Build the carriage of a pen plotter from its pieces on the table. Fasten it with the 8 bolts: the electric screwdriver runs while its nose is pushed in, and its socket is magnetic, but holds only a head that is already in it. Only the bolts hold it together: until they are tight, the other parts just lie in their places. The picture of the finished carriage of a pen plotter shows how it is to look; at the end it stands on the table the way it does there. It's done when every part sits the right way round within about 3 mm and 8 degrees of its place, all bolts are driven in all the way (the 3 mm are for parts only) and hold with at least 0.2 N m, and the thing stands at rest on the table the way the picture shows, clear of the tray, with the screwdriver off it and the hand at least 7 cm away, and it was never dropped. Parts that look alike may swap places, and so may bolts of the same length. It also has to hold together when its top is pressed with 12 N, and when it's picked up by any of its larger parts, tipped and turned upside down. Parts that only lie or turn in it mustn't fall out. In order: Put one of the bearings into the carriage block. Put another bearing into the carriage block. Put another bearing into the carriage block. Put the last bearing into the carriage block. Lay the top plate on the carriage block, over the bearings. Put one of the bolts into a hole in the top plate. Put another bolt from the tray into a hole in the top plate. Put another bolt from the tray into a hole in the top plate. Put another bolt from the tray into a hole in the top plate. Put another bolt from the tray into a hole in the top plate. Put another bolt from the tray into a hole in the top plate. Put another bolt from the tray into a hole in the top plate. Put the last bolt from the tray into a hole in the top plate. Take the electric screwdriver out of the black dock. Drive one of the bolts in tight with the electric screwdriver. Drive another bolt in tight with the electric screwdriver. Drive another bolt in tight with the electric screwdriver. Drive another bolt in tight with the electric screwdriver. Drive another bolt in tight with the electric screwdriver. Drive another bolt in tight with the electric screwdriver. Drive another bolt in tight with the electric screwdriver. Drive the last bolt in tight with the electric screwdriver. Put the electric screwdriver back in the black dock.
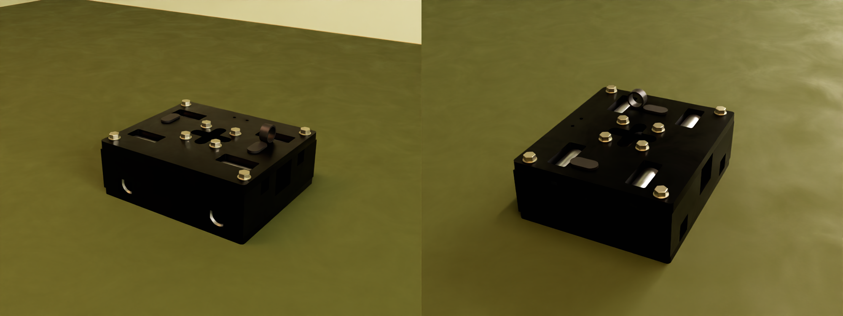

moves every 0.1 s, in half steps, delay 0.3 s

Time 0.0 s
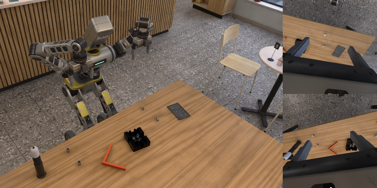C540 R439708522500600500573500568110e377682546 L517701588499600500573500568110e523680651

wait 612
R500502500
Re495492497 L500502500e506492505
Le511486507
Re489482493 Le513482509
Re489482493 Le513480509
Re489480493 Le513476509
Re489478491 Le514474510
Re487476491 Le516472510
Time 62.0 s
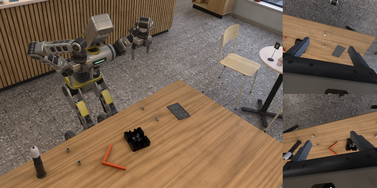C540 R439708522500600500573500568110e375678545 L517701588499600500573500568110e526676653

Re487472491 Le516472510
Re489472491 Le515470508
Re489470491 Le515468508
Re489470491 Le515468508
Re491472490 Le514470506
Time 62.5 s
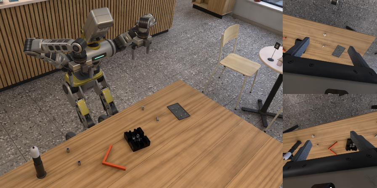C540 R439708522500600500573500568110e372671543 L517701588499600500573500568110e529669655

Re493472490 Le514470504
Re493474490 Le512472505
Re493474492 Le511474503
Re496478493 Le509476503
R500498500e496480495 L500498500e507478502
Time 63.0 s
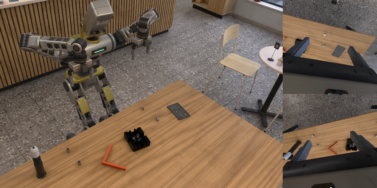C540 R439708522500600500573500568110e369664540 L517701588499600500573500568110e533660657

hold
Re497486497 Le506486500
hold
hold
hold
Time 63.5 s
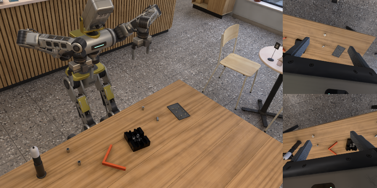C540 R438708522500600500573500568110e368659539 L517701588499600500573500568110e535656657

hold
hold
hold
hold
hold
hold
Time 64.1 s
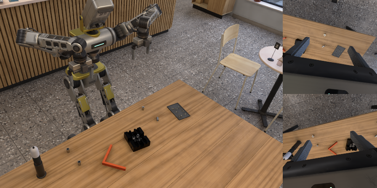C540 R439708522500600500573500568110e368658539 L517701588499600500573500568110e535655657

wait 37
B500500499
R496500499 L499500496 B500500492
R485500498500504500500 L492500488500504500500 B500500480
R468500499500508500500 L485500477500508500500 B500500467
R458500500500510500500 L479500471500510500500 B500500456
R458500500500510500500 L478500469500510500500 B500500446
R461500502500510500500 L479498473500510500500e485490471 B500500438
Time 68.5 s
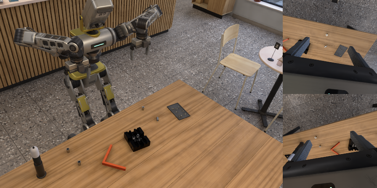C540 R429708522500600500578500562110e360660543 L513701581499600500578501562110e535655649

R464500505500510500500 L478500477500510500500 B500500431
R471500507500508500500 L480500483500508500500 B500500426
R477500507 L484502488500506500500 B500500422
R485498507501504502500 L489500491 B500500422
R491500505 B500500424
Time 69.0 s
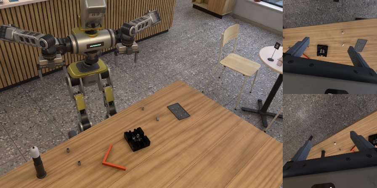C540 R392708528501600499594500533110e331666565 L490701557499600501594501534110e530654617

R500500500500500500500 B500500428
R507500496500498500500 L507500504 B500500433
R514500491500496500500 L512500507498496501500 B500500440
R519500488500494500500 L519500507498494501500 B500500449
R524498484500492500500 L525500507500494500500 B500500460
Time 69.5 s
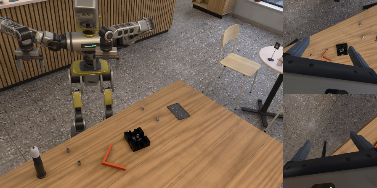C540 R360708544500600500600500503110e314667596 L463701543499600501600500503110e519654589

R529498479500492500500 L530500510500492500500 B500500472
R532500474500490500500 L535500510500490500500 B500500485
R535500472500490500500 L537500512500488500500 B502500495
R532500474500490500500 L535500510502490499500 B511500500
R523500480500492500500 L525500507500494500500e517498516 B523500501
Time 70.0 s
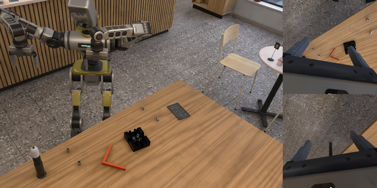C540 R357708547500600500600500500110e314661607 L459701542500600500600500500110e518654581

R512502486 L512502498500496500500 B536500500
R504502493 L504502499 B547500500
B556500500
R501502498 B561500500
B564500500
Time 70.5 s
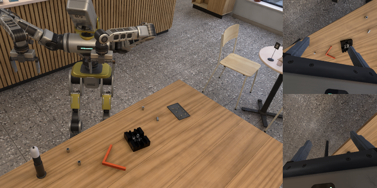C540 R362708527500600500600500504110e319658588 L465701526500600500600500505110e523654570

L499500498 B563500500
B560500500
B554500499
B547500500
B536500500
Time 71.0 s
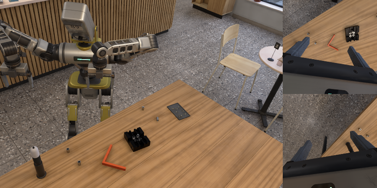C540 R364708496500600500600500504110e321658554 L466701495500600500600500505110e525654537

B524500500
B511500500
R501498502 L502498506 B503500505
R508498498500496500500 L508498506500496500500 B502500515
R521500487500492500500 L521500508500494500500 B505500527
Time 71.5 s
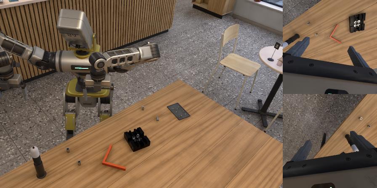C540 R364708479500600500600500504110e322658537 L467701478500600501600500504110e526654519

R533502477500490500500 L530502510500492500500 B508500540
R537500476500490500500 L533500513500490500500 B511500551
R536498481500490500500 L532498517500488500500 B513501560
R535500483500492500500 L528500517500490500500 B515501567
R532500488498492501500 L524502516500492500500 B516501573
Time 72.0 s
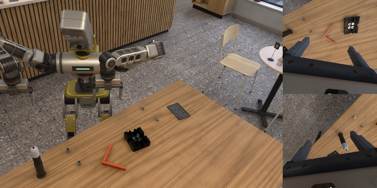C540 R385708463500600500597500525110e332655518 L486701484500600500597500525110e536655531

R525500492498494501500 L517500514500494500500 B516501577
R517500495500496500500 L512498511500496500500 B516501578
R510500499 L507500508 B516501577
R502500499 L502500501e497494505 B516501573
R494500500 L497500497 B515501568
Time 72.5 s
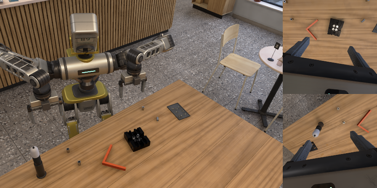C540 R422708446500600500585500553110e359652481 L512701497499600500585500553110e548657558

R485500500500502500500 L493500492500502500500 B513501562
R479500500500504500500 L490500486500506500500 B511501553
R475498499499508498500 L488498481500508500500 B508500542
R466500498499510498500 L485500473502508499500 B506500531
R459500496500510500500 L482500470502510499500 B504500519
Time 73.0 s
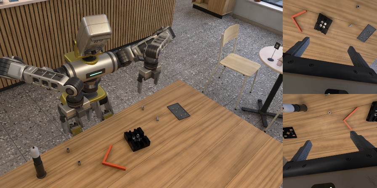C540 R453708440500600500570500571110e383653459 L529701510499600500570501571110e549656578

R456500494500510500500 L482500468500510500500
R459500496500510500500 L482500468498510501500
R466500498500508500500 L484498476500508500500
R480500498 L493500485
R492500500 L498502494500502500500
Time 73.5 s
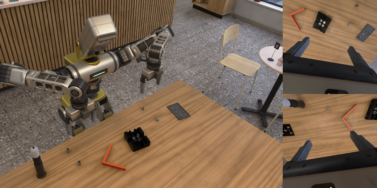C540 R451708439501600500572500569110e381656455 L529701506499600500572500569110e547655575

R498500501
hold
hold
hold
hold
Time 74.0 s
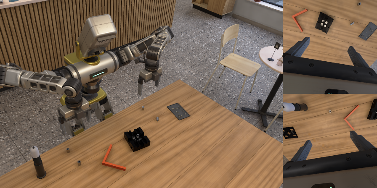C540 R448708438500600500573500568110e378657456 L527701504499600500574500568110e547655573

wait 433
R496500499
R491498497499502498500
R486496496501504498500
R482496495501504498500e481504508
R477496494501506496500
R473496494501506496500e471510513
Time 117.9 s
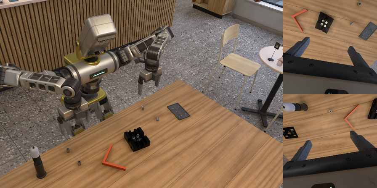C540 R447708438501600500574499567110e376659456 L528701504499600500573500568110e547655573

R471498494503506495500e469512514
R469498495502506493500e464516513
R467500495503506491500e462522512
R466502498505506490500e460528512
R469504501505504490500e462532512
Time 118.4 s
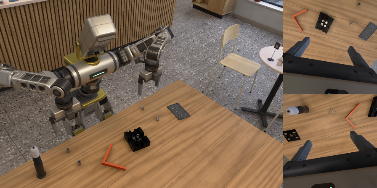C540 R440707436507600501578494563110e368662459 L528701504499600500574500568110e547655573

R471508502505502490500e464536511
R475512506507502488500e465542509
R478514509509500487500e466548506
R485514513510496486500e471550502
R492516515510492484500e476554497
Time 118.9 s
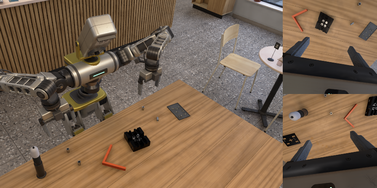C540 R432709437517598506578483559110e358671462 L528701504499600500573500568110e547655573

R500518519508490485500
R506520521508488485500
R513518523509484487500e500556485
R521514527509480487500e508556479
R526514530507478488500e515554473
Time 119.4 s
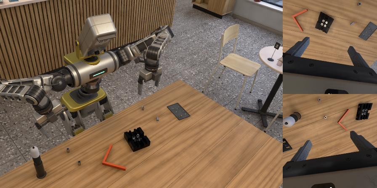C540 R431714442532593517569465564110e352686461 L528701504499600500573500568110e547655573

R533510532505474488500
R536508535501472489500e529540466
R538506536500470492500e532528469
R539500540498468492500e538520467 Le500500500
R538498541496466495500e544514466
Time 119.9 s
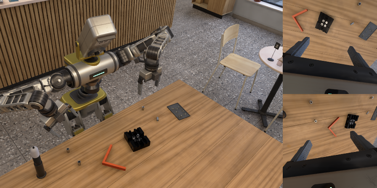C540 R438716449536589528551456574110e357700454 L528701504499600500573500568110e547655573

R539490545491462497500e554506458
R539488545489462497500e553490463 Le498502501
R529496539488468502500e548490471
R523492535486470502500e550484472 Le498504501
R521494535485470505500e545474478
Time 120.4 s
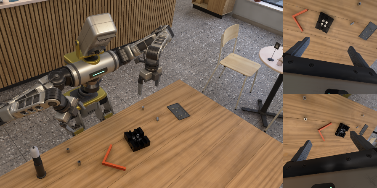C540 R448716461529590533521461589110e369703444 L528701504499600500573500568110e547654573

R516496533483472505500e544470480
R513492528483474505500e541464485
R509496522483476507500e536462489
R506498519481478508500e535464491
R505498517481480508500e532462496
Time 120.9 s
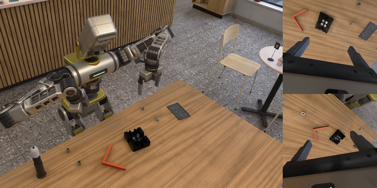C540 R453714469516596524498476597110e381696438 L527701504499600500573500568110e547654573

R502498514481484508500e527462500
R499496511484486509500e523464501
R498496507486488509500
R499500504487490506500e516470504
R499500504487492506500
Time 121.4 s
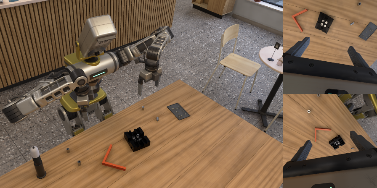C540 R453714473505599510483491598110e389686437 L528701504499600500574500568110e547655573

R497498503489494505500e510476505
R498498501493496504500
R500498500496498501500
R500500500498498501500
hold
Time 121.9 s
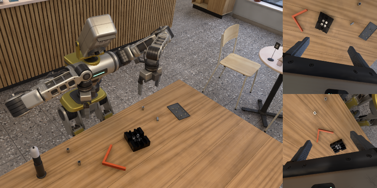C540 R453713474501600501478499598110e393680438 L528701504499600500573500568110e547655573

hold
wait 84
R498502501500500500488
R496512499499500502500
R493526498497500505490e498502499
R491550492490496516500
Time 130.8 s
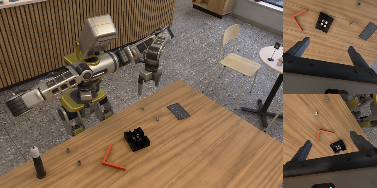C540 R453713474500600500477500597108e393679438 L528701504499600500573500568110e547655573

R491572486486492529488
R491588486483490539500
R489592491481488541489e581512490
R480592496481488541500e581500498
R473592500481488541488e583494506
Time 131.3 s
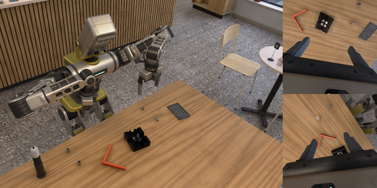C540 R451726472485599493473503596075e402682436 L528701504499600500573500568110e547655573

R465590502483490541500e590494512
R461586503485492538489
R454582506486492538500e580544509
R447582506488492537496
R449578503488494537500
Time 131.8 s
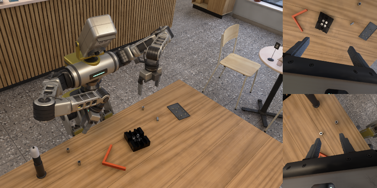C540 R444751471450583474461506592042e425684437 L528701504499600500574500568110e547655573

R451576504490494535500
R463568501490494530500
R475558495492496523500
R486540494496498514500
R493524496
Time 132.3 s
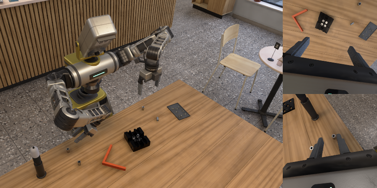C540 R430774472427556461454501589038e442703441 L528701504499600500574500568110e547655573

R498512499
hold
hold
hold
hold
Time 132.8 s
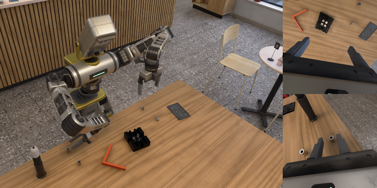C540 R428780471424550459453500588038e444709442 L528701504499600500574500568110e547655573

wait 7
R498502501
R495510497
R491520497500500500496
R486530494
R483536493500500500496e499518502
R488532493
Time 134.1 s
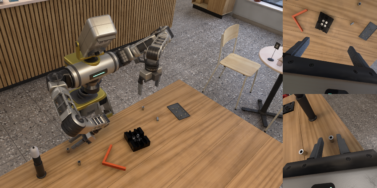C540 R427782471424550459453500588038e443711442 L528701504499600500573500568110e547655573

R493522496500500500496
R497516497
R498512499
hold
hold
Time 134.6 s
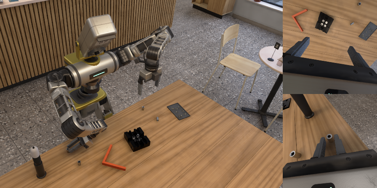C540 R424789469424550459453500588025e443714443 L528701504499600500573500568110e547655573

R500500500500500500492
hold
R500500500500500500492
hold
hold
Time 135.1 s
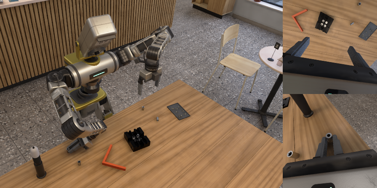C540 R424791469424550459453500588017e443715443 L528701504499600500573500568110e547655573

hold
R500500500500500500493
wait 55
R500498500
R500488500501500498500
R500474500501502491500
R509454501500510473500
R524442503499516456500
R547446504501522448500
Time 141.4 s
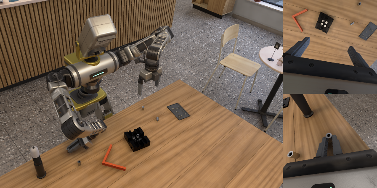C540 R424788469425553460453501588015e441712442 L528701504499600500573500568110e547655573

R567458509500526446500
R583470512500530446500
R592480514500532446500
R600488513498536446500
R605492514499538448500
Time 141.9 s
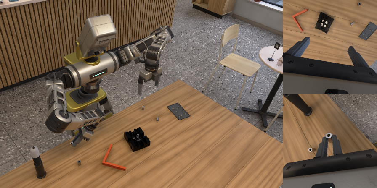C540 R435776471447580471474517595015e427695436 L528701504499600500573500568110e547655573

R609492515498540453500
R609492515497542455500e525496507
R609494515495544457500
R609494515494544460500
R609494515493542462500
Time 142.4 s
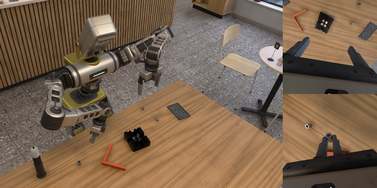C540 R466773475485597483522521595015e428693436 L528701504499600500573500568110e547655573

R609492515489542466500
R607494515488542466500
R607496515486542467500
R605502516484542467500
R599510516482540468500
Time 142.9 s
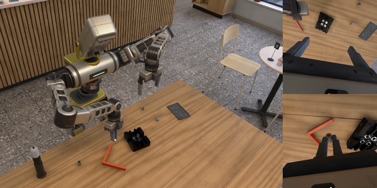C540 R492771479508597477560514579015e443695442 L528701504499600500573500568110e547655573

R577524512482532470500
R550536508486524475500
R524534503491514486500
R508526500
R500514500498500499500
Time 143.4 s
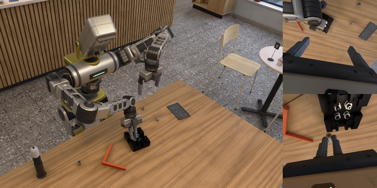C540 R517773482523588458585502552015e461701455 L528701504499600500573500568110e547655573

R498506501
hold
hold
hold
hold
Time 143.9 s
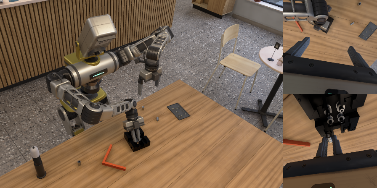C540 R519778483525585455588500548015e462703456 L528701504499600500573500568110e547655573

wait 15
R498504501502500501500
R497510503507500504500
R495514504512500505500
R497514503509500503500
R500512500505500503500
R499508498
R499504498
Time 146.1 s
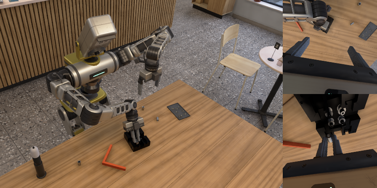C540 R518780483523589460587499548015e461705455 L528701504499600500573500568110e547655573

R501502498
hold
R502502499498500499500
R500502500495500497500
R499502498
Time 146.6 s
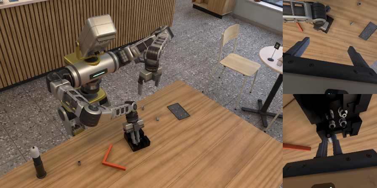C540 R518782483522589461588500548015e461706455 L528701504499600500573500568110e547655573

R499502498498500499500
R500502500495500497500
hold
hold
hold
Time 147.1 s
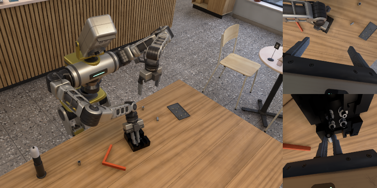C540 R518782483524588458587499549015e462706456 L528701504499600500573500568110e547655573

hold
hold
hold
R500500500500500500515
R500500500500500500505
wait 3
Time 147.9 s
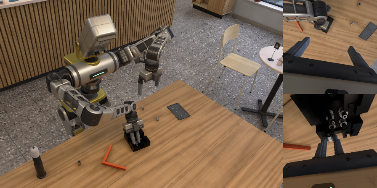C540 R518782483524587457587500548022e462706456 L528701504499600500573500568110e547655573

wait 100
R500494500
R498482501
R488466493507498504500
R472452483516496512504
R449456472524496518500
R428472463527494521500
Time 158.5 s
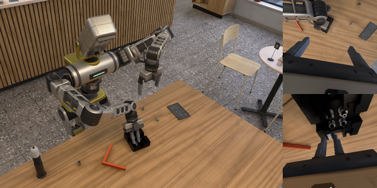C540 R518780483524587457587500549020e460703454 L528701504499600500573500568110e547655573

R416486457530494524500
R413496455533494525503
R413500454535492527500
R411502454538492528503
R409502457538494530500
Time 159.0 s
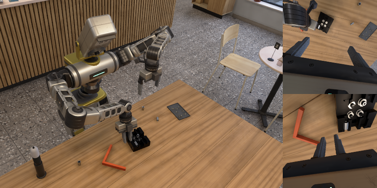C540 R501772474509598481585503553027e439699440 L528701504499600500573500568110e547655573

R408502459539494532503
R407500462542492533500
R405500464543492533500e450512494
R405502464544494535500 Le500498500
R407504462547494536505
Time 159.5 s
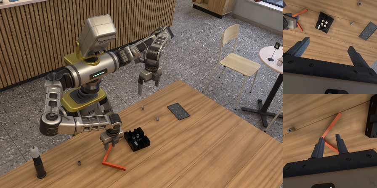C540 R477772462483597516580504560033e417702434 L528701504499600500573500568110e547655573

R416506452547494538500
R430506442547494538500e524528503
R448520453542494533500
R467534475531496526500
R480538496520496517500
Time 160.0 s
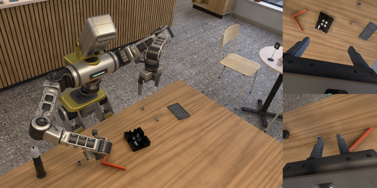C540 R453773451453572552575502566038e413709433 L527701504499600500573500568110e547655573

R489530504509496508500
R497518503501498504500
hold
hold
hold
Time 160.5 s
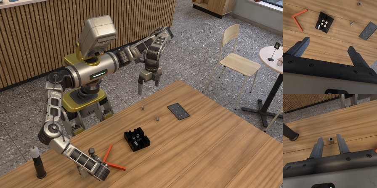C540 R445780447441550564573500568038e420718435 L528701504499600500574500568110e547656573

hold
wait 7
R498504501
R497510503
R494522506502500499495
R492532509
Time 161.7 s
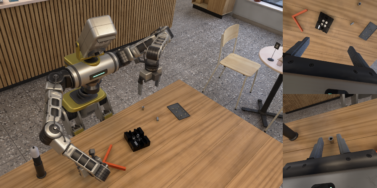C540 R446781447441550563573501568038e420718435 L528701504499600500573500568110e547656573

R490536509499500498497
R492530509
R495522506500500500496
R497516503
R499510502
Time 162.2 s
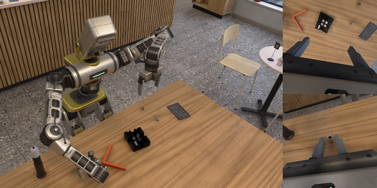C540 R443788449441550563573500568030e419722436 L528701504499600500573500568110e547656573

R498504501
hold
R500500500500500500492
hold
R500500500500500500492
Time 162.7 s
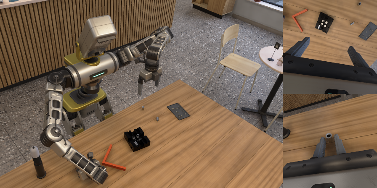C540 R443791449441550563573500568026e420723437 L528701504499600500573500568110e547656573

R500500500
hold
hold
R500500500500500500493
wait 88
R500492500496500499500 L501506504
R500480500492504500500 L504514513
R502468501480512502500 L509530529
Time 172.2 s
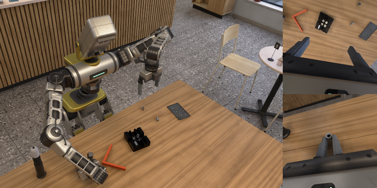C540 R443791449441550563573500568015e420723437 L528701504499600500573500568110e547656573

R505458503463520503500 L515548541
R513456509451528504500 L518560553
R522460516449534505500 L521568561e525534561
R530468524449538505500 L519572563
R536476529451542504500 L519572561
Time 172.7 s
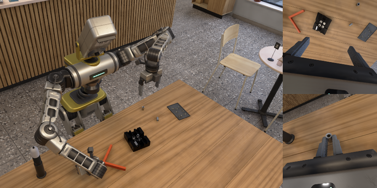C540 R444783450447562557580514559015e411713434 L530709511499600500573500568110e551661581

R538480530454546506500e493464498 L516574560
R541484531456548505500 L516578558
R542488533459550504500 L517580555e511548555
R542492535463554503500 L520580550
R544494535465556502500 L523580549
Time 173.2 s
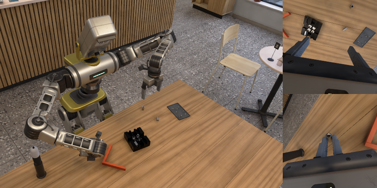C540 R453776457462583541592536513015e407703433 L535729527499600500573500568110e557674598

R545494537468558504500 L530578551
R547492538471560502500 L535568558e489572568
R547494538474560504500 L535556567
R547496536478562505500 L533540567
R547496538481562506500 L531526560
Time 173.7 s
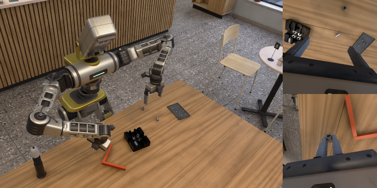C540 R464774466476593527583534456015e413698433 L541750541499600500573501568110e557690613

R547496538483564507500 L526516542
R549496537488564508500e555484515 L520508525
R549496537490564509500 L512502511
R547496538493564511500 L505500503
R548494540493564512500
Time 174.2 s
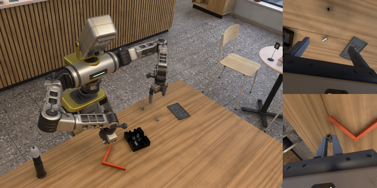C540 R479773477485597520537524410015e426695436 L550759556499600500573501568110e549702628

R546496540496564516500
R547496538499564517500
R547496538500562519500
R547498538502562520500
R549502537503560524500
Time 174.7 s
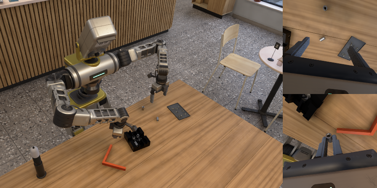C540 R490772487485596523483521404015e441693441 L550759557499600500573500568110e549703629

R547506536504558528500
R545510537505558530500
R538518530504552528500
R527526521503542524500
R514528512503528518500
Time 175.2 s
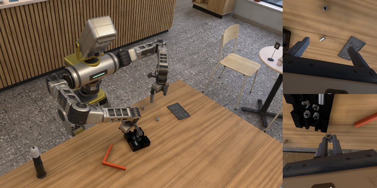C540 R503772497480591535431512429015e454697449 L550759557499600500573500568110e549703629

R506526505501516510500
R502518499
hold
hold
hold
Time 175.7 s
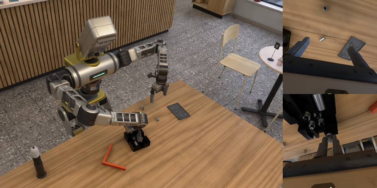C540 R508779501476587544412500452015e459703453 L550759557499600500573500568110e549703629

hold
R500500500
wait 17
R498504501
R499508502495500497500
R499510502493500496500
R500510500
R500510500498500499500
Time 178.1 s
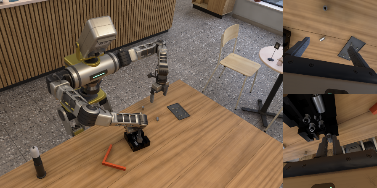C540 R508780501476588542412500452015e459703453 L550759557499600500573500568110e549703629

R500508500
hold
R498502501
R499502502
R499502502502500501500
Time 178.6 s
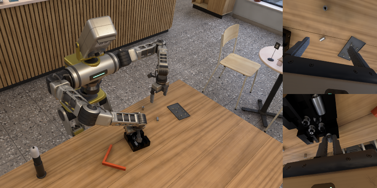C540 R508782501478589540413500452015e459703453 L550759557499600500573500568110e549703629

R501502502505500503500
R501502502505500503500
R500502500505500503500
hold
R499502498502500501500
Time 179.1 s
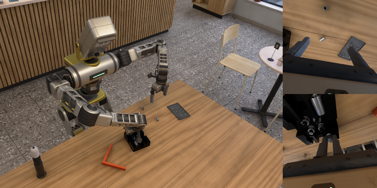C540 R508782501477588542412500452015e459705453 L550759557499600500573500568110e549703629

hold
R500500500
hold
hold
hold
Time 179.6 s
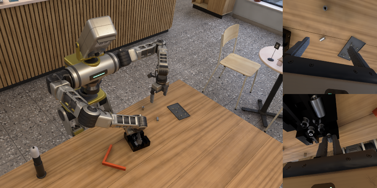C540 R507783501476587544413500452015e459706453 L550759557499600500573500568110e549703629

R500500500500500500514
R500500500500500500505
hold
hold
hold
hold
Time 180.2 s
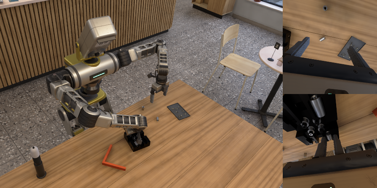C540 R507783501476587544413500452020e459706453 L550759557499600500573500568110e549703629

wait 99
R500496500 L499502502500500500488
R500486500 L492506507499498502500
R495472497498500499500 L485512513499492509485
R481454487495500497500 L483516514498480520500
R465446473490500495500e462438472 L481520514497468530489
R443454459488500493500 L476522516497460539500
R428468449488500493500 L472522517499458544488
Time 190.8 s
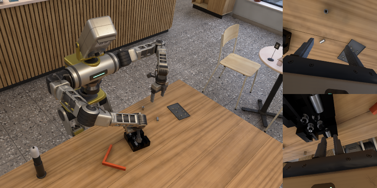C540 R506777500477588542413500452020e457701451 L548761559492600499568506573087e546706631

R422480444488500493500 L474522516503460545500
R422484444488500495500 L476522516505460544489e490498509
R420486445488500495500 L476524516510462545500
R420488443488500493500 L477524515512464546488
R422488442488500493500 L479526513515466548500
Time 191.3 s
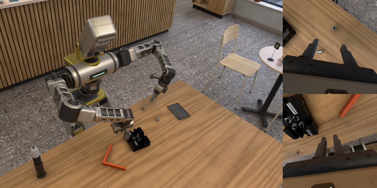C540 R486768486483594531412500452020e438687441 L540767563453588489525526593053e542708636

R422488442486500494500 L478526511517468547497
R420488443486498496500 L480528510520470546500
R420486443488498495500e386510495 L483528507522474544500
R421488440488500493500e377528502 L487526504518480538500
R423488440486500494500e376538511 L489524499513486529500e524508468
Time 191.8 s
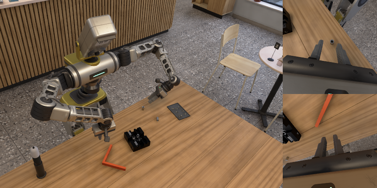C540 R466765472489597520412500452020e411681436 L535774566426565482490515598038e545706633

R423488440486500494500 L491522499509492516500
R422486442488500495500e380550532 L494518500
R420486443488500495500 L498508499
R425490446486500496500 L498504501
R436490455489500497500
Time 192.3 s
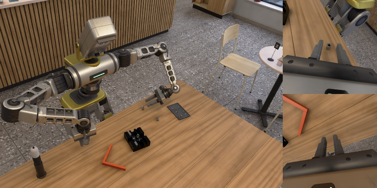C540 R445761457496600509412501452020e378691441 L533780566415549480477500597038e551707626

R450490465493500498500
R465494475496500499500
R479498486
R492498494
hold
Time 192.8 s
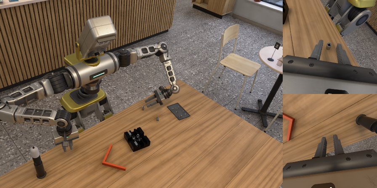C540 R430759446500600501412500452020e358702452 L532780566415549480477500597038e551706625

hold
hold
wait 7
L500502500500500500503
L498508499
L496516499500500500492
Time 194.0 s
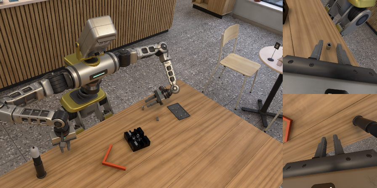C540 R429759445499600500412500452020e357703453 L533780566415549480477500597038e551706625

L491526499
L487536500500500500493
L487534500e507514488
L491526499500500500496
L493518498
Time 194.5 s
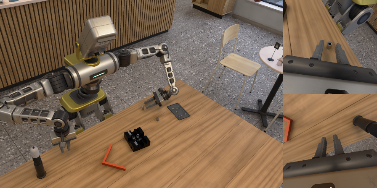C540 R429759445499600500412500452020e357703453 L530787566415549480477500597030e553707622

L496512499
L498508501
hold
L500500500
L500500500500500500492
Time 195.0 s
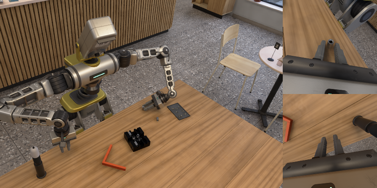C540 R429759445499600500412500452020e357704453 L529790566415549480477500597026e554709620

hold
L500500500500500500492
hold
hold
hold
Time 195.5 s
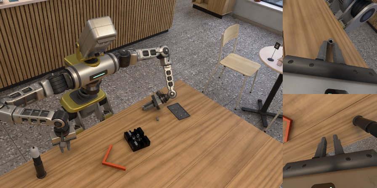C540 R429759445499600500412500452020e357704453 L529790566415549480477500597016e554709620

L500500500500500500493
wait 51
L500498500
L500488500502498499500
L499476498508496498500
L498460494524492495500
L498448488541486492500
L498450471553480488500
L495458456556476485500
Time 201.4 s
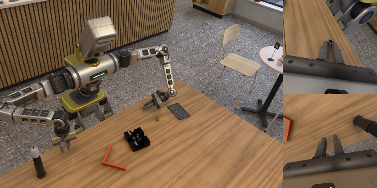C540 R429759445499600500412500452020e357704453 L529784565418554482472489595015e552708624

L492466446556474485500e519498473
Re498500501 L490474440555472483500
L490482438553470482500e534492439
Re500496500 L491486436552468478500
L491490436551466476500e532490421
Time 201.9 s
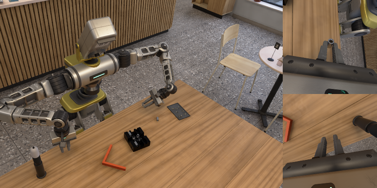C540 R429759445499600500412500452020e357704453 L527775554428569496451453574015e555706620

Re498492501 L490490434549464475500
L489494436547464475500e525484403
L490492434544464474500
L489498436544462472500
L490494434543462468500
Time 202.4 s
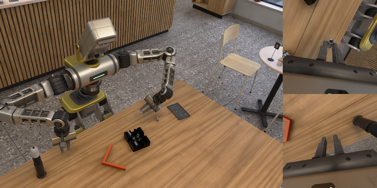C540 R429758445499600500412500452020e357703453 L524772537443581512424442529015e563700597

L491494436540462467500
L491496436539462465500
L489502436537462464500e467472385
L489508436533462463500
L491518450527466467500
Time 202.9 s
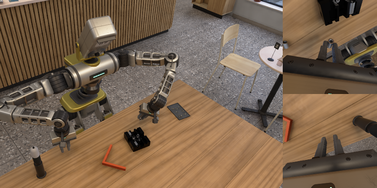C540 R429759445499600500412500452020e357703453 L521771518463587531408469476015e562694567

L494526466523474472500
L497530484514484483500
L498524494504492493500
L500514500
L500506500500500500500
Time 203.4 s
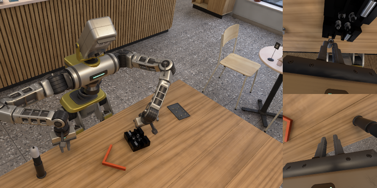C540 R429759445499600500412500452020e357704453 L519777508475587542413499451015e553693545

hold
hold
hold
hold
hold
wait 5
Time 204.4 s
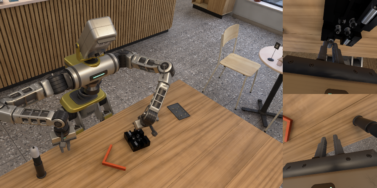C540 R429759445499600500412500452020e357704453 L519778508475587542413499451015e553694544

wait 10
L502506501497500497500
L502512501496500495500
L502514499494500495500
L500512500
L500510500498500499500
hold
L501504502
hold
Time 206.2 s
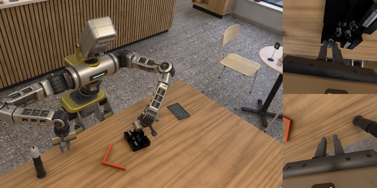C540 R429759445499600500412500452020e357704453 L520781508478589539413500451015e553694544

L499502502502500499500
L499502502502500501500
L498502501505500503500
L499502502505500503500
L500504500505500503500
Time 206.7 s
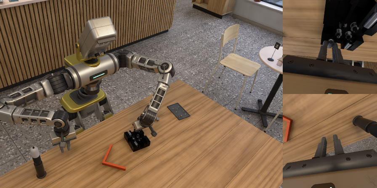C540 R429759445499600500412500452020e357704453 L520782508478589539413500451015e553695544

L500504500505500503500
hold
hold
hold
hold
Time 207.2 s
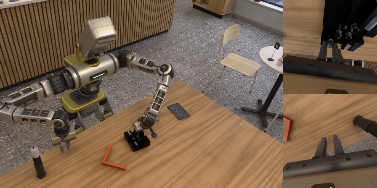C540 R429759445499600500412500452020e357704453 L520783508476587543413500451015e552697543

hold
L500500500500500500514
L500500500500500500505
hold
hold
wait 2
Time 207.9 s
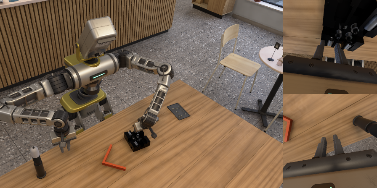C540 R429759445499600500412500452020e357704453 L520783508476587543413500451020e552697543

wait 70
L500492500
L500482500498500501500
L509466510492506500500
L522454525483514499504
L541460544477520499500
L554478559476524497504
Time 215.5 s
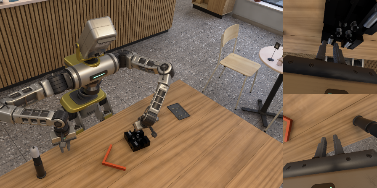C540 R429759445499600500412500452020e357704453 L520779509477588541412499453020e553694545

L560494567476524497500e535492613
L563502569475526495504e532516626
L565508568475526493500
L565512568475526493504e509534633
L562514565477526492500e499542632
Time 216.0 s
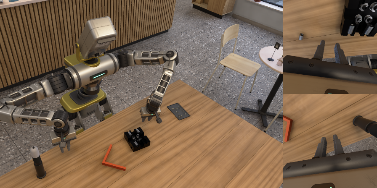C540 R429759445499600501412500452020e357704453 L536774526488597522403493476033e562689573

L559520563479524492500e486548626
Re500502500 L549530550483522491500
L534538536487518491500
L516534518492510494500
L506524506495504497505
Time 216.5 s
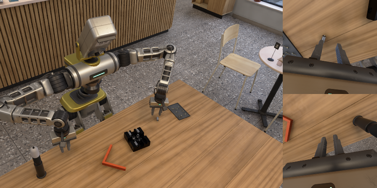C540 R429759445499600500412500452020e357703453 L550778541497600504400497497037e561699606

L502516501
L502506499500500500497
hold
hold
hold
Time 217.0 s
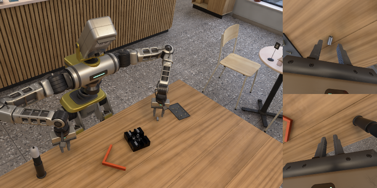C540 R429759445499600500412500452020e357704453 L552784543500600500400500503039e560702610

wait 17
L500502500500500500503
L498512501
L498524499501500502491
L499530498501500502492
L500530500
L501524502500500500493
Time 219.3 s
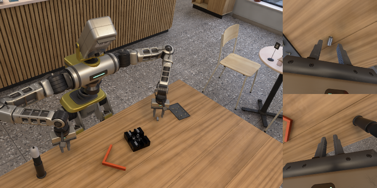C540 R429759445499600500412500452020e357704453 L552787543499600500400499502042e560703608

L500516500
L500510500
hold
hold
L500498500500500500492
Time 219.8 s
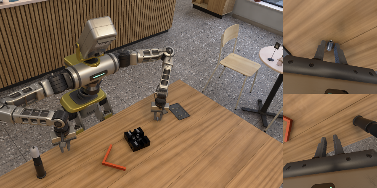C540 R429759445499600500412500452020e357704453 L552792543499600500400499502027e561704606

hold
L500500500500500500492
hold
hold
hold
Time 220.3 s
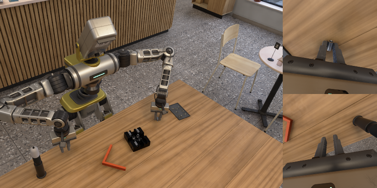C540 R429759445499600500412500452020e357704453 L552792543499600500400499502016e561704607

L500500500500500500493
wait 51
L500494500
L500484500500498500500
L497464497500494500500
L494442487500488500500
L488434468500484500500
L477444444500480500500
L468458424500478500500e520472421
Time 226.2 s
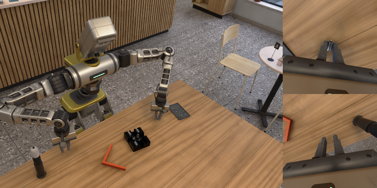C540 R429759445499600500412500452020e357704453 L552785542499600500400499498016e560703608

L465472414500478500500
L462480411500478500500
L462488411500478500500
L462490409498478501500
L460492410498478501500
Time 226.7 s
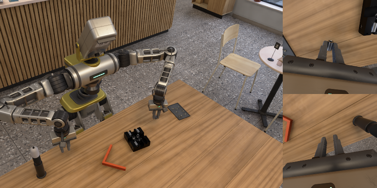C540 R429759445499600500412500452020e357704453 L544774522499600500402499478016e564697588

L460494410498480501500e483494403
L462500411498480501500
L468512422500480500500
L475528445500484500500
L486532467498488501500
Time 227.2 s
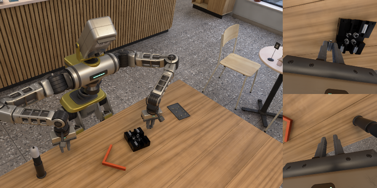C540 R429759445499600500412500452020e357704453 L533773498499600500409499459016e561696561

R500500500 L495528485
L501520496
hold
hold
hold
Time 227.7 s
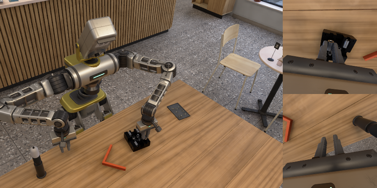C540 R429759445499600500412500452020e357704453 L530779490498600500413499451016e558701552

hold
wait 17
L499506498497500497500
L501512496494500494500
L499514498494500495500
L500512500495500497500
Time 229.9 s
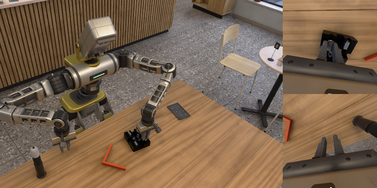C540 R429759445499600500412500452020e357704453 L530780490499600499413499451016e558701552

L500510500
L500506500
L500504500
L499502502
L499502502
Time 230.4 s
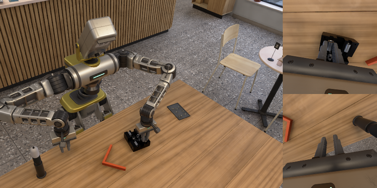C540 R429759445499600500412500452020e357704453 L530783489502600496413500451016e558702552

L499502502502500501500
L501502502505500503500
L500502500505500503500
L500502500504500501500
L500500500504500501500
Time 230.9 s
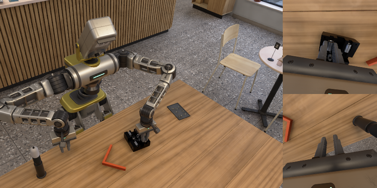C540 R429759445499600500412500452020e357704453 L530784490501600497413500451016e558702552

hold
hold
hold
hold
hold
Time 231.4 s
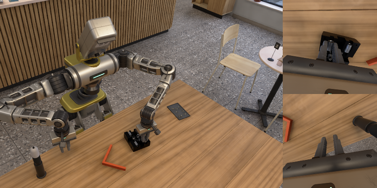C540 R429759445499600500412500452020e357704453 L530784490500600500413500451016e557703551

L500500500501500502514
L500500500501500502505
L500500500500500500500
hold
hold
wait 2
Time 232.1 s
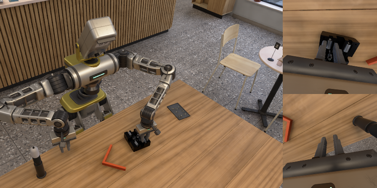C540 R429759445499600500412500452020e357704453 L530784490500600500413500451021e557703551

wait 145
R499500498500500500505 L500498500
R500498487500504500500 L500488500
R503494474500510500500 L501472504
R504490459500528500500 L507452523
R504490446500546500500 L515442548
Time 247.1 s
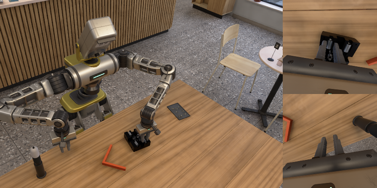C540 R429758444499600500412500453025e357704453 L530783490500600500413500451021e557702551

R502490437498558501500 L522446571e523462575
R498490434498562501500 L527460588
R494494433500562500500 L529470596
R490498434500564500505 L528478598
R486500435498564501500 L528480598
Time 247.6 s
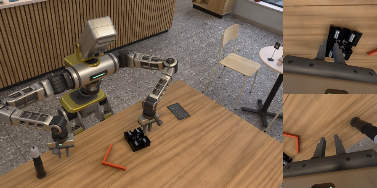C540 R429756430499600500400499493025e361700450 L534770504500600500413500451021e562694567

R481504437498562501500 L530482598
R473508439498562501500 L530482598
R467514441498564501500 L530482598
R463518447498564501500 L530480599
R458520452500562500500 L530480598
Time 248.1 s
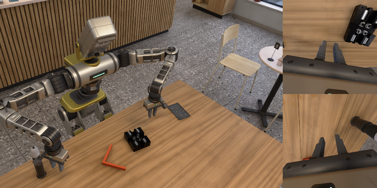C540 R425757412500600501413499550030e363699449 L542764530500600499413500451021e562695598

R453522456500562500500 L526482584
R451524456498562501505 L521486569
R453524456498564501500 L515492548
R455522455500564500500 L509496531
R455522455500562500500 L506498513
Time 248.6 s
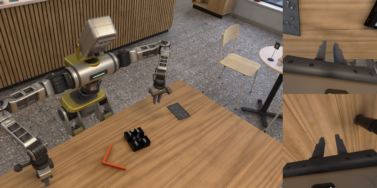C540 R413762400500600501456499590035e362701449 L549759553500600499413499451021e551702626

R455524455498562501500
R455522455498564501500 L500500500
R455522455500564500503
R456520453500562500500
R456522451498562501496
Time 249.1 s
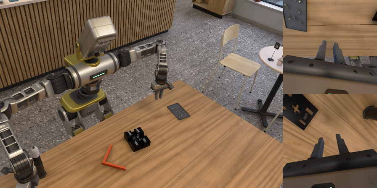C540 R401768387500600500515500599035e364702448 L550759557500600500413500451021e548704629

R459528454498562501500
R462534459500560500500
R472538469500552500500
R482540481501542502500
R491534492499526502500
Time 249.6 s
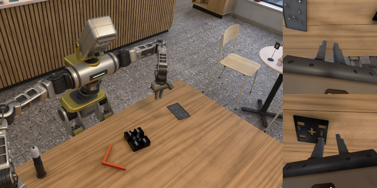C540 R391774376500600500562500578034e372702442 L550759557500600500413500451021e548704629

R499524498498512501500
R500512500
R500504500
hold
hold
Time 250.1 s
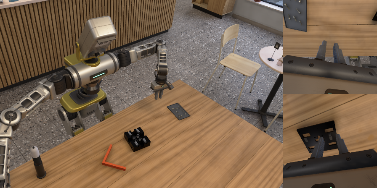C540 R387783373500600500581500558034e376705440 L550759557500600500413500451021e548704629

hold
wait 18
R500502500500500500497
R499512498
R501522496500500500493
R503530497
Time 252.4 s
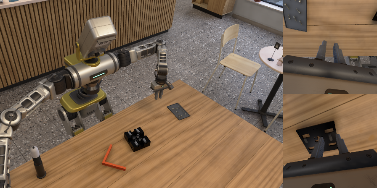C540 R387783373500600500581500558031e376706440 L550759557500600500413500451021e548704629

R501530498500498500494
R499524498
R500518500
hold
hold
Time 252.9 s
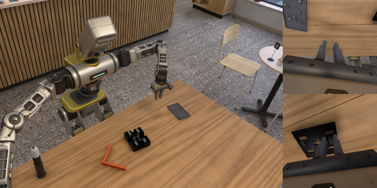C540 R387790372500600500581500559018e380709439 L550759557500600500413500451021e548704629

R500500500
R500500500500500500482
hold
hold
hold
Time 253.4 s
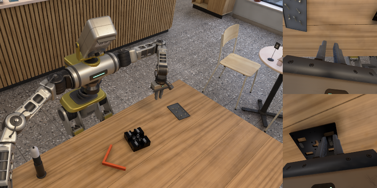C540 R387791372500600500581500559006e380710439 L550759557500600500413500451021e548704629

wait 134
R498492501500498500500
R496478501500494500500
R495452504500480500500
R495426512500462500500
R506420525500448500500
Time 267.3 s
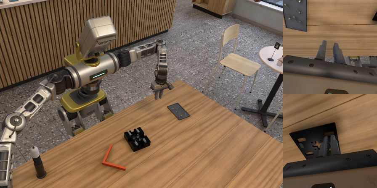C540 R387790372500600500580500560006e379709439 L550759557500600500413500451021e548704629

R523428541500440500500
R539448551500436500500
R551468556500434500500
R555486558500434500500
R559496555500436500500
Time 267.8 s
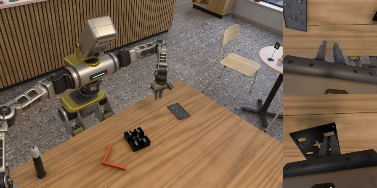C540 R390773379500600500548500588006e366702446 L550759557500600500413500451021e548704629

R558500553502436499500
R558500551502434499500
R558498551500434500500
R559498549500436500500
R560498546500436500500
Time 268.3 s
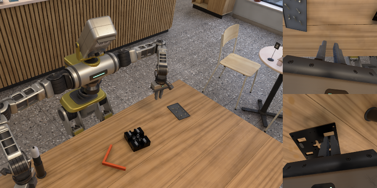C540 R406770395499600501483499598006e361703450 L550759557500600500413500451021e548704629

R564496545499436498500e515488489
R567496547499436498500 Le500502500
R567498547502436499500e526486482
R568498544502436499500 Le500508500
R572496543499436498500e539480478
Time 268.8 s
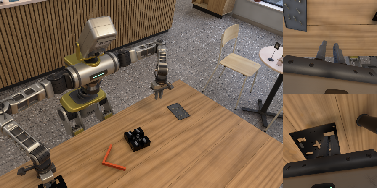C540 R421770407499600500434499575006e364702447 L550758557500600500413500451021e548703629

R572500545499436498500
R576496544499434498500
R577502546502434499500
R581498546500436500500e568482475
R584498550499436498500
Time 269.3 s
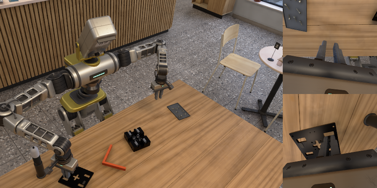C540 R442770420499600500402499517006e376698441 L550759557500600500413500451021e548703629

R583498552501436498500
R582498556501436498500 L500498500
R583498558502436499500
R582496563500436500500e586488493
R579496566499438498500
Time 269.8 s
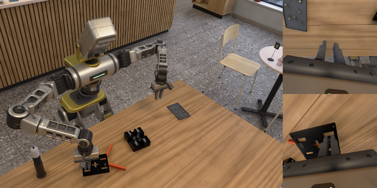C540 R462770432499600500407499464006e395695435 L550759557500600500413500451021e548705629

R576498571501438498500
R575498573502438499500
R573498574502440499500
R571496575501442498500e585496518
R569496575501444498500
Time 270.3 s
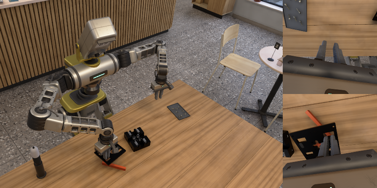C540 R485769452499600499448499414006e419693435 L550759557500600500413500451021e548705629

R570496577499444498500
R568498580500444500500
R566498580502444499500
R565502583502446499500
R563504583502446499500
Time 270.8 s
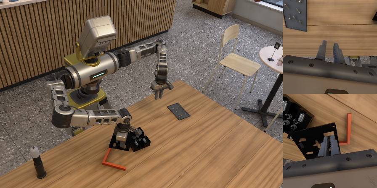C540 R502769470500600499494499400006e442694442 L550759557500600500413500451021e548704629

R556510575500452500500
R544520562499462498500
R527524540501476498500
R512524517502486499500
R503516503
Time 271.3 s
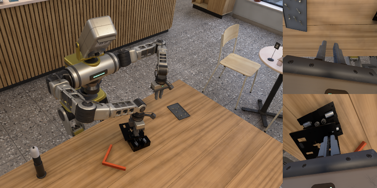C540 R520772492500600499544499410006e461698455 L550759557500600500413500451021e548704629

hold
hold
hold
R499500498
hold
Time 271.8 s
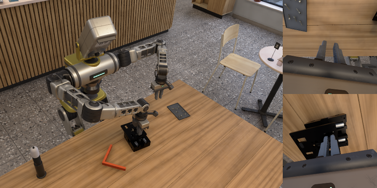C540 R521775495501600500549500413006e463701457 L550759557500600500413500451021e548704629

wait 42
R505500494
R513502488
R519506482
R524510476
R522512477
R516512483
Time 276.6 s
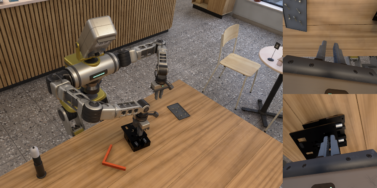C540 R524776492500600500549500413006e463702457 L550759557500600500413500451021e548704629

R508512491
R503510497
R502508499
R500504500
R500504500
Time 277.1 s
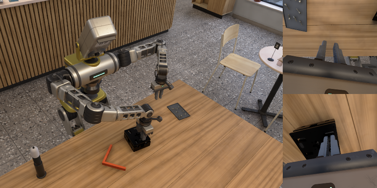C540 R527780488500600500549500413006e464705459 L550759557500600500413500451021e548704629

hold
R500502500
hold
R500502500
R500502500
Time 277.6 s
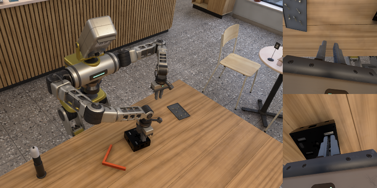C540 R528781488500600500549500413006e464706459 L550759557500600500413500451021e548704629

hold
R500502500
hold
hold
hold
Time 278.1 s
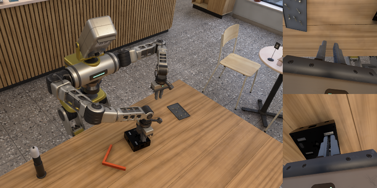C540 R528782488500600500549500413006e465706459 L550759557500600500413500451021e548704629

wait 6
R500500500500500500514
R500500500500500500509
hold
hold
hold
hold
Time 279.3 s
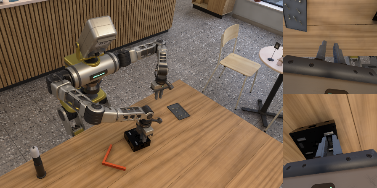C540 R528782488500600500549500413015e465706459 L550759557500600500413500451021e548704629

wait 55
R500492500 L506502505500502500500
R500480500 L514506510500506500503
R488464495 L522512518500520500500
R469450487 L527516525499540498500e480520523
R446448475e456456459 L526518530501554496496
R427460468 L526518532502560493494
R416472463 L528520531502562493500
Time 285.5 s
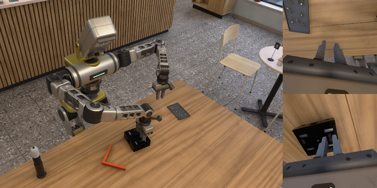C540 R523773486501600500549500413015e462702456 L555762561501600499404500471024e545706633

R411484462 L530520530503562495500
R411488462 L530520530503564495500e475516520
R411492462 L532520530503564495500
R409492461 L534522523502564493500
R409490461 L537522512504562493503
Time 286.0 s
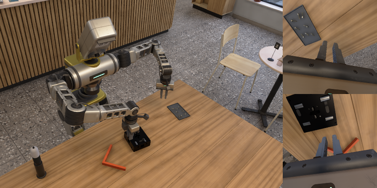C540 R503767478501600500549500413015e442694442 L562766569505600499403505522018e539710639

R409490463 L542520500506562494500
R411492460e403490484 L543518489506564494495
R411492460 L541516483506564494500e525492478
R411490460 L540514479506562492500
R411492460 L539514476506562492500
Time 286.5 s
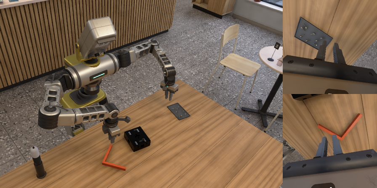C540 R477764466501600500549500413015e416691435 L573772571510599498436508576015e539709639

R411488460e391506514 L537518476508562493500
R411490460 L533524479508562493500
R411490460 L528532483508562493500
R411492460 L522536489508556493500
R413490462 L513534494506546494500
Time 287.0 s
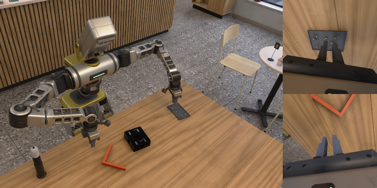C540 R452761456501600500549500413015e386693437 L583778565515599497489505599015e546705631

R422490465 L504530499505532496500
R434492470 L500526500503516497500
R453494477 L500516500
R471496486 L500506500
R485496492
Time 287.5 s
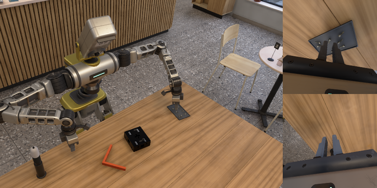C540 R433759447501600500549500413015e361702450 L585785564518598496519500598015e550705628

R495498497
hold
hold
hold
hold
hold
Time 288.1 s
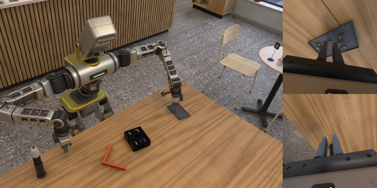C540 R429759445500600500549500413015e357703453 L585786564518598496519500598015e550705628

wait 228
L500504500500502500500
L502514499500506500500
L502522499500510500500
L502522499499510502500
L502520501499508502500
L502516499500504500500
L500510500
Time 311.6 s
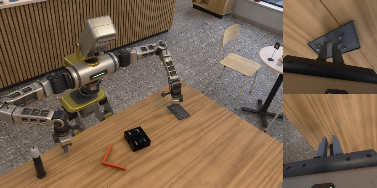C540 R429759445500600500549500413015e357703453 L586790564518598495525500597015e550705627

L500504500
hold
L500502500500500500485
hold
hold
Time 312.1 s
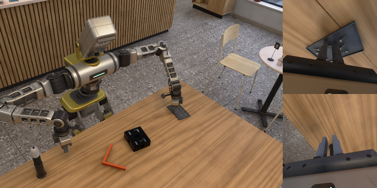C540 R429759445500600500549500413015e357703453 L586792564518598495527500596015e551706626

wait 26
L500496500
L500484500
L497464497499496502500
L493440490500490506500
L484430476500486508500
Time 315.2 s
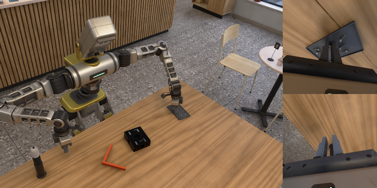C540 R429759445500600500549500413015e357703453 L586791564518598495527500596008e550705626

L467436454499482511500
L451450436498480513500
L444466425496480516500
L441480422497480518500
L437488419496480520500e531482438
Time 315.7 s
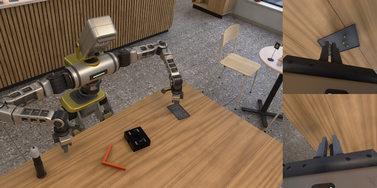C540 R429759445500600500549500413015e357703453 L578774552509600495511504599008e552704624

Re500506500 L437490417492480521500
L437490417491480524500e524486440
Re500504500 L437490417489480526500
L436490415488478529500e517492445
L434492416488478535500
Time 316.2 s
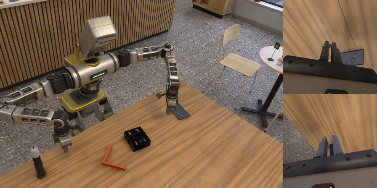C540 R429758445500600500549500413015e357704453 L561770531490599490491509599008e560700608

L436488413483480541500
L434490414481480546500
L436486413480480550500
L439486416478480553500
L444490421477482555500e502542466
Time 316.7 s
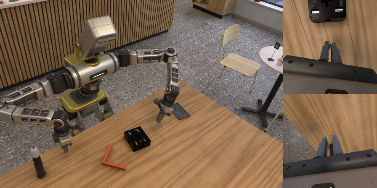C540 R429759445500600500549500413015e357703453 L545768510463589475470514594008e564702594

L448496426478486557500
L452502433478488557500
L458510444480490552500
L466522458483492541500
L476528470488494529500
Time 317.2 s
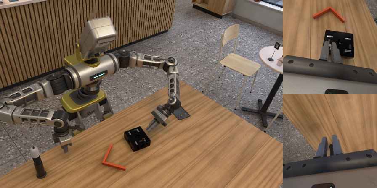C540 R429758445500600500549500413015e357704453 L530766489430555453450510586008e564715584

L485526484494498514500
L492518494
hold
L500502500
hold
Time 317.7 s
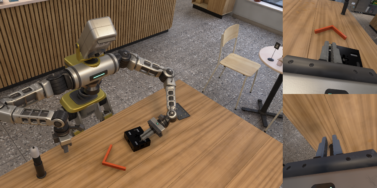C540 R429759445500600500549500413015e357704453 L524771482422533447445505583008e561728578

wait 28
L493504496
L483508491498500499500
L472512483
L467516481497498497500
L470518484497500497500
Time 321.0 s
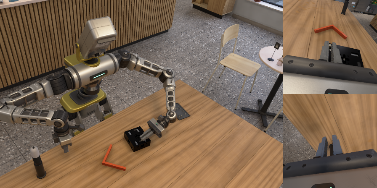C540 R429758445500600500549500413015e357704453 L523772481422534447445505583008e561728578

L479516487
L491512492
L495510497
L498508501
L500506500
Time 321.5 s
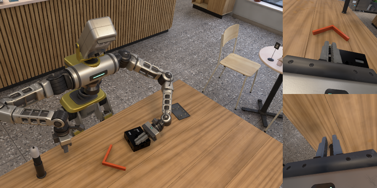C540 R429759445500600500549500413015e357704453 L516776477423534446445508583008e559731574

hold
L500502500
L500502500
L500504500
L500504500
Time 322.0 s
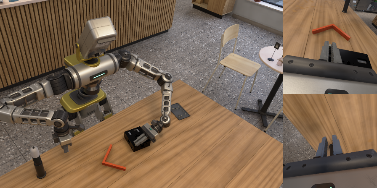C540 R429759445500600500549500413015e357704453 L516778477423534446445508583008e559732574

L500504500
hold
hold
hold
hold
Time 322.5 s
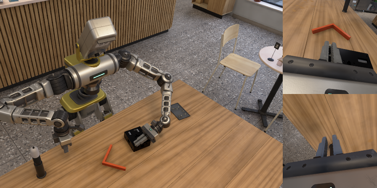C540 R429759445500600500549500413015e357704453 L516779477423534446445508583008e558733574

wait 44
L500500500500500500514
L500500500500500500507
hold
hold
L502496501
L505482503504498499500
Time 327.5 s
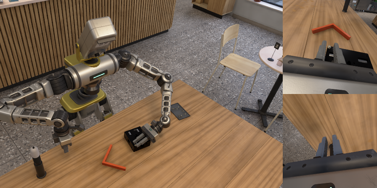C540 R429759445500600500549500413015e357704453 L516779477423534446445508583015e558733574

L514468512513496500500e516460512
L529456533527492500500
L546458553542486502500
L559474570549482502500
L566492580552482501500
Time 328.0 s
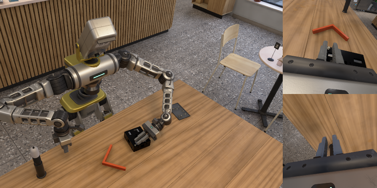C540 R429759445500600500549500413015e357705453 L519772480425540447443500582015e562725577

L568502584554480498500
L566506586551476497500e501448550
L566510586551474497500
L567510588551472495500
L569512588550470493500
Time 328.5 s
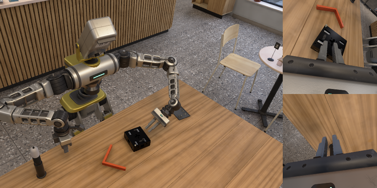C540 R429758445500600500549500413015e357704453 L536770501434562458429466561015e564709591

L569510588548468494500
L569510588548466492500e489476539
L569510588546466488500
L569508588544466487500
L569510588542462487500
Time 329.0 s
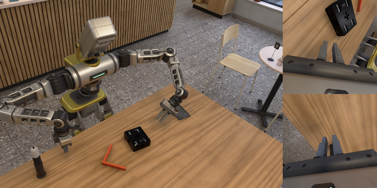C540 R429758445500600500549500413015e357704453 L555772527449582475414451513015e562701603

L569508588541460485500
L569508590540462481500
L571508589538462480500e487514531
Re500500500 L571514589535460479500
L569520588535458477500
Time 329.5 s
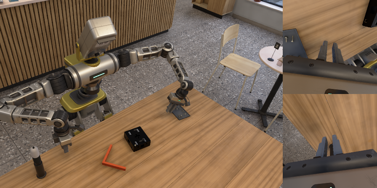C540 R429759445500600500549500413015e357704453 L573774550467594493412467466015e558700613

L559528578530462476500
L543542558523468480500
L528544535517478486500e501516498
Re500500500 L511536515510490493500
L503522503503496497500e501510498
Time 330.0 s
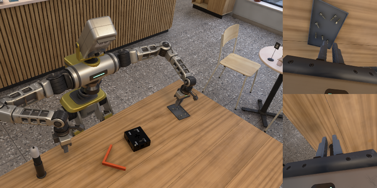C540 R429759445500600500549500413015e357704453 L587781569483598509425493434015e556702618

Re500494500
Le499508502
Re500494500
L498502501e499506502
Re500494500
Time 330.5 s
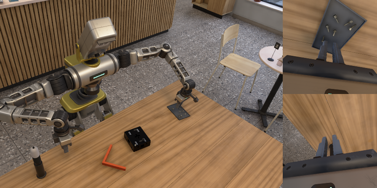C540 R429758445500600500549500413015e357705453 L589786570486598512428499430015e557703616

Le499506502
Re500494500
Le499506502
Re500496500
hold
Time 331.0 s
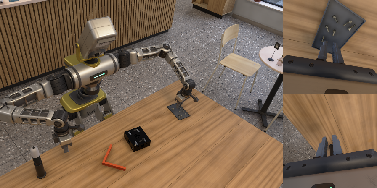C540 R429758445500600500549500413015e357705453 L589786571486598513428499430015e556704617

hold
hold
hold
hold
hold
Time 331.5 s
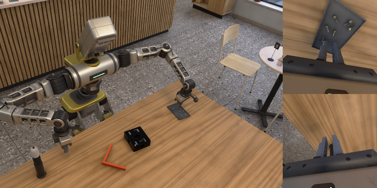C540 R429759445500600500549500413015e357704453 L589786571486598513428499430015e557703616

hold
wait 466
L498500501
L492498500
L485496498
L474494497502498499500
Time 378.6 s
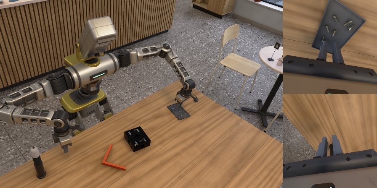C540 R429759445500600500549500413015e357704453 L589786571486598513428499430015e556703617

L466496500
L475502501
L490508501
hold
hold
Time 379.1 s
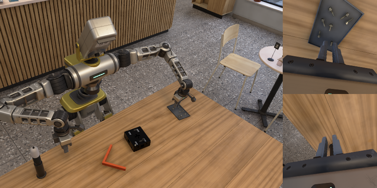C540 R429759445500600500549500413015e357704453 L583785570486598513429499430015e555704620

hold
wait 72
L499504498
L499512498
L499520498
L499524498
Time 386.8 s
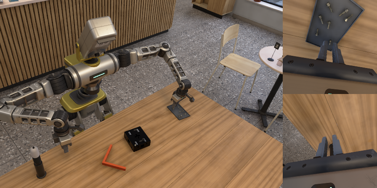C540 R429759445500600500549500413015e357704453 L582787570486598513429499430015e555704619

L500522500499498498500
L500516500
L501510502500500500500
L502506499
hold
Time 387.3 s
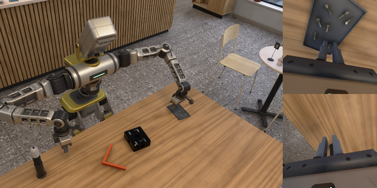C540 R429759445500600500549500413015e357704453 L582792570487598513429500429015e556704618

hold
L500504500500500500485
hold
hold
R500500500
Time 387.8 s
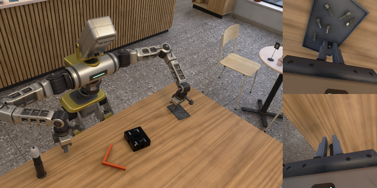C540 R429759445500600500549500413015e357704453 L582792570486598513429500429009e556704617

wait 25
L500502500
L500490500498502501500
L498474499497504503500
L491446492488516510500
L480428481479530519500
L459430460472540525500
L438444442468544526500
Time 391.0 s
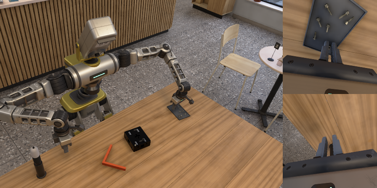C540 R429759445500600500549500413015e357704453 L581786569484598510426495433009e555704620

L426462430463546524500
L421474428459544523500
L419484427458544521500
L419488427456542520500
L419488427453540517500
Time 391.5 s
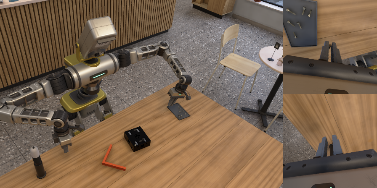C540 R429759445500600500549500413015e357704453 L565772555463593490411462474009e553704622

L420488428450540515500
L420490430450538513500
L423490432449536511500
L423488432446534508500e513504473
L423488432444532507500
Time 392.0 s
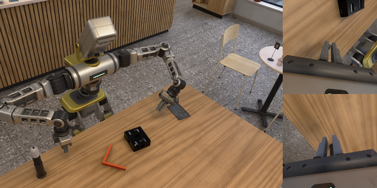C540 R429759445500600500549500413015e357704453 L544769535443577471418450527009e556705617

L423490434444528507500
L424492435441526506500
L424496437440524504500
L427504441442520501500e512538457
L439516450452514500500
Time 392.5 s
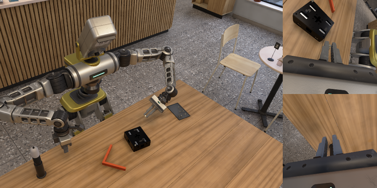C540 R429759445500600500549500413015e357703453 L523766518429554456435472570009e560709609

L453526462465510500500
L470526478479504500500
L484524490
hold
hold
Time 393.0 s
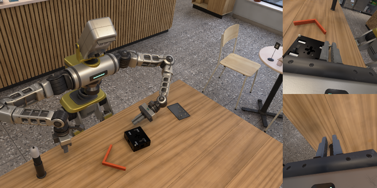C540 R429758445500600500549500413015e357705453 L509769507422536448445500583009e561719599

L500502500500502500500
hold
hold
hold
hold
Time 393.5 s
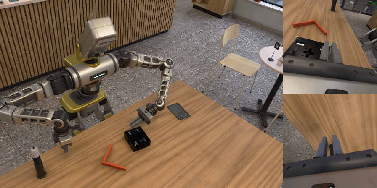C540 R429759445500600500549500413015e357705453 L508772506422535448445502583009e561721598

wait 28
L495502497
L488504493
L478510488499500498500
L470516484
L473518485
L483516491
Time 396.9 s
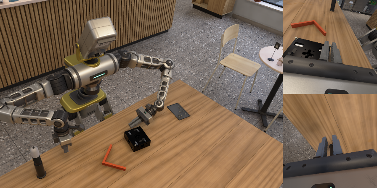C540 R429759445500600500549500413015e357705453 L505773504422535448445503583009e561722597

L493512496
L499508498
L502506499
L500506500
L500506500
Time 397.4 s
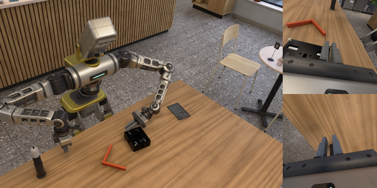C540 R429759445500600500549500413015e357705453 L502777502423535448445502583009e561725593

L500504500
L500502500
L500504500499500498500
L500504500
L500504500
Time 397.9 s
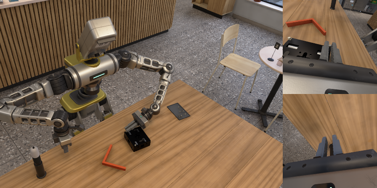C540 R429759445500600500549500413015e357705453 L502778502423535448445503583009e561725593

hold
hold
hold
hold
hold
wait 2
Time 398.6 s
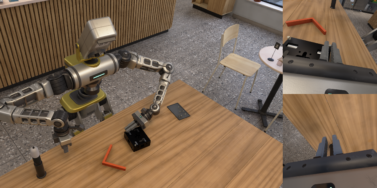C540 R429759445500600500549500413015e357705453 L502778502423536448445503583009e561726593

hold
hold
hold
hold
hold
hold
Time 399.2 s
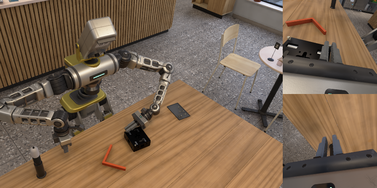C540 R429759445500600500549500413015e357705453 L502778502423536448445503583009e561726593

hold
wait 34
L500500500500500500514
L500500500500500500507
hold
hold
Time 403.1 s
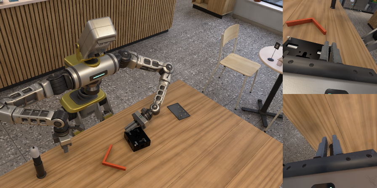C540 R429759445500600500549500413015e357705453 L502778502423536448445503583022e561726593

L501494502502498501500
L505482503504498501500
L517470509513496502500
L536458520531488505500
L556458531547482509500
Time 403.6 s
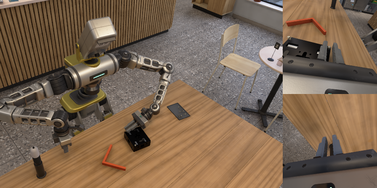C540 R429759445500600500549500413015e357705453 L502776503423537448444501583016e561724593

L571472539555478510500e502430533
L581488544557474510500
L585500545557470508500
L586508547557470508500
L586508547554468506500
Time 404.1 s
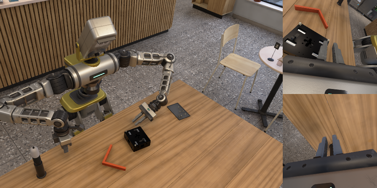C540 R429759445500600500549500413015e357703453 L519768512429553454431462562016e562708601

L584508548554464504500
L582510548553462503500
L584510548552462501500
L584510548551460501500e495500512
L584510548548458500500
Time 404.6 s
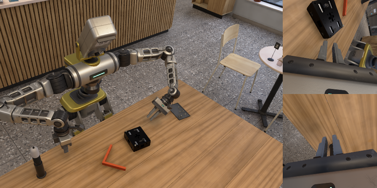C540 R429759445500600500549500413015e357703453 L540770524438569462422440518016e560702609

L584508548547456498500
L586506547545454497500
L588508548544454495500
L586510549542452493500
L584508548541450492500
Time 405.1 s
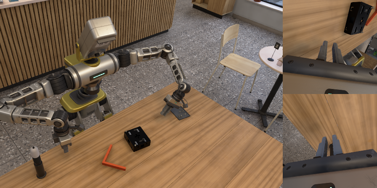C540 R429758445500600500549500413015e357704453 L562772536451583474427445460016e559701611

L584508548539450490500
L584508548536450489500
L584514548534448488500e506510486
L582520548533448486500
L570530543529452485500
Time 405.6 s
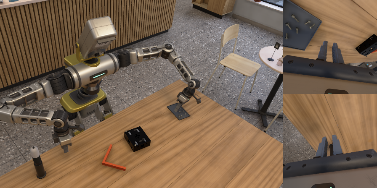C540 R429759445500600500549500413015e357704453 L585775550466593488454472416016e560700608

L551538530523460487500
L531542518515470489500
L515534508508484493500
L504522501503494497500
hold
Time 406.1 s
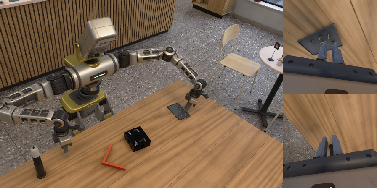C540 R429759445500600500549500413015e357705453 L601784559480598500492498400016e562702603

hold
L500500500
hold
hold
hold
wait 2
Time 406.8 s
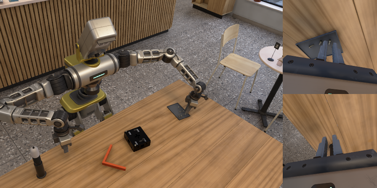C540 R429759445500600500549500413015e357705453 L602786559480598501493499400016e562703602

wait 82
L500506500
L500516500
L500522500
L500522500
L500520500
L500516500
L500510500
hold
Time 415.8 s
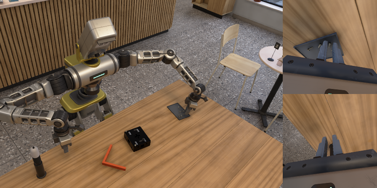C540 R429759445500600500549500413015e357705453 L602791559480598501493499400016e562705600

L501502502499500498485
hold
L500502500500500500500
hold
hold
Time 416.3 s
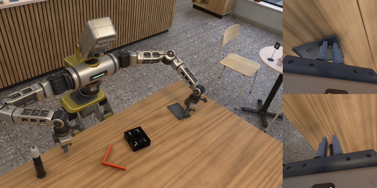C540 R429759445500600500549500413015e357705453 L602792560481598501493499400009e562706601

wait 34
L500498500
L500486500498502501500
L498468499495508504500
L491444490488526508500
L481432479479542513500
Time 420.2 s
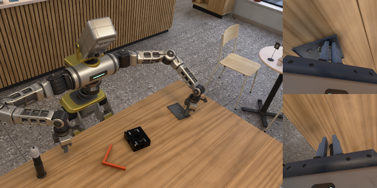C540 R429759445500600500549500413015e357705453 L602791559481598500492499400009e562705601

L463438461471550515500
L446454447469552516500
L435470438467554514500
L431480433464552513500
L429488432461552510500e501500496
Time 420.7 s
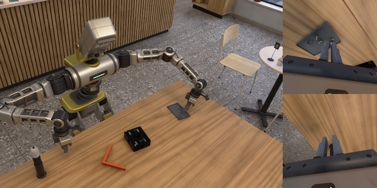C540 R429759445500600500549500413015e357705453 L596777553471595491462480410009e561703605

L430492434459550508500
L428492434456548507500
L428492436456548505500
L429490438455546503500
L427490439453544502500
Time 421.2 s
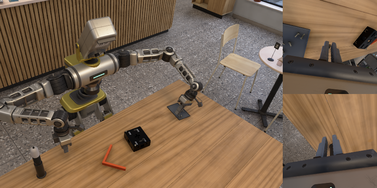C540 R429759445500600500549500413015e357705453 L577773536455586477430450449009e561704604

L427490441450544501500
L428488443450542501500
L428488443449540499500e504514484
L426490443446538496500
L429492444444536494500
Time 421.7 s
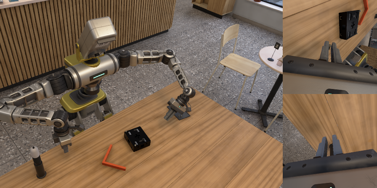C540 R429759445500600500549500413015e357705453 L556769518439571463422439513009e562708601

L429492446444532494500
L429494446444530494500
L428496449443530492500
L431502452441528491500
L436508455443522490500e494542473
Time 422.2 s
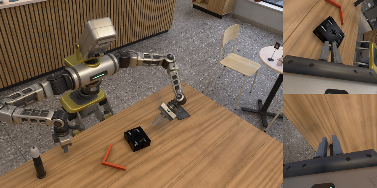C540 R429758445500600500549500413015e357705453 L536767503429553453431464563009e563715596

L445520463453516491500
L456526474467512493500
L473528485482506497500
L487520491493502498500
L497510497
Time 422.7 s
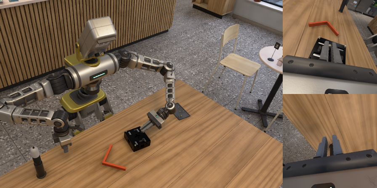C540 R429759445500600500549500413015e357704453 L521770493423537447443500582009e561726589

hold
hold
hold
hold
hold
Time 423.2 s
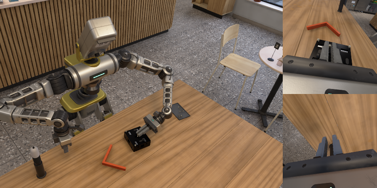C540 R429759445500600500549500413015e357704453 L519773491423535447445505583009e560729588

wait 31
L498502499
L493506496498500499500
L491510497
L493512498
L498512499
L499510498
L499508498
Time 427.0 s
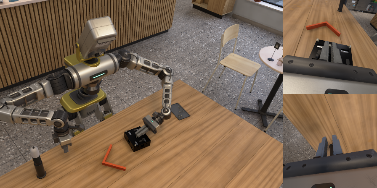C540 R429759445500600500549500413015e357704453 L517775491423534446445507583009e560730587

L500506500
L500504500
L500504500499500498500
L500504500
hold
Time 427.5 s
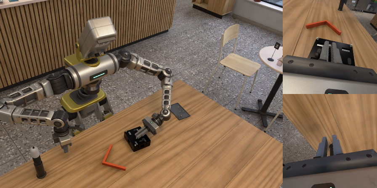C540 R429759445500600500549500413015e357704453 L517777490423535446445507583009e560731587

L500504500
L500504500
L500504500
hold
hold
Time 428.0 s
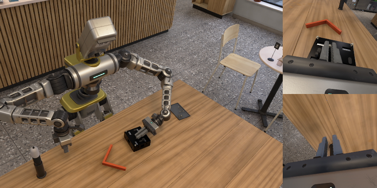C540 R429759445500600500549500413015e357704453 L517778490423535446445507583009e559731587

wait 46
L500500500500500500515
L500500500500500500507
hold
hold
L502496501501500502500
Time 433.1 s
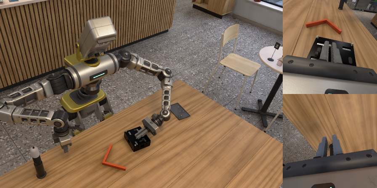C540 R429759445500600500549500413015e357704453 L517779490423535446445507583024e559731587

L505486503505498503500
L507474504514494504500
L514466510528488508500
L521464521542480514500
L530472529550474518500
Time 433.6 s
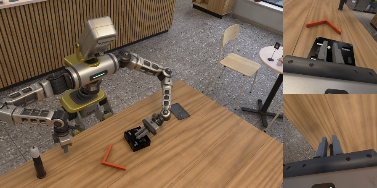C540 R429759445500600500549500413015e357704453 L518776491423535446444504583016e560729587

L534480536552472520500
L537488539554470519500e505450530
L538494541554468519500
L536500541551466518500
L536502541550464518500
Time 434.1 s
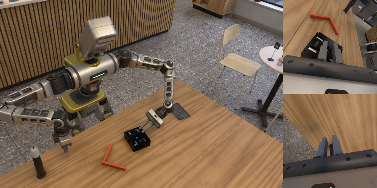C540 R429759445500600500549500413015e357704453 L526769499429548448430460559016e563716595

L538502541550462518500
L539504540549460516500
L538504541547460517500
L538504543547458517500
L538506543545456516500
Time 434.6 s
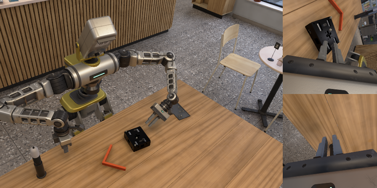C540 R429759445500600500549500413015e357704453 L536769510438560450428431507016e562708603

L538506543544456514500
L538506543542454514500
L538506543540452515500e489484526
Re500502500 L536506543540452515500
L536506543540450513500e487492527
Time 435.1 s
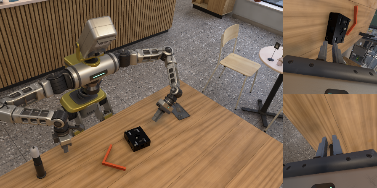C540 R429759445500600500549500413015e357704453 L545770520446571454444429457016e559704611

Re500506500 L536506543537448512500
L536502543535448510500
L537506545535448512500
L536502543533446511500
L536504543530444510500
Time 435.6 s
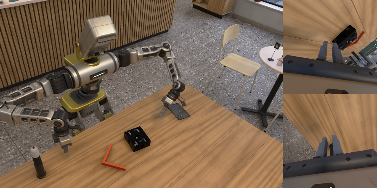C540 R429759445500600500549500413015e357704453 L555772532457580458482447417016e555704619

L534504544530444510500
L537504545528442508500
L537504545525442507500
L535504546525442507500
L534504544523440508500
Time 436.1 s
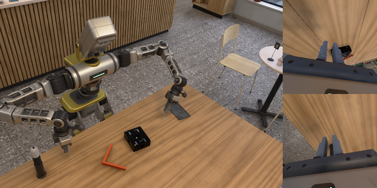C540 R429759445500600500549500413015e357704453 L565773544469588464532474409016e550705626

L536504543521438506500
L534506544520438504500
L534504544518438503500
L534504544516438504500
L534506544516438504500e486510515
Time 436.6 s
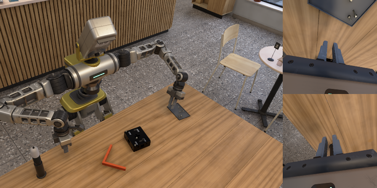C540 R429759445500600500549500413015e357704453 L575774557483594470581496442016e546706632

L534508542513438502500
L535508539511438501500
L533512540508436500500
L533518538508436498500
L530524535506440498500
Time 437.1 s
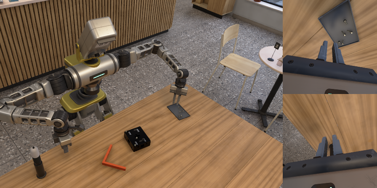C540 R429758445500600500549500413015e357705453 L585776569496597477600503496016e542708636

L520532525504448499500e495506504
Re500494500 L512536517502458499500
L506530506501472498500e501504498
Re500494500 L501522502501486498500
L498512501e500506500
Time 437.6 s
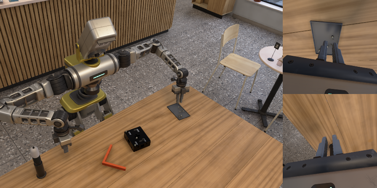C540 R429758445500600500549500413015e357705453 L591783577507598482589502546016e541708638

hold
hold
hold
hold
hold
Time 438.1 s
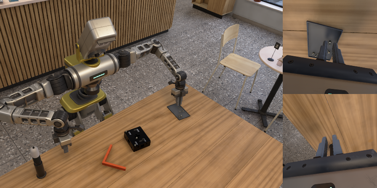C540 R429759445500600500549500413015e357705453 L591786577509598483586501551016e541709637

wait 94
L501506498
L503514497
L503522497
L501524498e506508494
Re500492500 L499520498
L500514500e501506498
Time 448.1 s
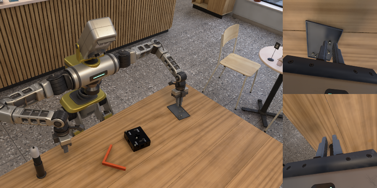C540 R429759445500600500549500413015e357705453 L592789576509598483586500551016e542708636

Re500492500 L500508500
Le497512503
Re500490500
Le497510503
Re500492500 L502502499498500501485
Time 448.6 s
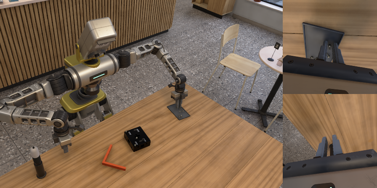C540 R429759445500600500549500413015e357705453 L592792576509598483586500551015e543708635

Le497512503
Re500492500
Le497510503
Re500490500
Le496510501
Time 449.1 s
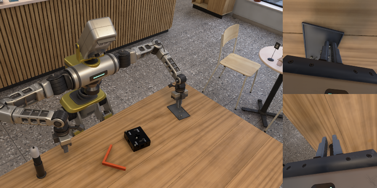C540 R429759445500600500549500413015e357705453 L592792576509598483586501551008e543709635

Re500492500
Le497510503
Re500494500
Le496508501
hold
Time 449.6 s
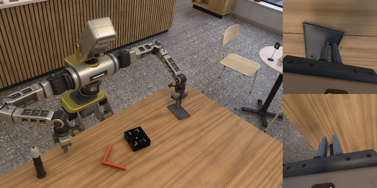C540 R429759445500600500549500413015e357705453 L592792576509598483586501551008e543709635

hold
hold
hold
hold
hold
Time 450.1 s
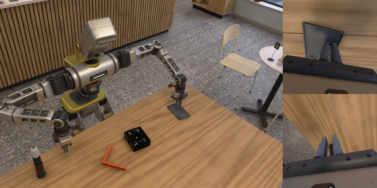C540 R429759445500600500549500413015e357705453 L592792576509598483586501551008e543710635

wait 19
L500492500502502499500
L500478500502506499500
L502462499503520497500
L502450501507540496500
L498448494509556495500
L491454486509562495500
L485462477509564495500
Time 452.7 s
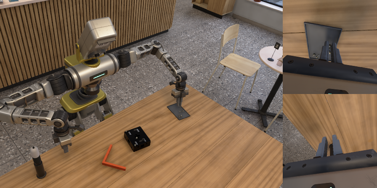C540 R429759445500600500549500413015e357705453 L592785576509598484593498537008e541710637

L478470469509564495500
L474478464507564496500
L472484463506564498500
L471488461504564499500
L469492459504564499500
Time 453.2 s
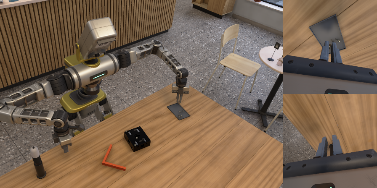C540 R429759445500600500549500413015e357705453 L587775570505599488597492478008e543708635

L471496459502566499500
L470498457500566500500
L469500455498564501500
L469498453498564501500
L469498453496564501500
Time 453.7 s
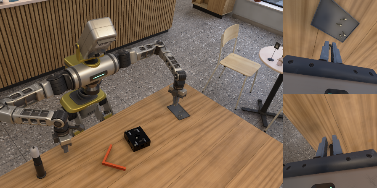C540 R429759445500600500549500413015e357705453 L579773559499599489567492426008e549706629

L467498454494564502500
L465500454490564501500
L464500452488564502500
L464498452488564502500e517488468
L463498453486564502500
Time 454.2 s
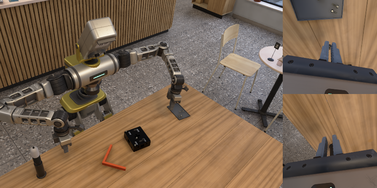C540 R429759445500600500549500413015e357705453 L570773546492599487514488402008e554704621

L463498453484562503500
L461500453482562503500
L459498454480560502500
L457496455477560501500
L457496455473560502500e509496476
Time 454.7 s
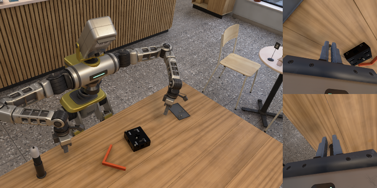C540 R429759445500600500549500413015e357704453 L560772534480596482458475413008e558703613

Re500506500 L457496457471560502500
L459496460469558501500e506504479
L457494461467556502500
L457492461465554500500
L455496463462552499500
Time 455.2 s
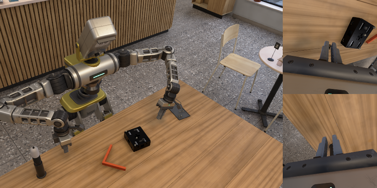C540 R429758445500600500549500413015e357705453 L547771521465589472418456462008e561704606

L455492463460550500500
L456492465458550498500
L458492467456548499500
L461492468453546498500
L462494470451542496500
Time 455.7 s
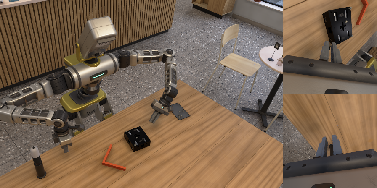C540 R429759445500600500549500413015e357704453 L536769511450577461413454520008e562707602

L460496471447540497500
L460498472445538498500
L463500474444534496500
L464502478444530496500
L464504478443528497500
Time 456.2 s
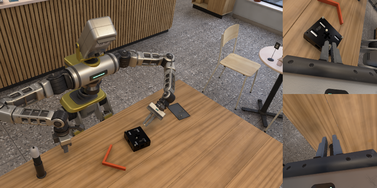C540 R429759445500600500549500413015e357704453 L526768504437560451427475564008e562715600

L467512481446524496500e493546490
L472520483453518496500
L479522487470510497500
L485520492485504500500
L493514496496502499500
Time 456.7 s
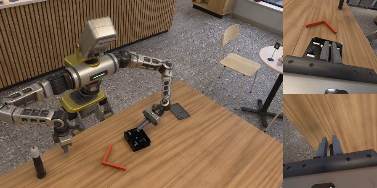C540 R429759445500600500549500413015e357705453 L517771498426536443444514582008e560727598

L498508499
L500502500
hold
hold
hold
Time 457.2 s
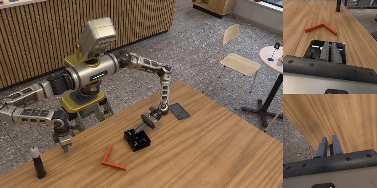C540 R429759445500600500549500413015e357705453 L515774497425533443446520582008e559731596

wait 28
L498502499
L493506496498500499500
L491510497497500497500
L493512498497500497500
L496512499
L499510498
L499506498
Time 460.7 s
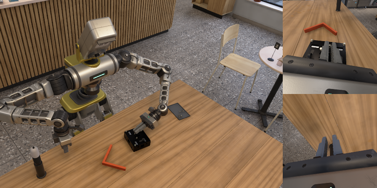C540 R429759445500600500549500413015e357705453 L514775497426533442446522581008e558732596

L500504500
L500504500
L500504500
L500504500
L500504500
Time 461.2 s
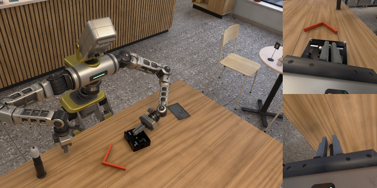C540 R429759445500600500549500413015e357705453 L514777496426533442446522581008e558733595

L500506500
hold
L500508500
hold
L500508500501500498500
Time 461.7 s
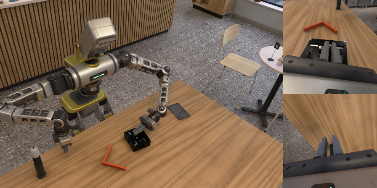C540 R429759446500600500549500413015e357705453 L514778496425532442446522581008e558733595

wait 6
L500506500
L500504500
hold
L498504499
hold
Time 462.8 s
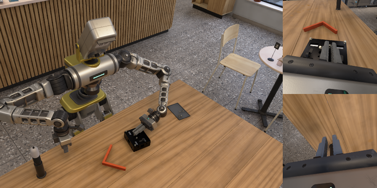C540 R429759445500600500549500413015e357705453 L514778496426533442446523581008e558733595

L500504500
L502504499
hold
L504504501
hold
L503504503
hold
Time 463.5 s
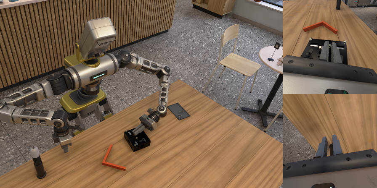C540 R429759445500600500549500413015e357705453 L514777496425533442447523581008e558733595

hold
L499504502
hold
hold
L498504501
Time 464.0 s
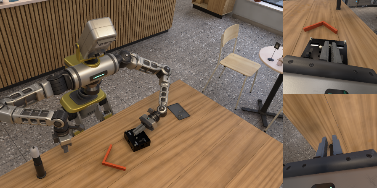C540 R429759445500600500549500413015e357705453 L514777496426533442446523581008e558733596

hold
hold
L499502498
L502502499
L502502499
L500502500
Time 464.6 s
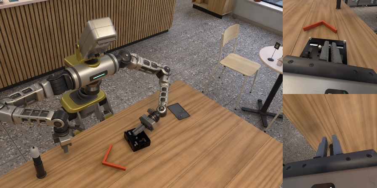C540 R429759445500600500549500413015e357705453 L514778497426533442446522581008e558733595

hold
hold
hold
hold
hold
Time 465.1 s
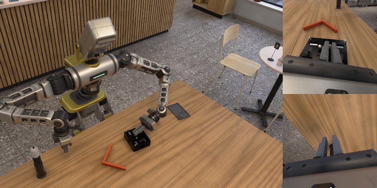C540 R429759445500600500549500413015e357705453 L514779497426533442446523581008e558733595

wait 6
L500500500500500500514
L500500500500500500507
hold
hold
L500496500
L502488501502498501500
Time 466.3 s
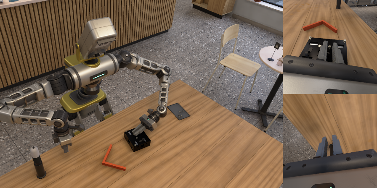C540 R429759445500600500549500413015e357705453 L514778497426533442446523581015e558733595

L510476505509496501500
L524462518523494501500
L541456531540490502500
L560468546551484503500
L570484558556480504500e504438534
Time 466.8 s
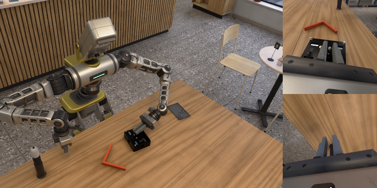C540 R429759445500600500549500413015e357705453 L516773498427538443444515582015e559728597

L576496563556476504500
L576504563555474502500
L576508563554472500500
L578508564554470498500
L577510566551468497500
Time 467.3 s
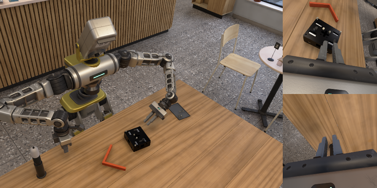C540 R429759445500600500549500413015e357705453 L534769513435561454430476567015e560714606

L576510565549466496500
L576510563548466494500
L576510563548464492500
L576508563547462490500
L576508565545460488500
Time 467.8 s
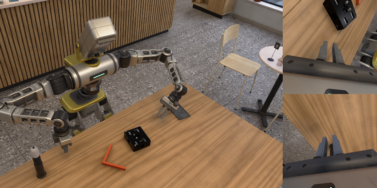C540 R429759445500600500549500413015e357705453 L555772530449581470414455526015e558709612

L576508565542460487500e501486502
L576510565541458485500
L576512563540458481500
L574516563538458480500
L572520564535458477500
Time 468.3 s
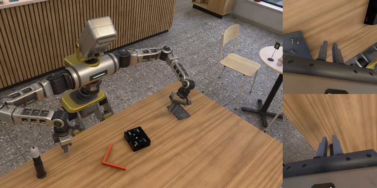C540 R429758445500600500549500413015e357704453 L575774548466593490410464475015e558706613

L566528557531460478500
L546540540526466482500
L527544521518476484500
L511536507510488491500
L502522501
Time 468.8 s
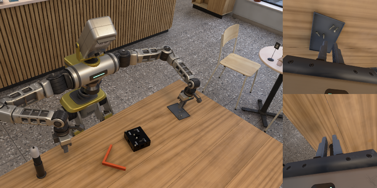C540 R429759445500600500549500413015e357704453 L592781563483598510423493436015e559707612

L500510500499500498500
hold
L500500500500500500500
hold
hold
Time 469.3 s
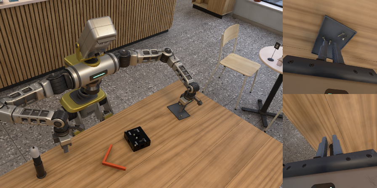C540 R429759445500600500549500413015e357704453 L594786564487598513427499432015e559708610

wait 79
L498502501
L492506507
L486512515
L483518520
L482522518
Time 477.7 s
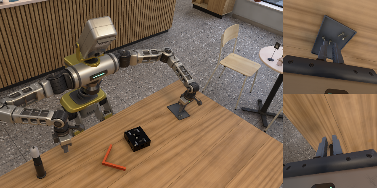C540 R429759445500600500549500413015e357704453 L593787565486598513427499432015e559708611

L488520510
L497516503
L506510494
L511504488
L512500486
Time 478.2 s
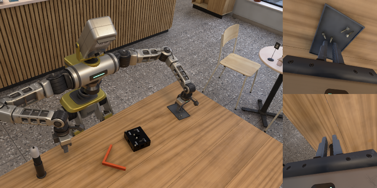C540 R429759445500600500549500413015e357704453 L590792568487598513427499432015e558709614

L510500486
L510500486
L511500488
L508502493
hold
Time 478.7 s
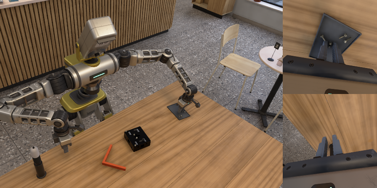C540 R429759445500600500549500413015e357704453 L593792564486598513427499432015e559710609

hold
L500502500500500500485
hold
hold
hold
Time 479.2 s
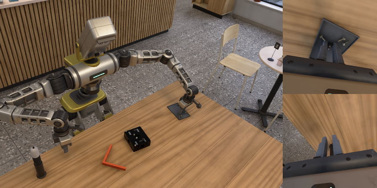C540 R429759445500600500549500413015e357704453 L594792563486598513427499432009e560710608

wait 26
L500500500
L500488500
L498470499497504503500
L491444490489518512500
L481428479479530519500
L462432457472538523500
L444446440468542526500
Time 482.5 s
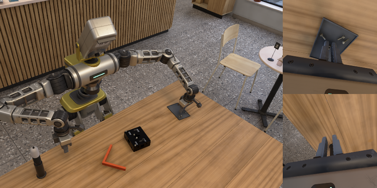C540 R429759445500600500549500413015e357704453 L593786563484598511423494436009e559708610

L432466427464544526500
L426480422461544524500
L424488421458542521500e504502486
Re500500500 L424488421456540520500
L424490423453540518500e505508484
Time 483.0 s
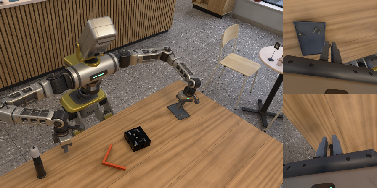C540 R429759445500600500549500413015e357704453 L580773549465594493411465471009e559708610

Re500508500 L425490425453538517500
L425486425450536513500
L423490427449536511500
L427486426447534510500e505516475
L427490426446530508500
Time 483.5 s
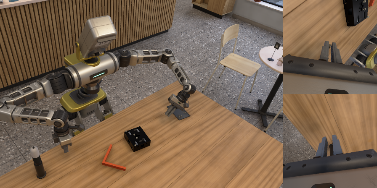C540 R429759445500600500549500413015e357704453 L558770526443577472418450528009e561711606

L428492428444528507500
L428494430441526506500
L431500433441522506500
L433508439444520502500
L445520450454514501500e494544468
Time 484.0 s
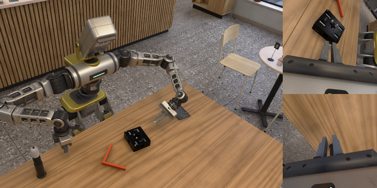C540 R429759445500600500549500413015e357704453 L540767509429556458434468568009e561718598

L459528462466508500500
L475528478483504499500
L487520491494502500500
L495512497
L500504500
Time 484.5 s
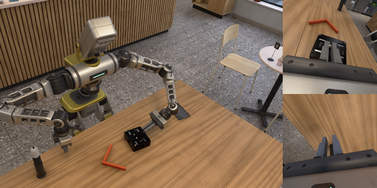C540 R429759445500600500549500413015e357704453 L525772495422535449445499583009e560729591

hold
hold
hold
hold
hold
hold
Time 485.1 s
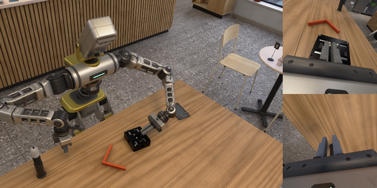C540 R429759445500600500549500413015e357704453 L525773494422535449445499583009e559730590

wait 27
L498502499
L493506498499500498500
L491510497
L493512498499500498500
L498512499
L500510500
L500508500
L500506500
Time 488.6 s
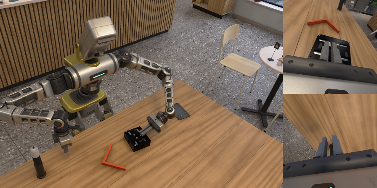C540 R429759445500600500549500413015e357704453 L523775494422536448445500583009e559731590

L500506500
hold
L500504500
hold
L500502500
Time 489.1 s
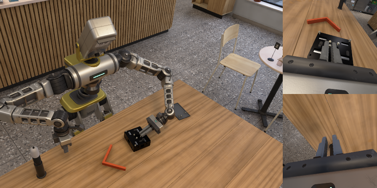C540 R429759445500600500549500413015e357704453 L523777494422536448445500583009e559732589

L500504500
hold
hold
hold
hold
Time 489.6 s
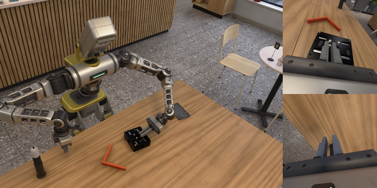C540 R429759445500600500549500413015e357704453 L523778494422536448445500583009e559733589

L502500499
hold
hold
L500500500
hold
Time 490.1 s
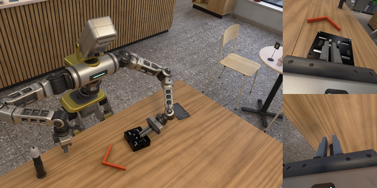C540 R429759445500600500549500413015e357704453 L523778494422536448445500583009e559733589

hold
hold
hold
hold
hold
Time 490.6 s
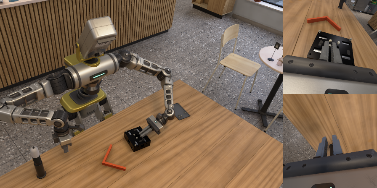C540 R429759445500600500549500413015e357704453 L523778494422536448445501583009e559733589

hold
hold
hold
hold
hold
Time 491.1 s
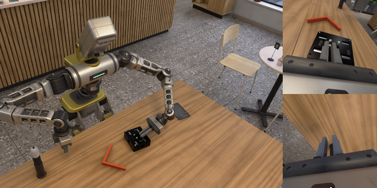C540 R429759445500600500549500413015e357704453 L523778494422536448445500583009e559733589

hold
hold
hold
hold
hold
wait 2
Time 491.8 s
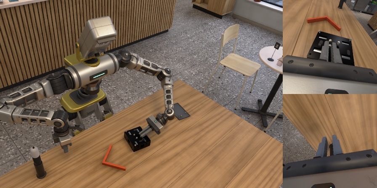C540 R429759445500600500549500413015e357704453 L523778494422536448445500583009e559733589

hold
hold
hold
hold
hold
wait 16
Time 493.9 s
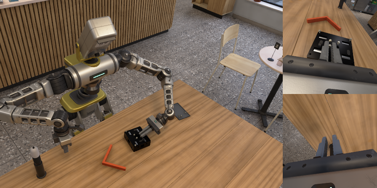C540 R429759445500600500549500413015e357704453 L523778494422536448445500583009e559733589

hold
hold
hold
hold
hold
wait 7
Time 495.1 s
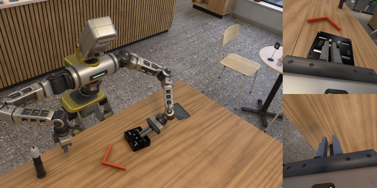C540 R429759445500600500549500413015e357704453 L523778494422536448445500583009e559733589

hold
hold
L500500500500500500514
L500500500500500500507
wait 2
L502494501502498499500
L505484503505498503500
L508474506516492505500
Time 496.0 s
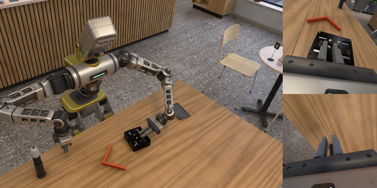C540 R429759445500600500549500413015e357704453 L523778494422536448445500583016e559733589

L514468510532486509500
L522468516544478514500
L530474522551474516500
L536484529553470517500
L537490531553468517500
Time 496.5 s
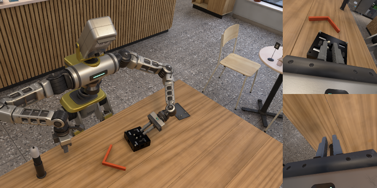C540 R429759445500600500549500413015e357704453 L527771497426543449436475572016e561726592

L537494533551468516500
L539498532551466516500
L540500534549464516500e500466521
L538502534548462514500
L537504533548460514500
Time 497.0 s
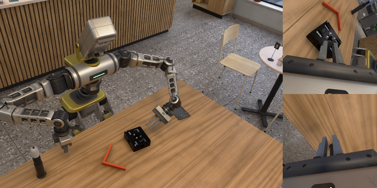C540 R429759445500600500549500413015e357704453 L537769505433556452427438529016e562716599

L538508534546460515500
L538506534544458514500
L538506534543456512500
L537506533543454512500
L538506534541454512500
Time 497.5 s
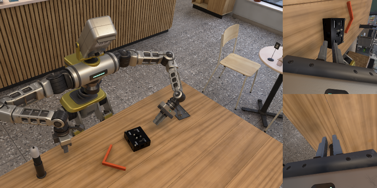C540 R429759445500600500549500413015e357704453 L547770513441567455434428479016e561710604

L538506536540452513500
L538504536539452511500
L536504535538450509500
L536504535536448510500
L538506536535448510500
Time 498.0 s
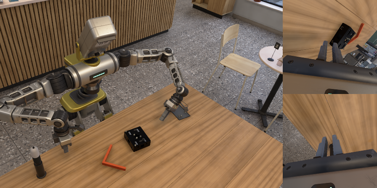C540 R429759445500600500549500413015e357704453 L557772523452577459463439430016e559707610

L538506536532446509500
L538504534531446507500
L536504535530446508500
L538504534527444506500
L536506535526442504500
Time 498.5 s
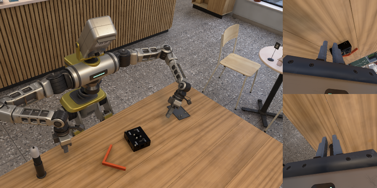C540 R429759445500600500549500413015e357704453 L568773533465587465513467406016e557705615

L536506535526442504500
L536506535525442505500
L536506535520440504500
L536508535520440502500
L534508536517440501500
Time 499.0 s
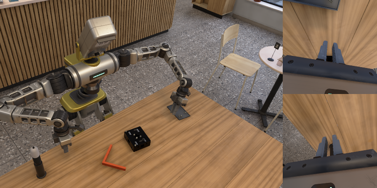C540 R429759445500600500549500413015e357704453 L577775543478593470562490422016e555704619

L533510534517438501500
L533516534515438502500
L530520530513440500500
L525526528510444499500
L518532519508450498500
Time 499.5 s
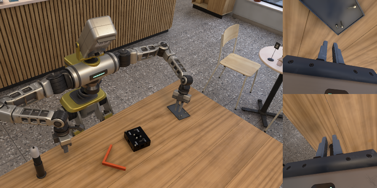C540 R429759445500600500549500413015e357704453 L587778552491597476594501467016e553705623

L511532509506462498500
L503528503504480499500
L501518502502492499500
L500508500
hold
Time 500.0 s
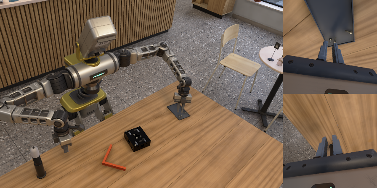C540 R429759445500600500549500413015e357704453 L590786556500598480600501501016e553706623

hold
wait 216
L500504506
L501510516
L501516525
L502520527
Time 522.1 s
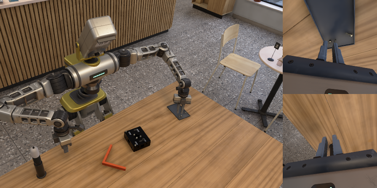C540 R429759445500600500549500413015e357704453 L590786556500598480600501501016e553706623

L500522519
L500520506
L501514496
L500506487
L501500483
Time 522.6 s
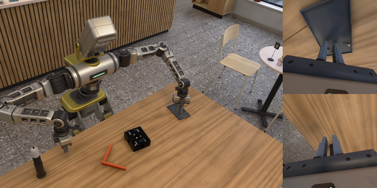C540 R429759445500600500549500413015e357704453 L590791561500598480600501501016e552706624

L500500481
L500500481
L499502484
L500502487
hold
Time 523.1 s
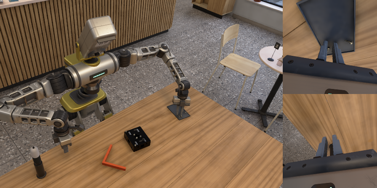C540 R429759445500600500549500413015e357704453 L590792557500598480600501501016e554707622

hold
hold
L500502500500500500485
hold
hold
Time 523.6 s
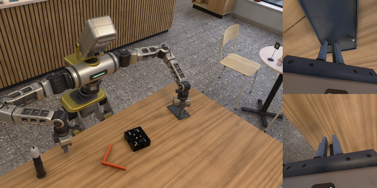C540 R429759445500600500549500413015e357704453 L590792555500598480600500501016e554707620

hold
hold
hold
hold
hold
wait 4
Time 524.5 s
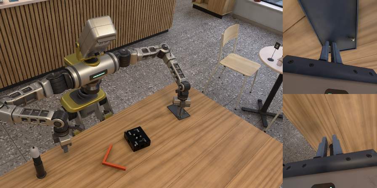C540 R429759445500600500549500413015e357704453 L590792555500598480600500501009e554707620

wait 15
L500496500500502500500
L500484500500504500500
L501470498498514501500
L501458498496534501500
L501456496492550502500
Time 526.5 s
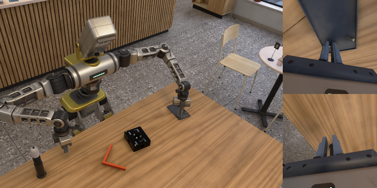C540 R429759445500600500549500413015e357704453 L590790555499598480600500498009e554707621

L496458489490560501500
L490464482487562500500
L482470474485562500500
L476476470483562499500
L472482469482562497500
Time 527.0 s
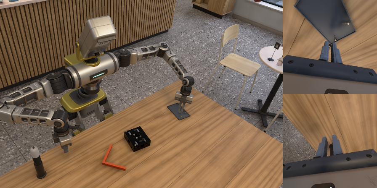C540 R429759445500600500549500413015e357704453 L589780553489596475590499456009e554706622

L469486466480562498500
L468490464479560498500
L468494464476558497500
L466496462474558496500e509498483
L465496461473558494500
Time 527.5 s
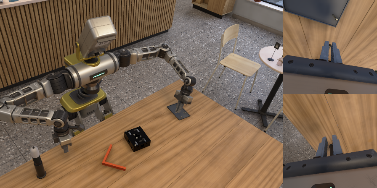C540 R429759445500600500549500413015e357704453 L582775544475592469552486416009e556706618

L463496461470558492500
L461498462469556493500
L461496462468554491500
L459496462468554491500
L459494462465554490500
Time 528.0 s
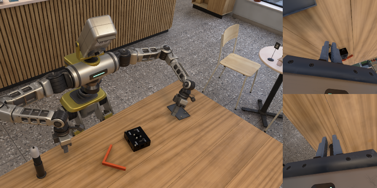C540 R429759445500600500549500413015e357703453 L571774533461584462497457410009e558707614

L459494462464552490500
L458494465462550491500
L456492465459548489500
L457492467459548488500e504504486
Re500506500 L457492467459546488500
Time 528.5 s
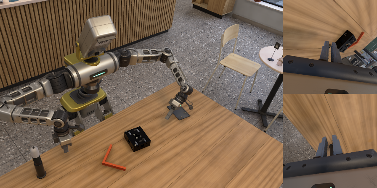C540 R429759445500600500549500413015e357703453 L560772523449574457454434441009e559710610

L455492468456544486500e504510486
L453494470454544487500
L456490472454542485500
L456492474454540485500
L456490474452540486500
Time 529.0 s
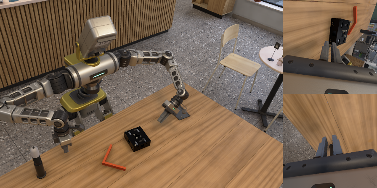C540 R429758445500600500549500413015e357703453 L549770515440564453432428489009e560712606

L454492474450538486500
L454496474449536484500
L457498476449534482500
L456498478447532483500
L456500480447530483500
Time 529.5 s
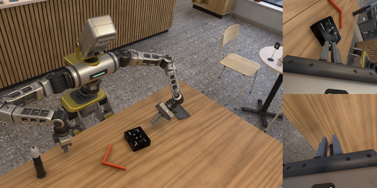C540 R429759445500600500549500413015e357703453 L537768508430552450428446544009e560718603

L459504481447528483500
L461510483449526484500e497528484
L466518483456520486500
L473522485470514490500
L483522491484508495500
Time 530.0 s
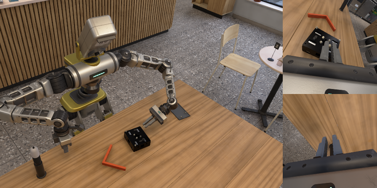C540 R429759445500600500549500413015e357703453 L526769503424538448440487579009e559725599

L490518495
hold
hold
hold
hold
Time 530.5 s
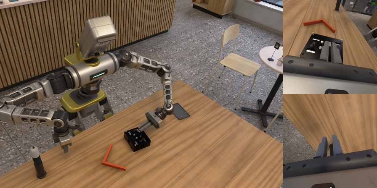C540 R429759445500600500549500413015e357704453 L521774500422534448445502583009e558730597

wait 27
L498504499
L493508498499500498500
L493512498
L495512497
L498510499
L498508501
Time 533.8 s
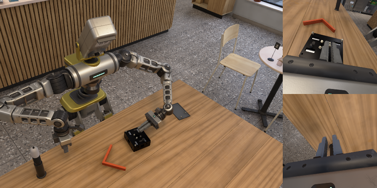C540 R429759445500600500549500413015e357704453 L520775500422535448445503583009e558731596

L500506500
L500506500
hold
L500502500
L500502500
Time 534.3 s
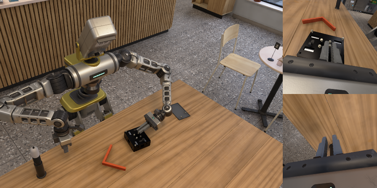C540 R429759445500600500549500413015e357704453 L520777500422535447445503583009e558732596

L500504500
L500504500
L500504500
hold
hold
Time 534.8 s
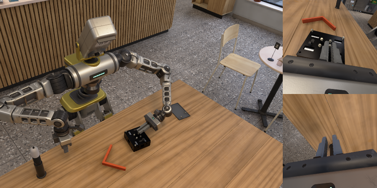C540 R429759445500600500549500413015e357704453 L520778500422535448445503583009e558732596

hold
hold
hold
hold
hold
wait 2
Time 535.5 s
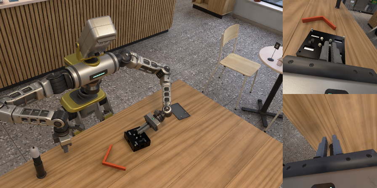C540 R429759445500600500549500413015e357704453 L520778500422535447445503583009e558732596

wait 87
L500500500500500500514
L500500500500500500507
hold
hold
hold
L502492501502500499500
L505482503504500499500
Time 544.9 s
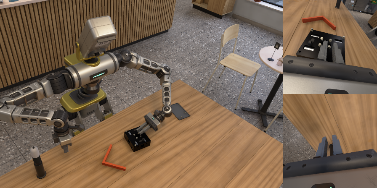C540 R429759445500600500549500413015e357704453 L520778500422535447445503583016e558732596

L518468511515496495500
L535456525529492493500
L558462539541488490500
L573478549548486487500
L584494556552482486500
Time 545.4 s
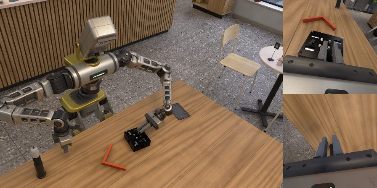C540 R429759445500600500549500413015e357704453 L523773502424541449443498582016e559726599

L587502559552480486500
L587508559552478484500
L588512557550476480500e504468505
L589512559550474478500
L588510561547472477500
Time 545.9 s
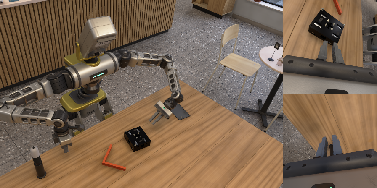C540 R429759445500600500549500413015e357704453 L543770516438569463430471565016e561714604

L588512561545470476500
L590514560542468474500
L591514558542468473500
L591514558539468471500
L587520557536468468500
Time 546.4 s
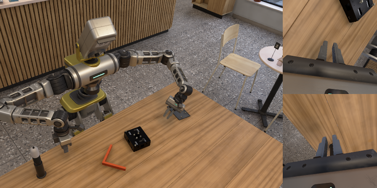C540 R429758445500600500549500413015e357704453 L567773532461591486411466529016e561709605

L584528556534468467500e504494484
Re500494500 L566538545529472470500
L542548529522478477500e504506480
L521546514514486485500
L507528502506494492500
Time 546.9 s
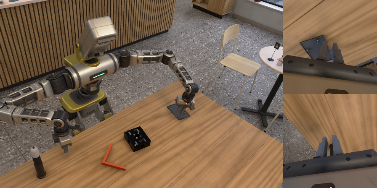C540 R429758445500600500549500413015e357703453 L591779548490599512401491489016e562708602

L500518500
hold
hold
L498500501
hold
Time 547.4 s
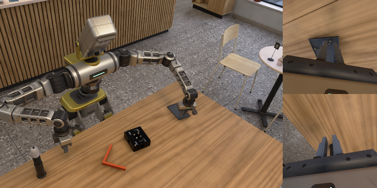C540 R429759445500600500549500413015e357703453 L594786550496598518402499482016e562709599

hold
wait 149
L500500500500500500493
L503502497495492497500
L506502494488480493494
L508506491481464491500
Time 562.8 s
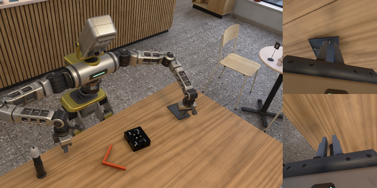C540 R429759445500600500549500413015e357703453 L594786550496598518402499482006e562709599

L509510489477454492500
L507516489479462494500
L505518494488478495500
L503516497495490497500
L499514498
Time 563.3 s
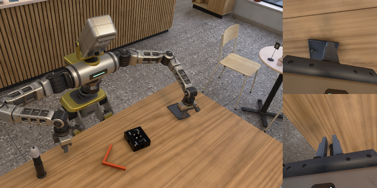C540 R429759445500600500549500413015e357703453 L596789547499600501412500452000e561710605

L497508503
L495502510
L493500512
L491500513
L493500512
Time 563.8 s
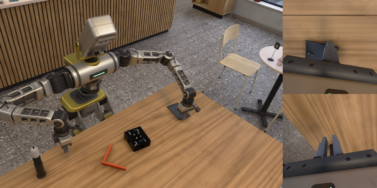C540 R429759445500600500549500413015e357703453 L596792548500600500414500450000e560711606

L493500512
L494494508
L497484505500500500514
L492474515498500501507
L483470528500500500513
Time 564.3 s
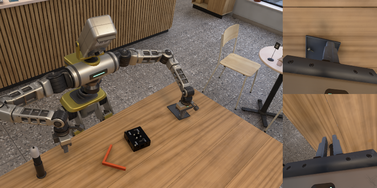C540 R429759445500600500549500413015e357703453 L594791551500600500413500450000e559710609

L478472536
L478478536501500502515
L483484528
L489488518
L494494508500500500500
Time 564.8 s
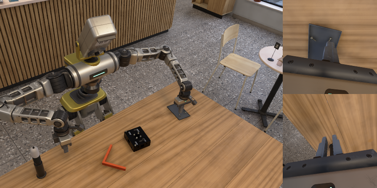C540 R429759445500600500549500413015e357703453 L589784558500600499413499450006e556707618

L499498502
hold
hold
hold
hold
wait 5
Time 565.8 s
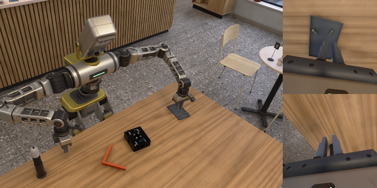C540 R429759445500600500549500413015e357703453 L588783561499600499414499450015e554706621

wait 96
L503502497
L507504488
L509504483504510501500
L507502483511526501500
L506502486518538503500
L506504486520544504500
L506506486519542507500
L507506488514534506500e516500457
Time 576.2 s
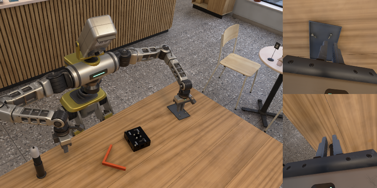C540 R429759445500600500549500413015e357703453 L590783557499600505408501461015e558708614

L507506489510522505500
L504510493
L501512498
hold
hold
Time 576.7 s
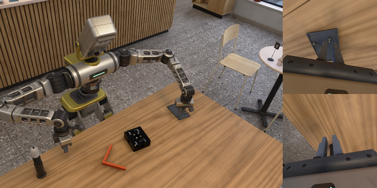C540 R429759445500600500549500413015e357703453 L591785554497598519400499490015e561709604

L501500498
hold
L500500500
hold
hold
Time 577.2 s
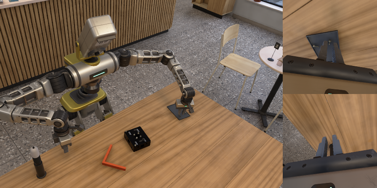C540 R429759445500600500549500413015e357703453 L591786554497598518401499490015e561709604

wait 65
L500508500
L502520499500498500500
L502524499500496500500
L500522500
L500518500
L500514500
hold
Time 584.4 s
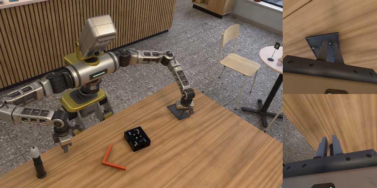C540 R429759445500600500549500413015e357703453 L592791554497598518401499488015e561710603

hold
L500502500500500500485
hold
hold
hold
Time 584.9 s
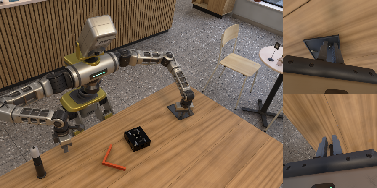C540 R429759445500600500549500413015e357703453 L592792554497598518401499488015e561711602

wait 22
L498496501
L498484501
L497462497494506506500
L493438492486514517500
L480428475478522525500
L460434452471530530500
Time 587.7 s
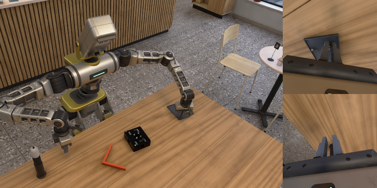C540 R429759445500600500549500413015e357703453 L591787553495599515400496491008e561710604

L445450431468532531500
L437466423464534532500
L434478420461534531500
L431484419458532527500
L431488417456530526500e504512480
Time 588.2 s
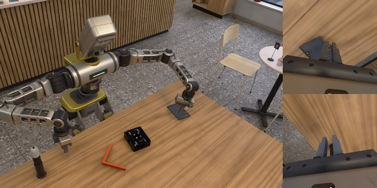C540 R429759445500600500549500413015e357703453 L580773540472596495406474520008e561708605

L432490416451530525500
L434490416451528523500
L433490418450528522500
L433488418447526518500
L436490419445522517500
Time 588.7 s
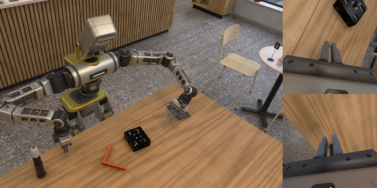C540 R429759445500600500549500413015e357703453 L562769518446578469424470558008e562712599

L435496424445520517500
L435502426444518515500e491550463
L442512434451512511500
L454524451462508507500
L468528470476504505500
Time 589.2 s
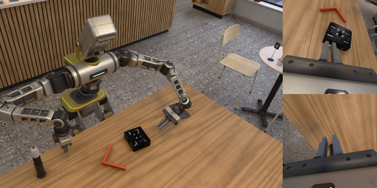C540 R429759445500600500549500413015e357702453 L545767497427547450442496581008e561724590

L483524484
L492516494498500501500
hold
hold
hold
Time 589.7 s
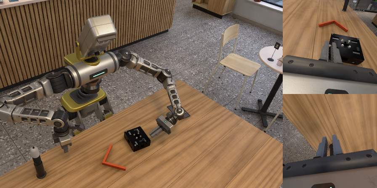C540 R429759445500600500549500413015e357702453 L537773489424534445445509583008e558733585

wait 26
L496504499499502498500
L491508499
L491512497499500498500
L493514498
L498512499
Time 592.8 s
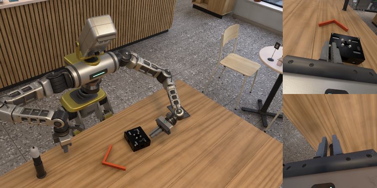C540 R429759445500600500549500413015e357702453 L536774489424535446445510583008e558733584

L500508500
L500506500
L500504500
L500504500
hold
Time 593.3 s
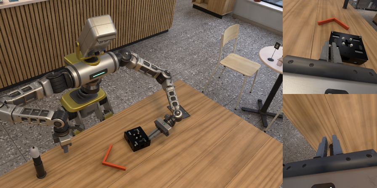C540 R429759445500600500549500413015e357702453 L535777488424535445445510583008e557734584

L500504500
hold
L500504500
hold
L500502500
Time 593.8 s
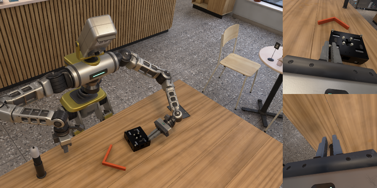C540 R429759445500600500549500413015e357702453 L535778488424535445445510583008e557735583

hold
hold
hold
hold
hold
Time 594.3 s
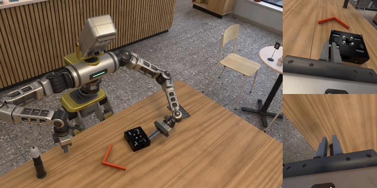C540 R429759445500600500549500413015e357702453 L535778488424535445445510583008e557735583

hold
hold
hold
hold
hold
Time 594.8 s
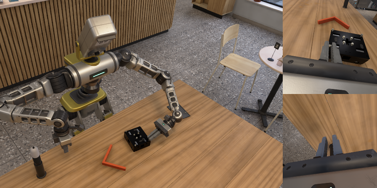C540 R429759445500600500549500413015e357702453 L535778488424535445445510583008e557735583

hold
hold
hold
hold
hold
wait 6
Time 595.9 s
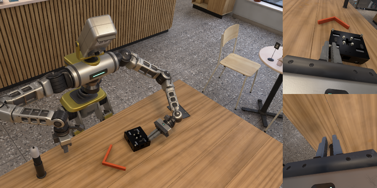C540 R429759445500600500549500413015e357702453 L535778488424535445445510583008e557735583

hold
hold
hold
hold
hold
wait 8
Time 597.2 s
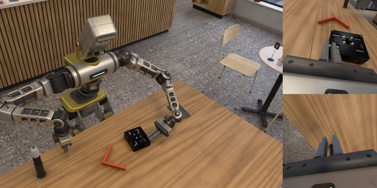C540 R429759445500600500549500413015e357702453 L535778488424535445445510583008e557735583

hold
hold
hold
hold
hold
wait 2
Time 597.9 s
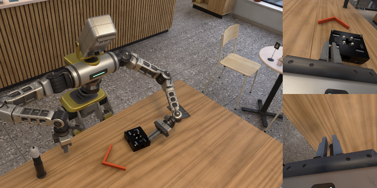C540 R429759445500600500549500413015e357702453 L535778488424535445445510583008e557735583

hold
hold
hold
hold
hold
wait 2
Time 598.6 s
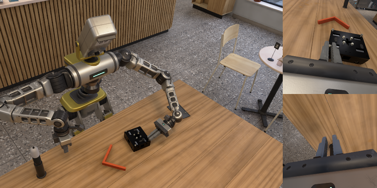C540 R429759445500600500549500413015e357702453 L535778488424535445445510583008e557735583

hold
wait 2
L500502500500500500515
L500502500500500500507
L501498502
L502486501502500499500
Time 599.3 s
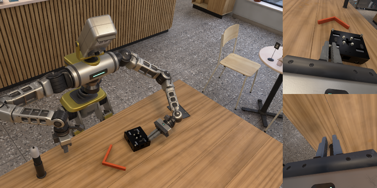C540 R429759445500600500549500413015e357702453 L535778488424535445445510583010e557735583

L508474506509498501500
L520464517525492505500
L534458529542484508500
L545466545551478509500
L552482555555476510500
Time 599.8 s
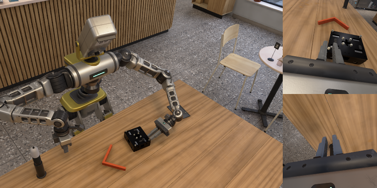C540 R429759445500600500549500413015e357702453 L537775489424537446444505583015e559731585

L557494562557474510500
L559500563557470508500e508456527
L559506563554468506500
L557508564552466507500
L557510564552466505500
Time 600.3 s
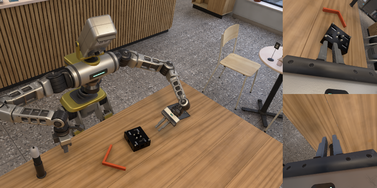C540 R429759445500600500549500413015e357702453 L550769503431556454430464561015e562718594

L557508564551464503500
L557508562551460501500
L557508562550458499500
L557508564548458500500
L558508566546456499500
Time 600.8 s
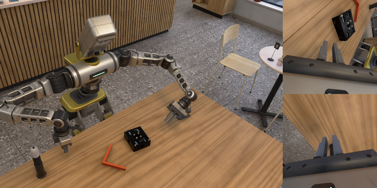C540 R429759445500600500549500413015e357702453 L567771522443574465420441506015e562712600

L558510568544454495500
L558508568542454493500
L558508566540454494500e499484509
L557508564539452492500
L557508564538450488500
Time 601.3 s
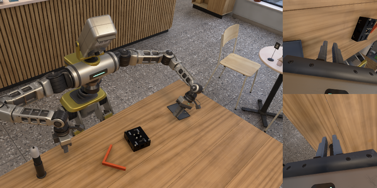C540 R429759445500600500549500413015e357702453 L582773539456587479428452450015e561708605

L557510564536448487500
L557518562533448486500
L552526559531450486500
L539536545525458486500
L525542528519466488500
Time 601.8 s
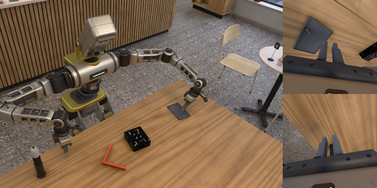C540 R429759445500600500549500413015e357702453 L596776555470595492455478413015e561706607

L512538513512480492500
L503526503505492496500
L500514500
L500504500
L500500500500500500500
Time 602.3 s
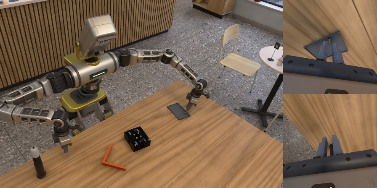C540 R429759445500600500549500413015e357702453 L604786563480598502483499401015e561708605

hold
hold
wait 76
L500500500500500500494
L501500502501490496500
L501502504504474493492
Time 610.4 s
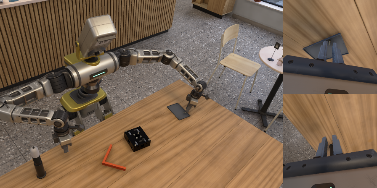C540 R429759445500600500549500413015e357702453 L604786563480598502483499401015e561708605

L504504505505458488500
L506506506505446484500
L507506508503440482500
L507508508503438482500
L507512508502448485500
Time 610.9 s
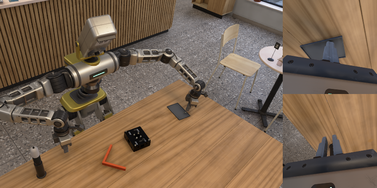C540 R429759445500600500549500413015e357702453 L604787565488599501512502401000e560707609

L504518507499464490500
L501518504498480494500
L501514502
L498508499
L492504494e501494498
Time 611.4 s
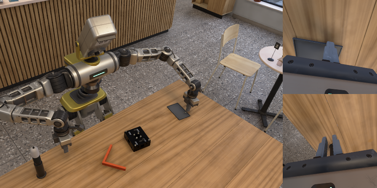C540 R429759445500600500549500413015e357702453 L606791566500600499550500413000e558708613

L487502491
L484500490500500500500
L488502493
L489502493
L490496495
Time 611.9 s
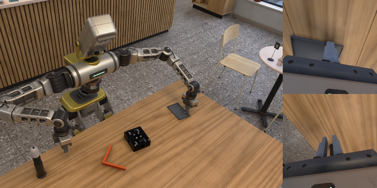C540 R429759445500600500549500413015e357702453 L603792565500600499550499414000e558707613

L493486496501500502514
L487476491500500500507
L472470483500500500507
L464472478
L464476478
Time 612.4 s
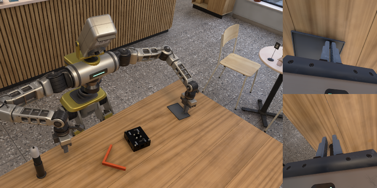C540 R429759445500600500549500413015e357702453 L601789563500600500550500414004e557706614

L471482482
L482488489
L492494494
L497498497500500500505
hold
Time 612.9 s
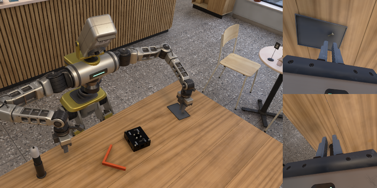C540 R429759445500600500549500413015e357702453 L593783559500600500550500414013e556705617

L500500500500500500497
hold
hold
hold
hold
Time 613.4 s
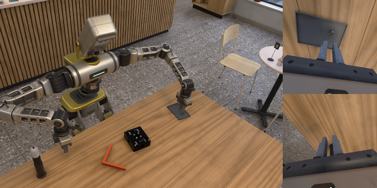C540 R429759445500600500549500413015e357702453 L592783558500600500550500414015e556705617

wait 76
L505500503
L512502507500502500500
L514504506501514504500
L512504505502532508500
L509502501501546510500
L509502501501554510500
L509502501501556510500
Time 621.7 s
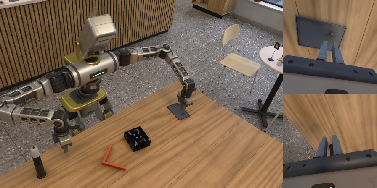C540 R429759445500600500549500413015e357702453 L595783559498600500544501410015e557705615

L507502502500556513500
L507502502500556513500e509498476
Re500504500 L507502502498556513500
L507502502497548511500e508500479
L507504502497538509500
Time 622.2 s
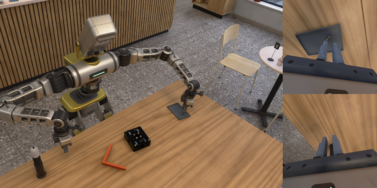C540 R429759445500600500549500413015e357702453 L597784560489599504495503400015e559706610

L507506502498526507500
L507514504
L507510502
hold
hold
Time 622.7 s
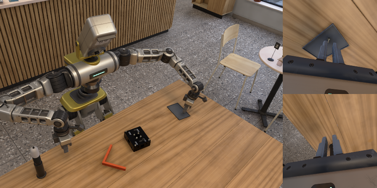C540 R429759445500600500549500413015e357702453 L599785560482598507461499408015e561707605

hold
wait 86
L498506501
L499514502
L499522502
L501524502500498500500
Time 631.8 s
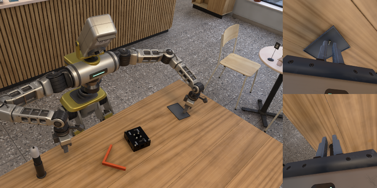C540 R429759445500600500549500413015e357702453 L599787561482598507461499408015e561707605

L501520502
L500514500
L501508498
hold
L500502500
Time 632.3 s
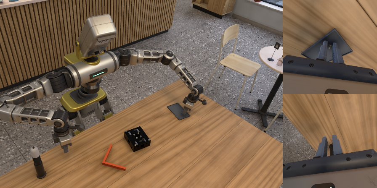C540 R429759445500600500549500413015e357702453 L599792561482598507462499408015e561709603

L500502500500500500485
hold
hold
hold
hold
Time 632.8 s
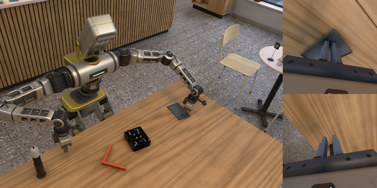C540 R429759445500600500549500413015e357702453 L599792561482598507462499408008e561709603

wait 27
L500496500
L500482500498502501500
L497460497493512504500
L489440491483530514500
L473436481474542518500
L456442465469548520500
L440456456466550519500
L432470450464550517500
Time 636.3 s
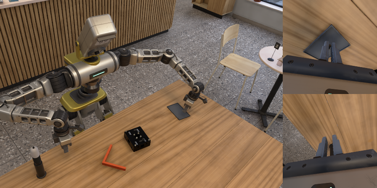C540 R429759445500600500549500413015e357702453 L598783560477597501449489415008e560706607

L428482449461550516500
L426488449459548515500
L424490450456546513500
L425490452455546512500
L425490454452544508500
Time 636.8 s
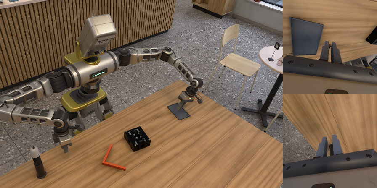C540 R429759445500600500549500413015e357702453 L579773546457589483420454461008e559706611

L426490456450542507500
L426490458449540505500
L428490457449538503500e501504502
L428488457446536502500
L428488457446536500500
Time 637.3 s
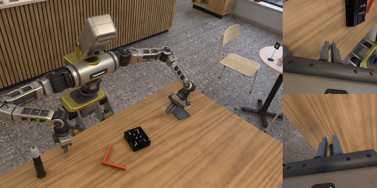C540 R429759445500600500549500413015e357702453 L561770535443575468419443512008e558709613

L428492462443534499500
L428494462443530497500
L428498462442526495500
L430502463440524495500
L438510467444522496500
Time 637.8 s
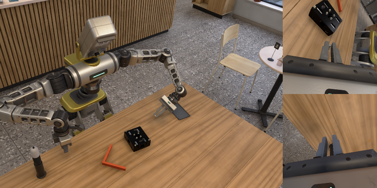C540 R429758445500600500549500413015e357703453 L539768523429554454432467566008e558712612

L448520472455516495500
L463526480469510495500
L480524489
L493516496
L498508499500500500500
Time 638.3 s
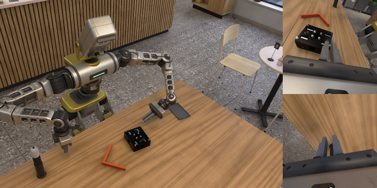C540 R429759445500600500549500413015e357703453 L525771515423536447444502583008e558720608

hold
hold
hold
hold
hold
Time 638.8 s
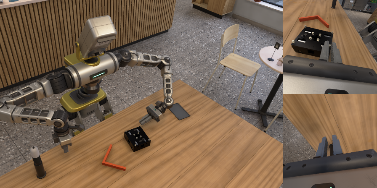C540 R429759445500600500549500413015e357703453 L523773514423535447445505583008e558722607

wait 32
L498504499499500498500
L493508496
L491512497499500498500
L493512498
L498512499
L500510500
L502506499
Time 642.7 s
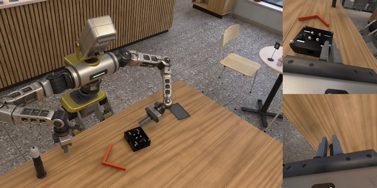C540 R429759445500600500549500413015e357703453 L521776513423536447445506583008e558723607

L502504499
L500504500
L500504500
L500504500
hold
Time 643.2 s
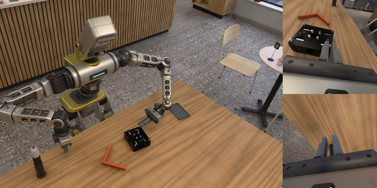C540 R429759445500600500549500413015e357703453 L521777513423536447445506583008e558724606

L500504500
L500504500
hold
hold
hold
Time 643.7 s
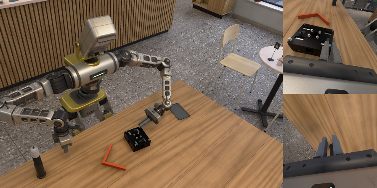C540 R429759445500600500549500413015e357703453 L521778513423536447445506583008e558724606

hold
hold
hold
hold
hold
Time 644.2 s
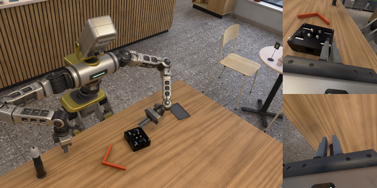C540 R429759445500600500549500413015e357703453 L521778513423536447445506583008e558724606

hold
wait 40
R499500498500500500516 L500500500500500500514
R497500490 L500500500500500500507
R493498483500502500527 L501498502
R479494486498512501500 L502490501499500498500
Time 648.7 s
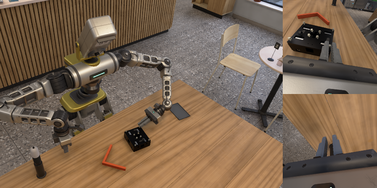C540 R429759445500600500549500413032e357703453 L521778513423536447445506583023e558724606

R464488490498522501515 L507478504503500495500
R456478478500528500500 L516466518513500481500
R453474464500530500508 L525460532524500468500e502436533
R454482466500526500500 L536460548529500458500
R458490477501518502500 L544466562532500453500
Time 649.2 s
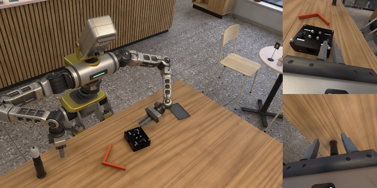C540 R421755440500600500534500406070e352706459 L524773516427546449445506584015e558720608

R469496487499510502500 L547474571535500452500
R481498493 L549478573535500452500
R491500497 L551480577535500452500
L550480581535500452500
L550480581533502452500
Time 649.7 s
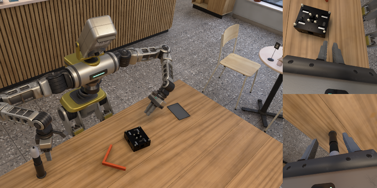C540 R413753435499600499523500403070e348708464 L534766531453582467447504585015e554707620

L551480577534502454500
L545482566530500462500
L535484552522500470500
L522488537514502483500
L511494524
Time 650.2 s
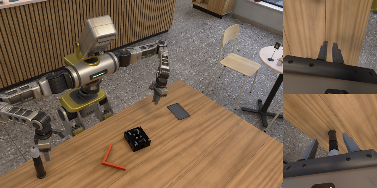C540 R412753435499600499523499403070e347709465 L547760551492599494448501586015e550704627

L505498511502500499500
hold
hold
hold
hold
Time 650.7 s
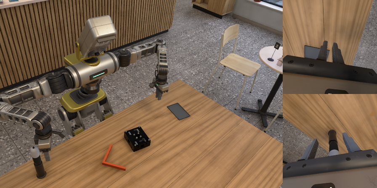C540 R412753435499600499523499403070e347709465 L550759557499600500449500586015e548703629

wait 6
R498502499
R489504497
R475506493
R457510488501500498500
R448512487501500498488
R453510489
R464508490500500500484
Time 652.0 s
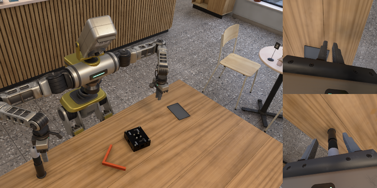C540 R407754434500600500523500403070e345710469 L550759557499600500449500586015e548703629

R475504493e495512516
R484502496
R493500498
hold
R500500500
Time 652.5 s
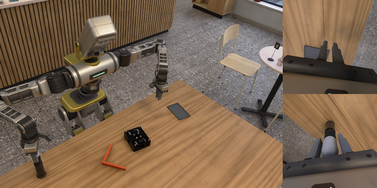C540 R398756431501600500523500403046e342713475 L550759557499600500449500586015e548703629

R500500500500500500460
R500500500500500500460
R500500500500500500490
R500500500500500500490
R500500500500500500490
hold
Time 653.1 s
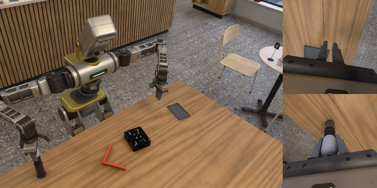C540 R398756431500600500523500403034e342713476 L550759557499600500449500586015e548703629

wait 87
R500498500
R500490500
R500478500
R500456500
R500438500e503476489
R500432500e502466487
R501432502e504468484
R502430501 Le500500500
R505430503
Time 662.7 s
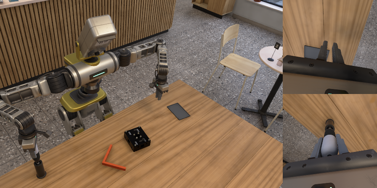C540 R398744431501600500523500403034e342709474 L550759557499600500449500586015e548703629

R521436508498496501500
R541446519501492502500
R568464531500488500500
R585486539500486500500
R591500543500484500500
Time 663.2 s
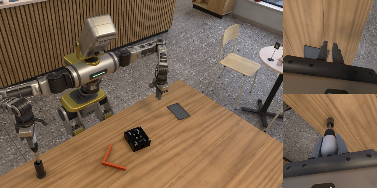C540 R402727434500600500526500403034e346704466 L550759557499600500449499586015e548703629

R591504545502484499500
R591504545501484498500
R593504543499486498500
R593506545500486500500
R591506545500484500500
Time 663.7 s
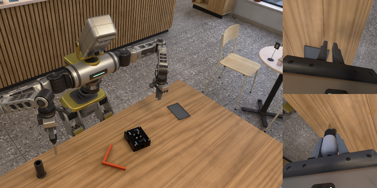C540 R423726444500600500538500407034e360699451 L550759557499600500449500586015e548703629

R591504545500484500500
R593506543501484498500 L500500500
R593506545502486499500
R591506545500486500500
R591504545499484498500
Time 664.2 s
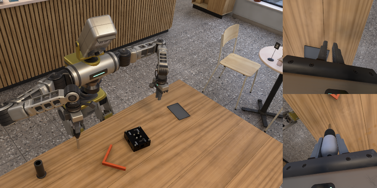C540 R451728457500600500552500414034e385696437 L550759557499600500449500586015e548703629

R591504545499484498500
R593506543499486498500e602476504
R593506543500486500500e595466515
R593504543499484498500 Le500502500
R591504543499484498500
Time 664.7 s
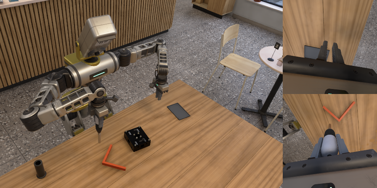C540 R473730468500600500562500422034e415692434 L550759557499600500449500586015e548703629

R591504543501484498500
R591508543502484499500
R592508541500484500500
R588512540499486498500
R573520534499488498500
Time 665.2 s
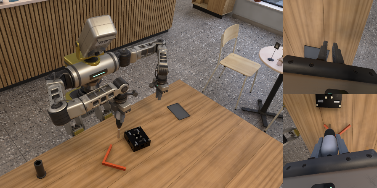C540 R500732481500600500574501432034e440689442 L550759557499600500449499586015e548703629

R555526523499490498500
R530524510
R509520501
R499510498
R499502498
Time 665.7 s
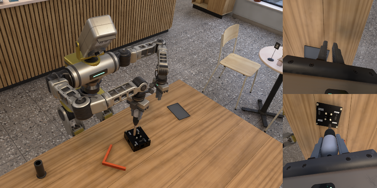C540 R517738489500600500580500440034e456691451 L550759557499600500449500586015e548703629

hold
hold
hold
hold
hold
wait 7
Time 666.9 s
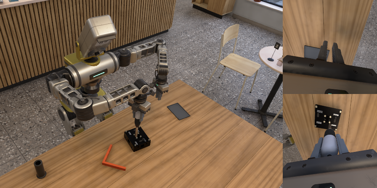C540 R517740489500600500580500440034e456692451 L550759557499600500449500586015e548703629

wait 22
R501502502
R501504502
R503506503
R504504505
R504504505
R502504506
R502506506
R503506503
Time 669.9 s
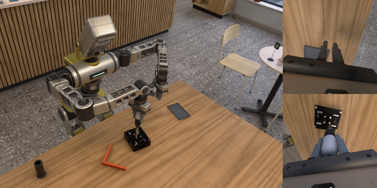C540 R518741490500600500580500440034e456693452 L550759557499600500449500586015e548703629

R502506501
R501506502
R498508501
R500508500
R500510500
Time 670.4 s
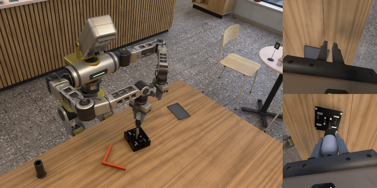C540 R518743490500600500580500440034e457694452 L550759557499600500449500586015e548703629

R500510500
hold
R500508500
R500508500
hold
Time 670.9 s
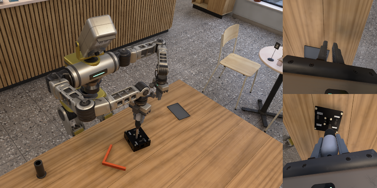C540 R518745491500600500580500440034e457695452 L550759557499600500449500586015e548703629

R500508500
hold
R500508500
hold
R500508500
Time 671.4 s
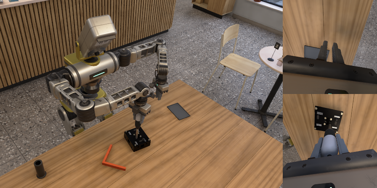C540 R518745491500600500580500440034e457695452 L550759557499600500449500586015e548703629

hold
R500508500
hold
R500508500
hold
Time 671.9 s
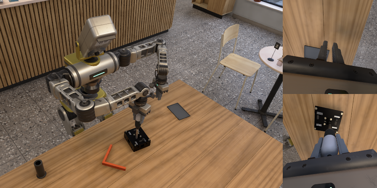C540 R518746491500600500580500440034e457695452 L550759557499600500449500586015e548703629

R500508500
hold
R502510499
hold
hold
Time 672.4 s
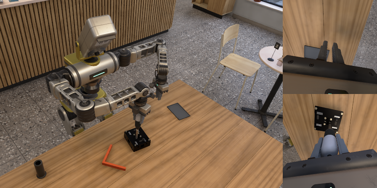C540 R518746491500600500580500440034e457695452 L550759557499600500449500586015e548703629

R500508500
hold
hold
hold
R500508500
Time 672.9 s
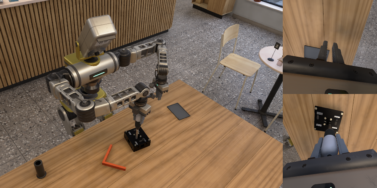C540 R518746491500600500580500440034e457695452 L550759557499600500449500586015e548703629

hold
R500508500
hold
hold
R502508499
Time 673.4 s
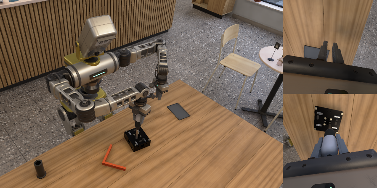C540 R518747491500600500580500440034e457696452 L550759557499600500449500586015e548703629

hold
R500508500
hold
hold
hold
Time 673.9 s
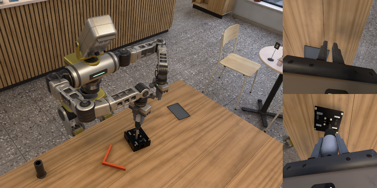C540 R518747491500600500580500440034e457696452 L550759557499600500449500586015e548703629

hold
hold
hold
hold
hold
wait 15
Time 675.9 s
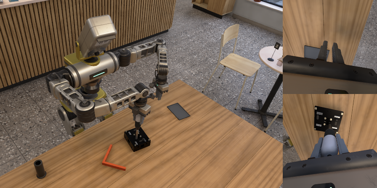C540 R518747491500600500580500440034e457696452 L550759557499600500449500586015e548703629

hold
hold
hold
hold
hold
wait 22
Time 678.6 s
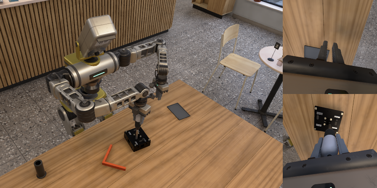C540 R518747491500600500580500440034e457696452 L550759557499600500449500586015e548703629

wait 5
R502502499
R502498499
R500492500
R500488500
R501478504
R503470510
R508478527
R514488546
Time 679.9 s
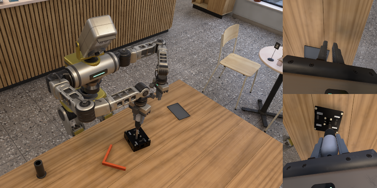C540 R518745490500600500580500440034e457694452 L550759557499600500449500586015e548703629

R512498545
R506506527
R502508512
hold
hold
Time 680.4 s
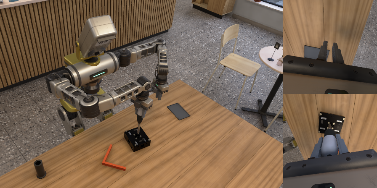C540 R520742499500600500580500440034e462693457 L550759557499600500449500586015e548703629

hold
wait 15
R500502500
R500506500
R500508500
R500508500
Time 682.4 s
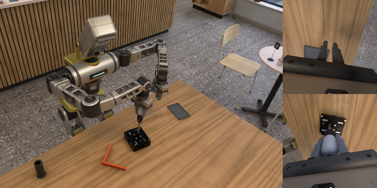C540 R520743500500600500580500440034e462693457 L550759557499600500449500586015e548703629

R500510500
R500514500
R500512500
R500512500
hold
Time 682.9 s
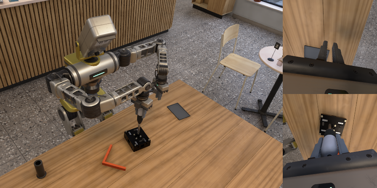C540 R520745500500600500580499440034e462694457 L550759557499600500449500586015e548703629

hold
R500508500
hold
hold
hold
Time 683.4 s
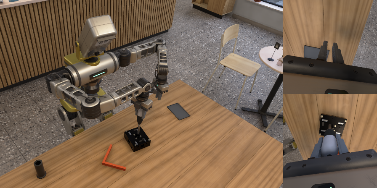C540 R520745500500600500580500440034e462695457 L550759557499600500449500586015e548703629

R500508500
hold
R500508500
hold
R500508500
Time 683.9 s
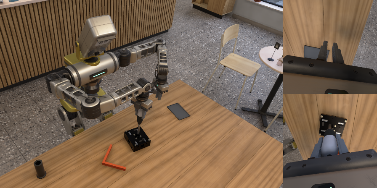C540 R520746500500600500580500440034e462695457 L550759557499600500449500586015e548703629

hold
hold
R500508500
hold
hold
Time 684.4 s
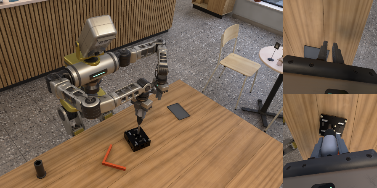C540 R520746500500600500580500440034e462695457 L550759557499600500449500586015e548703629

R500508500
hold
hold
R500508500
hold
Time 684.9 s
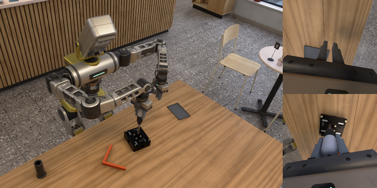C540 R520746500500600500580500440034e462695457 L550759557499600500449500586015e548703629

hold
R500508500
hold
hold
R502508499
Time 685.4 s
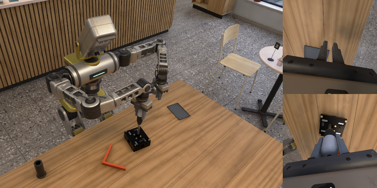C540 R520747500500600500580500440034e462695457 L550759557499600500449500586015e548703629

hold
hold
hold
hold
hold
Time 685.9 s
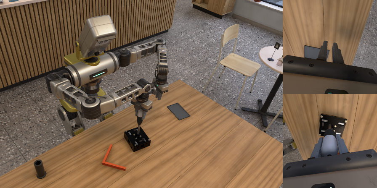C540 R520747500500600500580500440034e462695457 L550759557499600500449500586015e548703629

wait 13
R500506500
R500502500
R500496500
R500490500
R500484500
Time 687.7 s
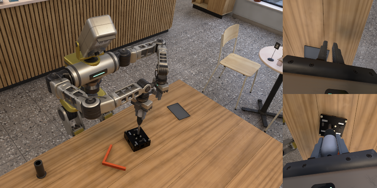C540 R520747500500600500580500440034e462695457 L550759557499600500449500586015e548703629

R501476502
R501474510
R504482532
R506490553
R505496557
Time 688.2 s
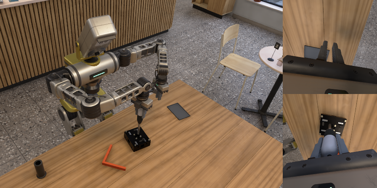C540 R520743500500600500580500440034e463693458 L550759557499600500449500586015e548703629

R504498549
R503504530
R502506514
R501506504
hold
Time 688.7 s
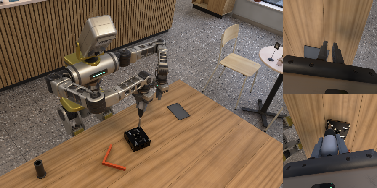C540 R522742513500600500580500440034e468692464 L550759557499600500449500586015e548703629

hold
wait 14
R498502501
R498506501
R500508500
R502508499
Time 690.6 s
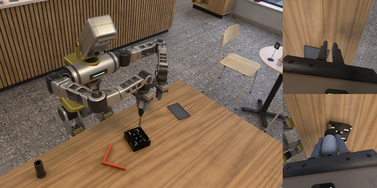C540 R522743513500600500580500440034e468693465 L550759557499600500449500586015e548703629

R500510500
R500510500
R500510500
hold
R500508500
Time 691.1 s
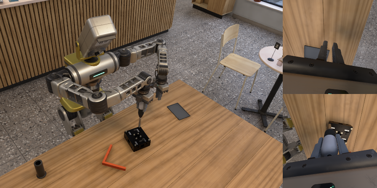C540 R522745513500600500580500440034e468694465 L550759557499600500449500586015e548703629

hold
R500508500
hold
hold
R500508500
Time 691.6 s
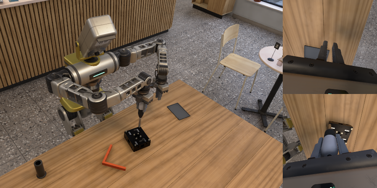C540 R522746513500600500580500440034e468694465 L550759557499600500449500586015e548703629

hold
hold
hold
hold
hold
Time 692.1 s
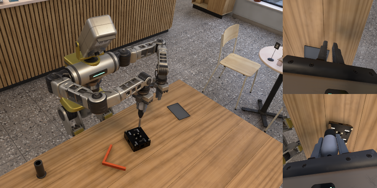C540 R522746513500600500580500440034e468694465 L550759557499600500449500586015e548703629

hold
R500508500
hold
hold
hold
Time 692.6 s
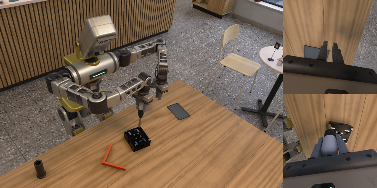C540 R522746513500600500580500440034e468694465 L550759557499600500449500586015e548703629

hold
hold
R500508500
hold
hold
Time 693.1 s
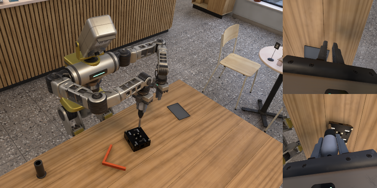C540 R522746513500600500580500440034e468694464 L550759557499600500449500586015e548703629

hold
hold
R500508500
hold
hold
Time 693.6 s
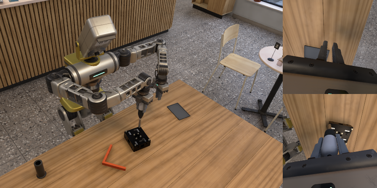C540 R522747513500600500580500440034e468694464 L550759557499600500449500586015e548703629

hold
hold
hold
hold
hold
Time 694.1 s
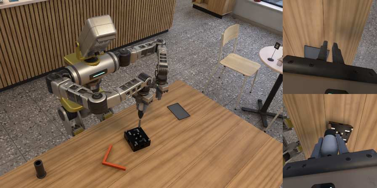C540 R522747513500600500580499440034e468695464 L550759557499600500449500586015e548703629

hold
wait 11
R500502500
R500496500
R500492500
R500488500
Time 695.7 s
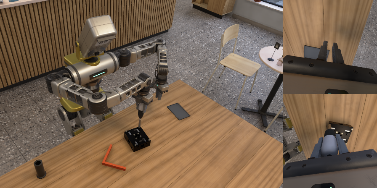C540 R522747513500600500580500440034e468695464 L550759557499600500449500586015e548703629

R501476498
R504468493
R516478470
R531490444
R542498426
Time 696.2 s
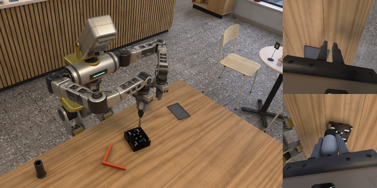C540 R522743513500600500580500440034e468692465 L550759557499600500449500586015e548703629

R544500424
R541500429
R537498436
R526502454
R515508474
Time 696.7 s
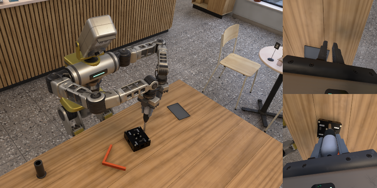C540 R531741497500600500580500440034e467693463 L550759557499600500449500586015e548703629

R507506489
hold
R501498502
hold
hold
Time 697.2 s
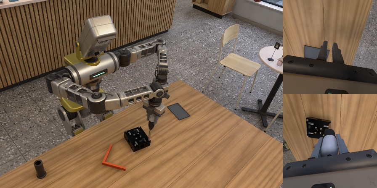C540 R536743488500600500580500440034e468694464 L550759557499600500449500586015e548703629

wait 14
R500500500
R498502501
R498506501
R500508500
R500508500
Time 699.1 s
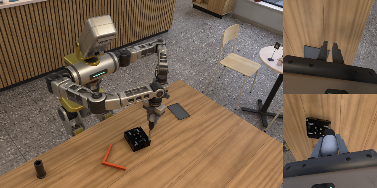C540 R536743488500600500580500440034e468694464 L550759557499600500449500586015e548703629

R500510500
R500512500
R500512500
R500512500
R500508500
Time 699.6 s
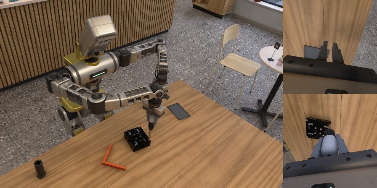C540 R536744488500600500580500440034e468695464 L550759557499600500449500586015e548703629

R500508500
hold
R500508500
hold
R500508500
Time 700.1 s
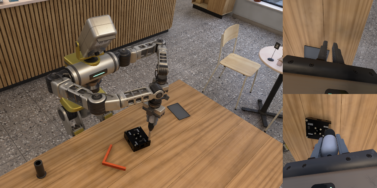C540 R536745488500600500580500440034e468695464 L550759557499600500449500586015e548703629

hold
R500508500
hold
R500508500
hold
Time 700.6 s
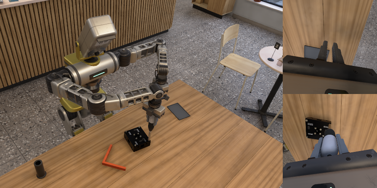C540 R536746488500600500580500440034e468695464 L550759557499600500449500586015e548703629

R500508500
R500510500
hold
hold
hold
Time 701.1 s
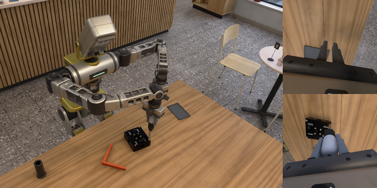C540 R536746488500600500580500440034e468695464 L550759557499600500449500586015e548703629

hold
R500508500
hold
R502510499
hold
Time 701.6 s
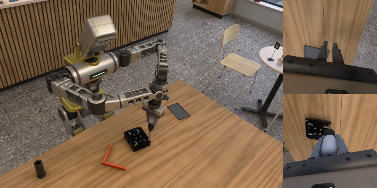C540 R536746488500600500580500440034e468695464 L550759557499600500449500586015e548703629

R500508500
hold
R500508500
hold
hold
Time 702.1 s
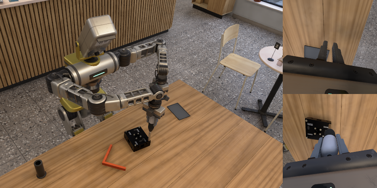C540 R536746488500600500580500440034e468696464 L550759557499600500449500586015e548703629

hold
hold
hold
hold
hold
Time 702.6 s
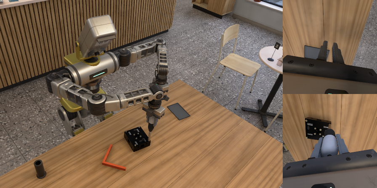C540 R536747488500600500580500440034e468696464 L550759557499600500449500586015e548703629

R500508500500500500500
hold
hold
hold
hold
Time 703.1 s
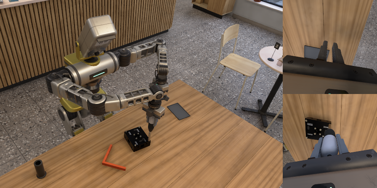C540 R536747488500600500580500440034e468696464 L550759557499600500449500586015e548703629

hold
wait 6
R500502500
R500496500
R500492500
R500486500
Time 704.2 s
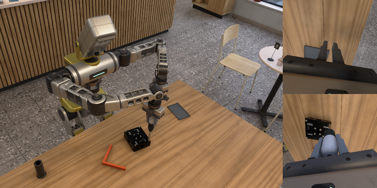C540 R536747488500600500580500440034e468696464 L550759557499600500449500586015e548703629

R500474500
R496468501
R476474511
R455480522
R443492526
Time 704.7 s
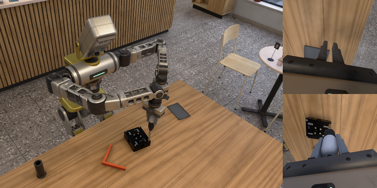C540 R536742488500600500580500440034e468693464 L550759557499600500449500586015e548703629

R448502522
R467512514
R487514506
R497510503
R500504500
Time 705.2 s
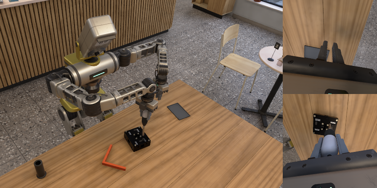C540 R524741494501600500580499440034e462693457 L550759557499600500449500586015e548703629

R500500500
hold
hold
hold
hold
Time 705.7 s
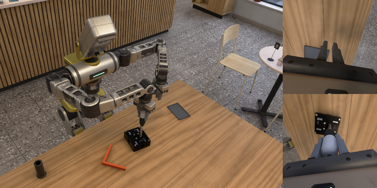C540 R524743494500600500580500440034e462693457 L550759557499600500449500586015e548703629

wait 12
R500500500
R500504500
R500508500
R500508500
R500510500
R500514500
R500512500
R500510500
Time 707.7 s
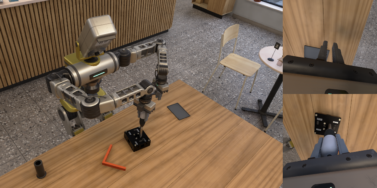C540 R524745494500600500580500440034e462694457 L550759557499600500449500586015e548703629

hold
hold
R500508500
hold
hold
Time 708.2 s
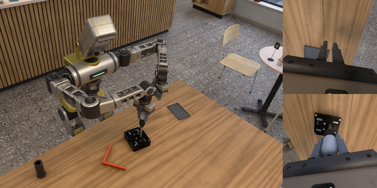C540 R524745494500600500580500440034e462695457 L550759557499600500449500586015e548703629

hold
R500508500
hold
R500508500
R500508500
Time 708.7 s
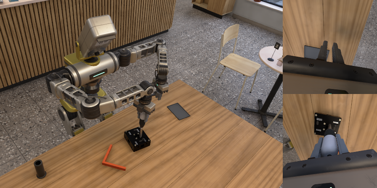C540 R524746494500600500580500440034e462695457 L550759557499600500449500586015e548703629

hold
R500508500
hold
R500508500
R500510500
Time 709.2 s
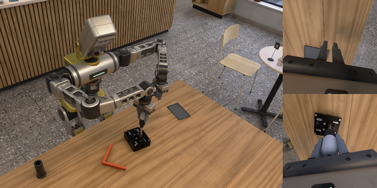C540 R524746494500600500580500440034e462695457 L550759557499600500449500586015e548703629

hold
hold
hold
hold
R500508500
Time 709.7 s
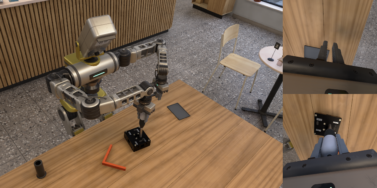C540 R524746494500600500580500440034e462695457 L550759557499600500449500586015e548703629

hold
R500508500
hold
R500508500
hold
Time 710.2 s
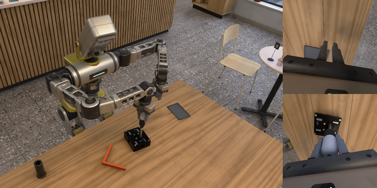C540 R524746494500600500580500440034e462695457 L550759557499600500449500586015e548703629

R500508500
hold
R500508500
hold
R500508500
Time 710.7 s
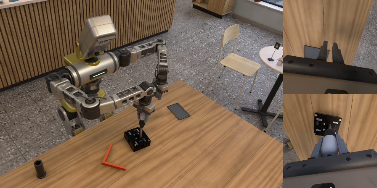C540 R524747494500600500580500440034e462695457 L550759557499600500449500586015e548703629

hold
hold
hold
hold
hold
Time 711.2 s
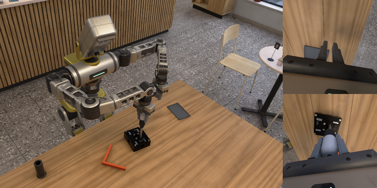C540 R524747494500600500580500440034e462695456 L550759557499600500449500586015e548703629

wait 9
R500504500
R500500500
R500494500
R500490500
R499482502
R493470504
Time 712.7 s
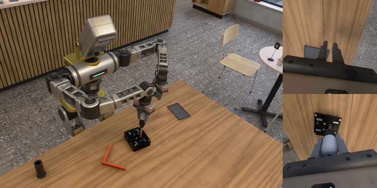C540 R524746494500600500580500440034e462695456 L550759557499600500449500586015e548703629

R479474506
R459486508
R451498511
R465504509
R485506505
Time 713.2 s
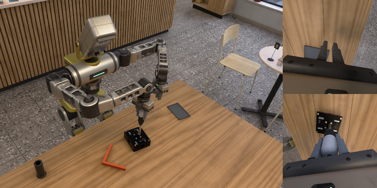C540 R519742495500600500580499440034e459693454 L550759557499600500449500586015e548703629

R496504501
R498500501
hold
hold
hold
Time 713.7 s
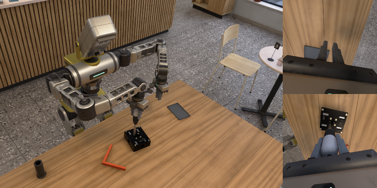C540 R514743496500600500580500440034e457693452 L550759557499600500449500586015e548703629

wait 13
R500500500
R501502502
R501506502
R501508502
R500510500
R500512500
R499514498
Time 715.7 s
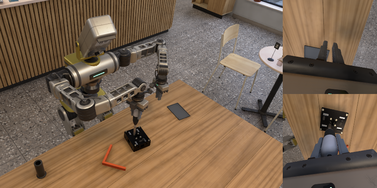C540 R514744497500600500580500440034e457694452 L550759557499600500449500586015e548703629

R500512500
R500512500
hold
hold
hold
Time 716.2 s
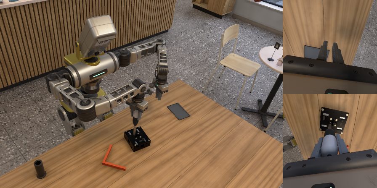C540 R514745497500600500580500440034e458695452 L550759557499600500449500586015e548703629

hold
hold
R500508500
hold
hold
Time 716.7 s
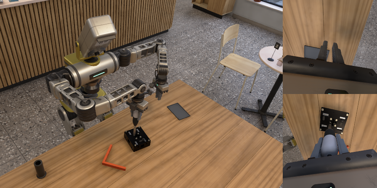C540 R514746497500600500580500440034e457695452 L550759557499600500449500586015e548703629

R500508500
hold
hold
hold
R500508500
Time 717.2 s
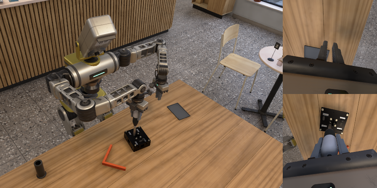C540 R514746497500600500580500440034e457695452 L550759557499600500449500586015e548703629

hold
hold
R500508500
hold
R500508500
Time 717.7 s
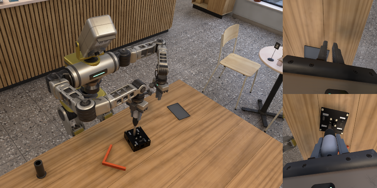C540 R514746497500600500580500440034e457695452 L550759557499600500449500586015e548703629

hold
hold
R500508500
hold
R500508500
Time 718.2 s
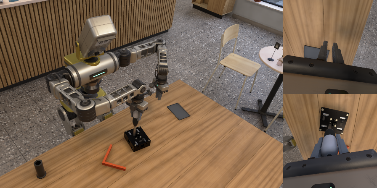C540 R514746497500600500580500440034e457695452 L550759557499600500449500586015e548703629

R500508500
hold
R500508500
hold
R500508500
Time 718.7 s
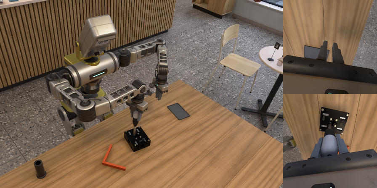C540 R514747497500600500580500440034e457695452 L550759557499600500449500586015e548703629

hold
hold
hold
hold
hold
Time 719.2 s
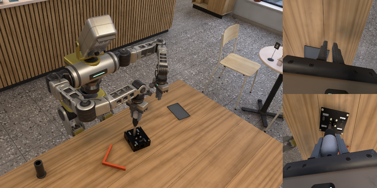C540 R514747497500600500580500440034e457695452 L550759557499600500449500586015e548703629

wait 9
R500502500
R500498500
R500492500
R500488500
R498478501
R495472504
R480478508
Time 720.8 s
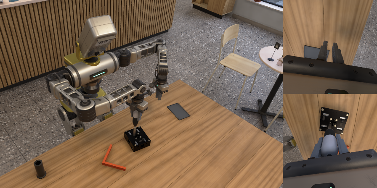C540 R514746497500600500580500440034e457695452 L550759557499600500449500586015e548703629

R460486519
R449494524
R452498521
R467502514
R482506510
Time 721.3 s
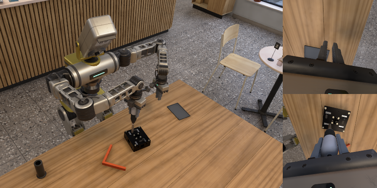C540 R508741499501600500580499440034e455692450 L550759557499600500449500586015e548703629

R491508505
hold
hold
hold
hold
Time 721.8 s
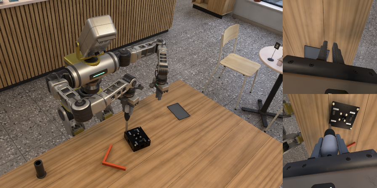C540 R502743502500600500580500440034e453693449 L550759557499600500449500586015e548703629

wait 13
R500502500
R502508499
R500510500
R500508500
R500510500
R500510500
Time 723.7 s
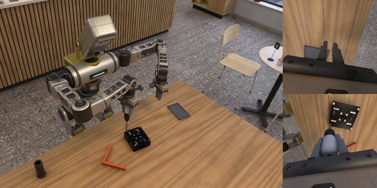C540 R502744502500600500580500440034e453694449 L550759557499600500449500586015e548703629

R500508500
R500508500
hold
R500508500
hold
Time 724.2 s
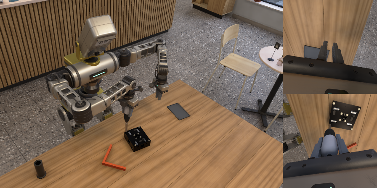C540 R502745502500600500580500440034e453694449 L550759557499600500449500586015e548703629

hold
hold
R500508500
hold
hold
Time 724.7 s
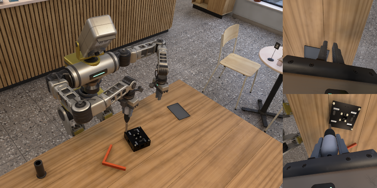C540 R502746502500600500580500440034e453694449 L550759557499600500449500586015e548703629

hold
hold
R500508500
hold
hold
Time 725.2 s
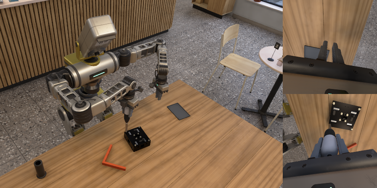C540 R502746502500600500580500440034e453695449 L550759557499600500449500586015e548703629

hold
hold
R500508500
hold
hold
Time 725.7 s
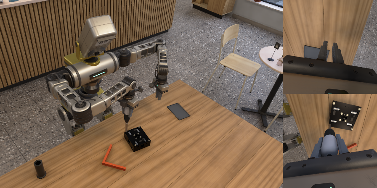C540 R502746502500600500580500440034e453695449 L550759557499600500449500586015e548703629

hold
R500508500
hold
hold
hold
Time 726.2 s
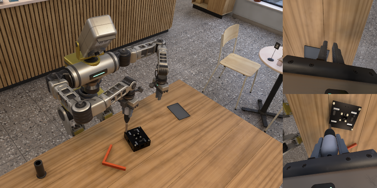C540 R502747502500600500580500440034e453695449 L550759557499600500449500586015e548703629

hold
R500508500
hold
hold
hold
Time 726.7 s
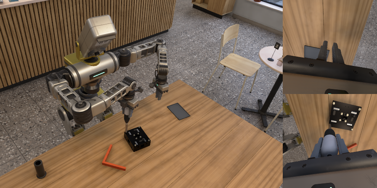C540 R502747502500600500580500440034e453695449 L550759557499600500449500586015e548703629

R500508500
hold
hold
hold
hold
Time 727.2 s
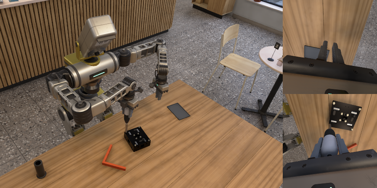C540 R502747502500600500580500440034e453695449 L550759557499600500449500586015e548703629

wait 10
R500502500
R500498500
R500492500
R500488500
R503478497
R505470490
R518478469
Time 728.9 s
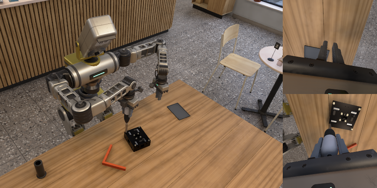C540 R502745502500600500580500440034e453695449 L550759557499600500449500586015e548703629

R531490444
R541496429
R544498424
R541498429
R535498437
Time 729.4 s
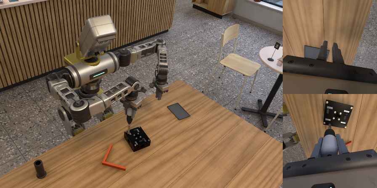C540 R508741492500600500580500440034e451693447 L550759557499600500449500586015e548703629

R524502457
R515506474
R507506489
hold
hold
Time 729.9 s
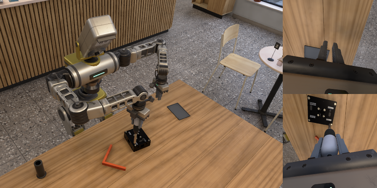C540 R516742478500600500580500440034e451694447 L550759557499600500449500586015e548703629

hold
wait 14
R500502500
R498506501
R498508501
R500508500
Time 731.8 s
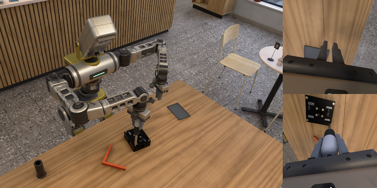C540 R516743477500600500580500440034e451695447 L550759557499600500449500586015e548703629

R500510500
R500514500
R500514500
R500514500
hold
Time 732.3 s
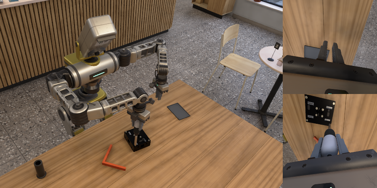C540 R516745477500600499580499440034e451696447 L550759557499600500449500586015e548703629

hold
R500508500
hold
hold
hold
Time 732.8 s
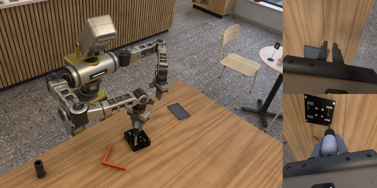C540 R516746477500600499580500440034e451696447 L550759557499600500449500586015e548703629

R500510500
hold
hold
hold
hold
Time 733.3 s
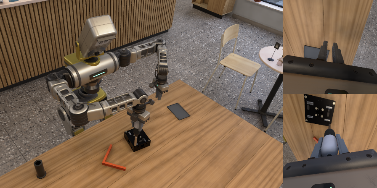C540 R516746477500600499580500440034e451696447 L550759557499600500449500586015e548703629

R500508500
hold
R500510500
hold
hold
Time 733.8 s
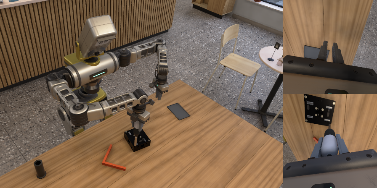C540 R516746477500600499580500440034e451696447 L550759557499600500449500586015e548703629

hold
hold
R500508500
hold
R500508500
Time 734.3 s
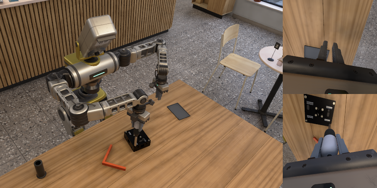C540 R516746477500600499580499440034e451696447 L550759557499600500449500586015e548703629

hold
R500510500
hold
hold
hold
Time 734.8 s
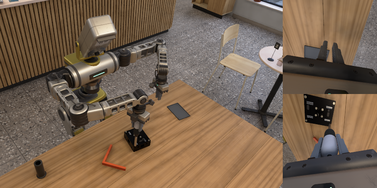C540 R516747477500600499580499440034e451697447 L550759557499600500449500586015e548703629

hold
R500508500
hold
hold
hold
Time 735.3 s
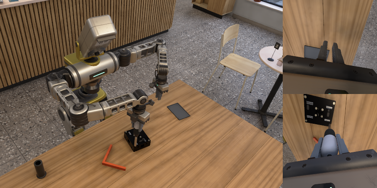C540 R516747477500600499580499440034e451697447 L550759557499600500449500586015e548703629

hold
hold
hold
hold
hold
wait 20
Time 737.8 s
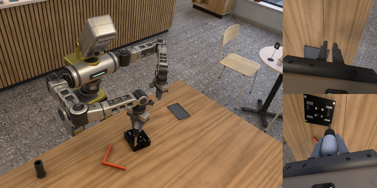C540 R516747477500600499580499440034e451697447 L550759557499600500449500586015e548703629

hold
hold
hold
hold
hold
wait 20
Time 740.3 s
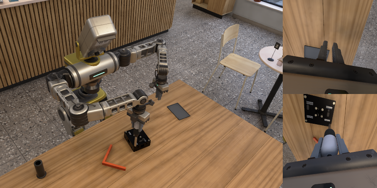C540 R516747477500600499580499440034e451697447 L550759557499600500449500586015e548703629

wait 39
R500504500
R500498500
R500494500
R500490500
R500474500
R498452501
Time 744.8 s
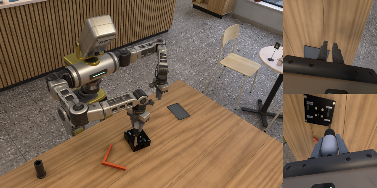C540 R516746477500600500580500440034e451696447 L550759557499600500449500586015e548703629

R480442502
R450440501
R420450499
R404468500
R396486502e421492466
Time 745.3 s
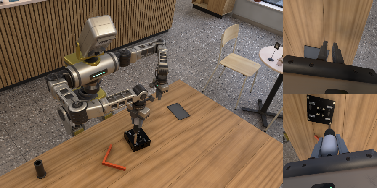C540 R513737477500600500580500440034e447691445 L550759557499600500449500586015e548703629

R396494502
R396498496
R395500486
R399500472
R406500458
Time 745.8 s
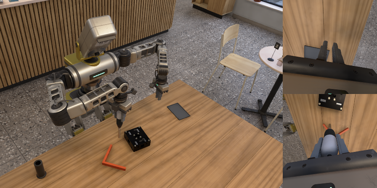C540 R487731477501600500580499440034e426689437 L550759557499600500449500586015e548703629

R409500450e384514498
R408500451
R406498451
R406500451
R406500451
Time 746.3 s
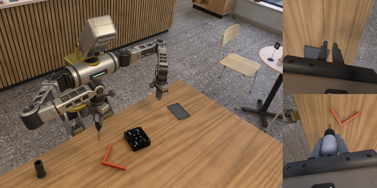C540 R459731467501600500580499440034e396693435 L550759557499600500449500586015e548703629

R408498451
R409498450
R409498448
R408498446
R410498444
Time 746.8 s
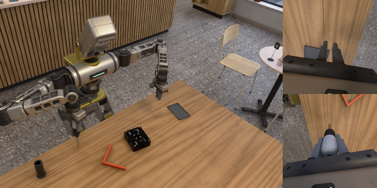C540 R434731453500600500580500440034e366699446 L550759557499600500449500586015e548703629

R408498446
R408498451
R411492450e463512551
R420482443
R445482456e489490520
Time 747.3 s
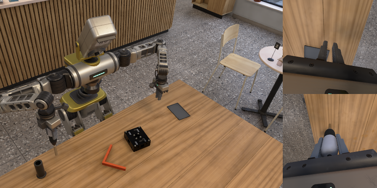C540 R412731441500600500580500440034e347702465 L550759557499600500449500586015e548703629

R477490480
R497512497
R502536501e491486517
R500550500 Le500502500
R500554500e491488519
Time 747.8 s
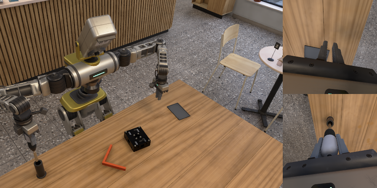C540 R397729431500600500580500440034e343702471 L550759557499600500449499586015e548703629

R502554499
R501552502
R501554502
R500552500
R500542500
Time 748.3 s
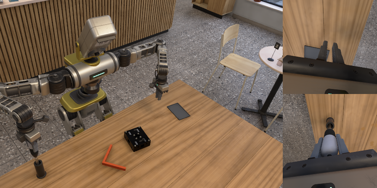C540 R398744431500600500580500440034e341699475 L550759557499600500449500586015e548703629

R500530500
R501520502
R500514500
R500508500
hold
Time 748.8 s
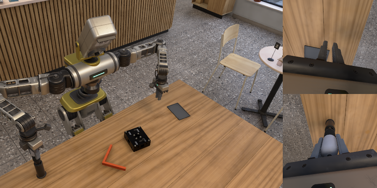C540 R398755431500600500580500440034e341698476 L550759557499600500449500586015e548703629

hold
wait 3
R498502501501500502524
hold
hold
hold
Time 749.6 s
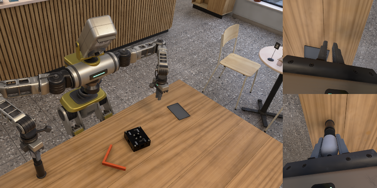C540 R398756431501600500580499440035e341698476 L550759557499600500449500586015e548703629

R501500502
R507498510
R515494521
R528488535e499508498
R537480547
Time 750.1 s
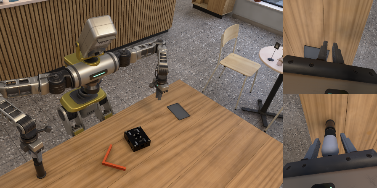C540 R398756432500600500580500440058e341697476 L550759557499600500449500586015e548703629

R537474547
R531472541
R521478529
R512486519
hold
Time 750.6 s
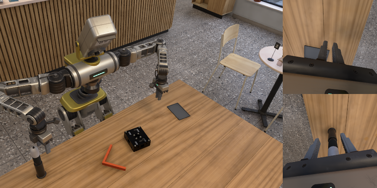C540 R407750444500600500580500440058e342699474 L550759557499600500449500586015e548703629

hold
hold
hold
hold
hold
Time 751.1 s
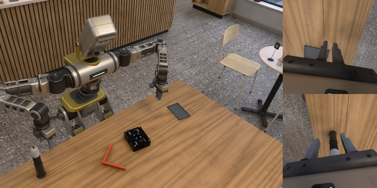C540 R408749445500600500580500440058e342699474 L550759557499600500449500586015e548703629

hold
hold
hold
hold
hold
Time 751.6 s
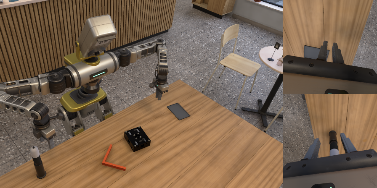C540 R408749445500600500580500440058e342699474 L550759557499600500449500586015e548703629

done
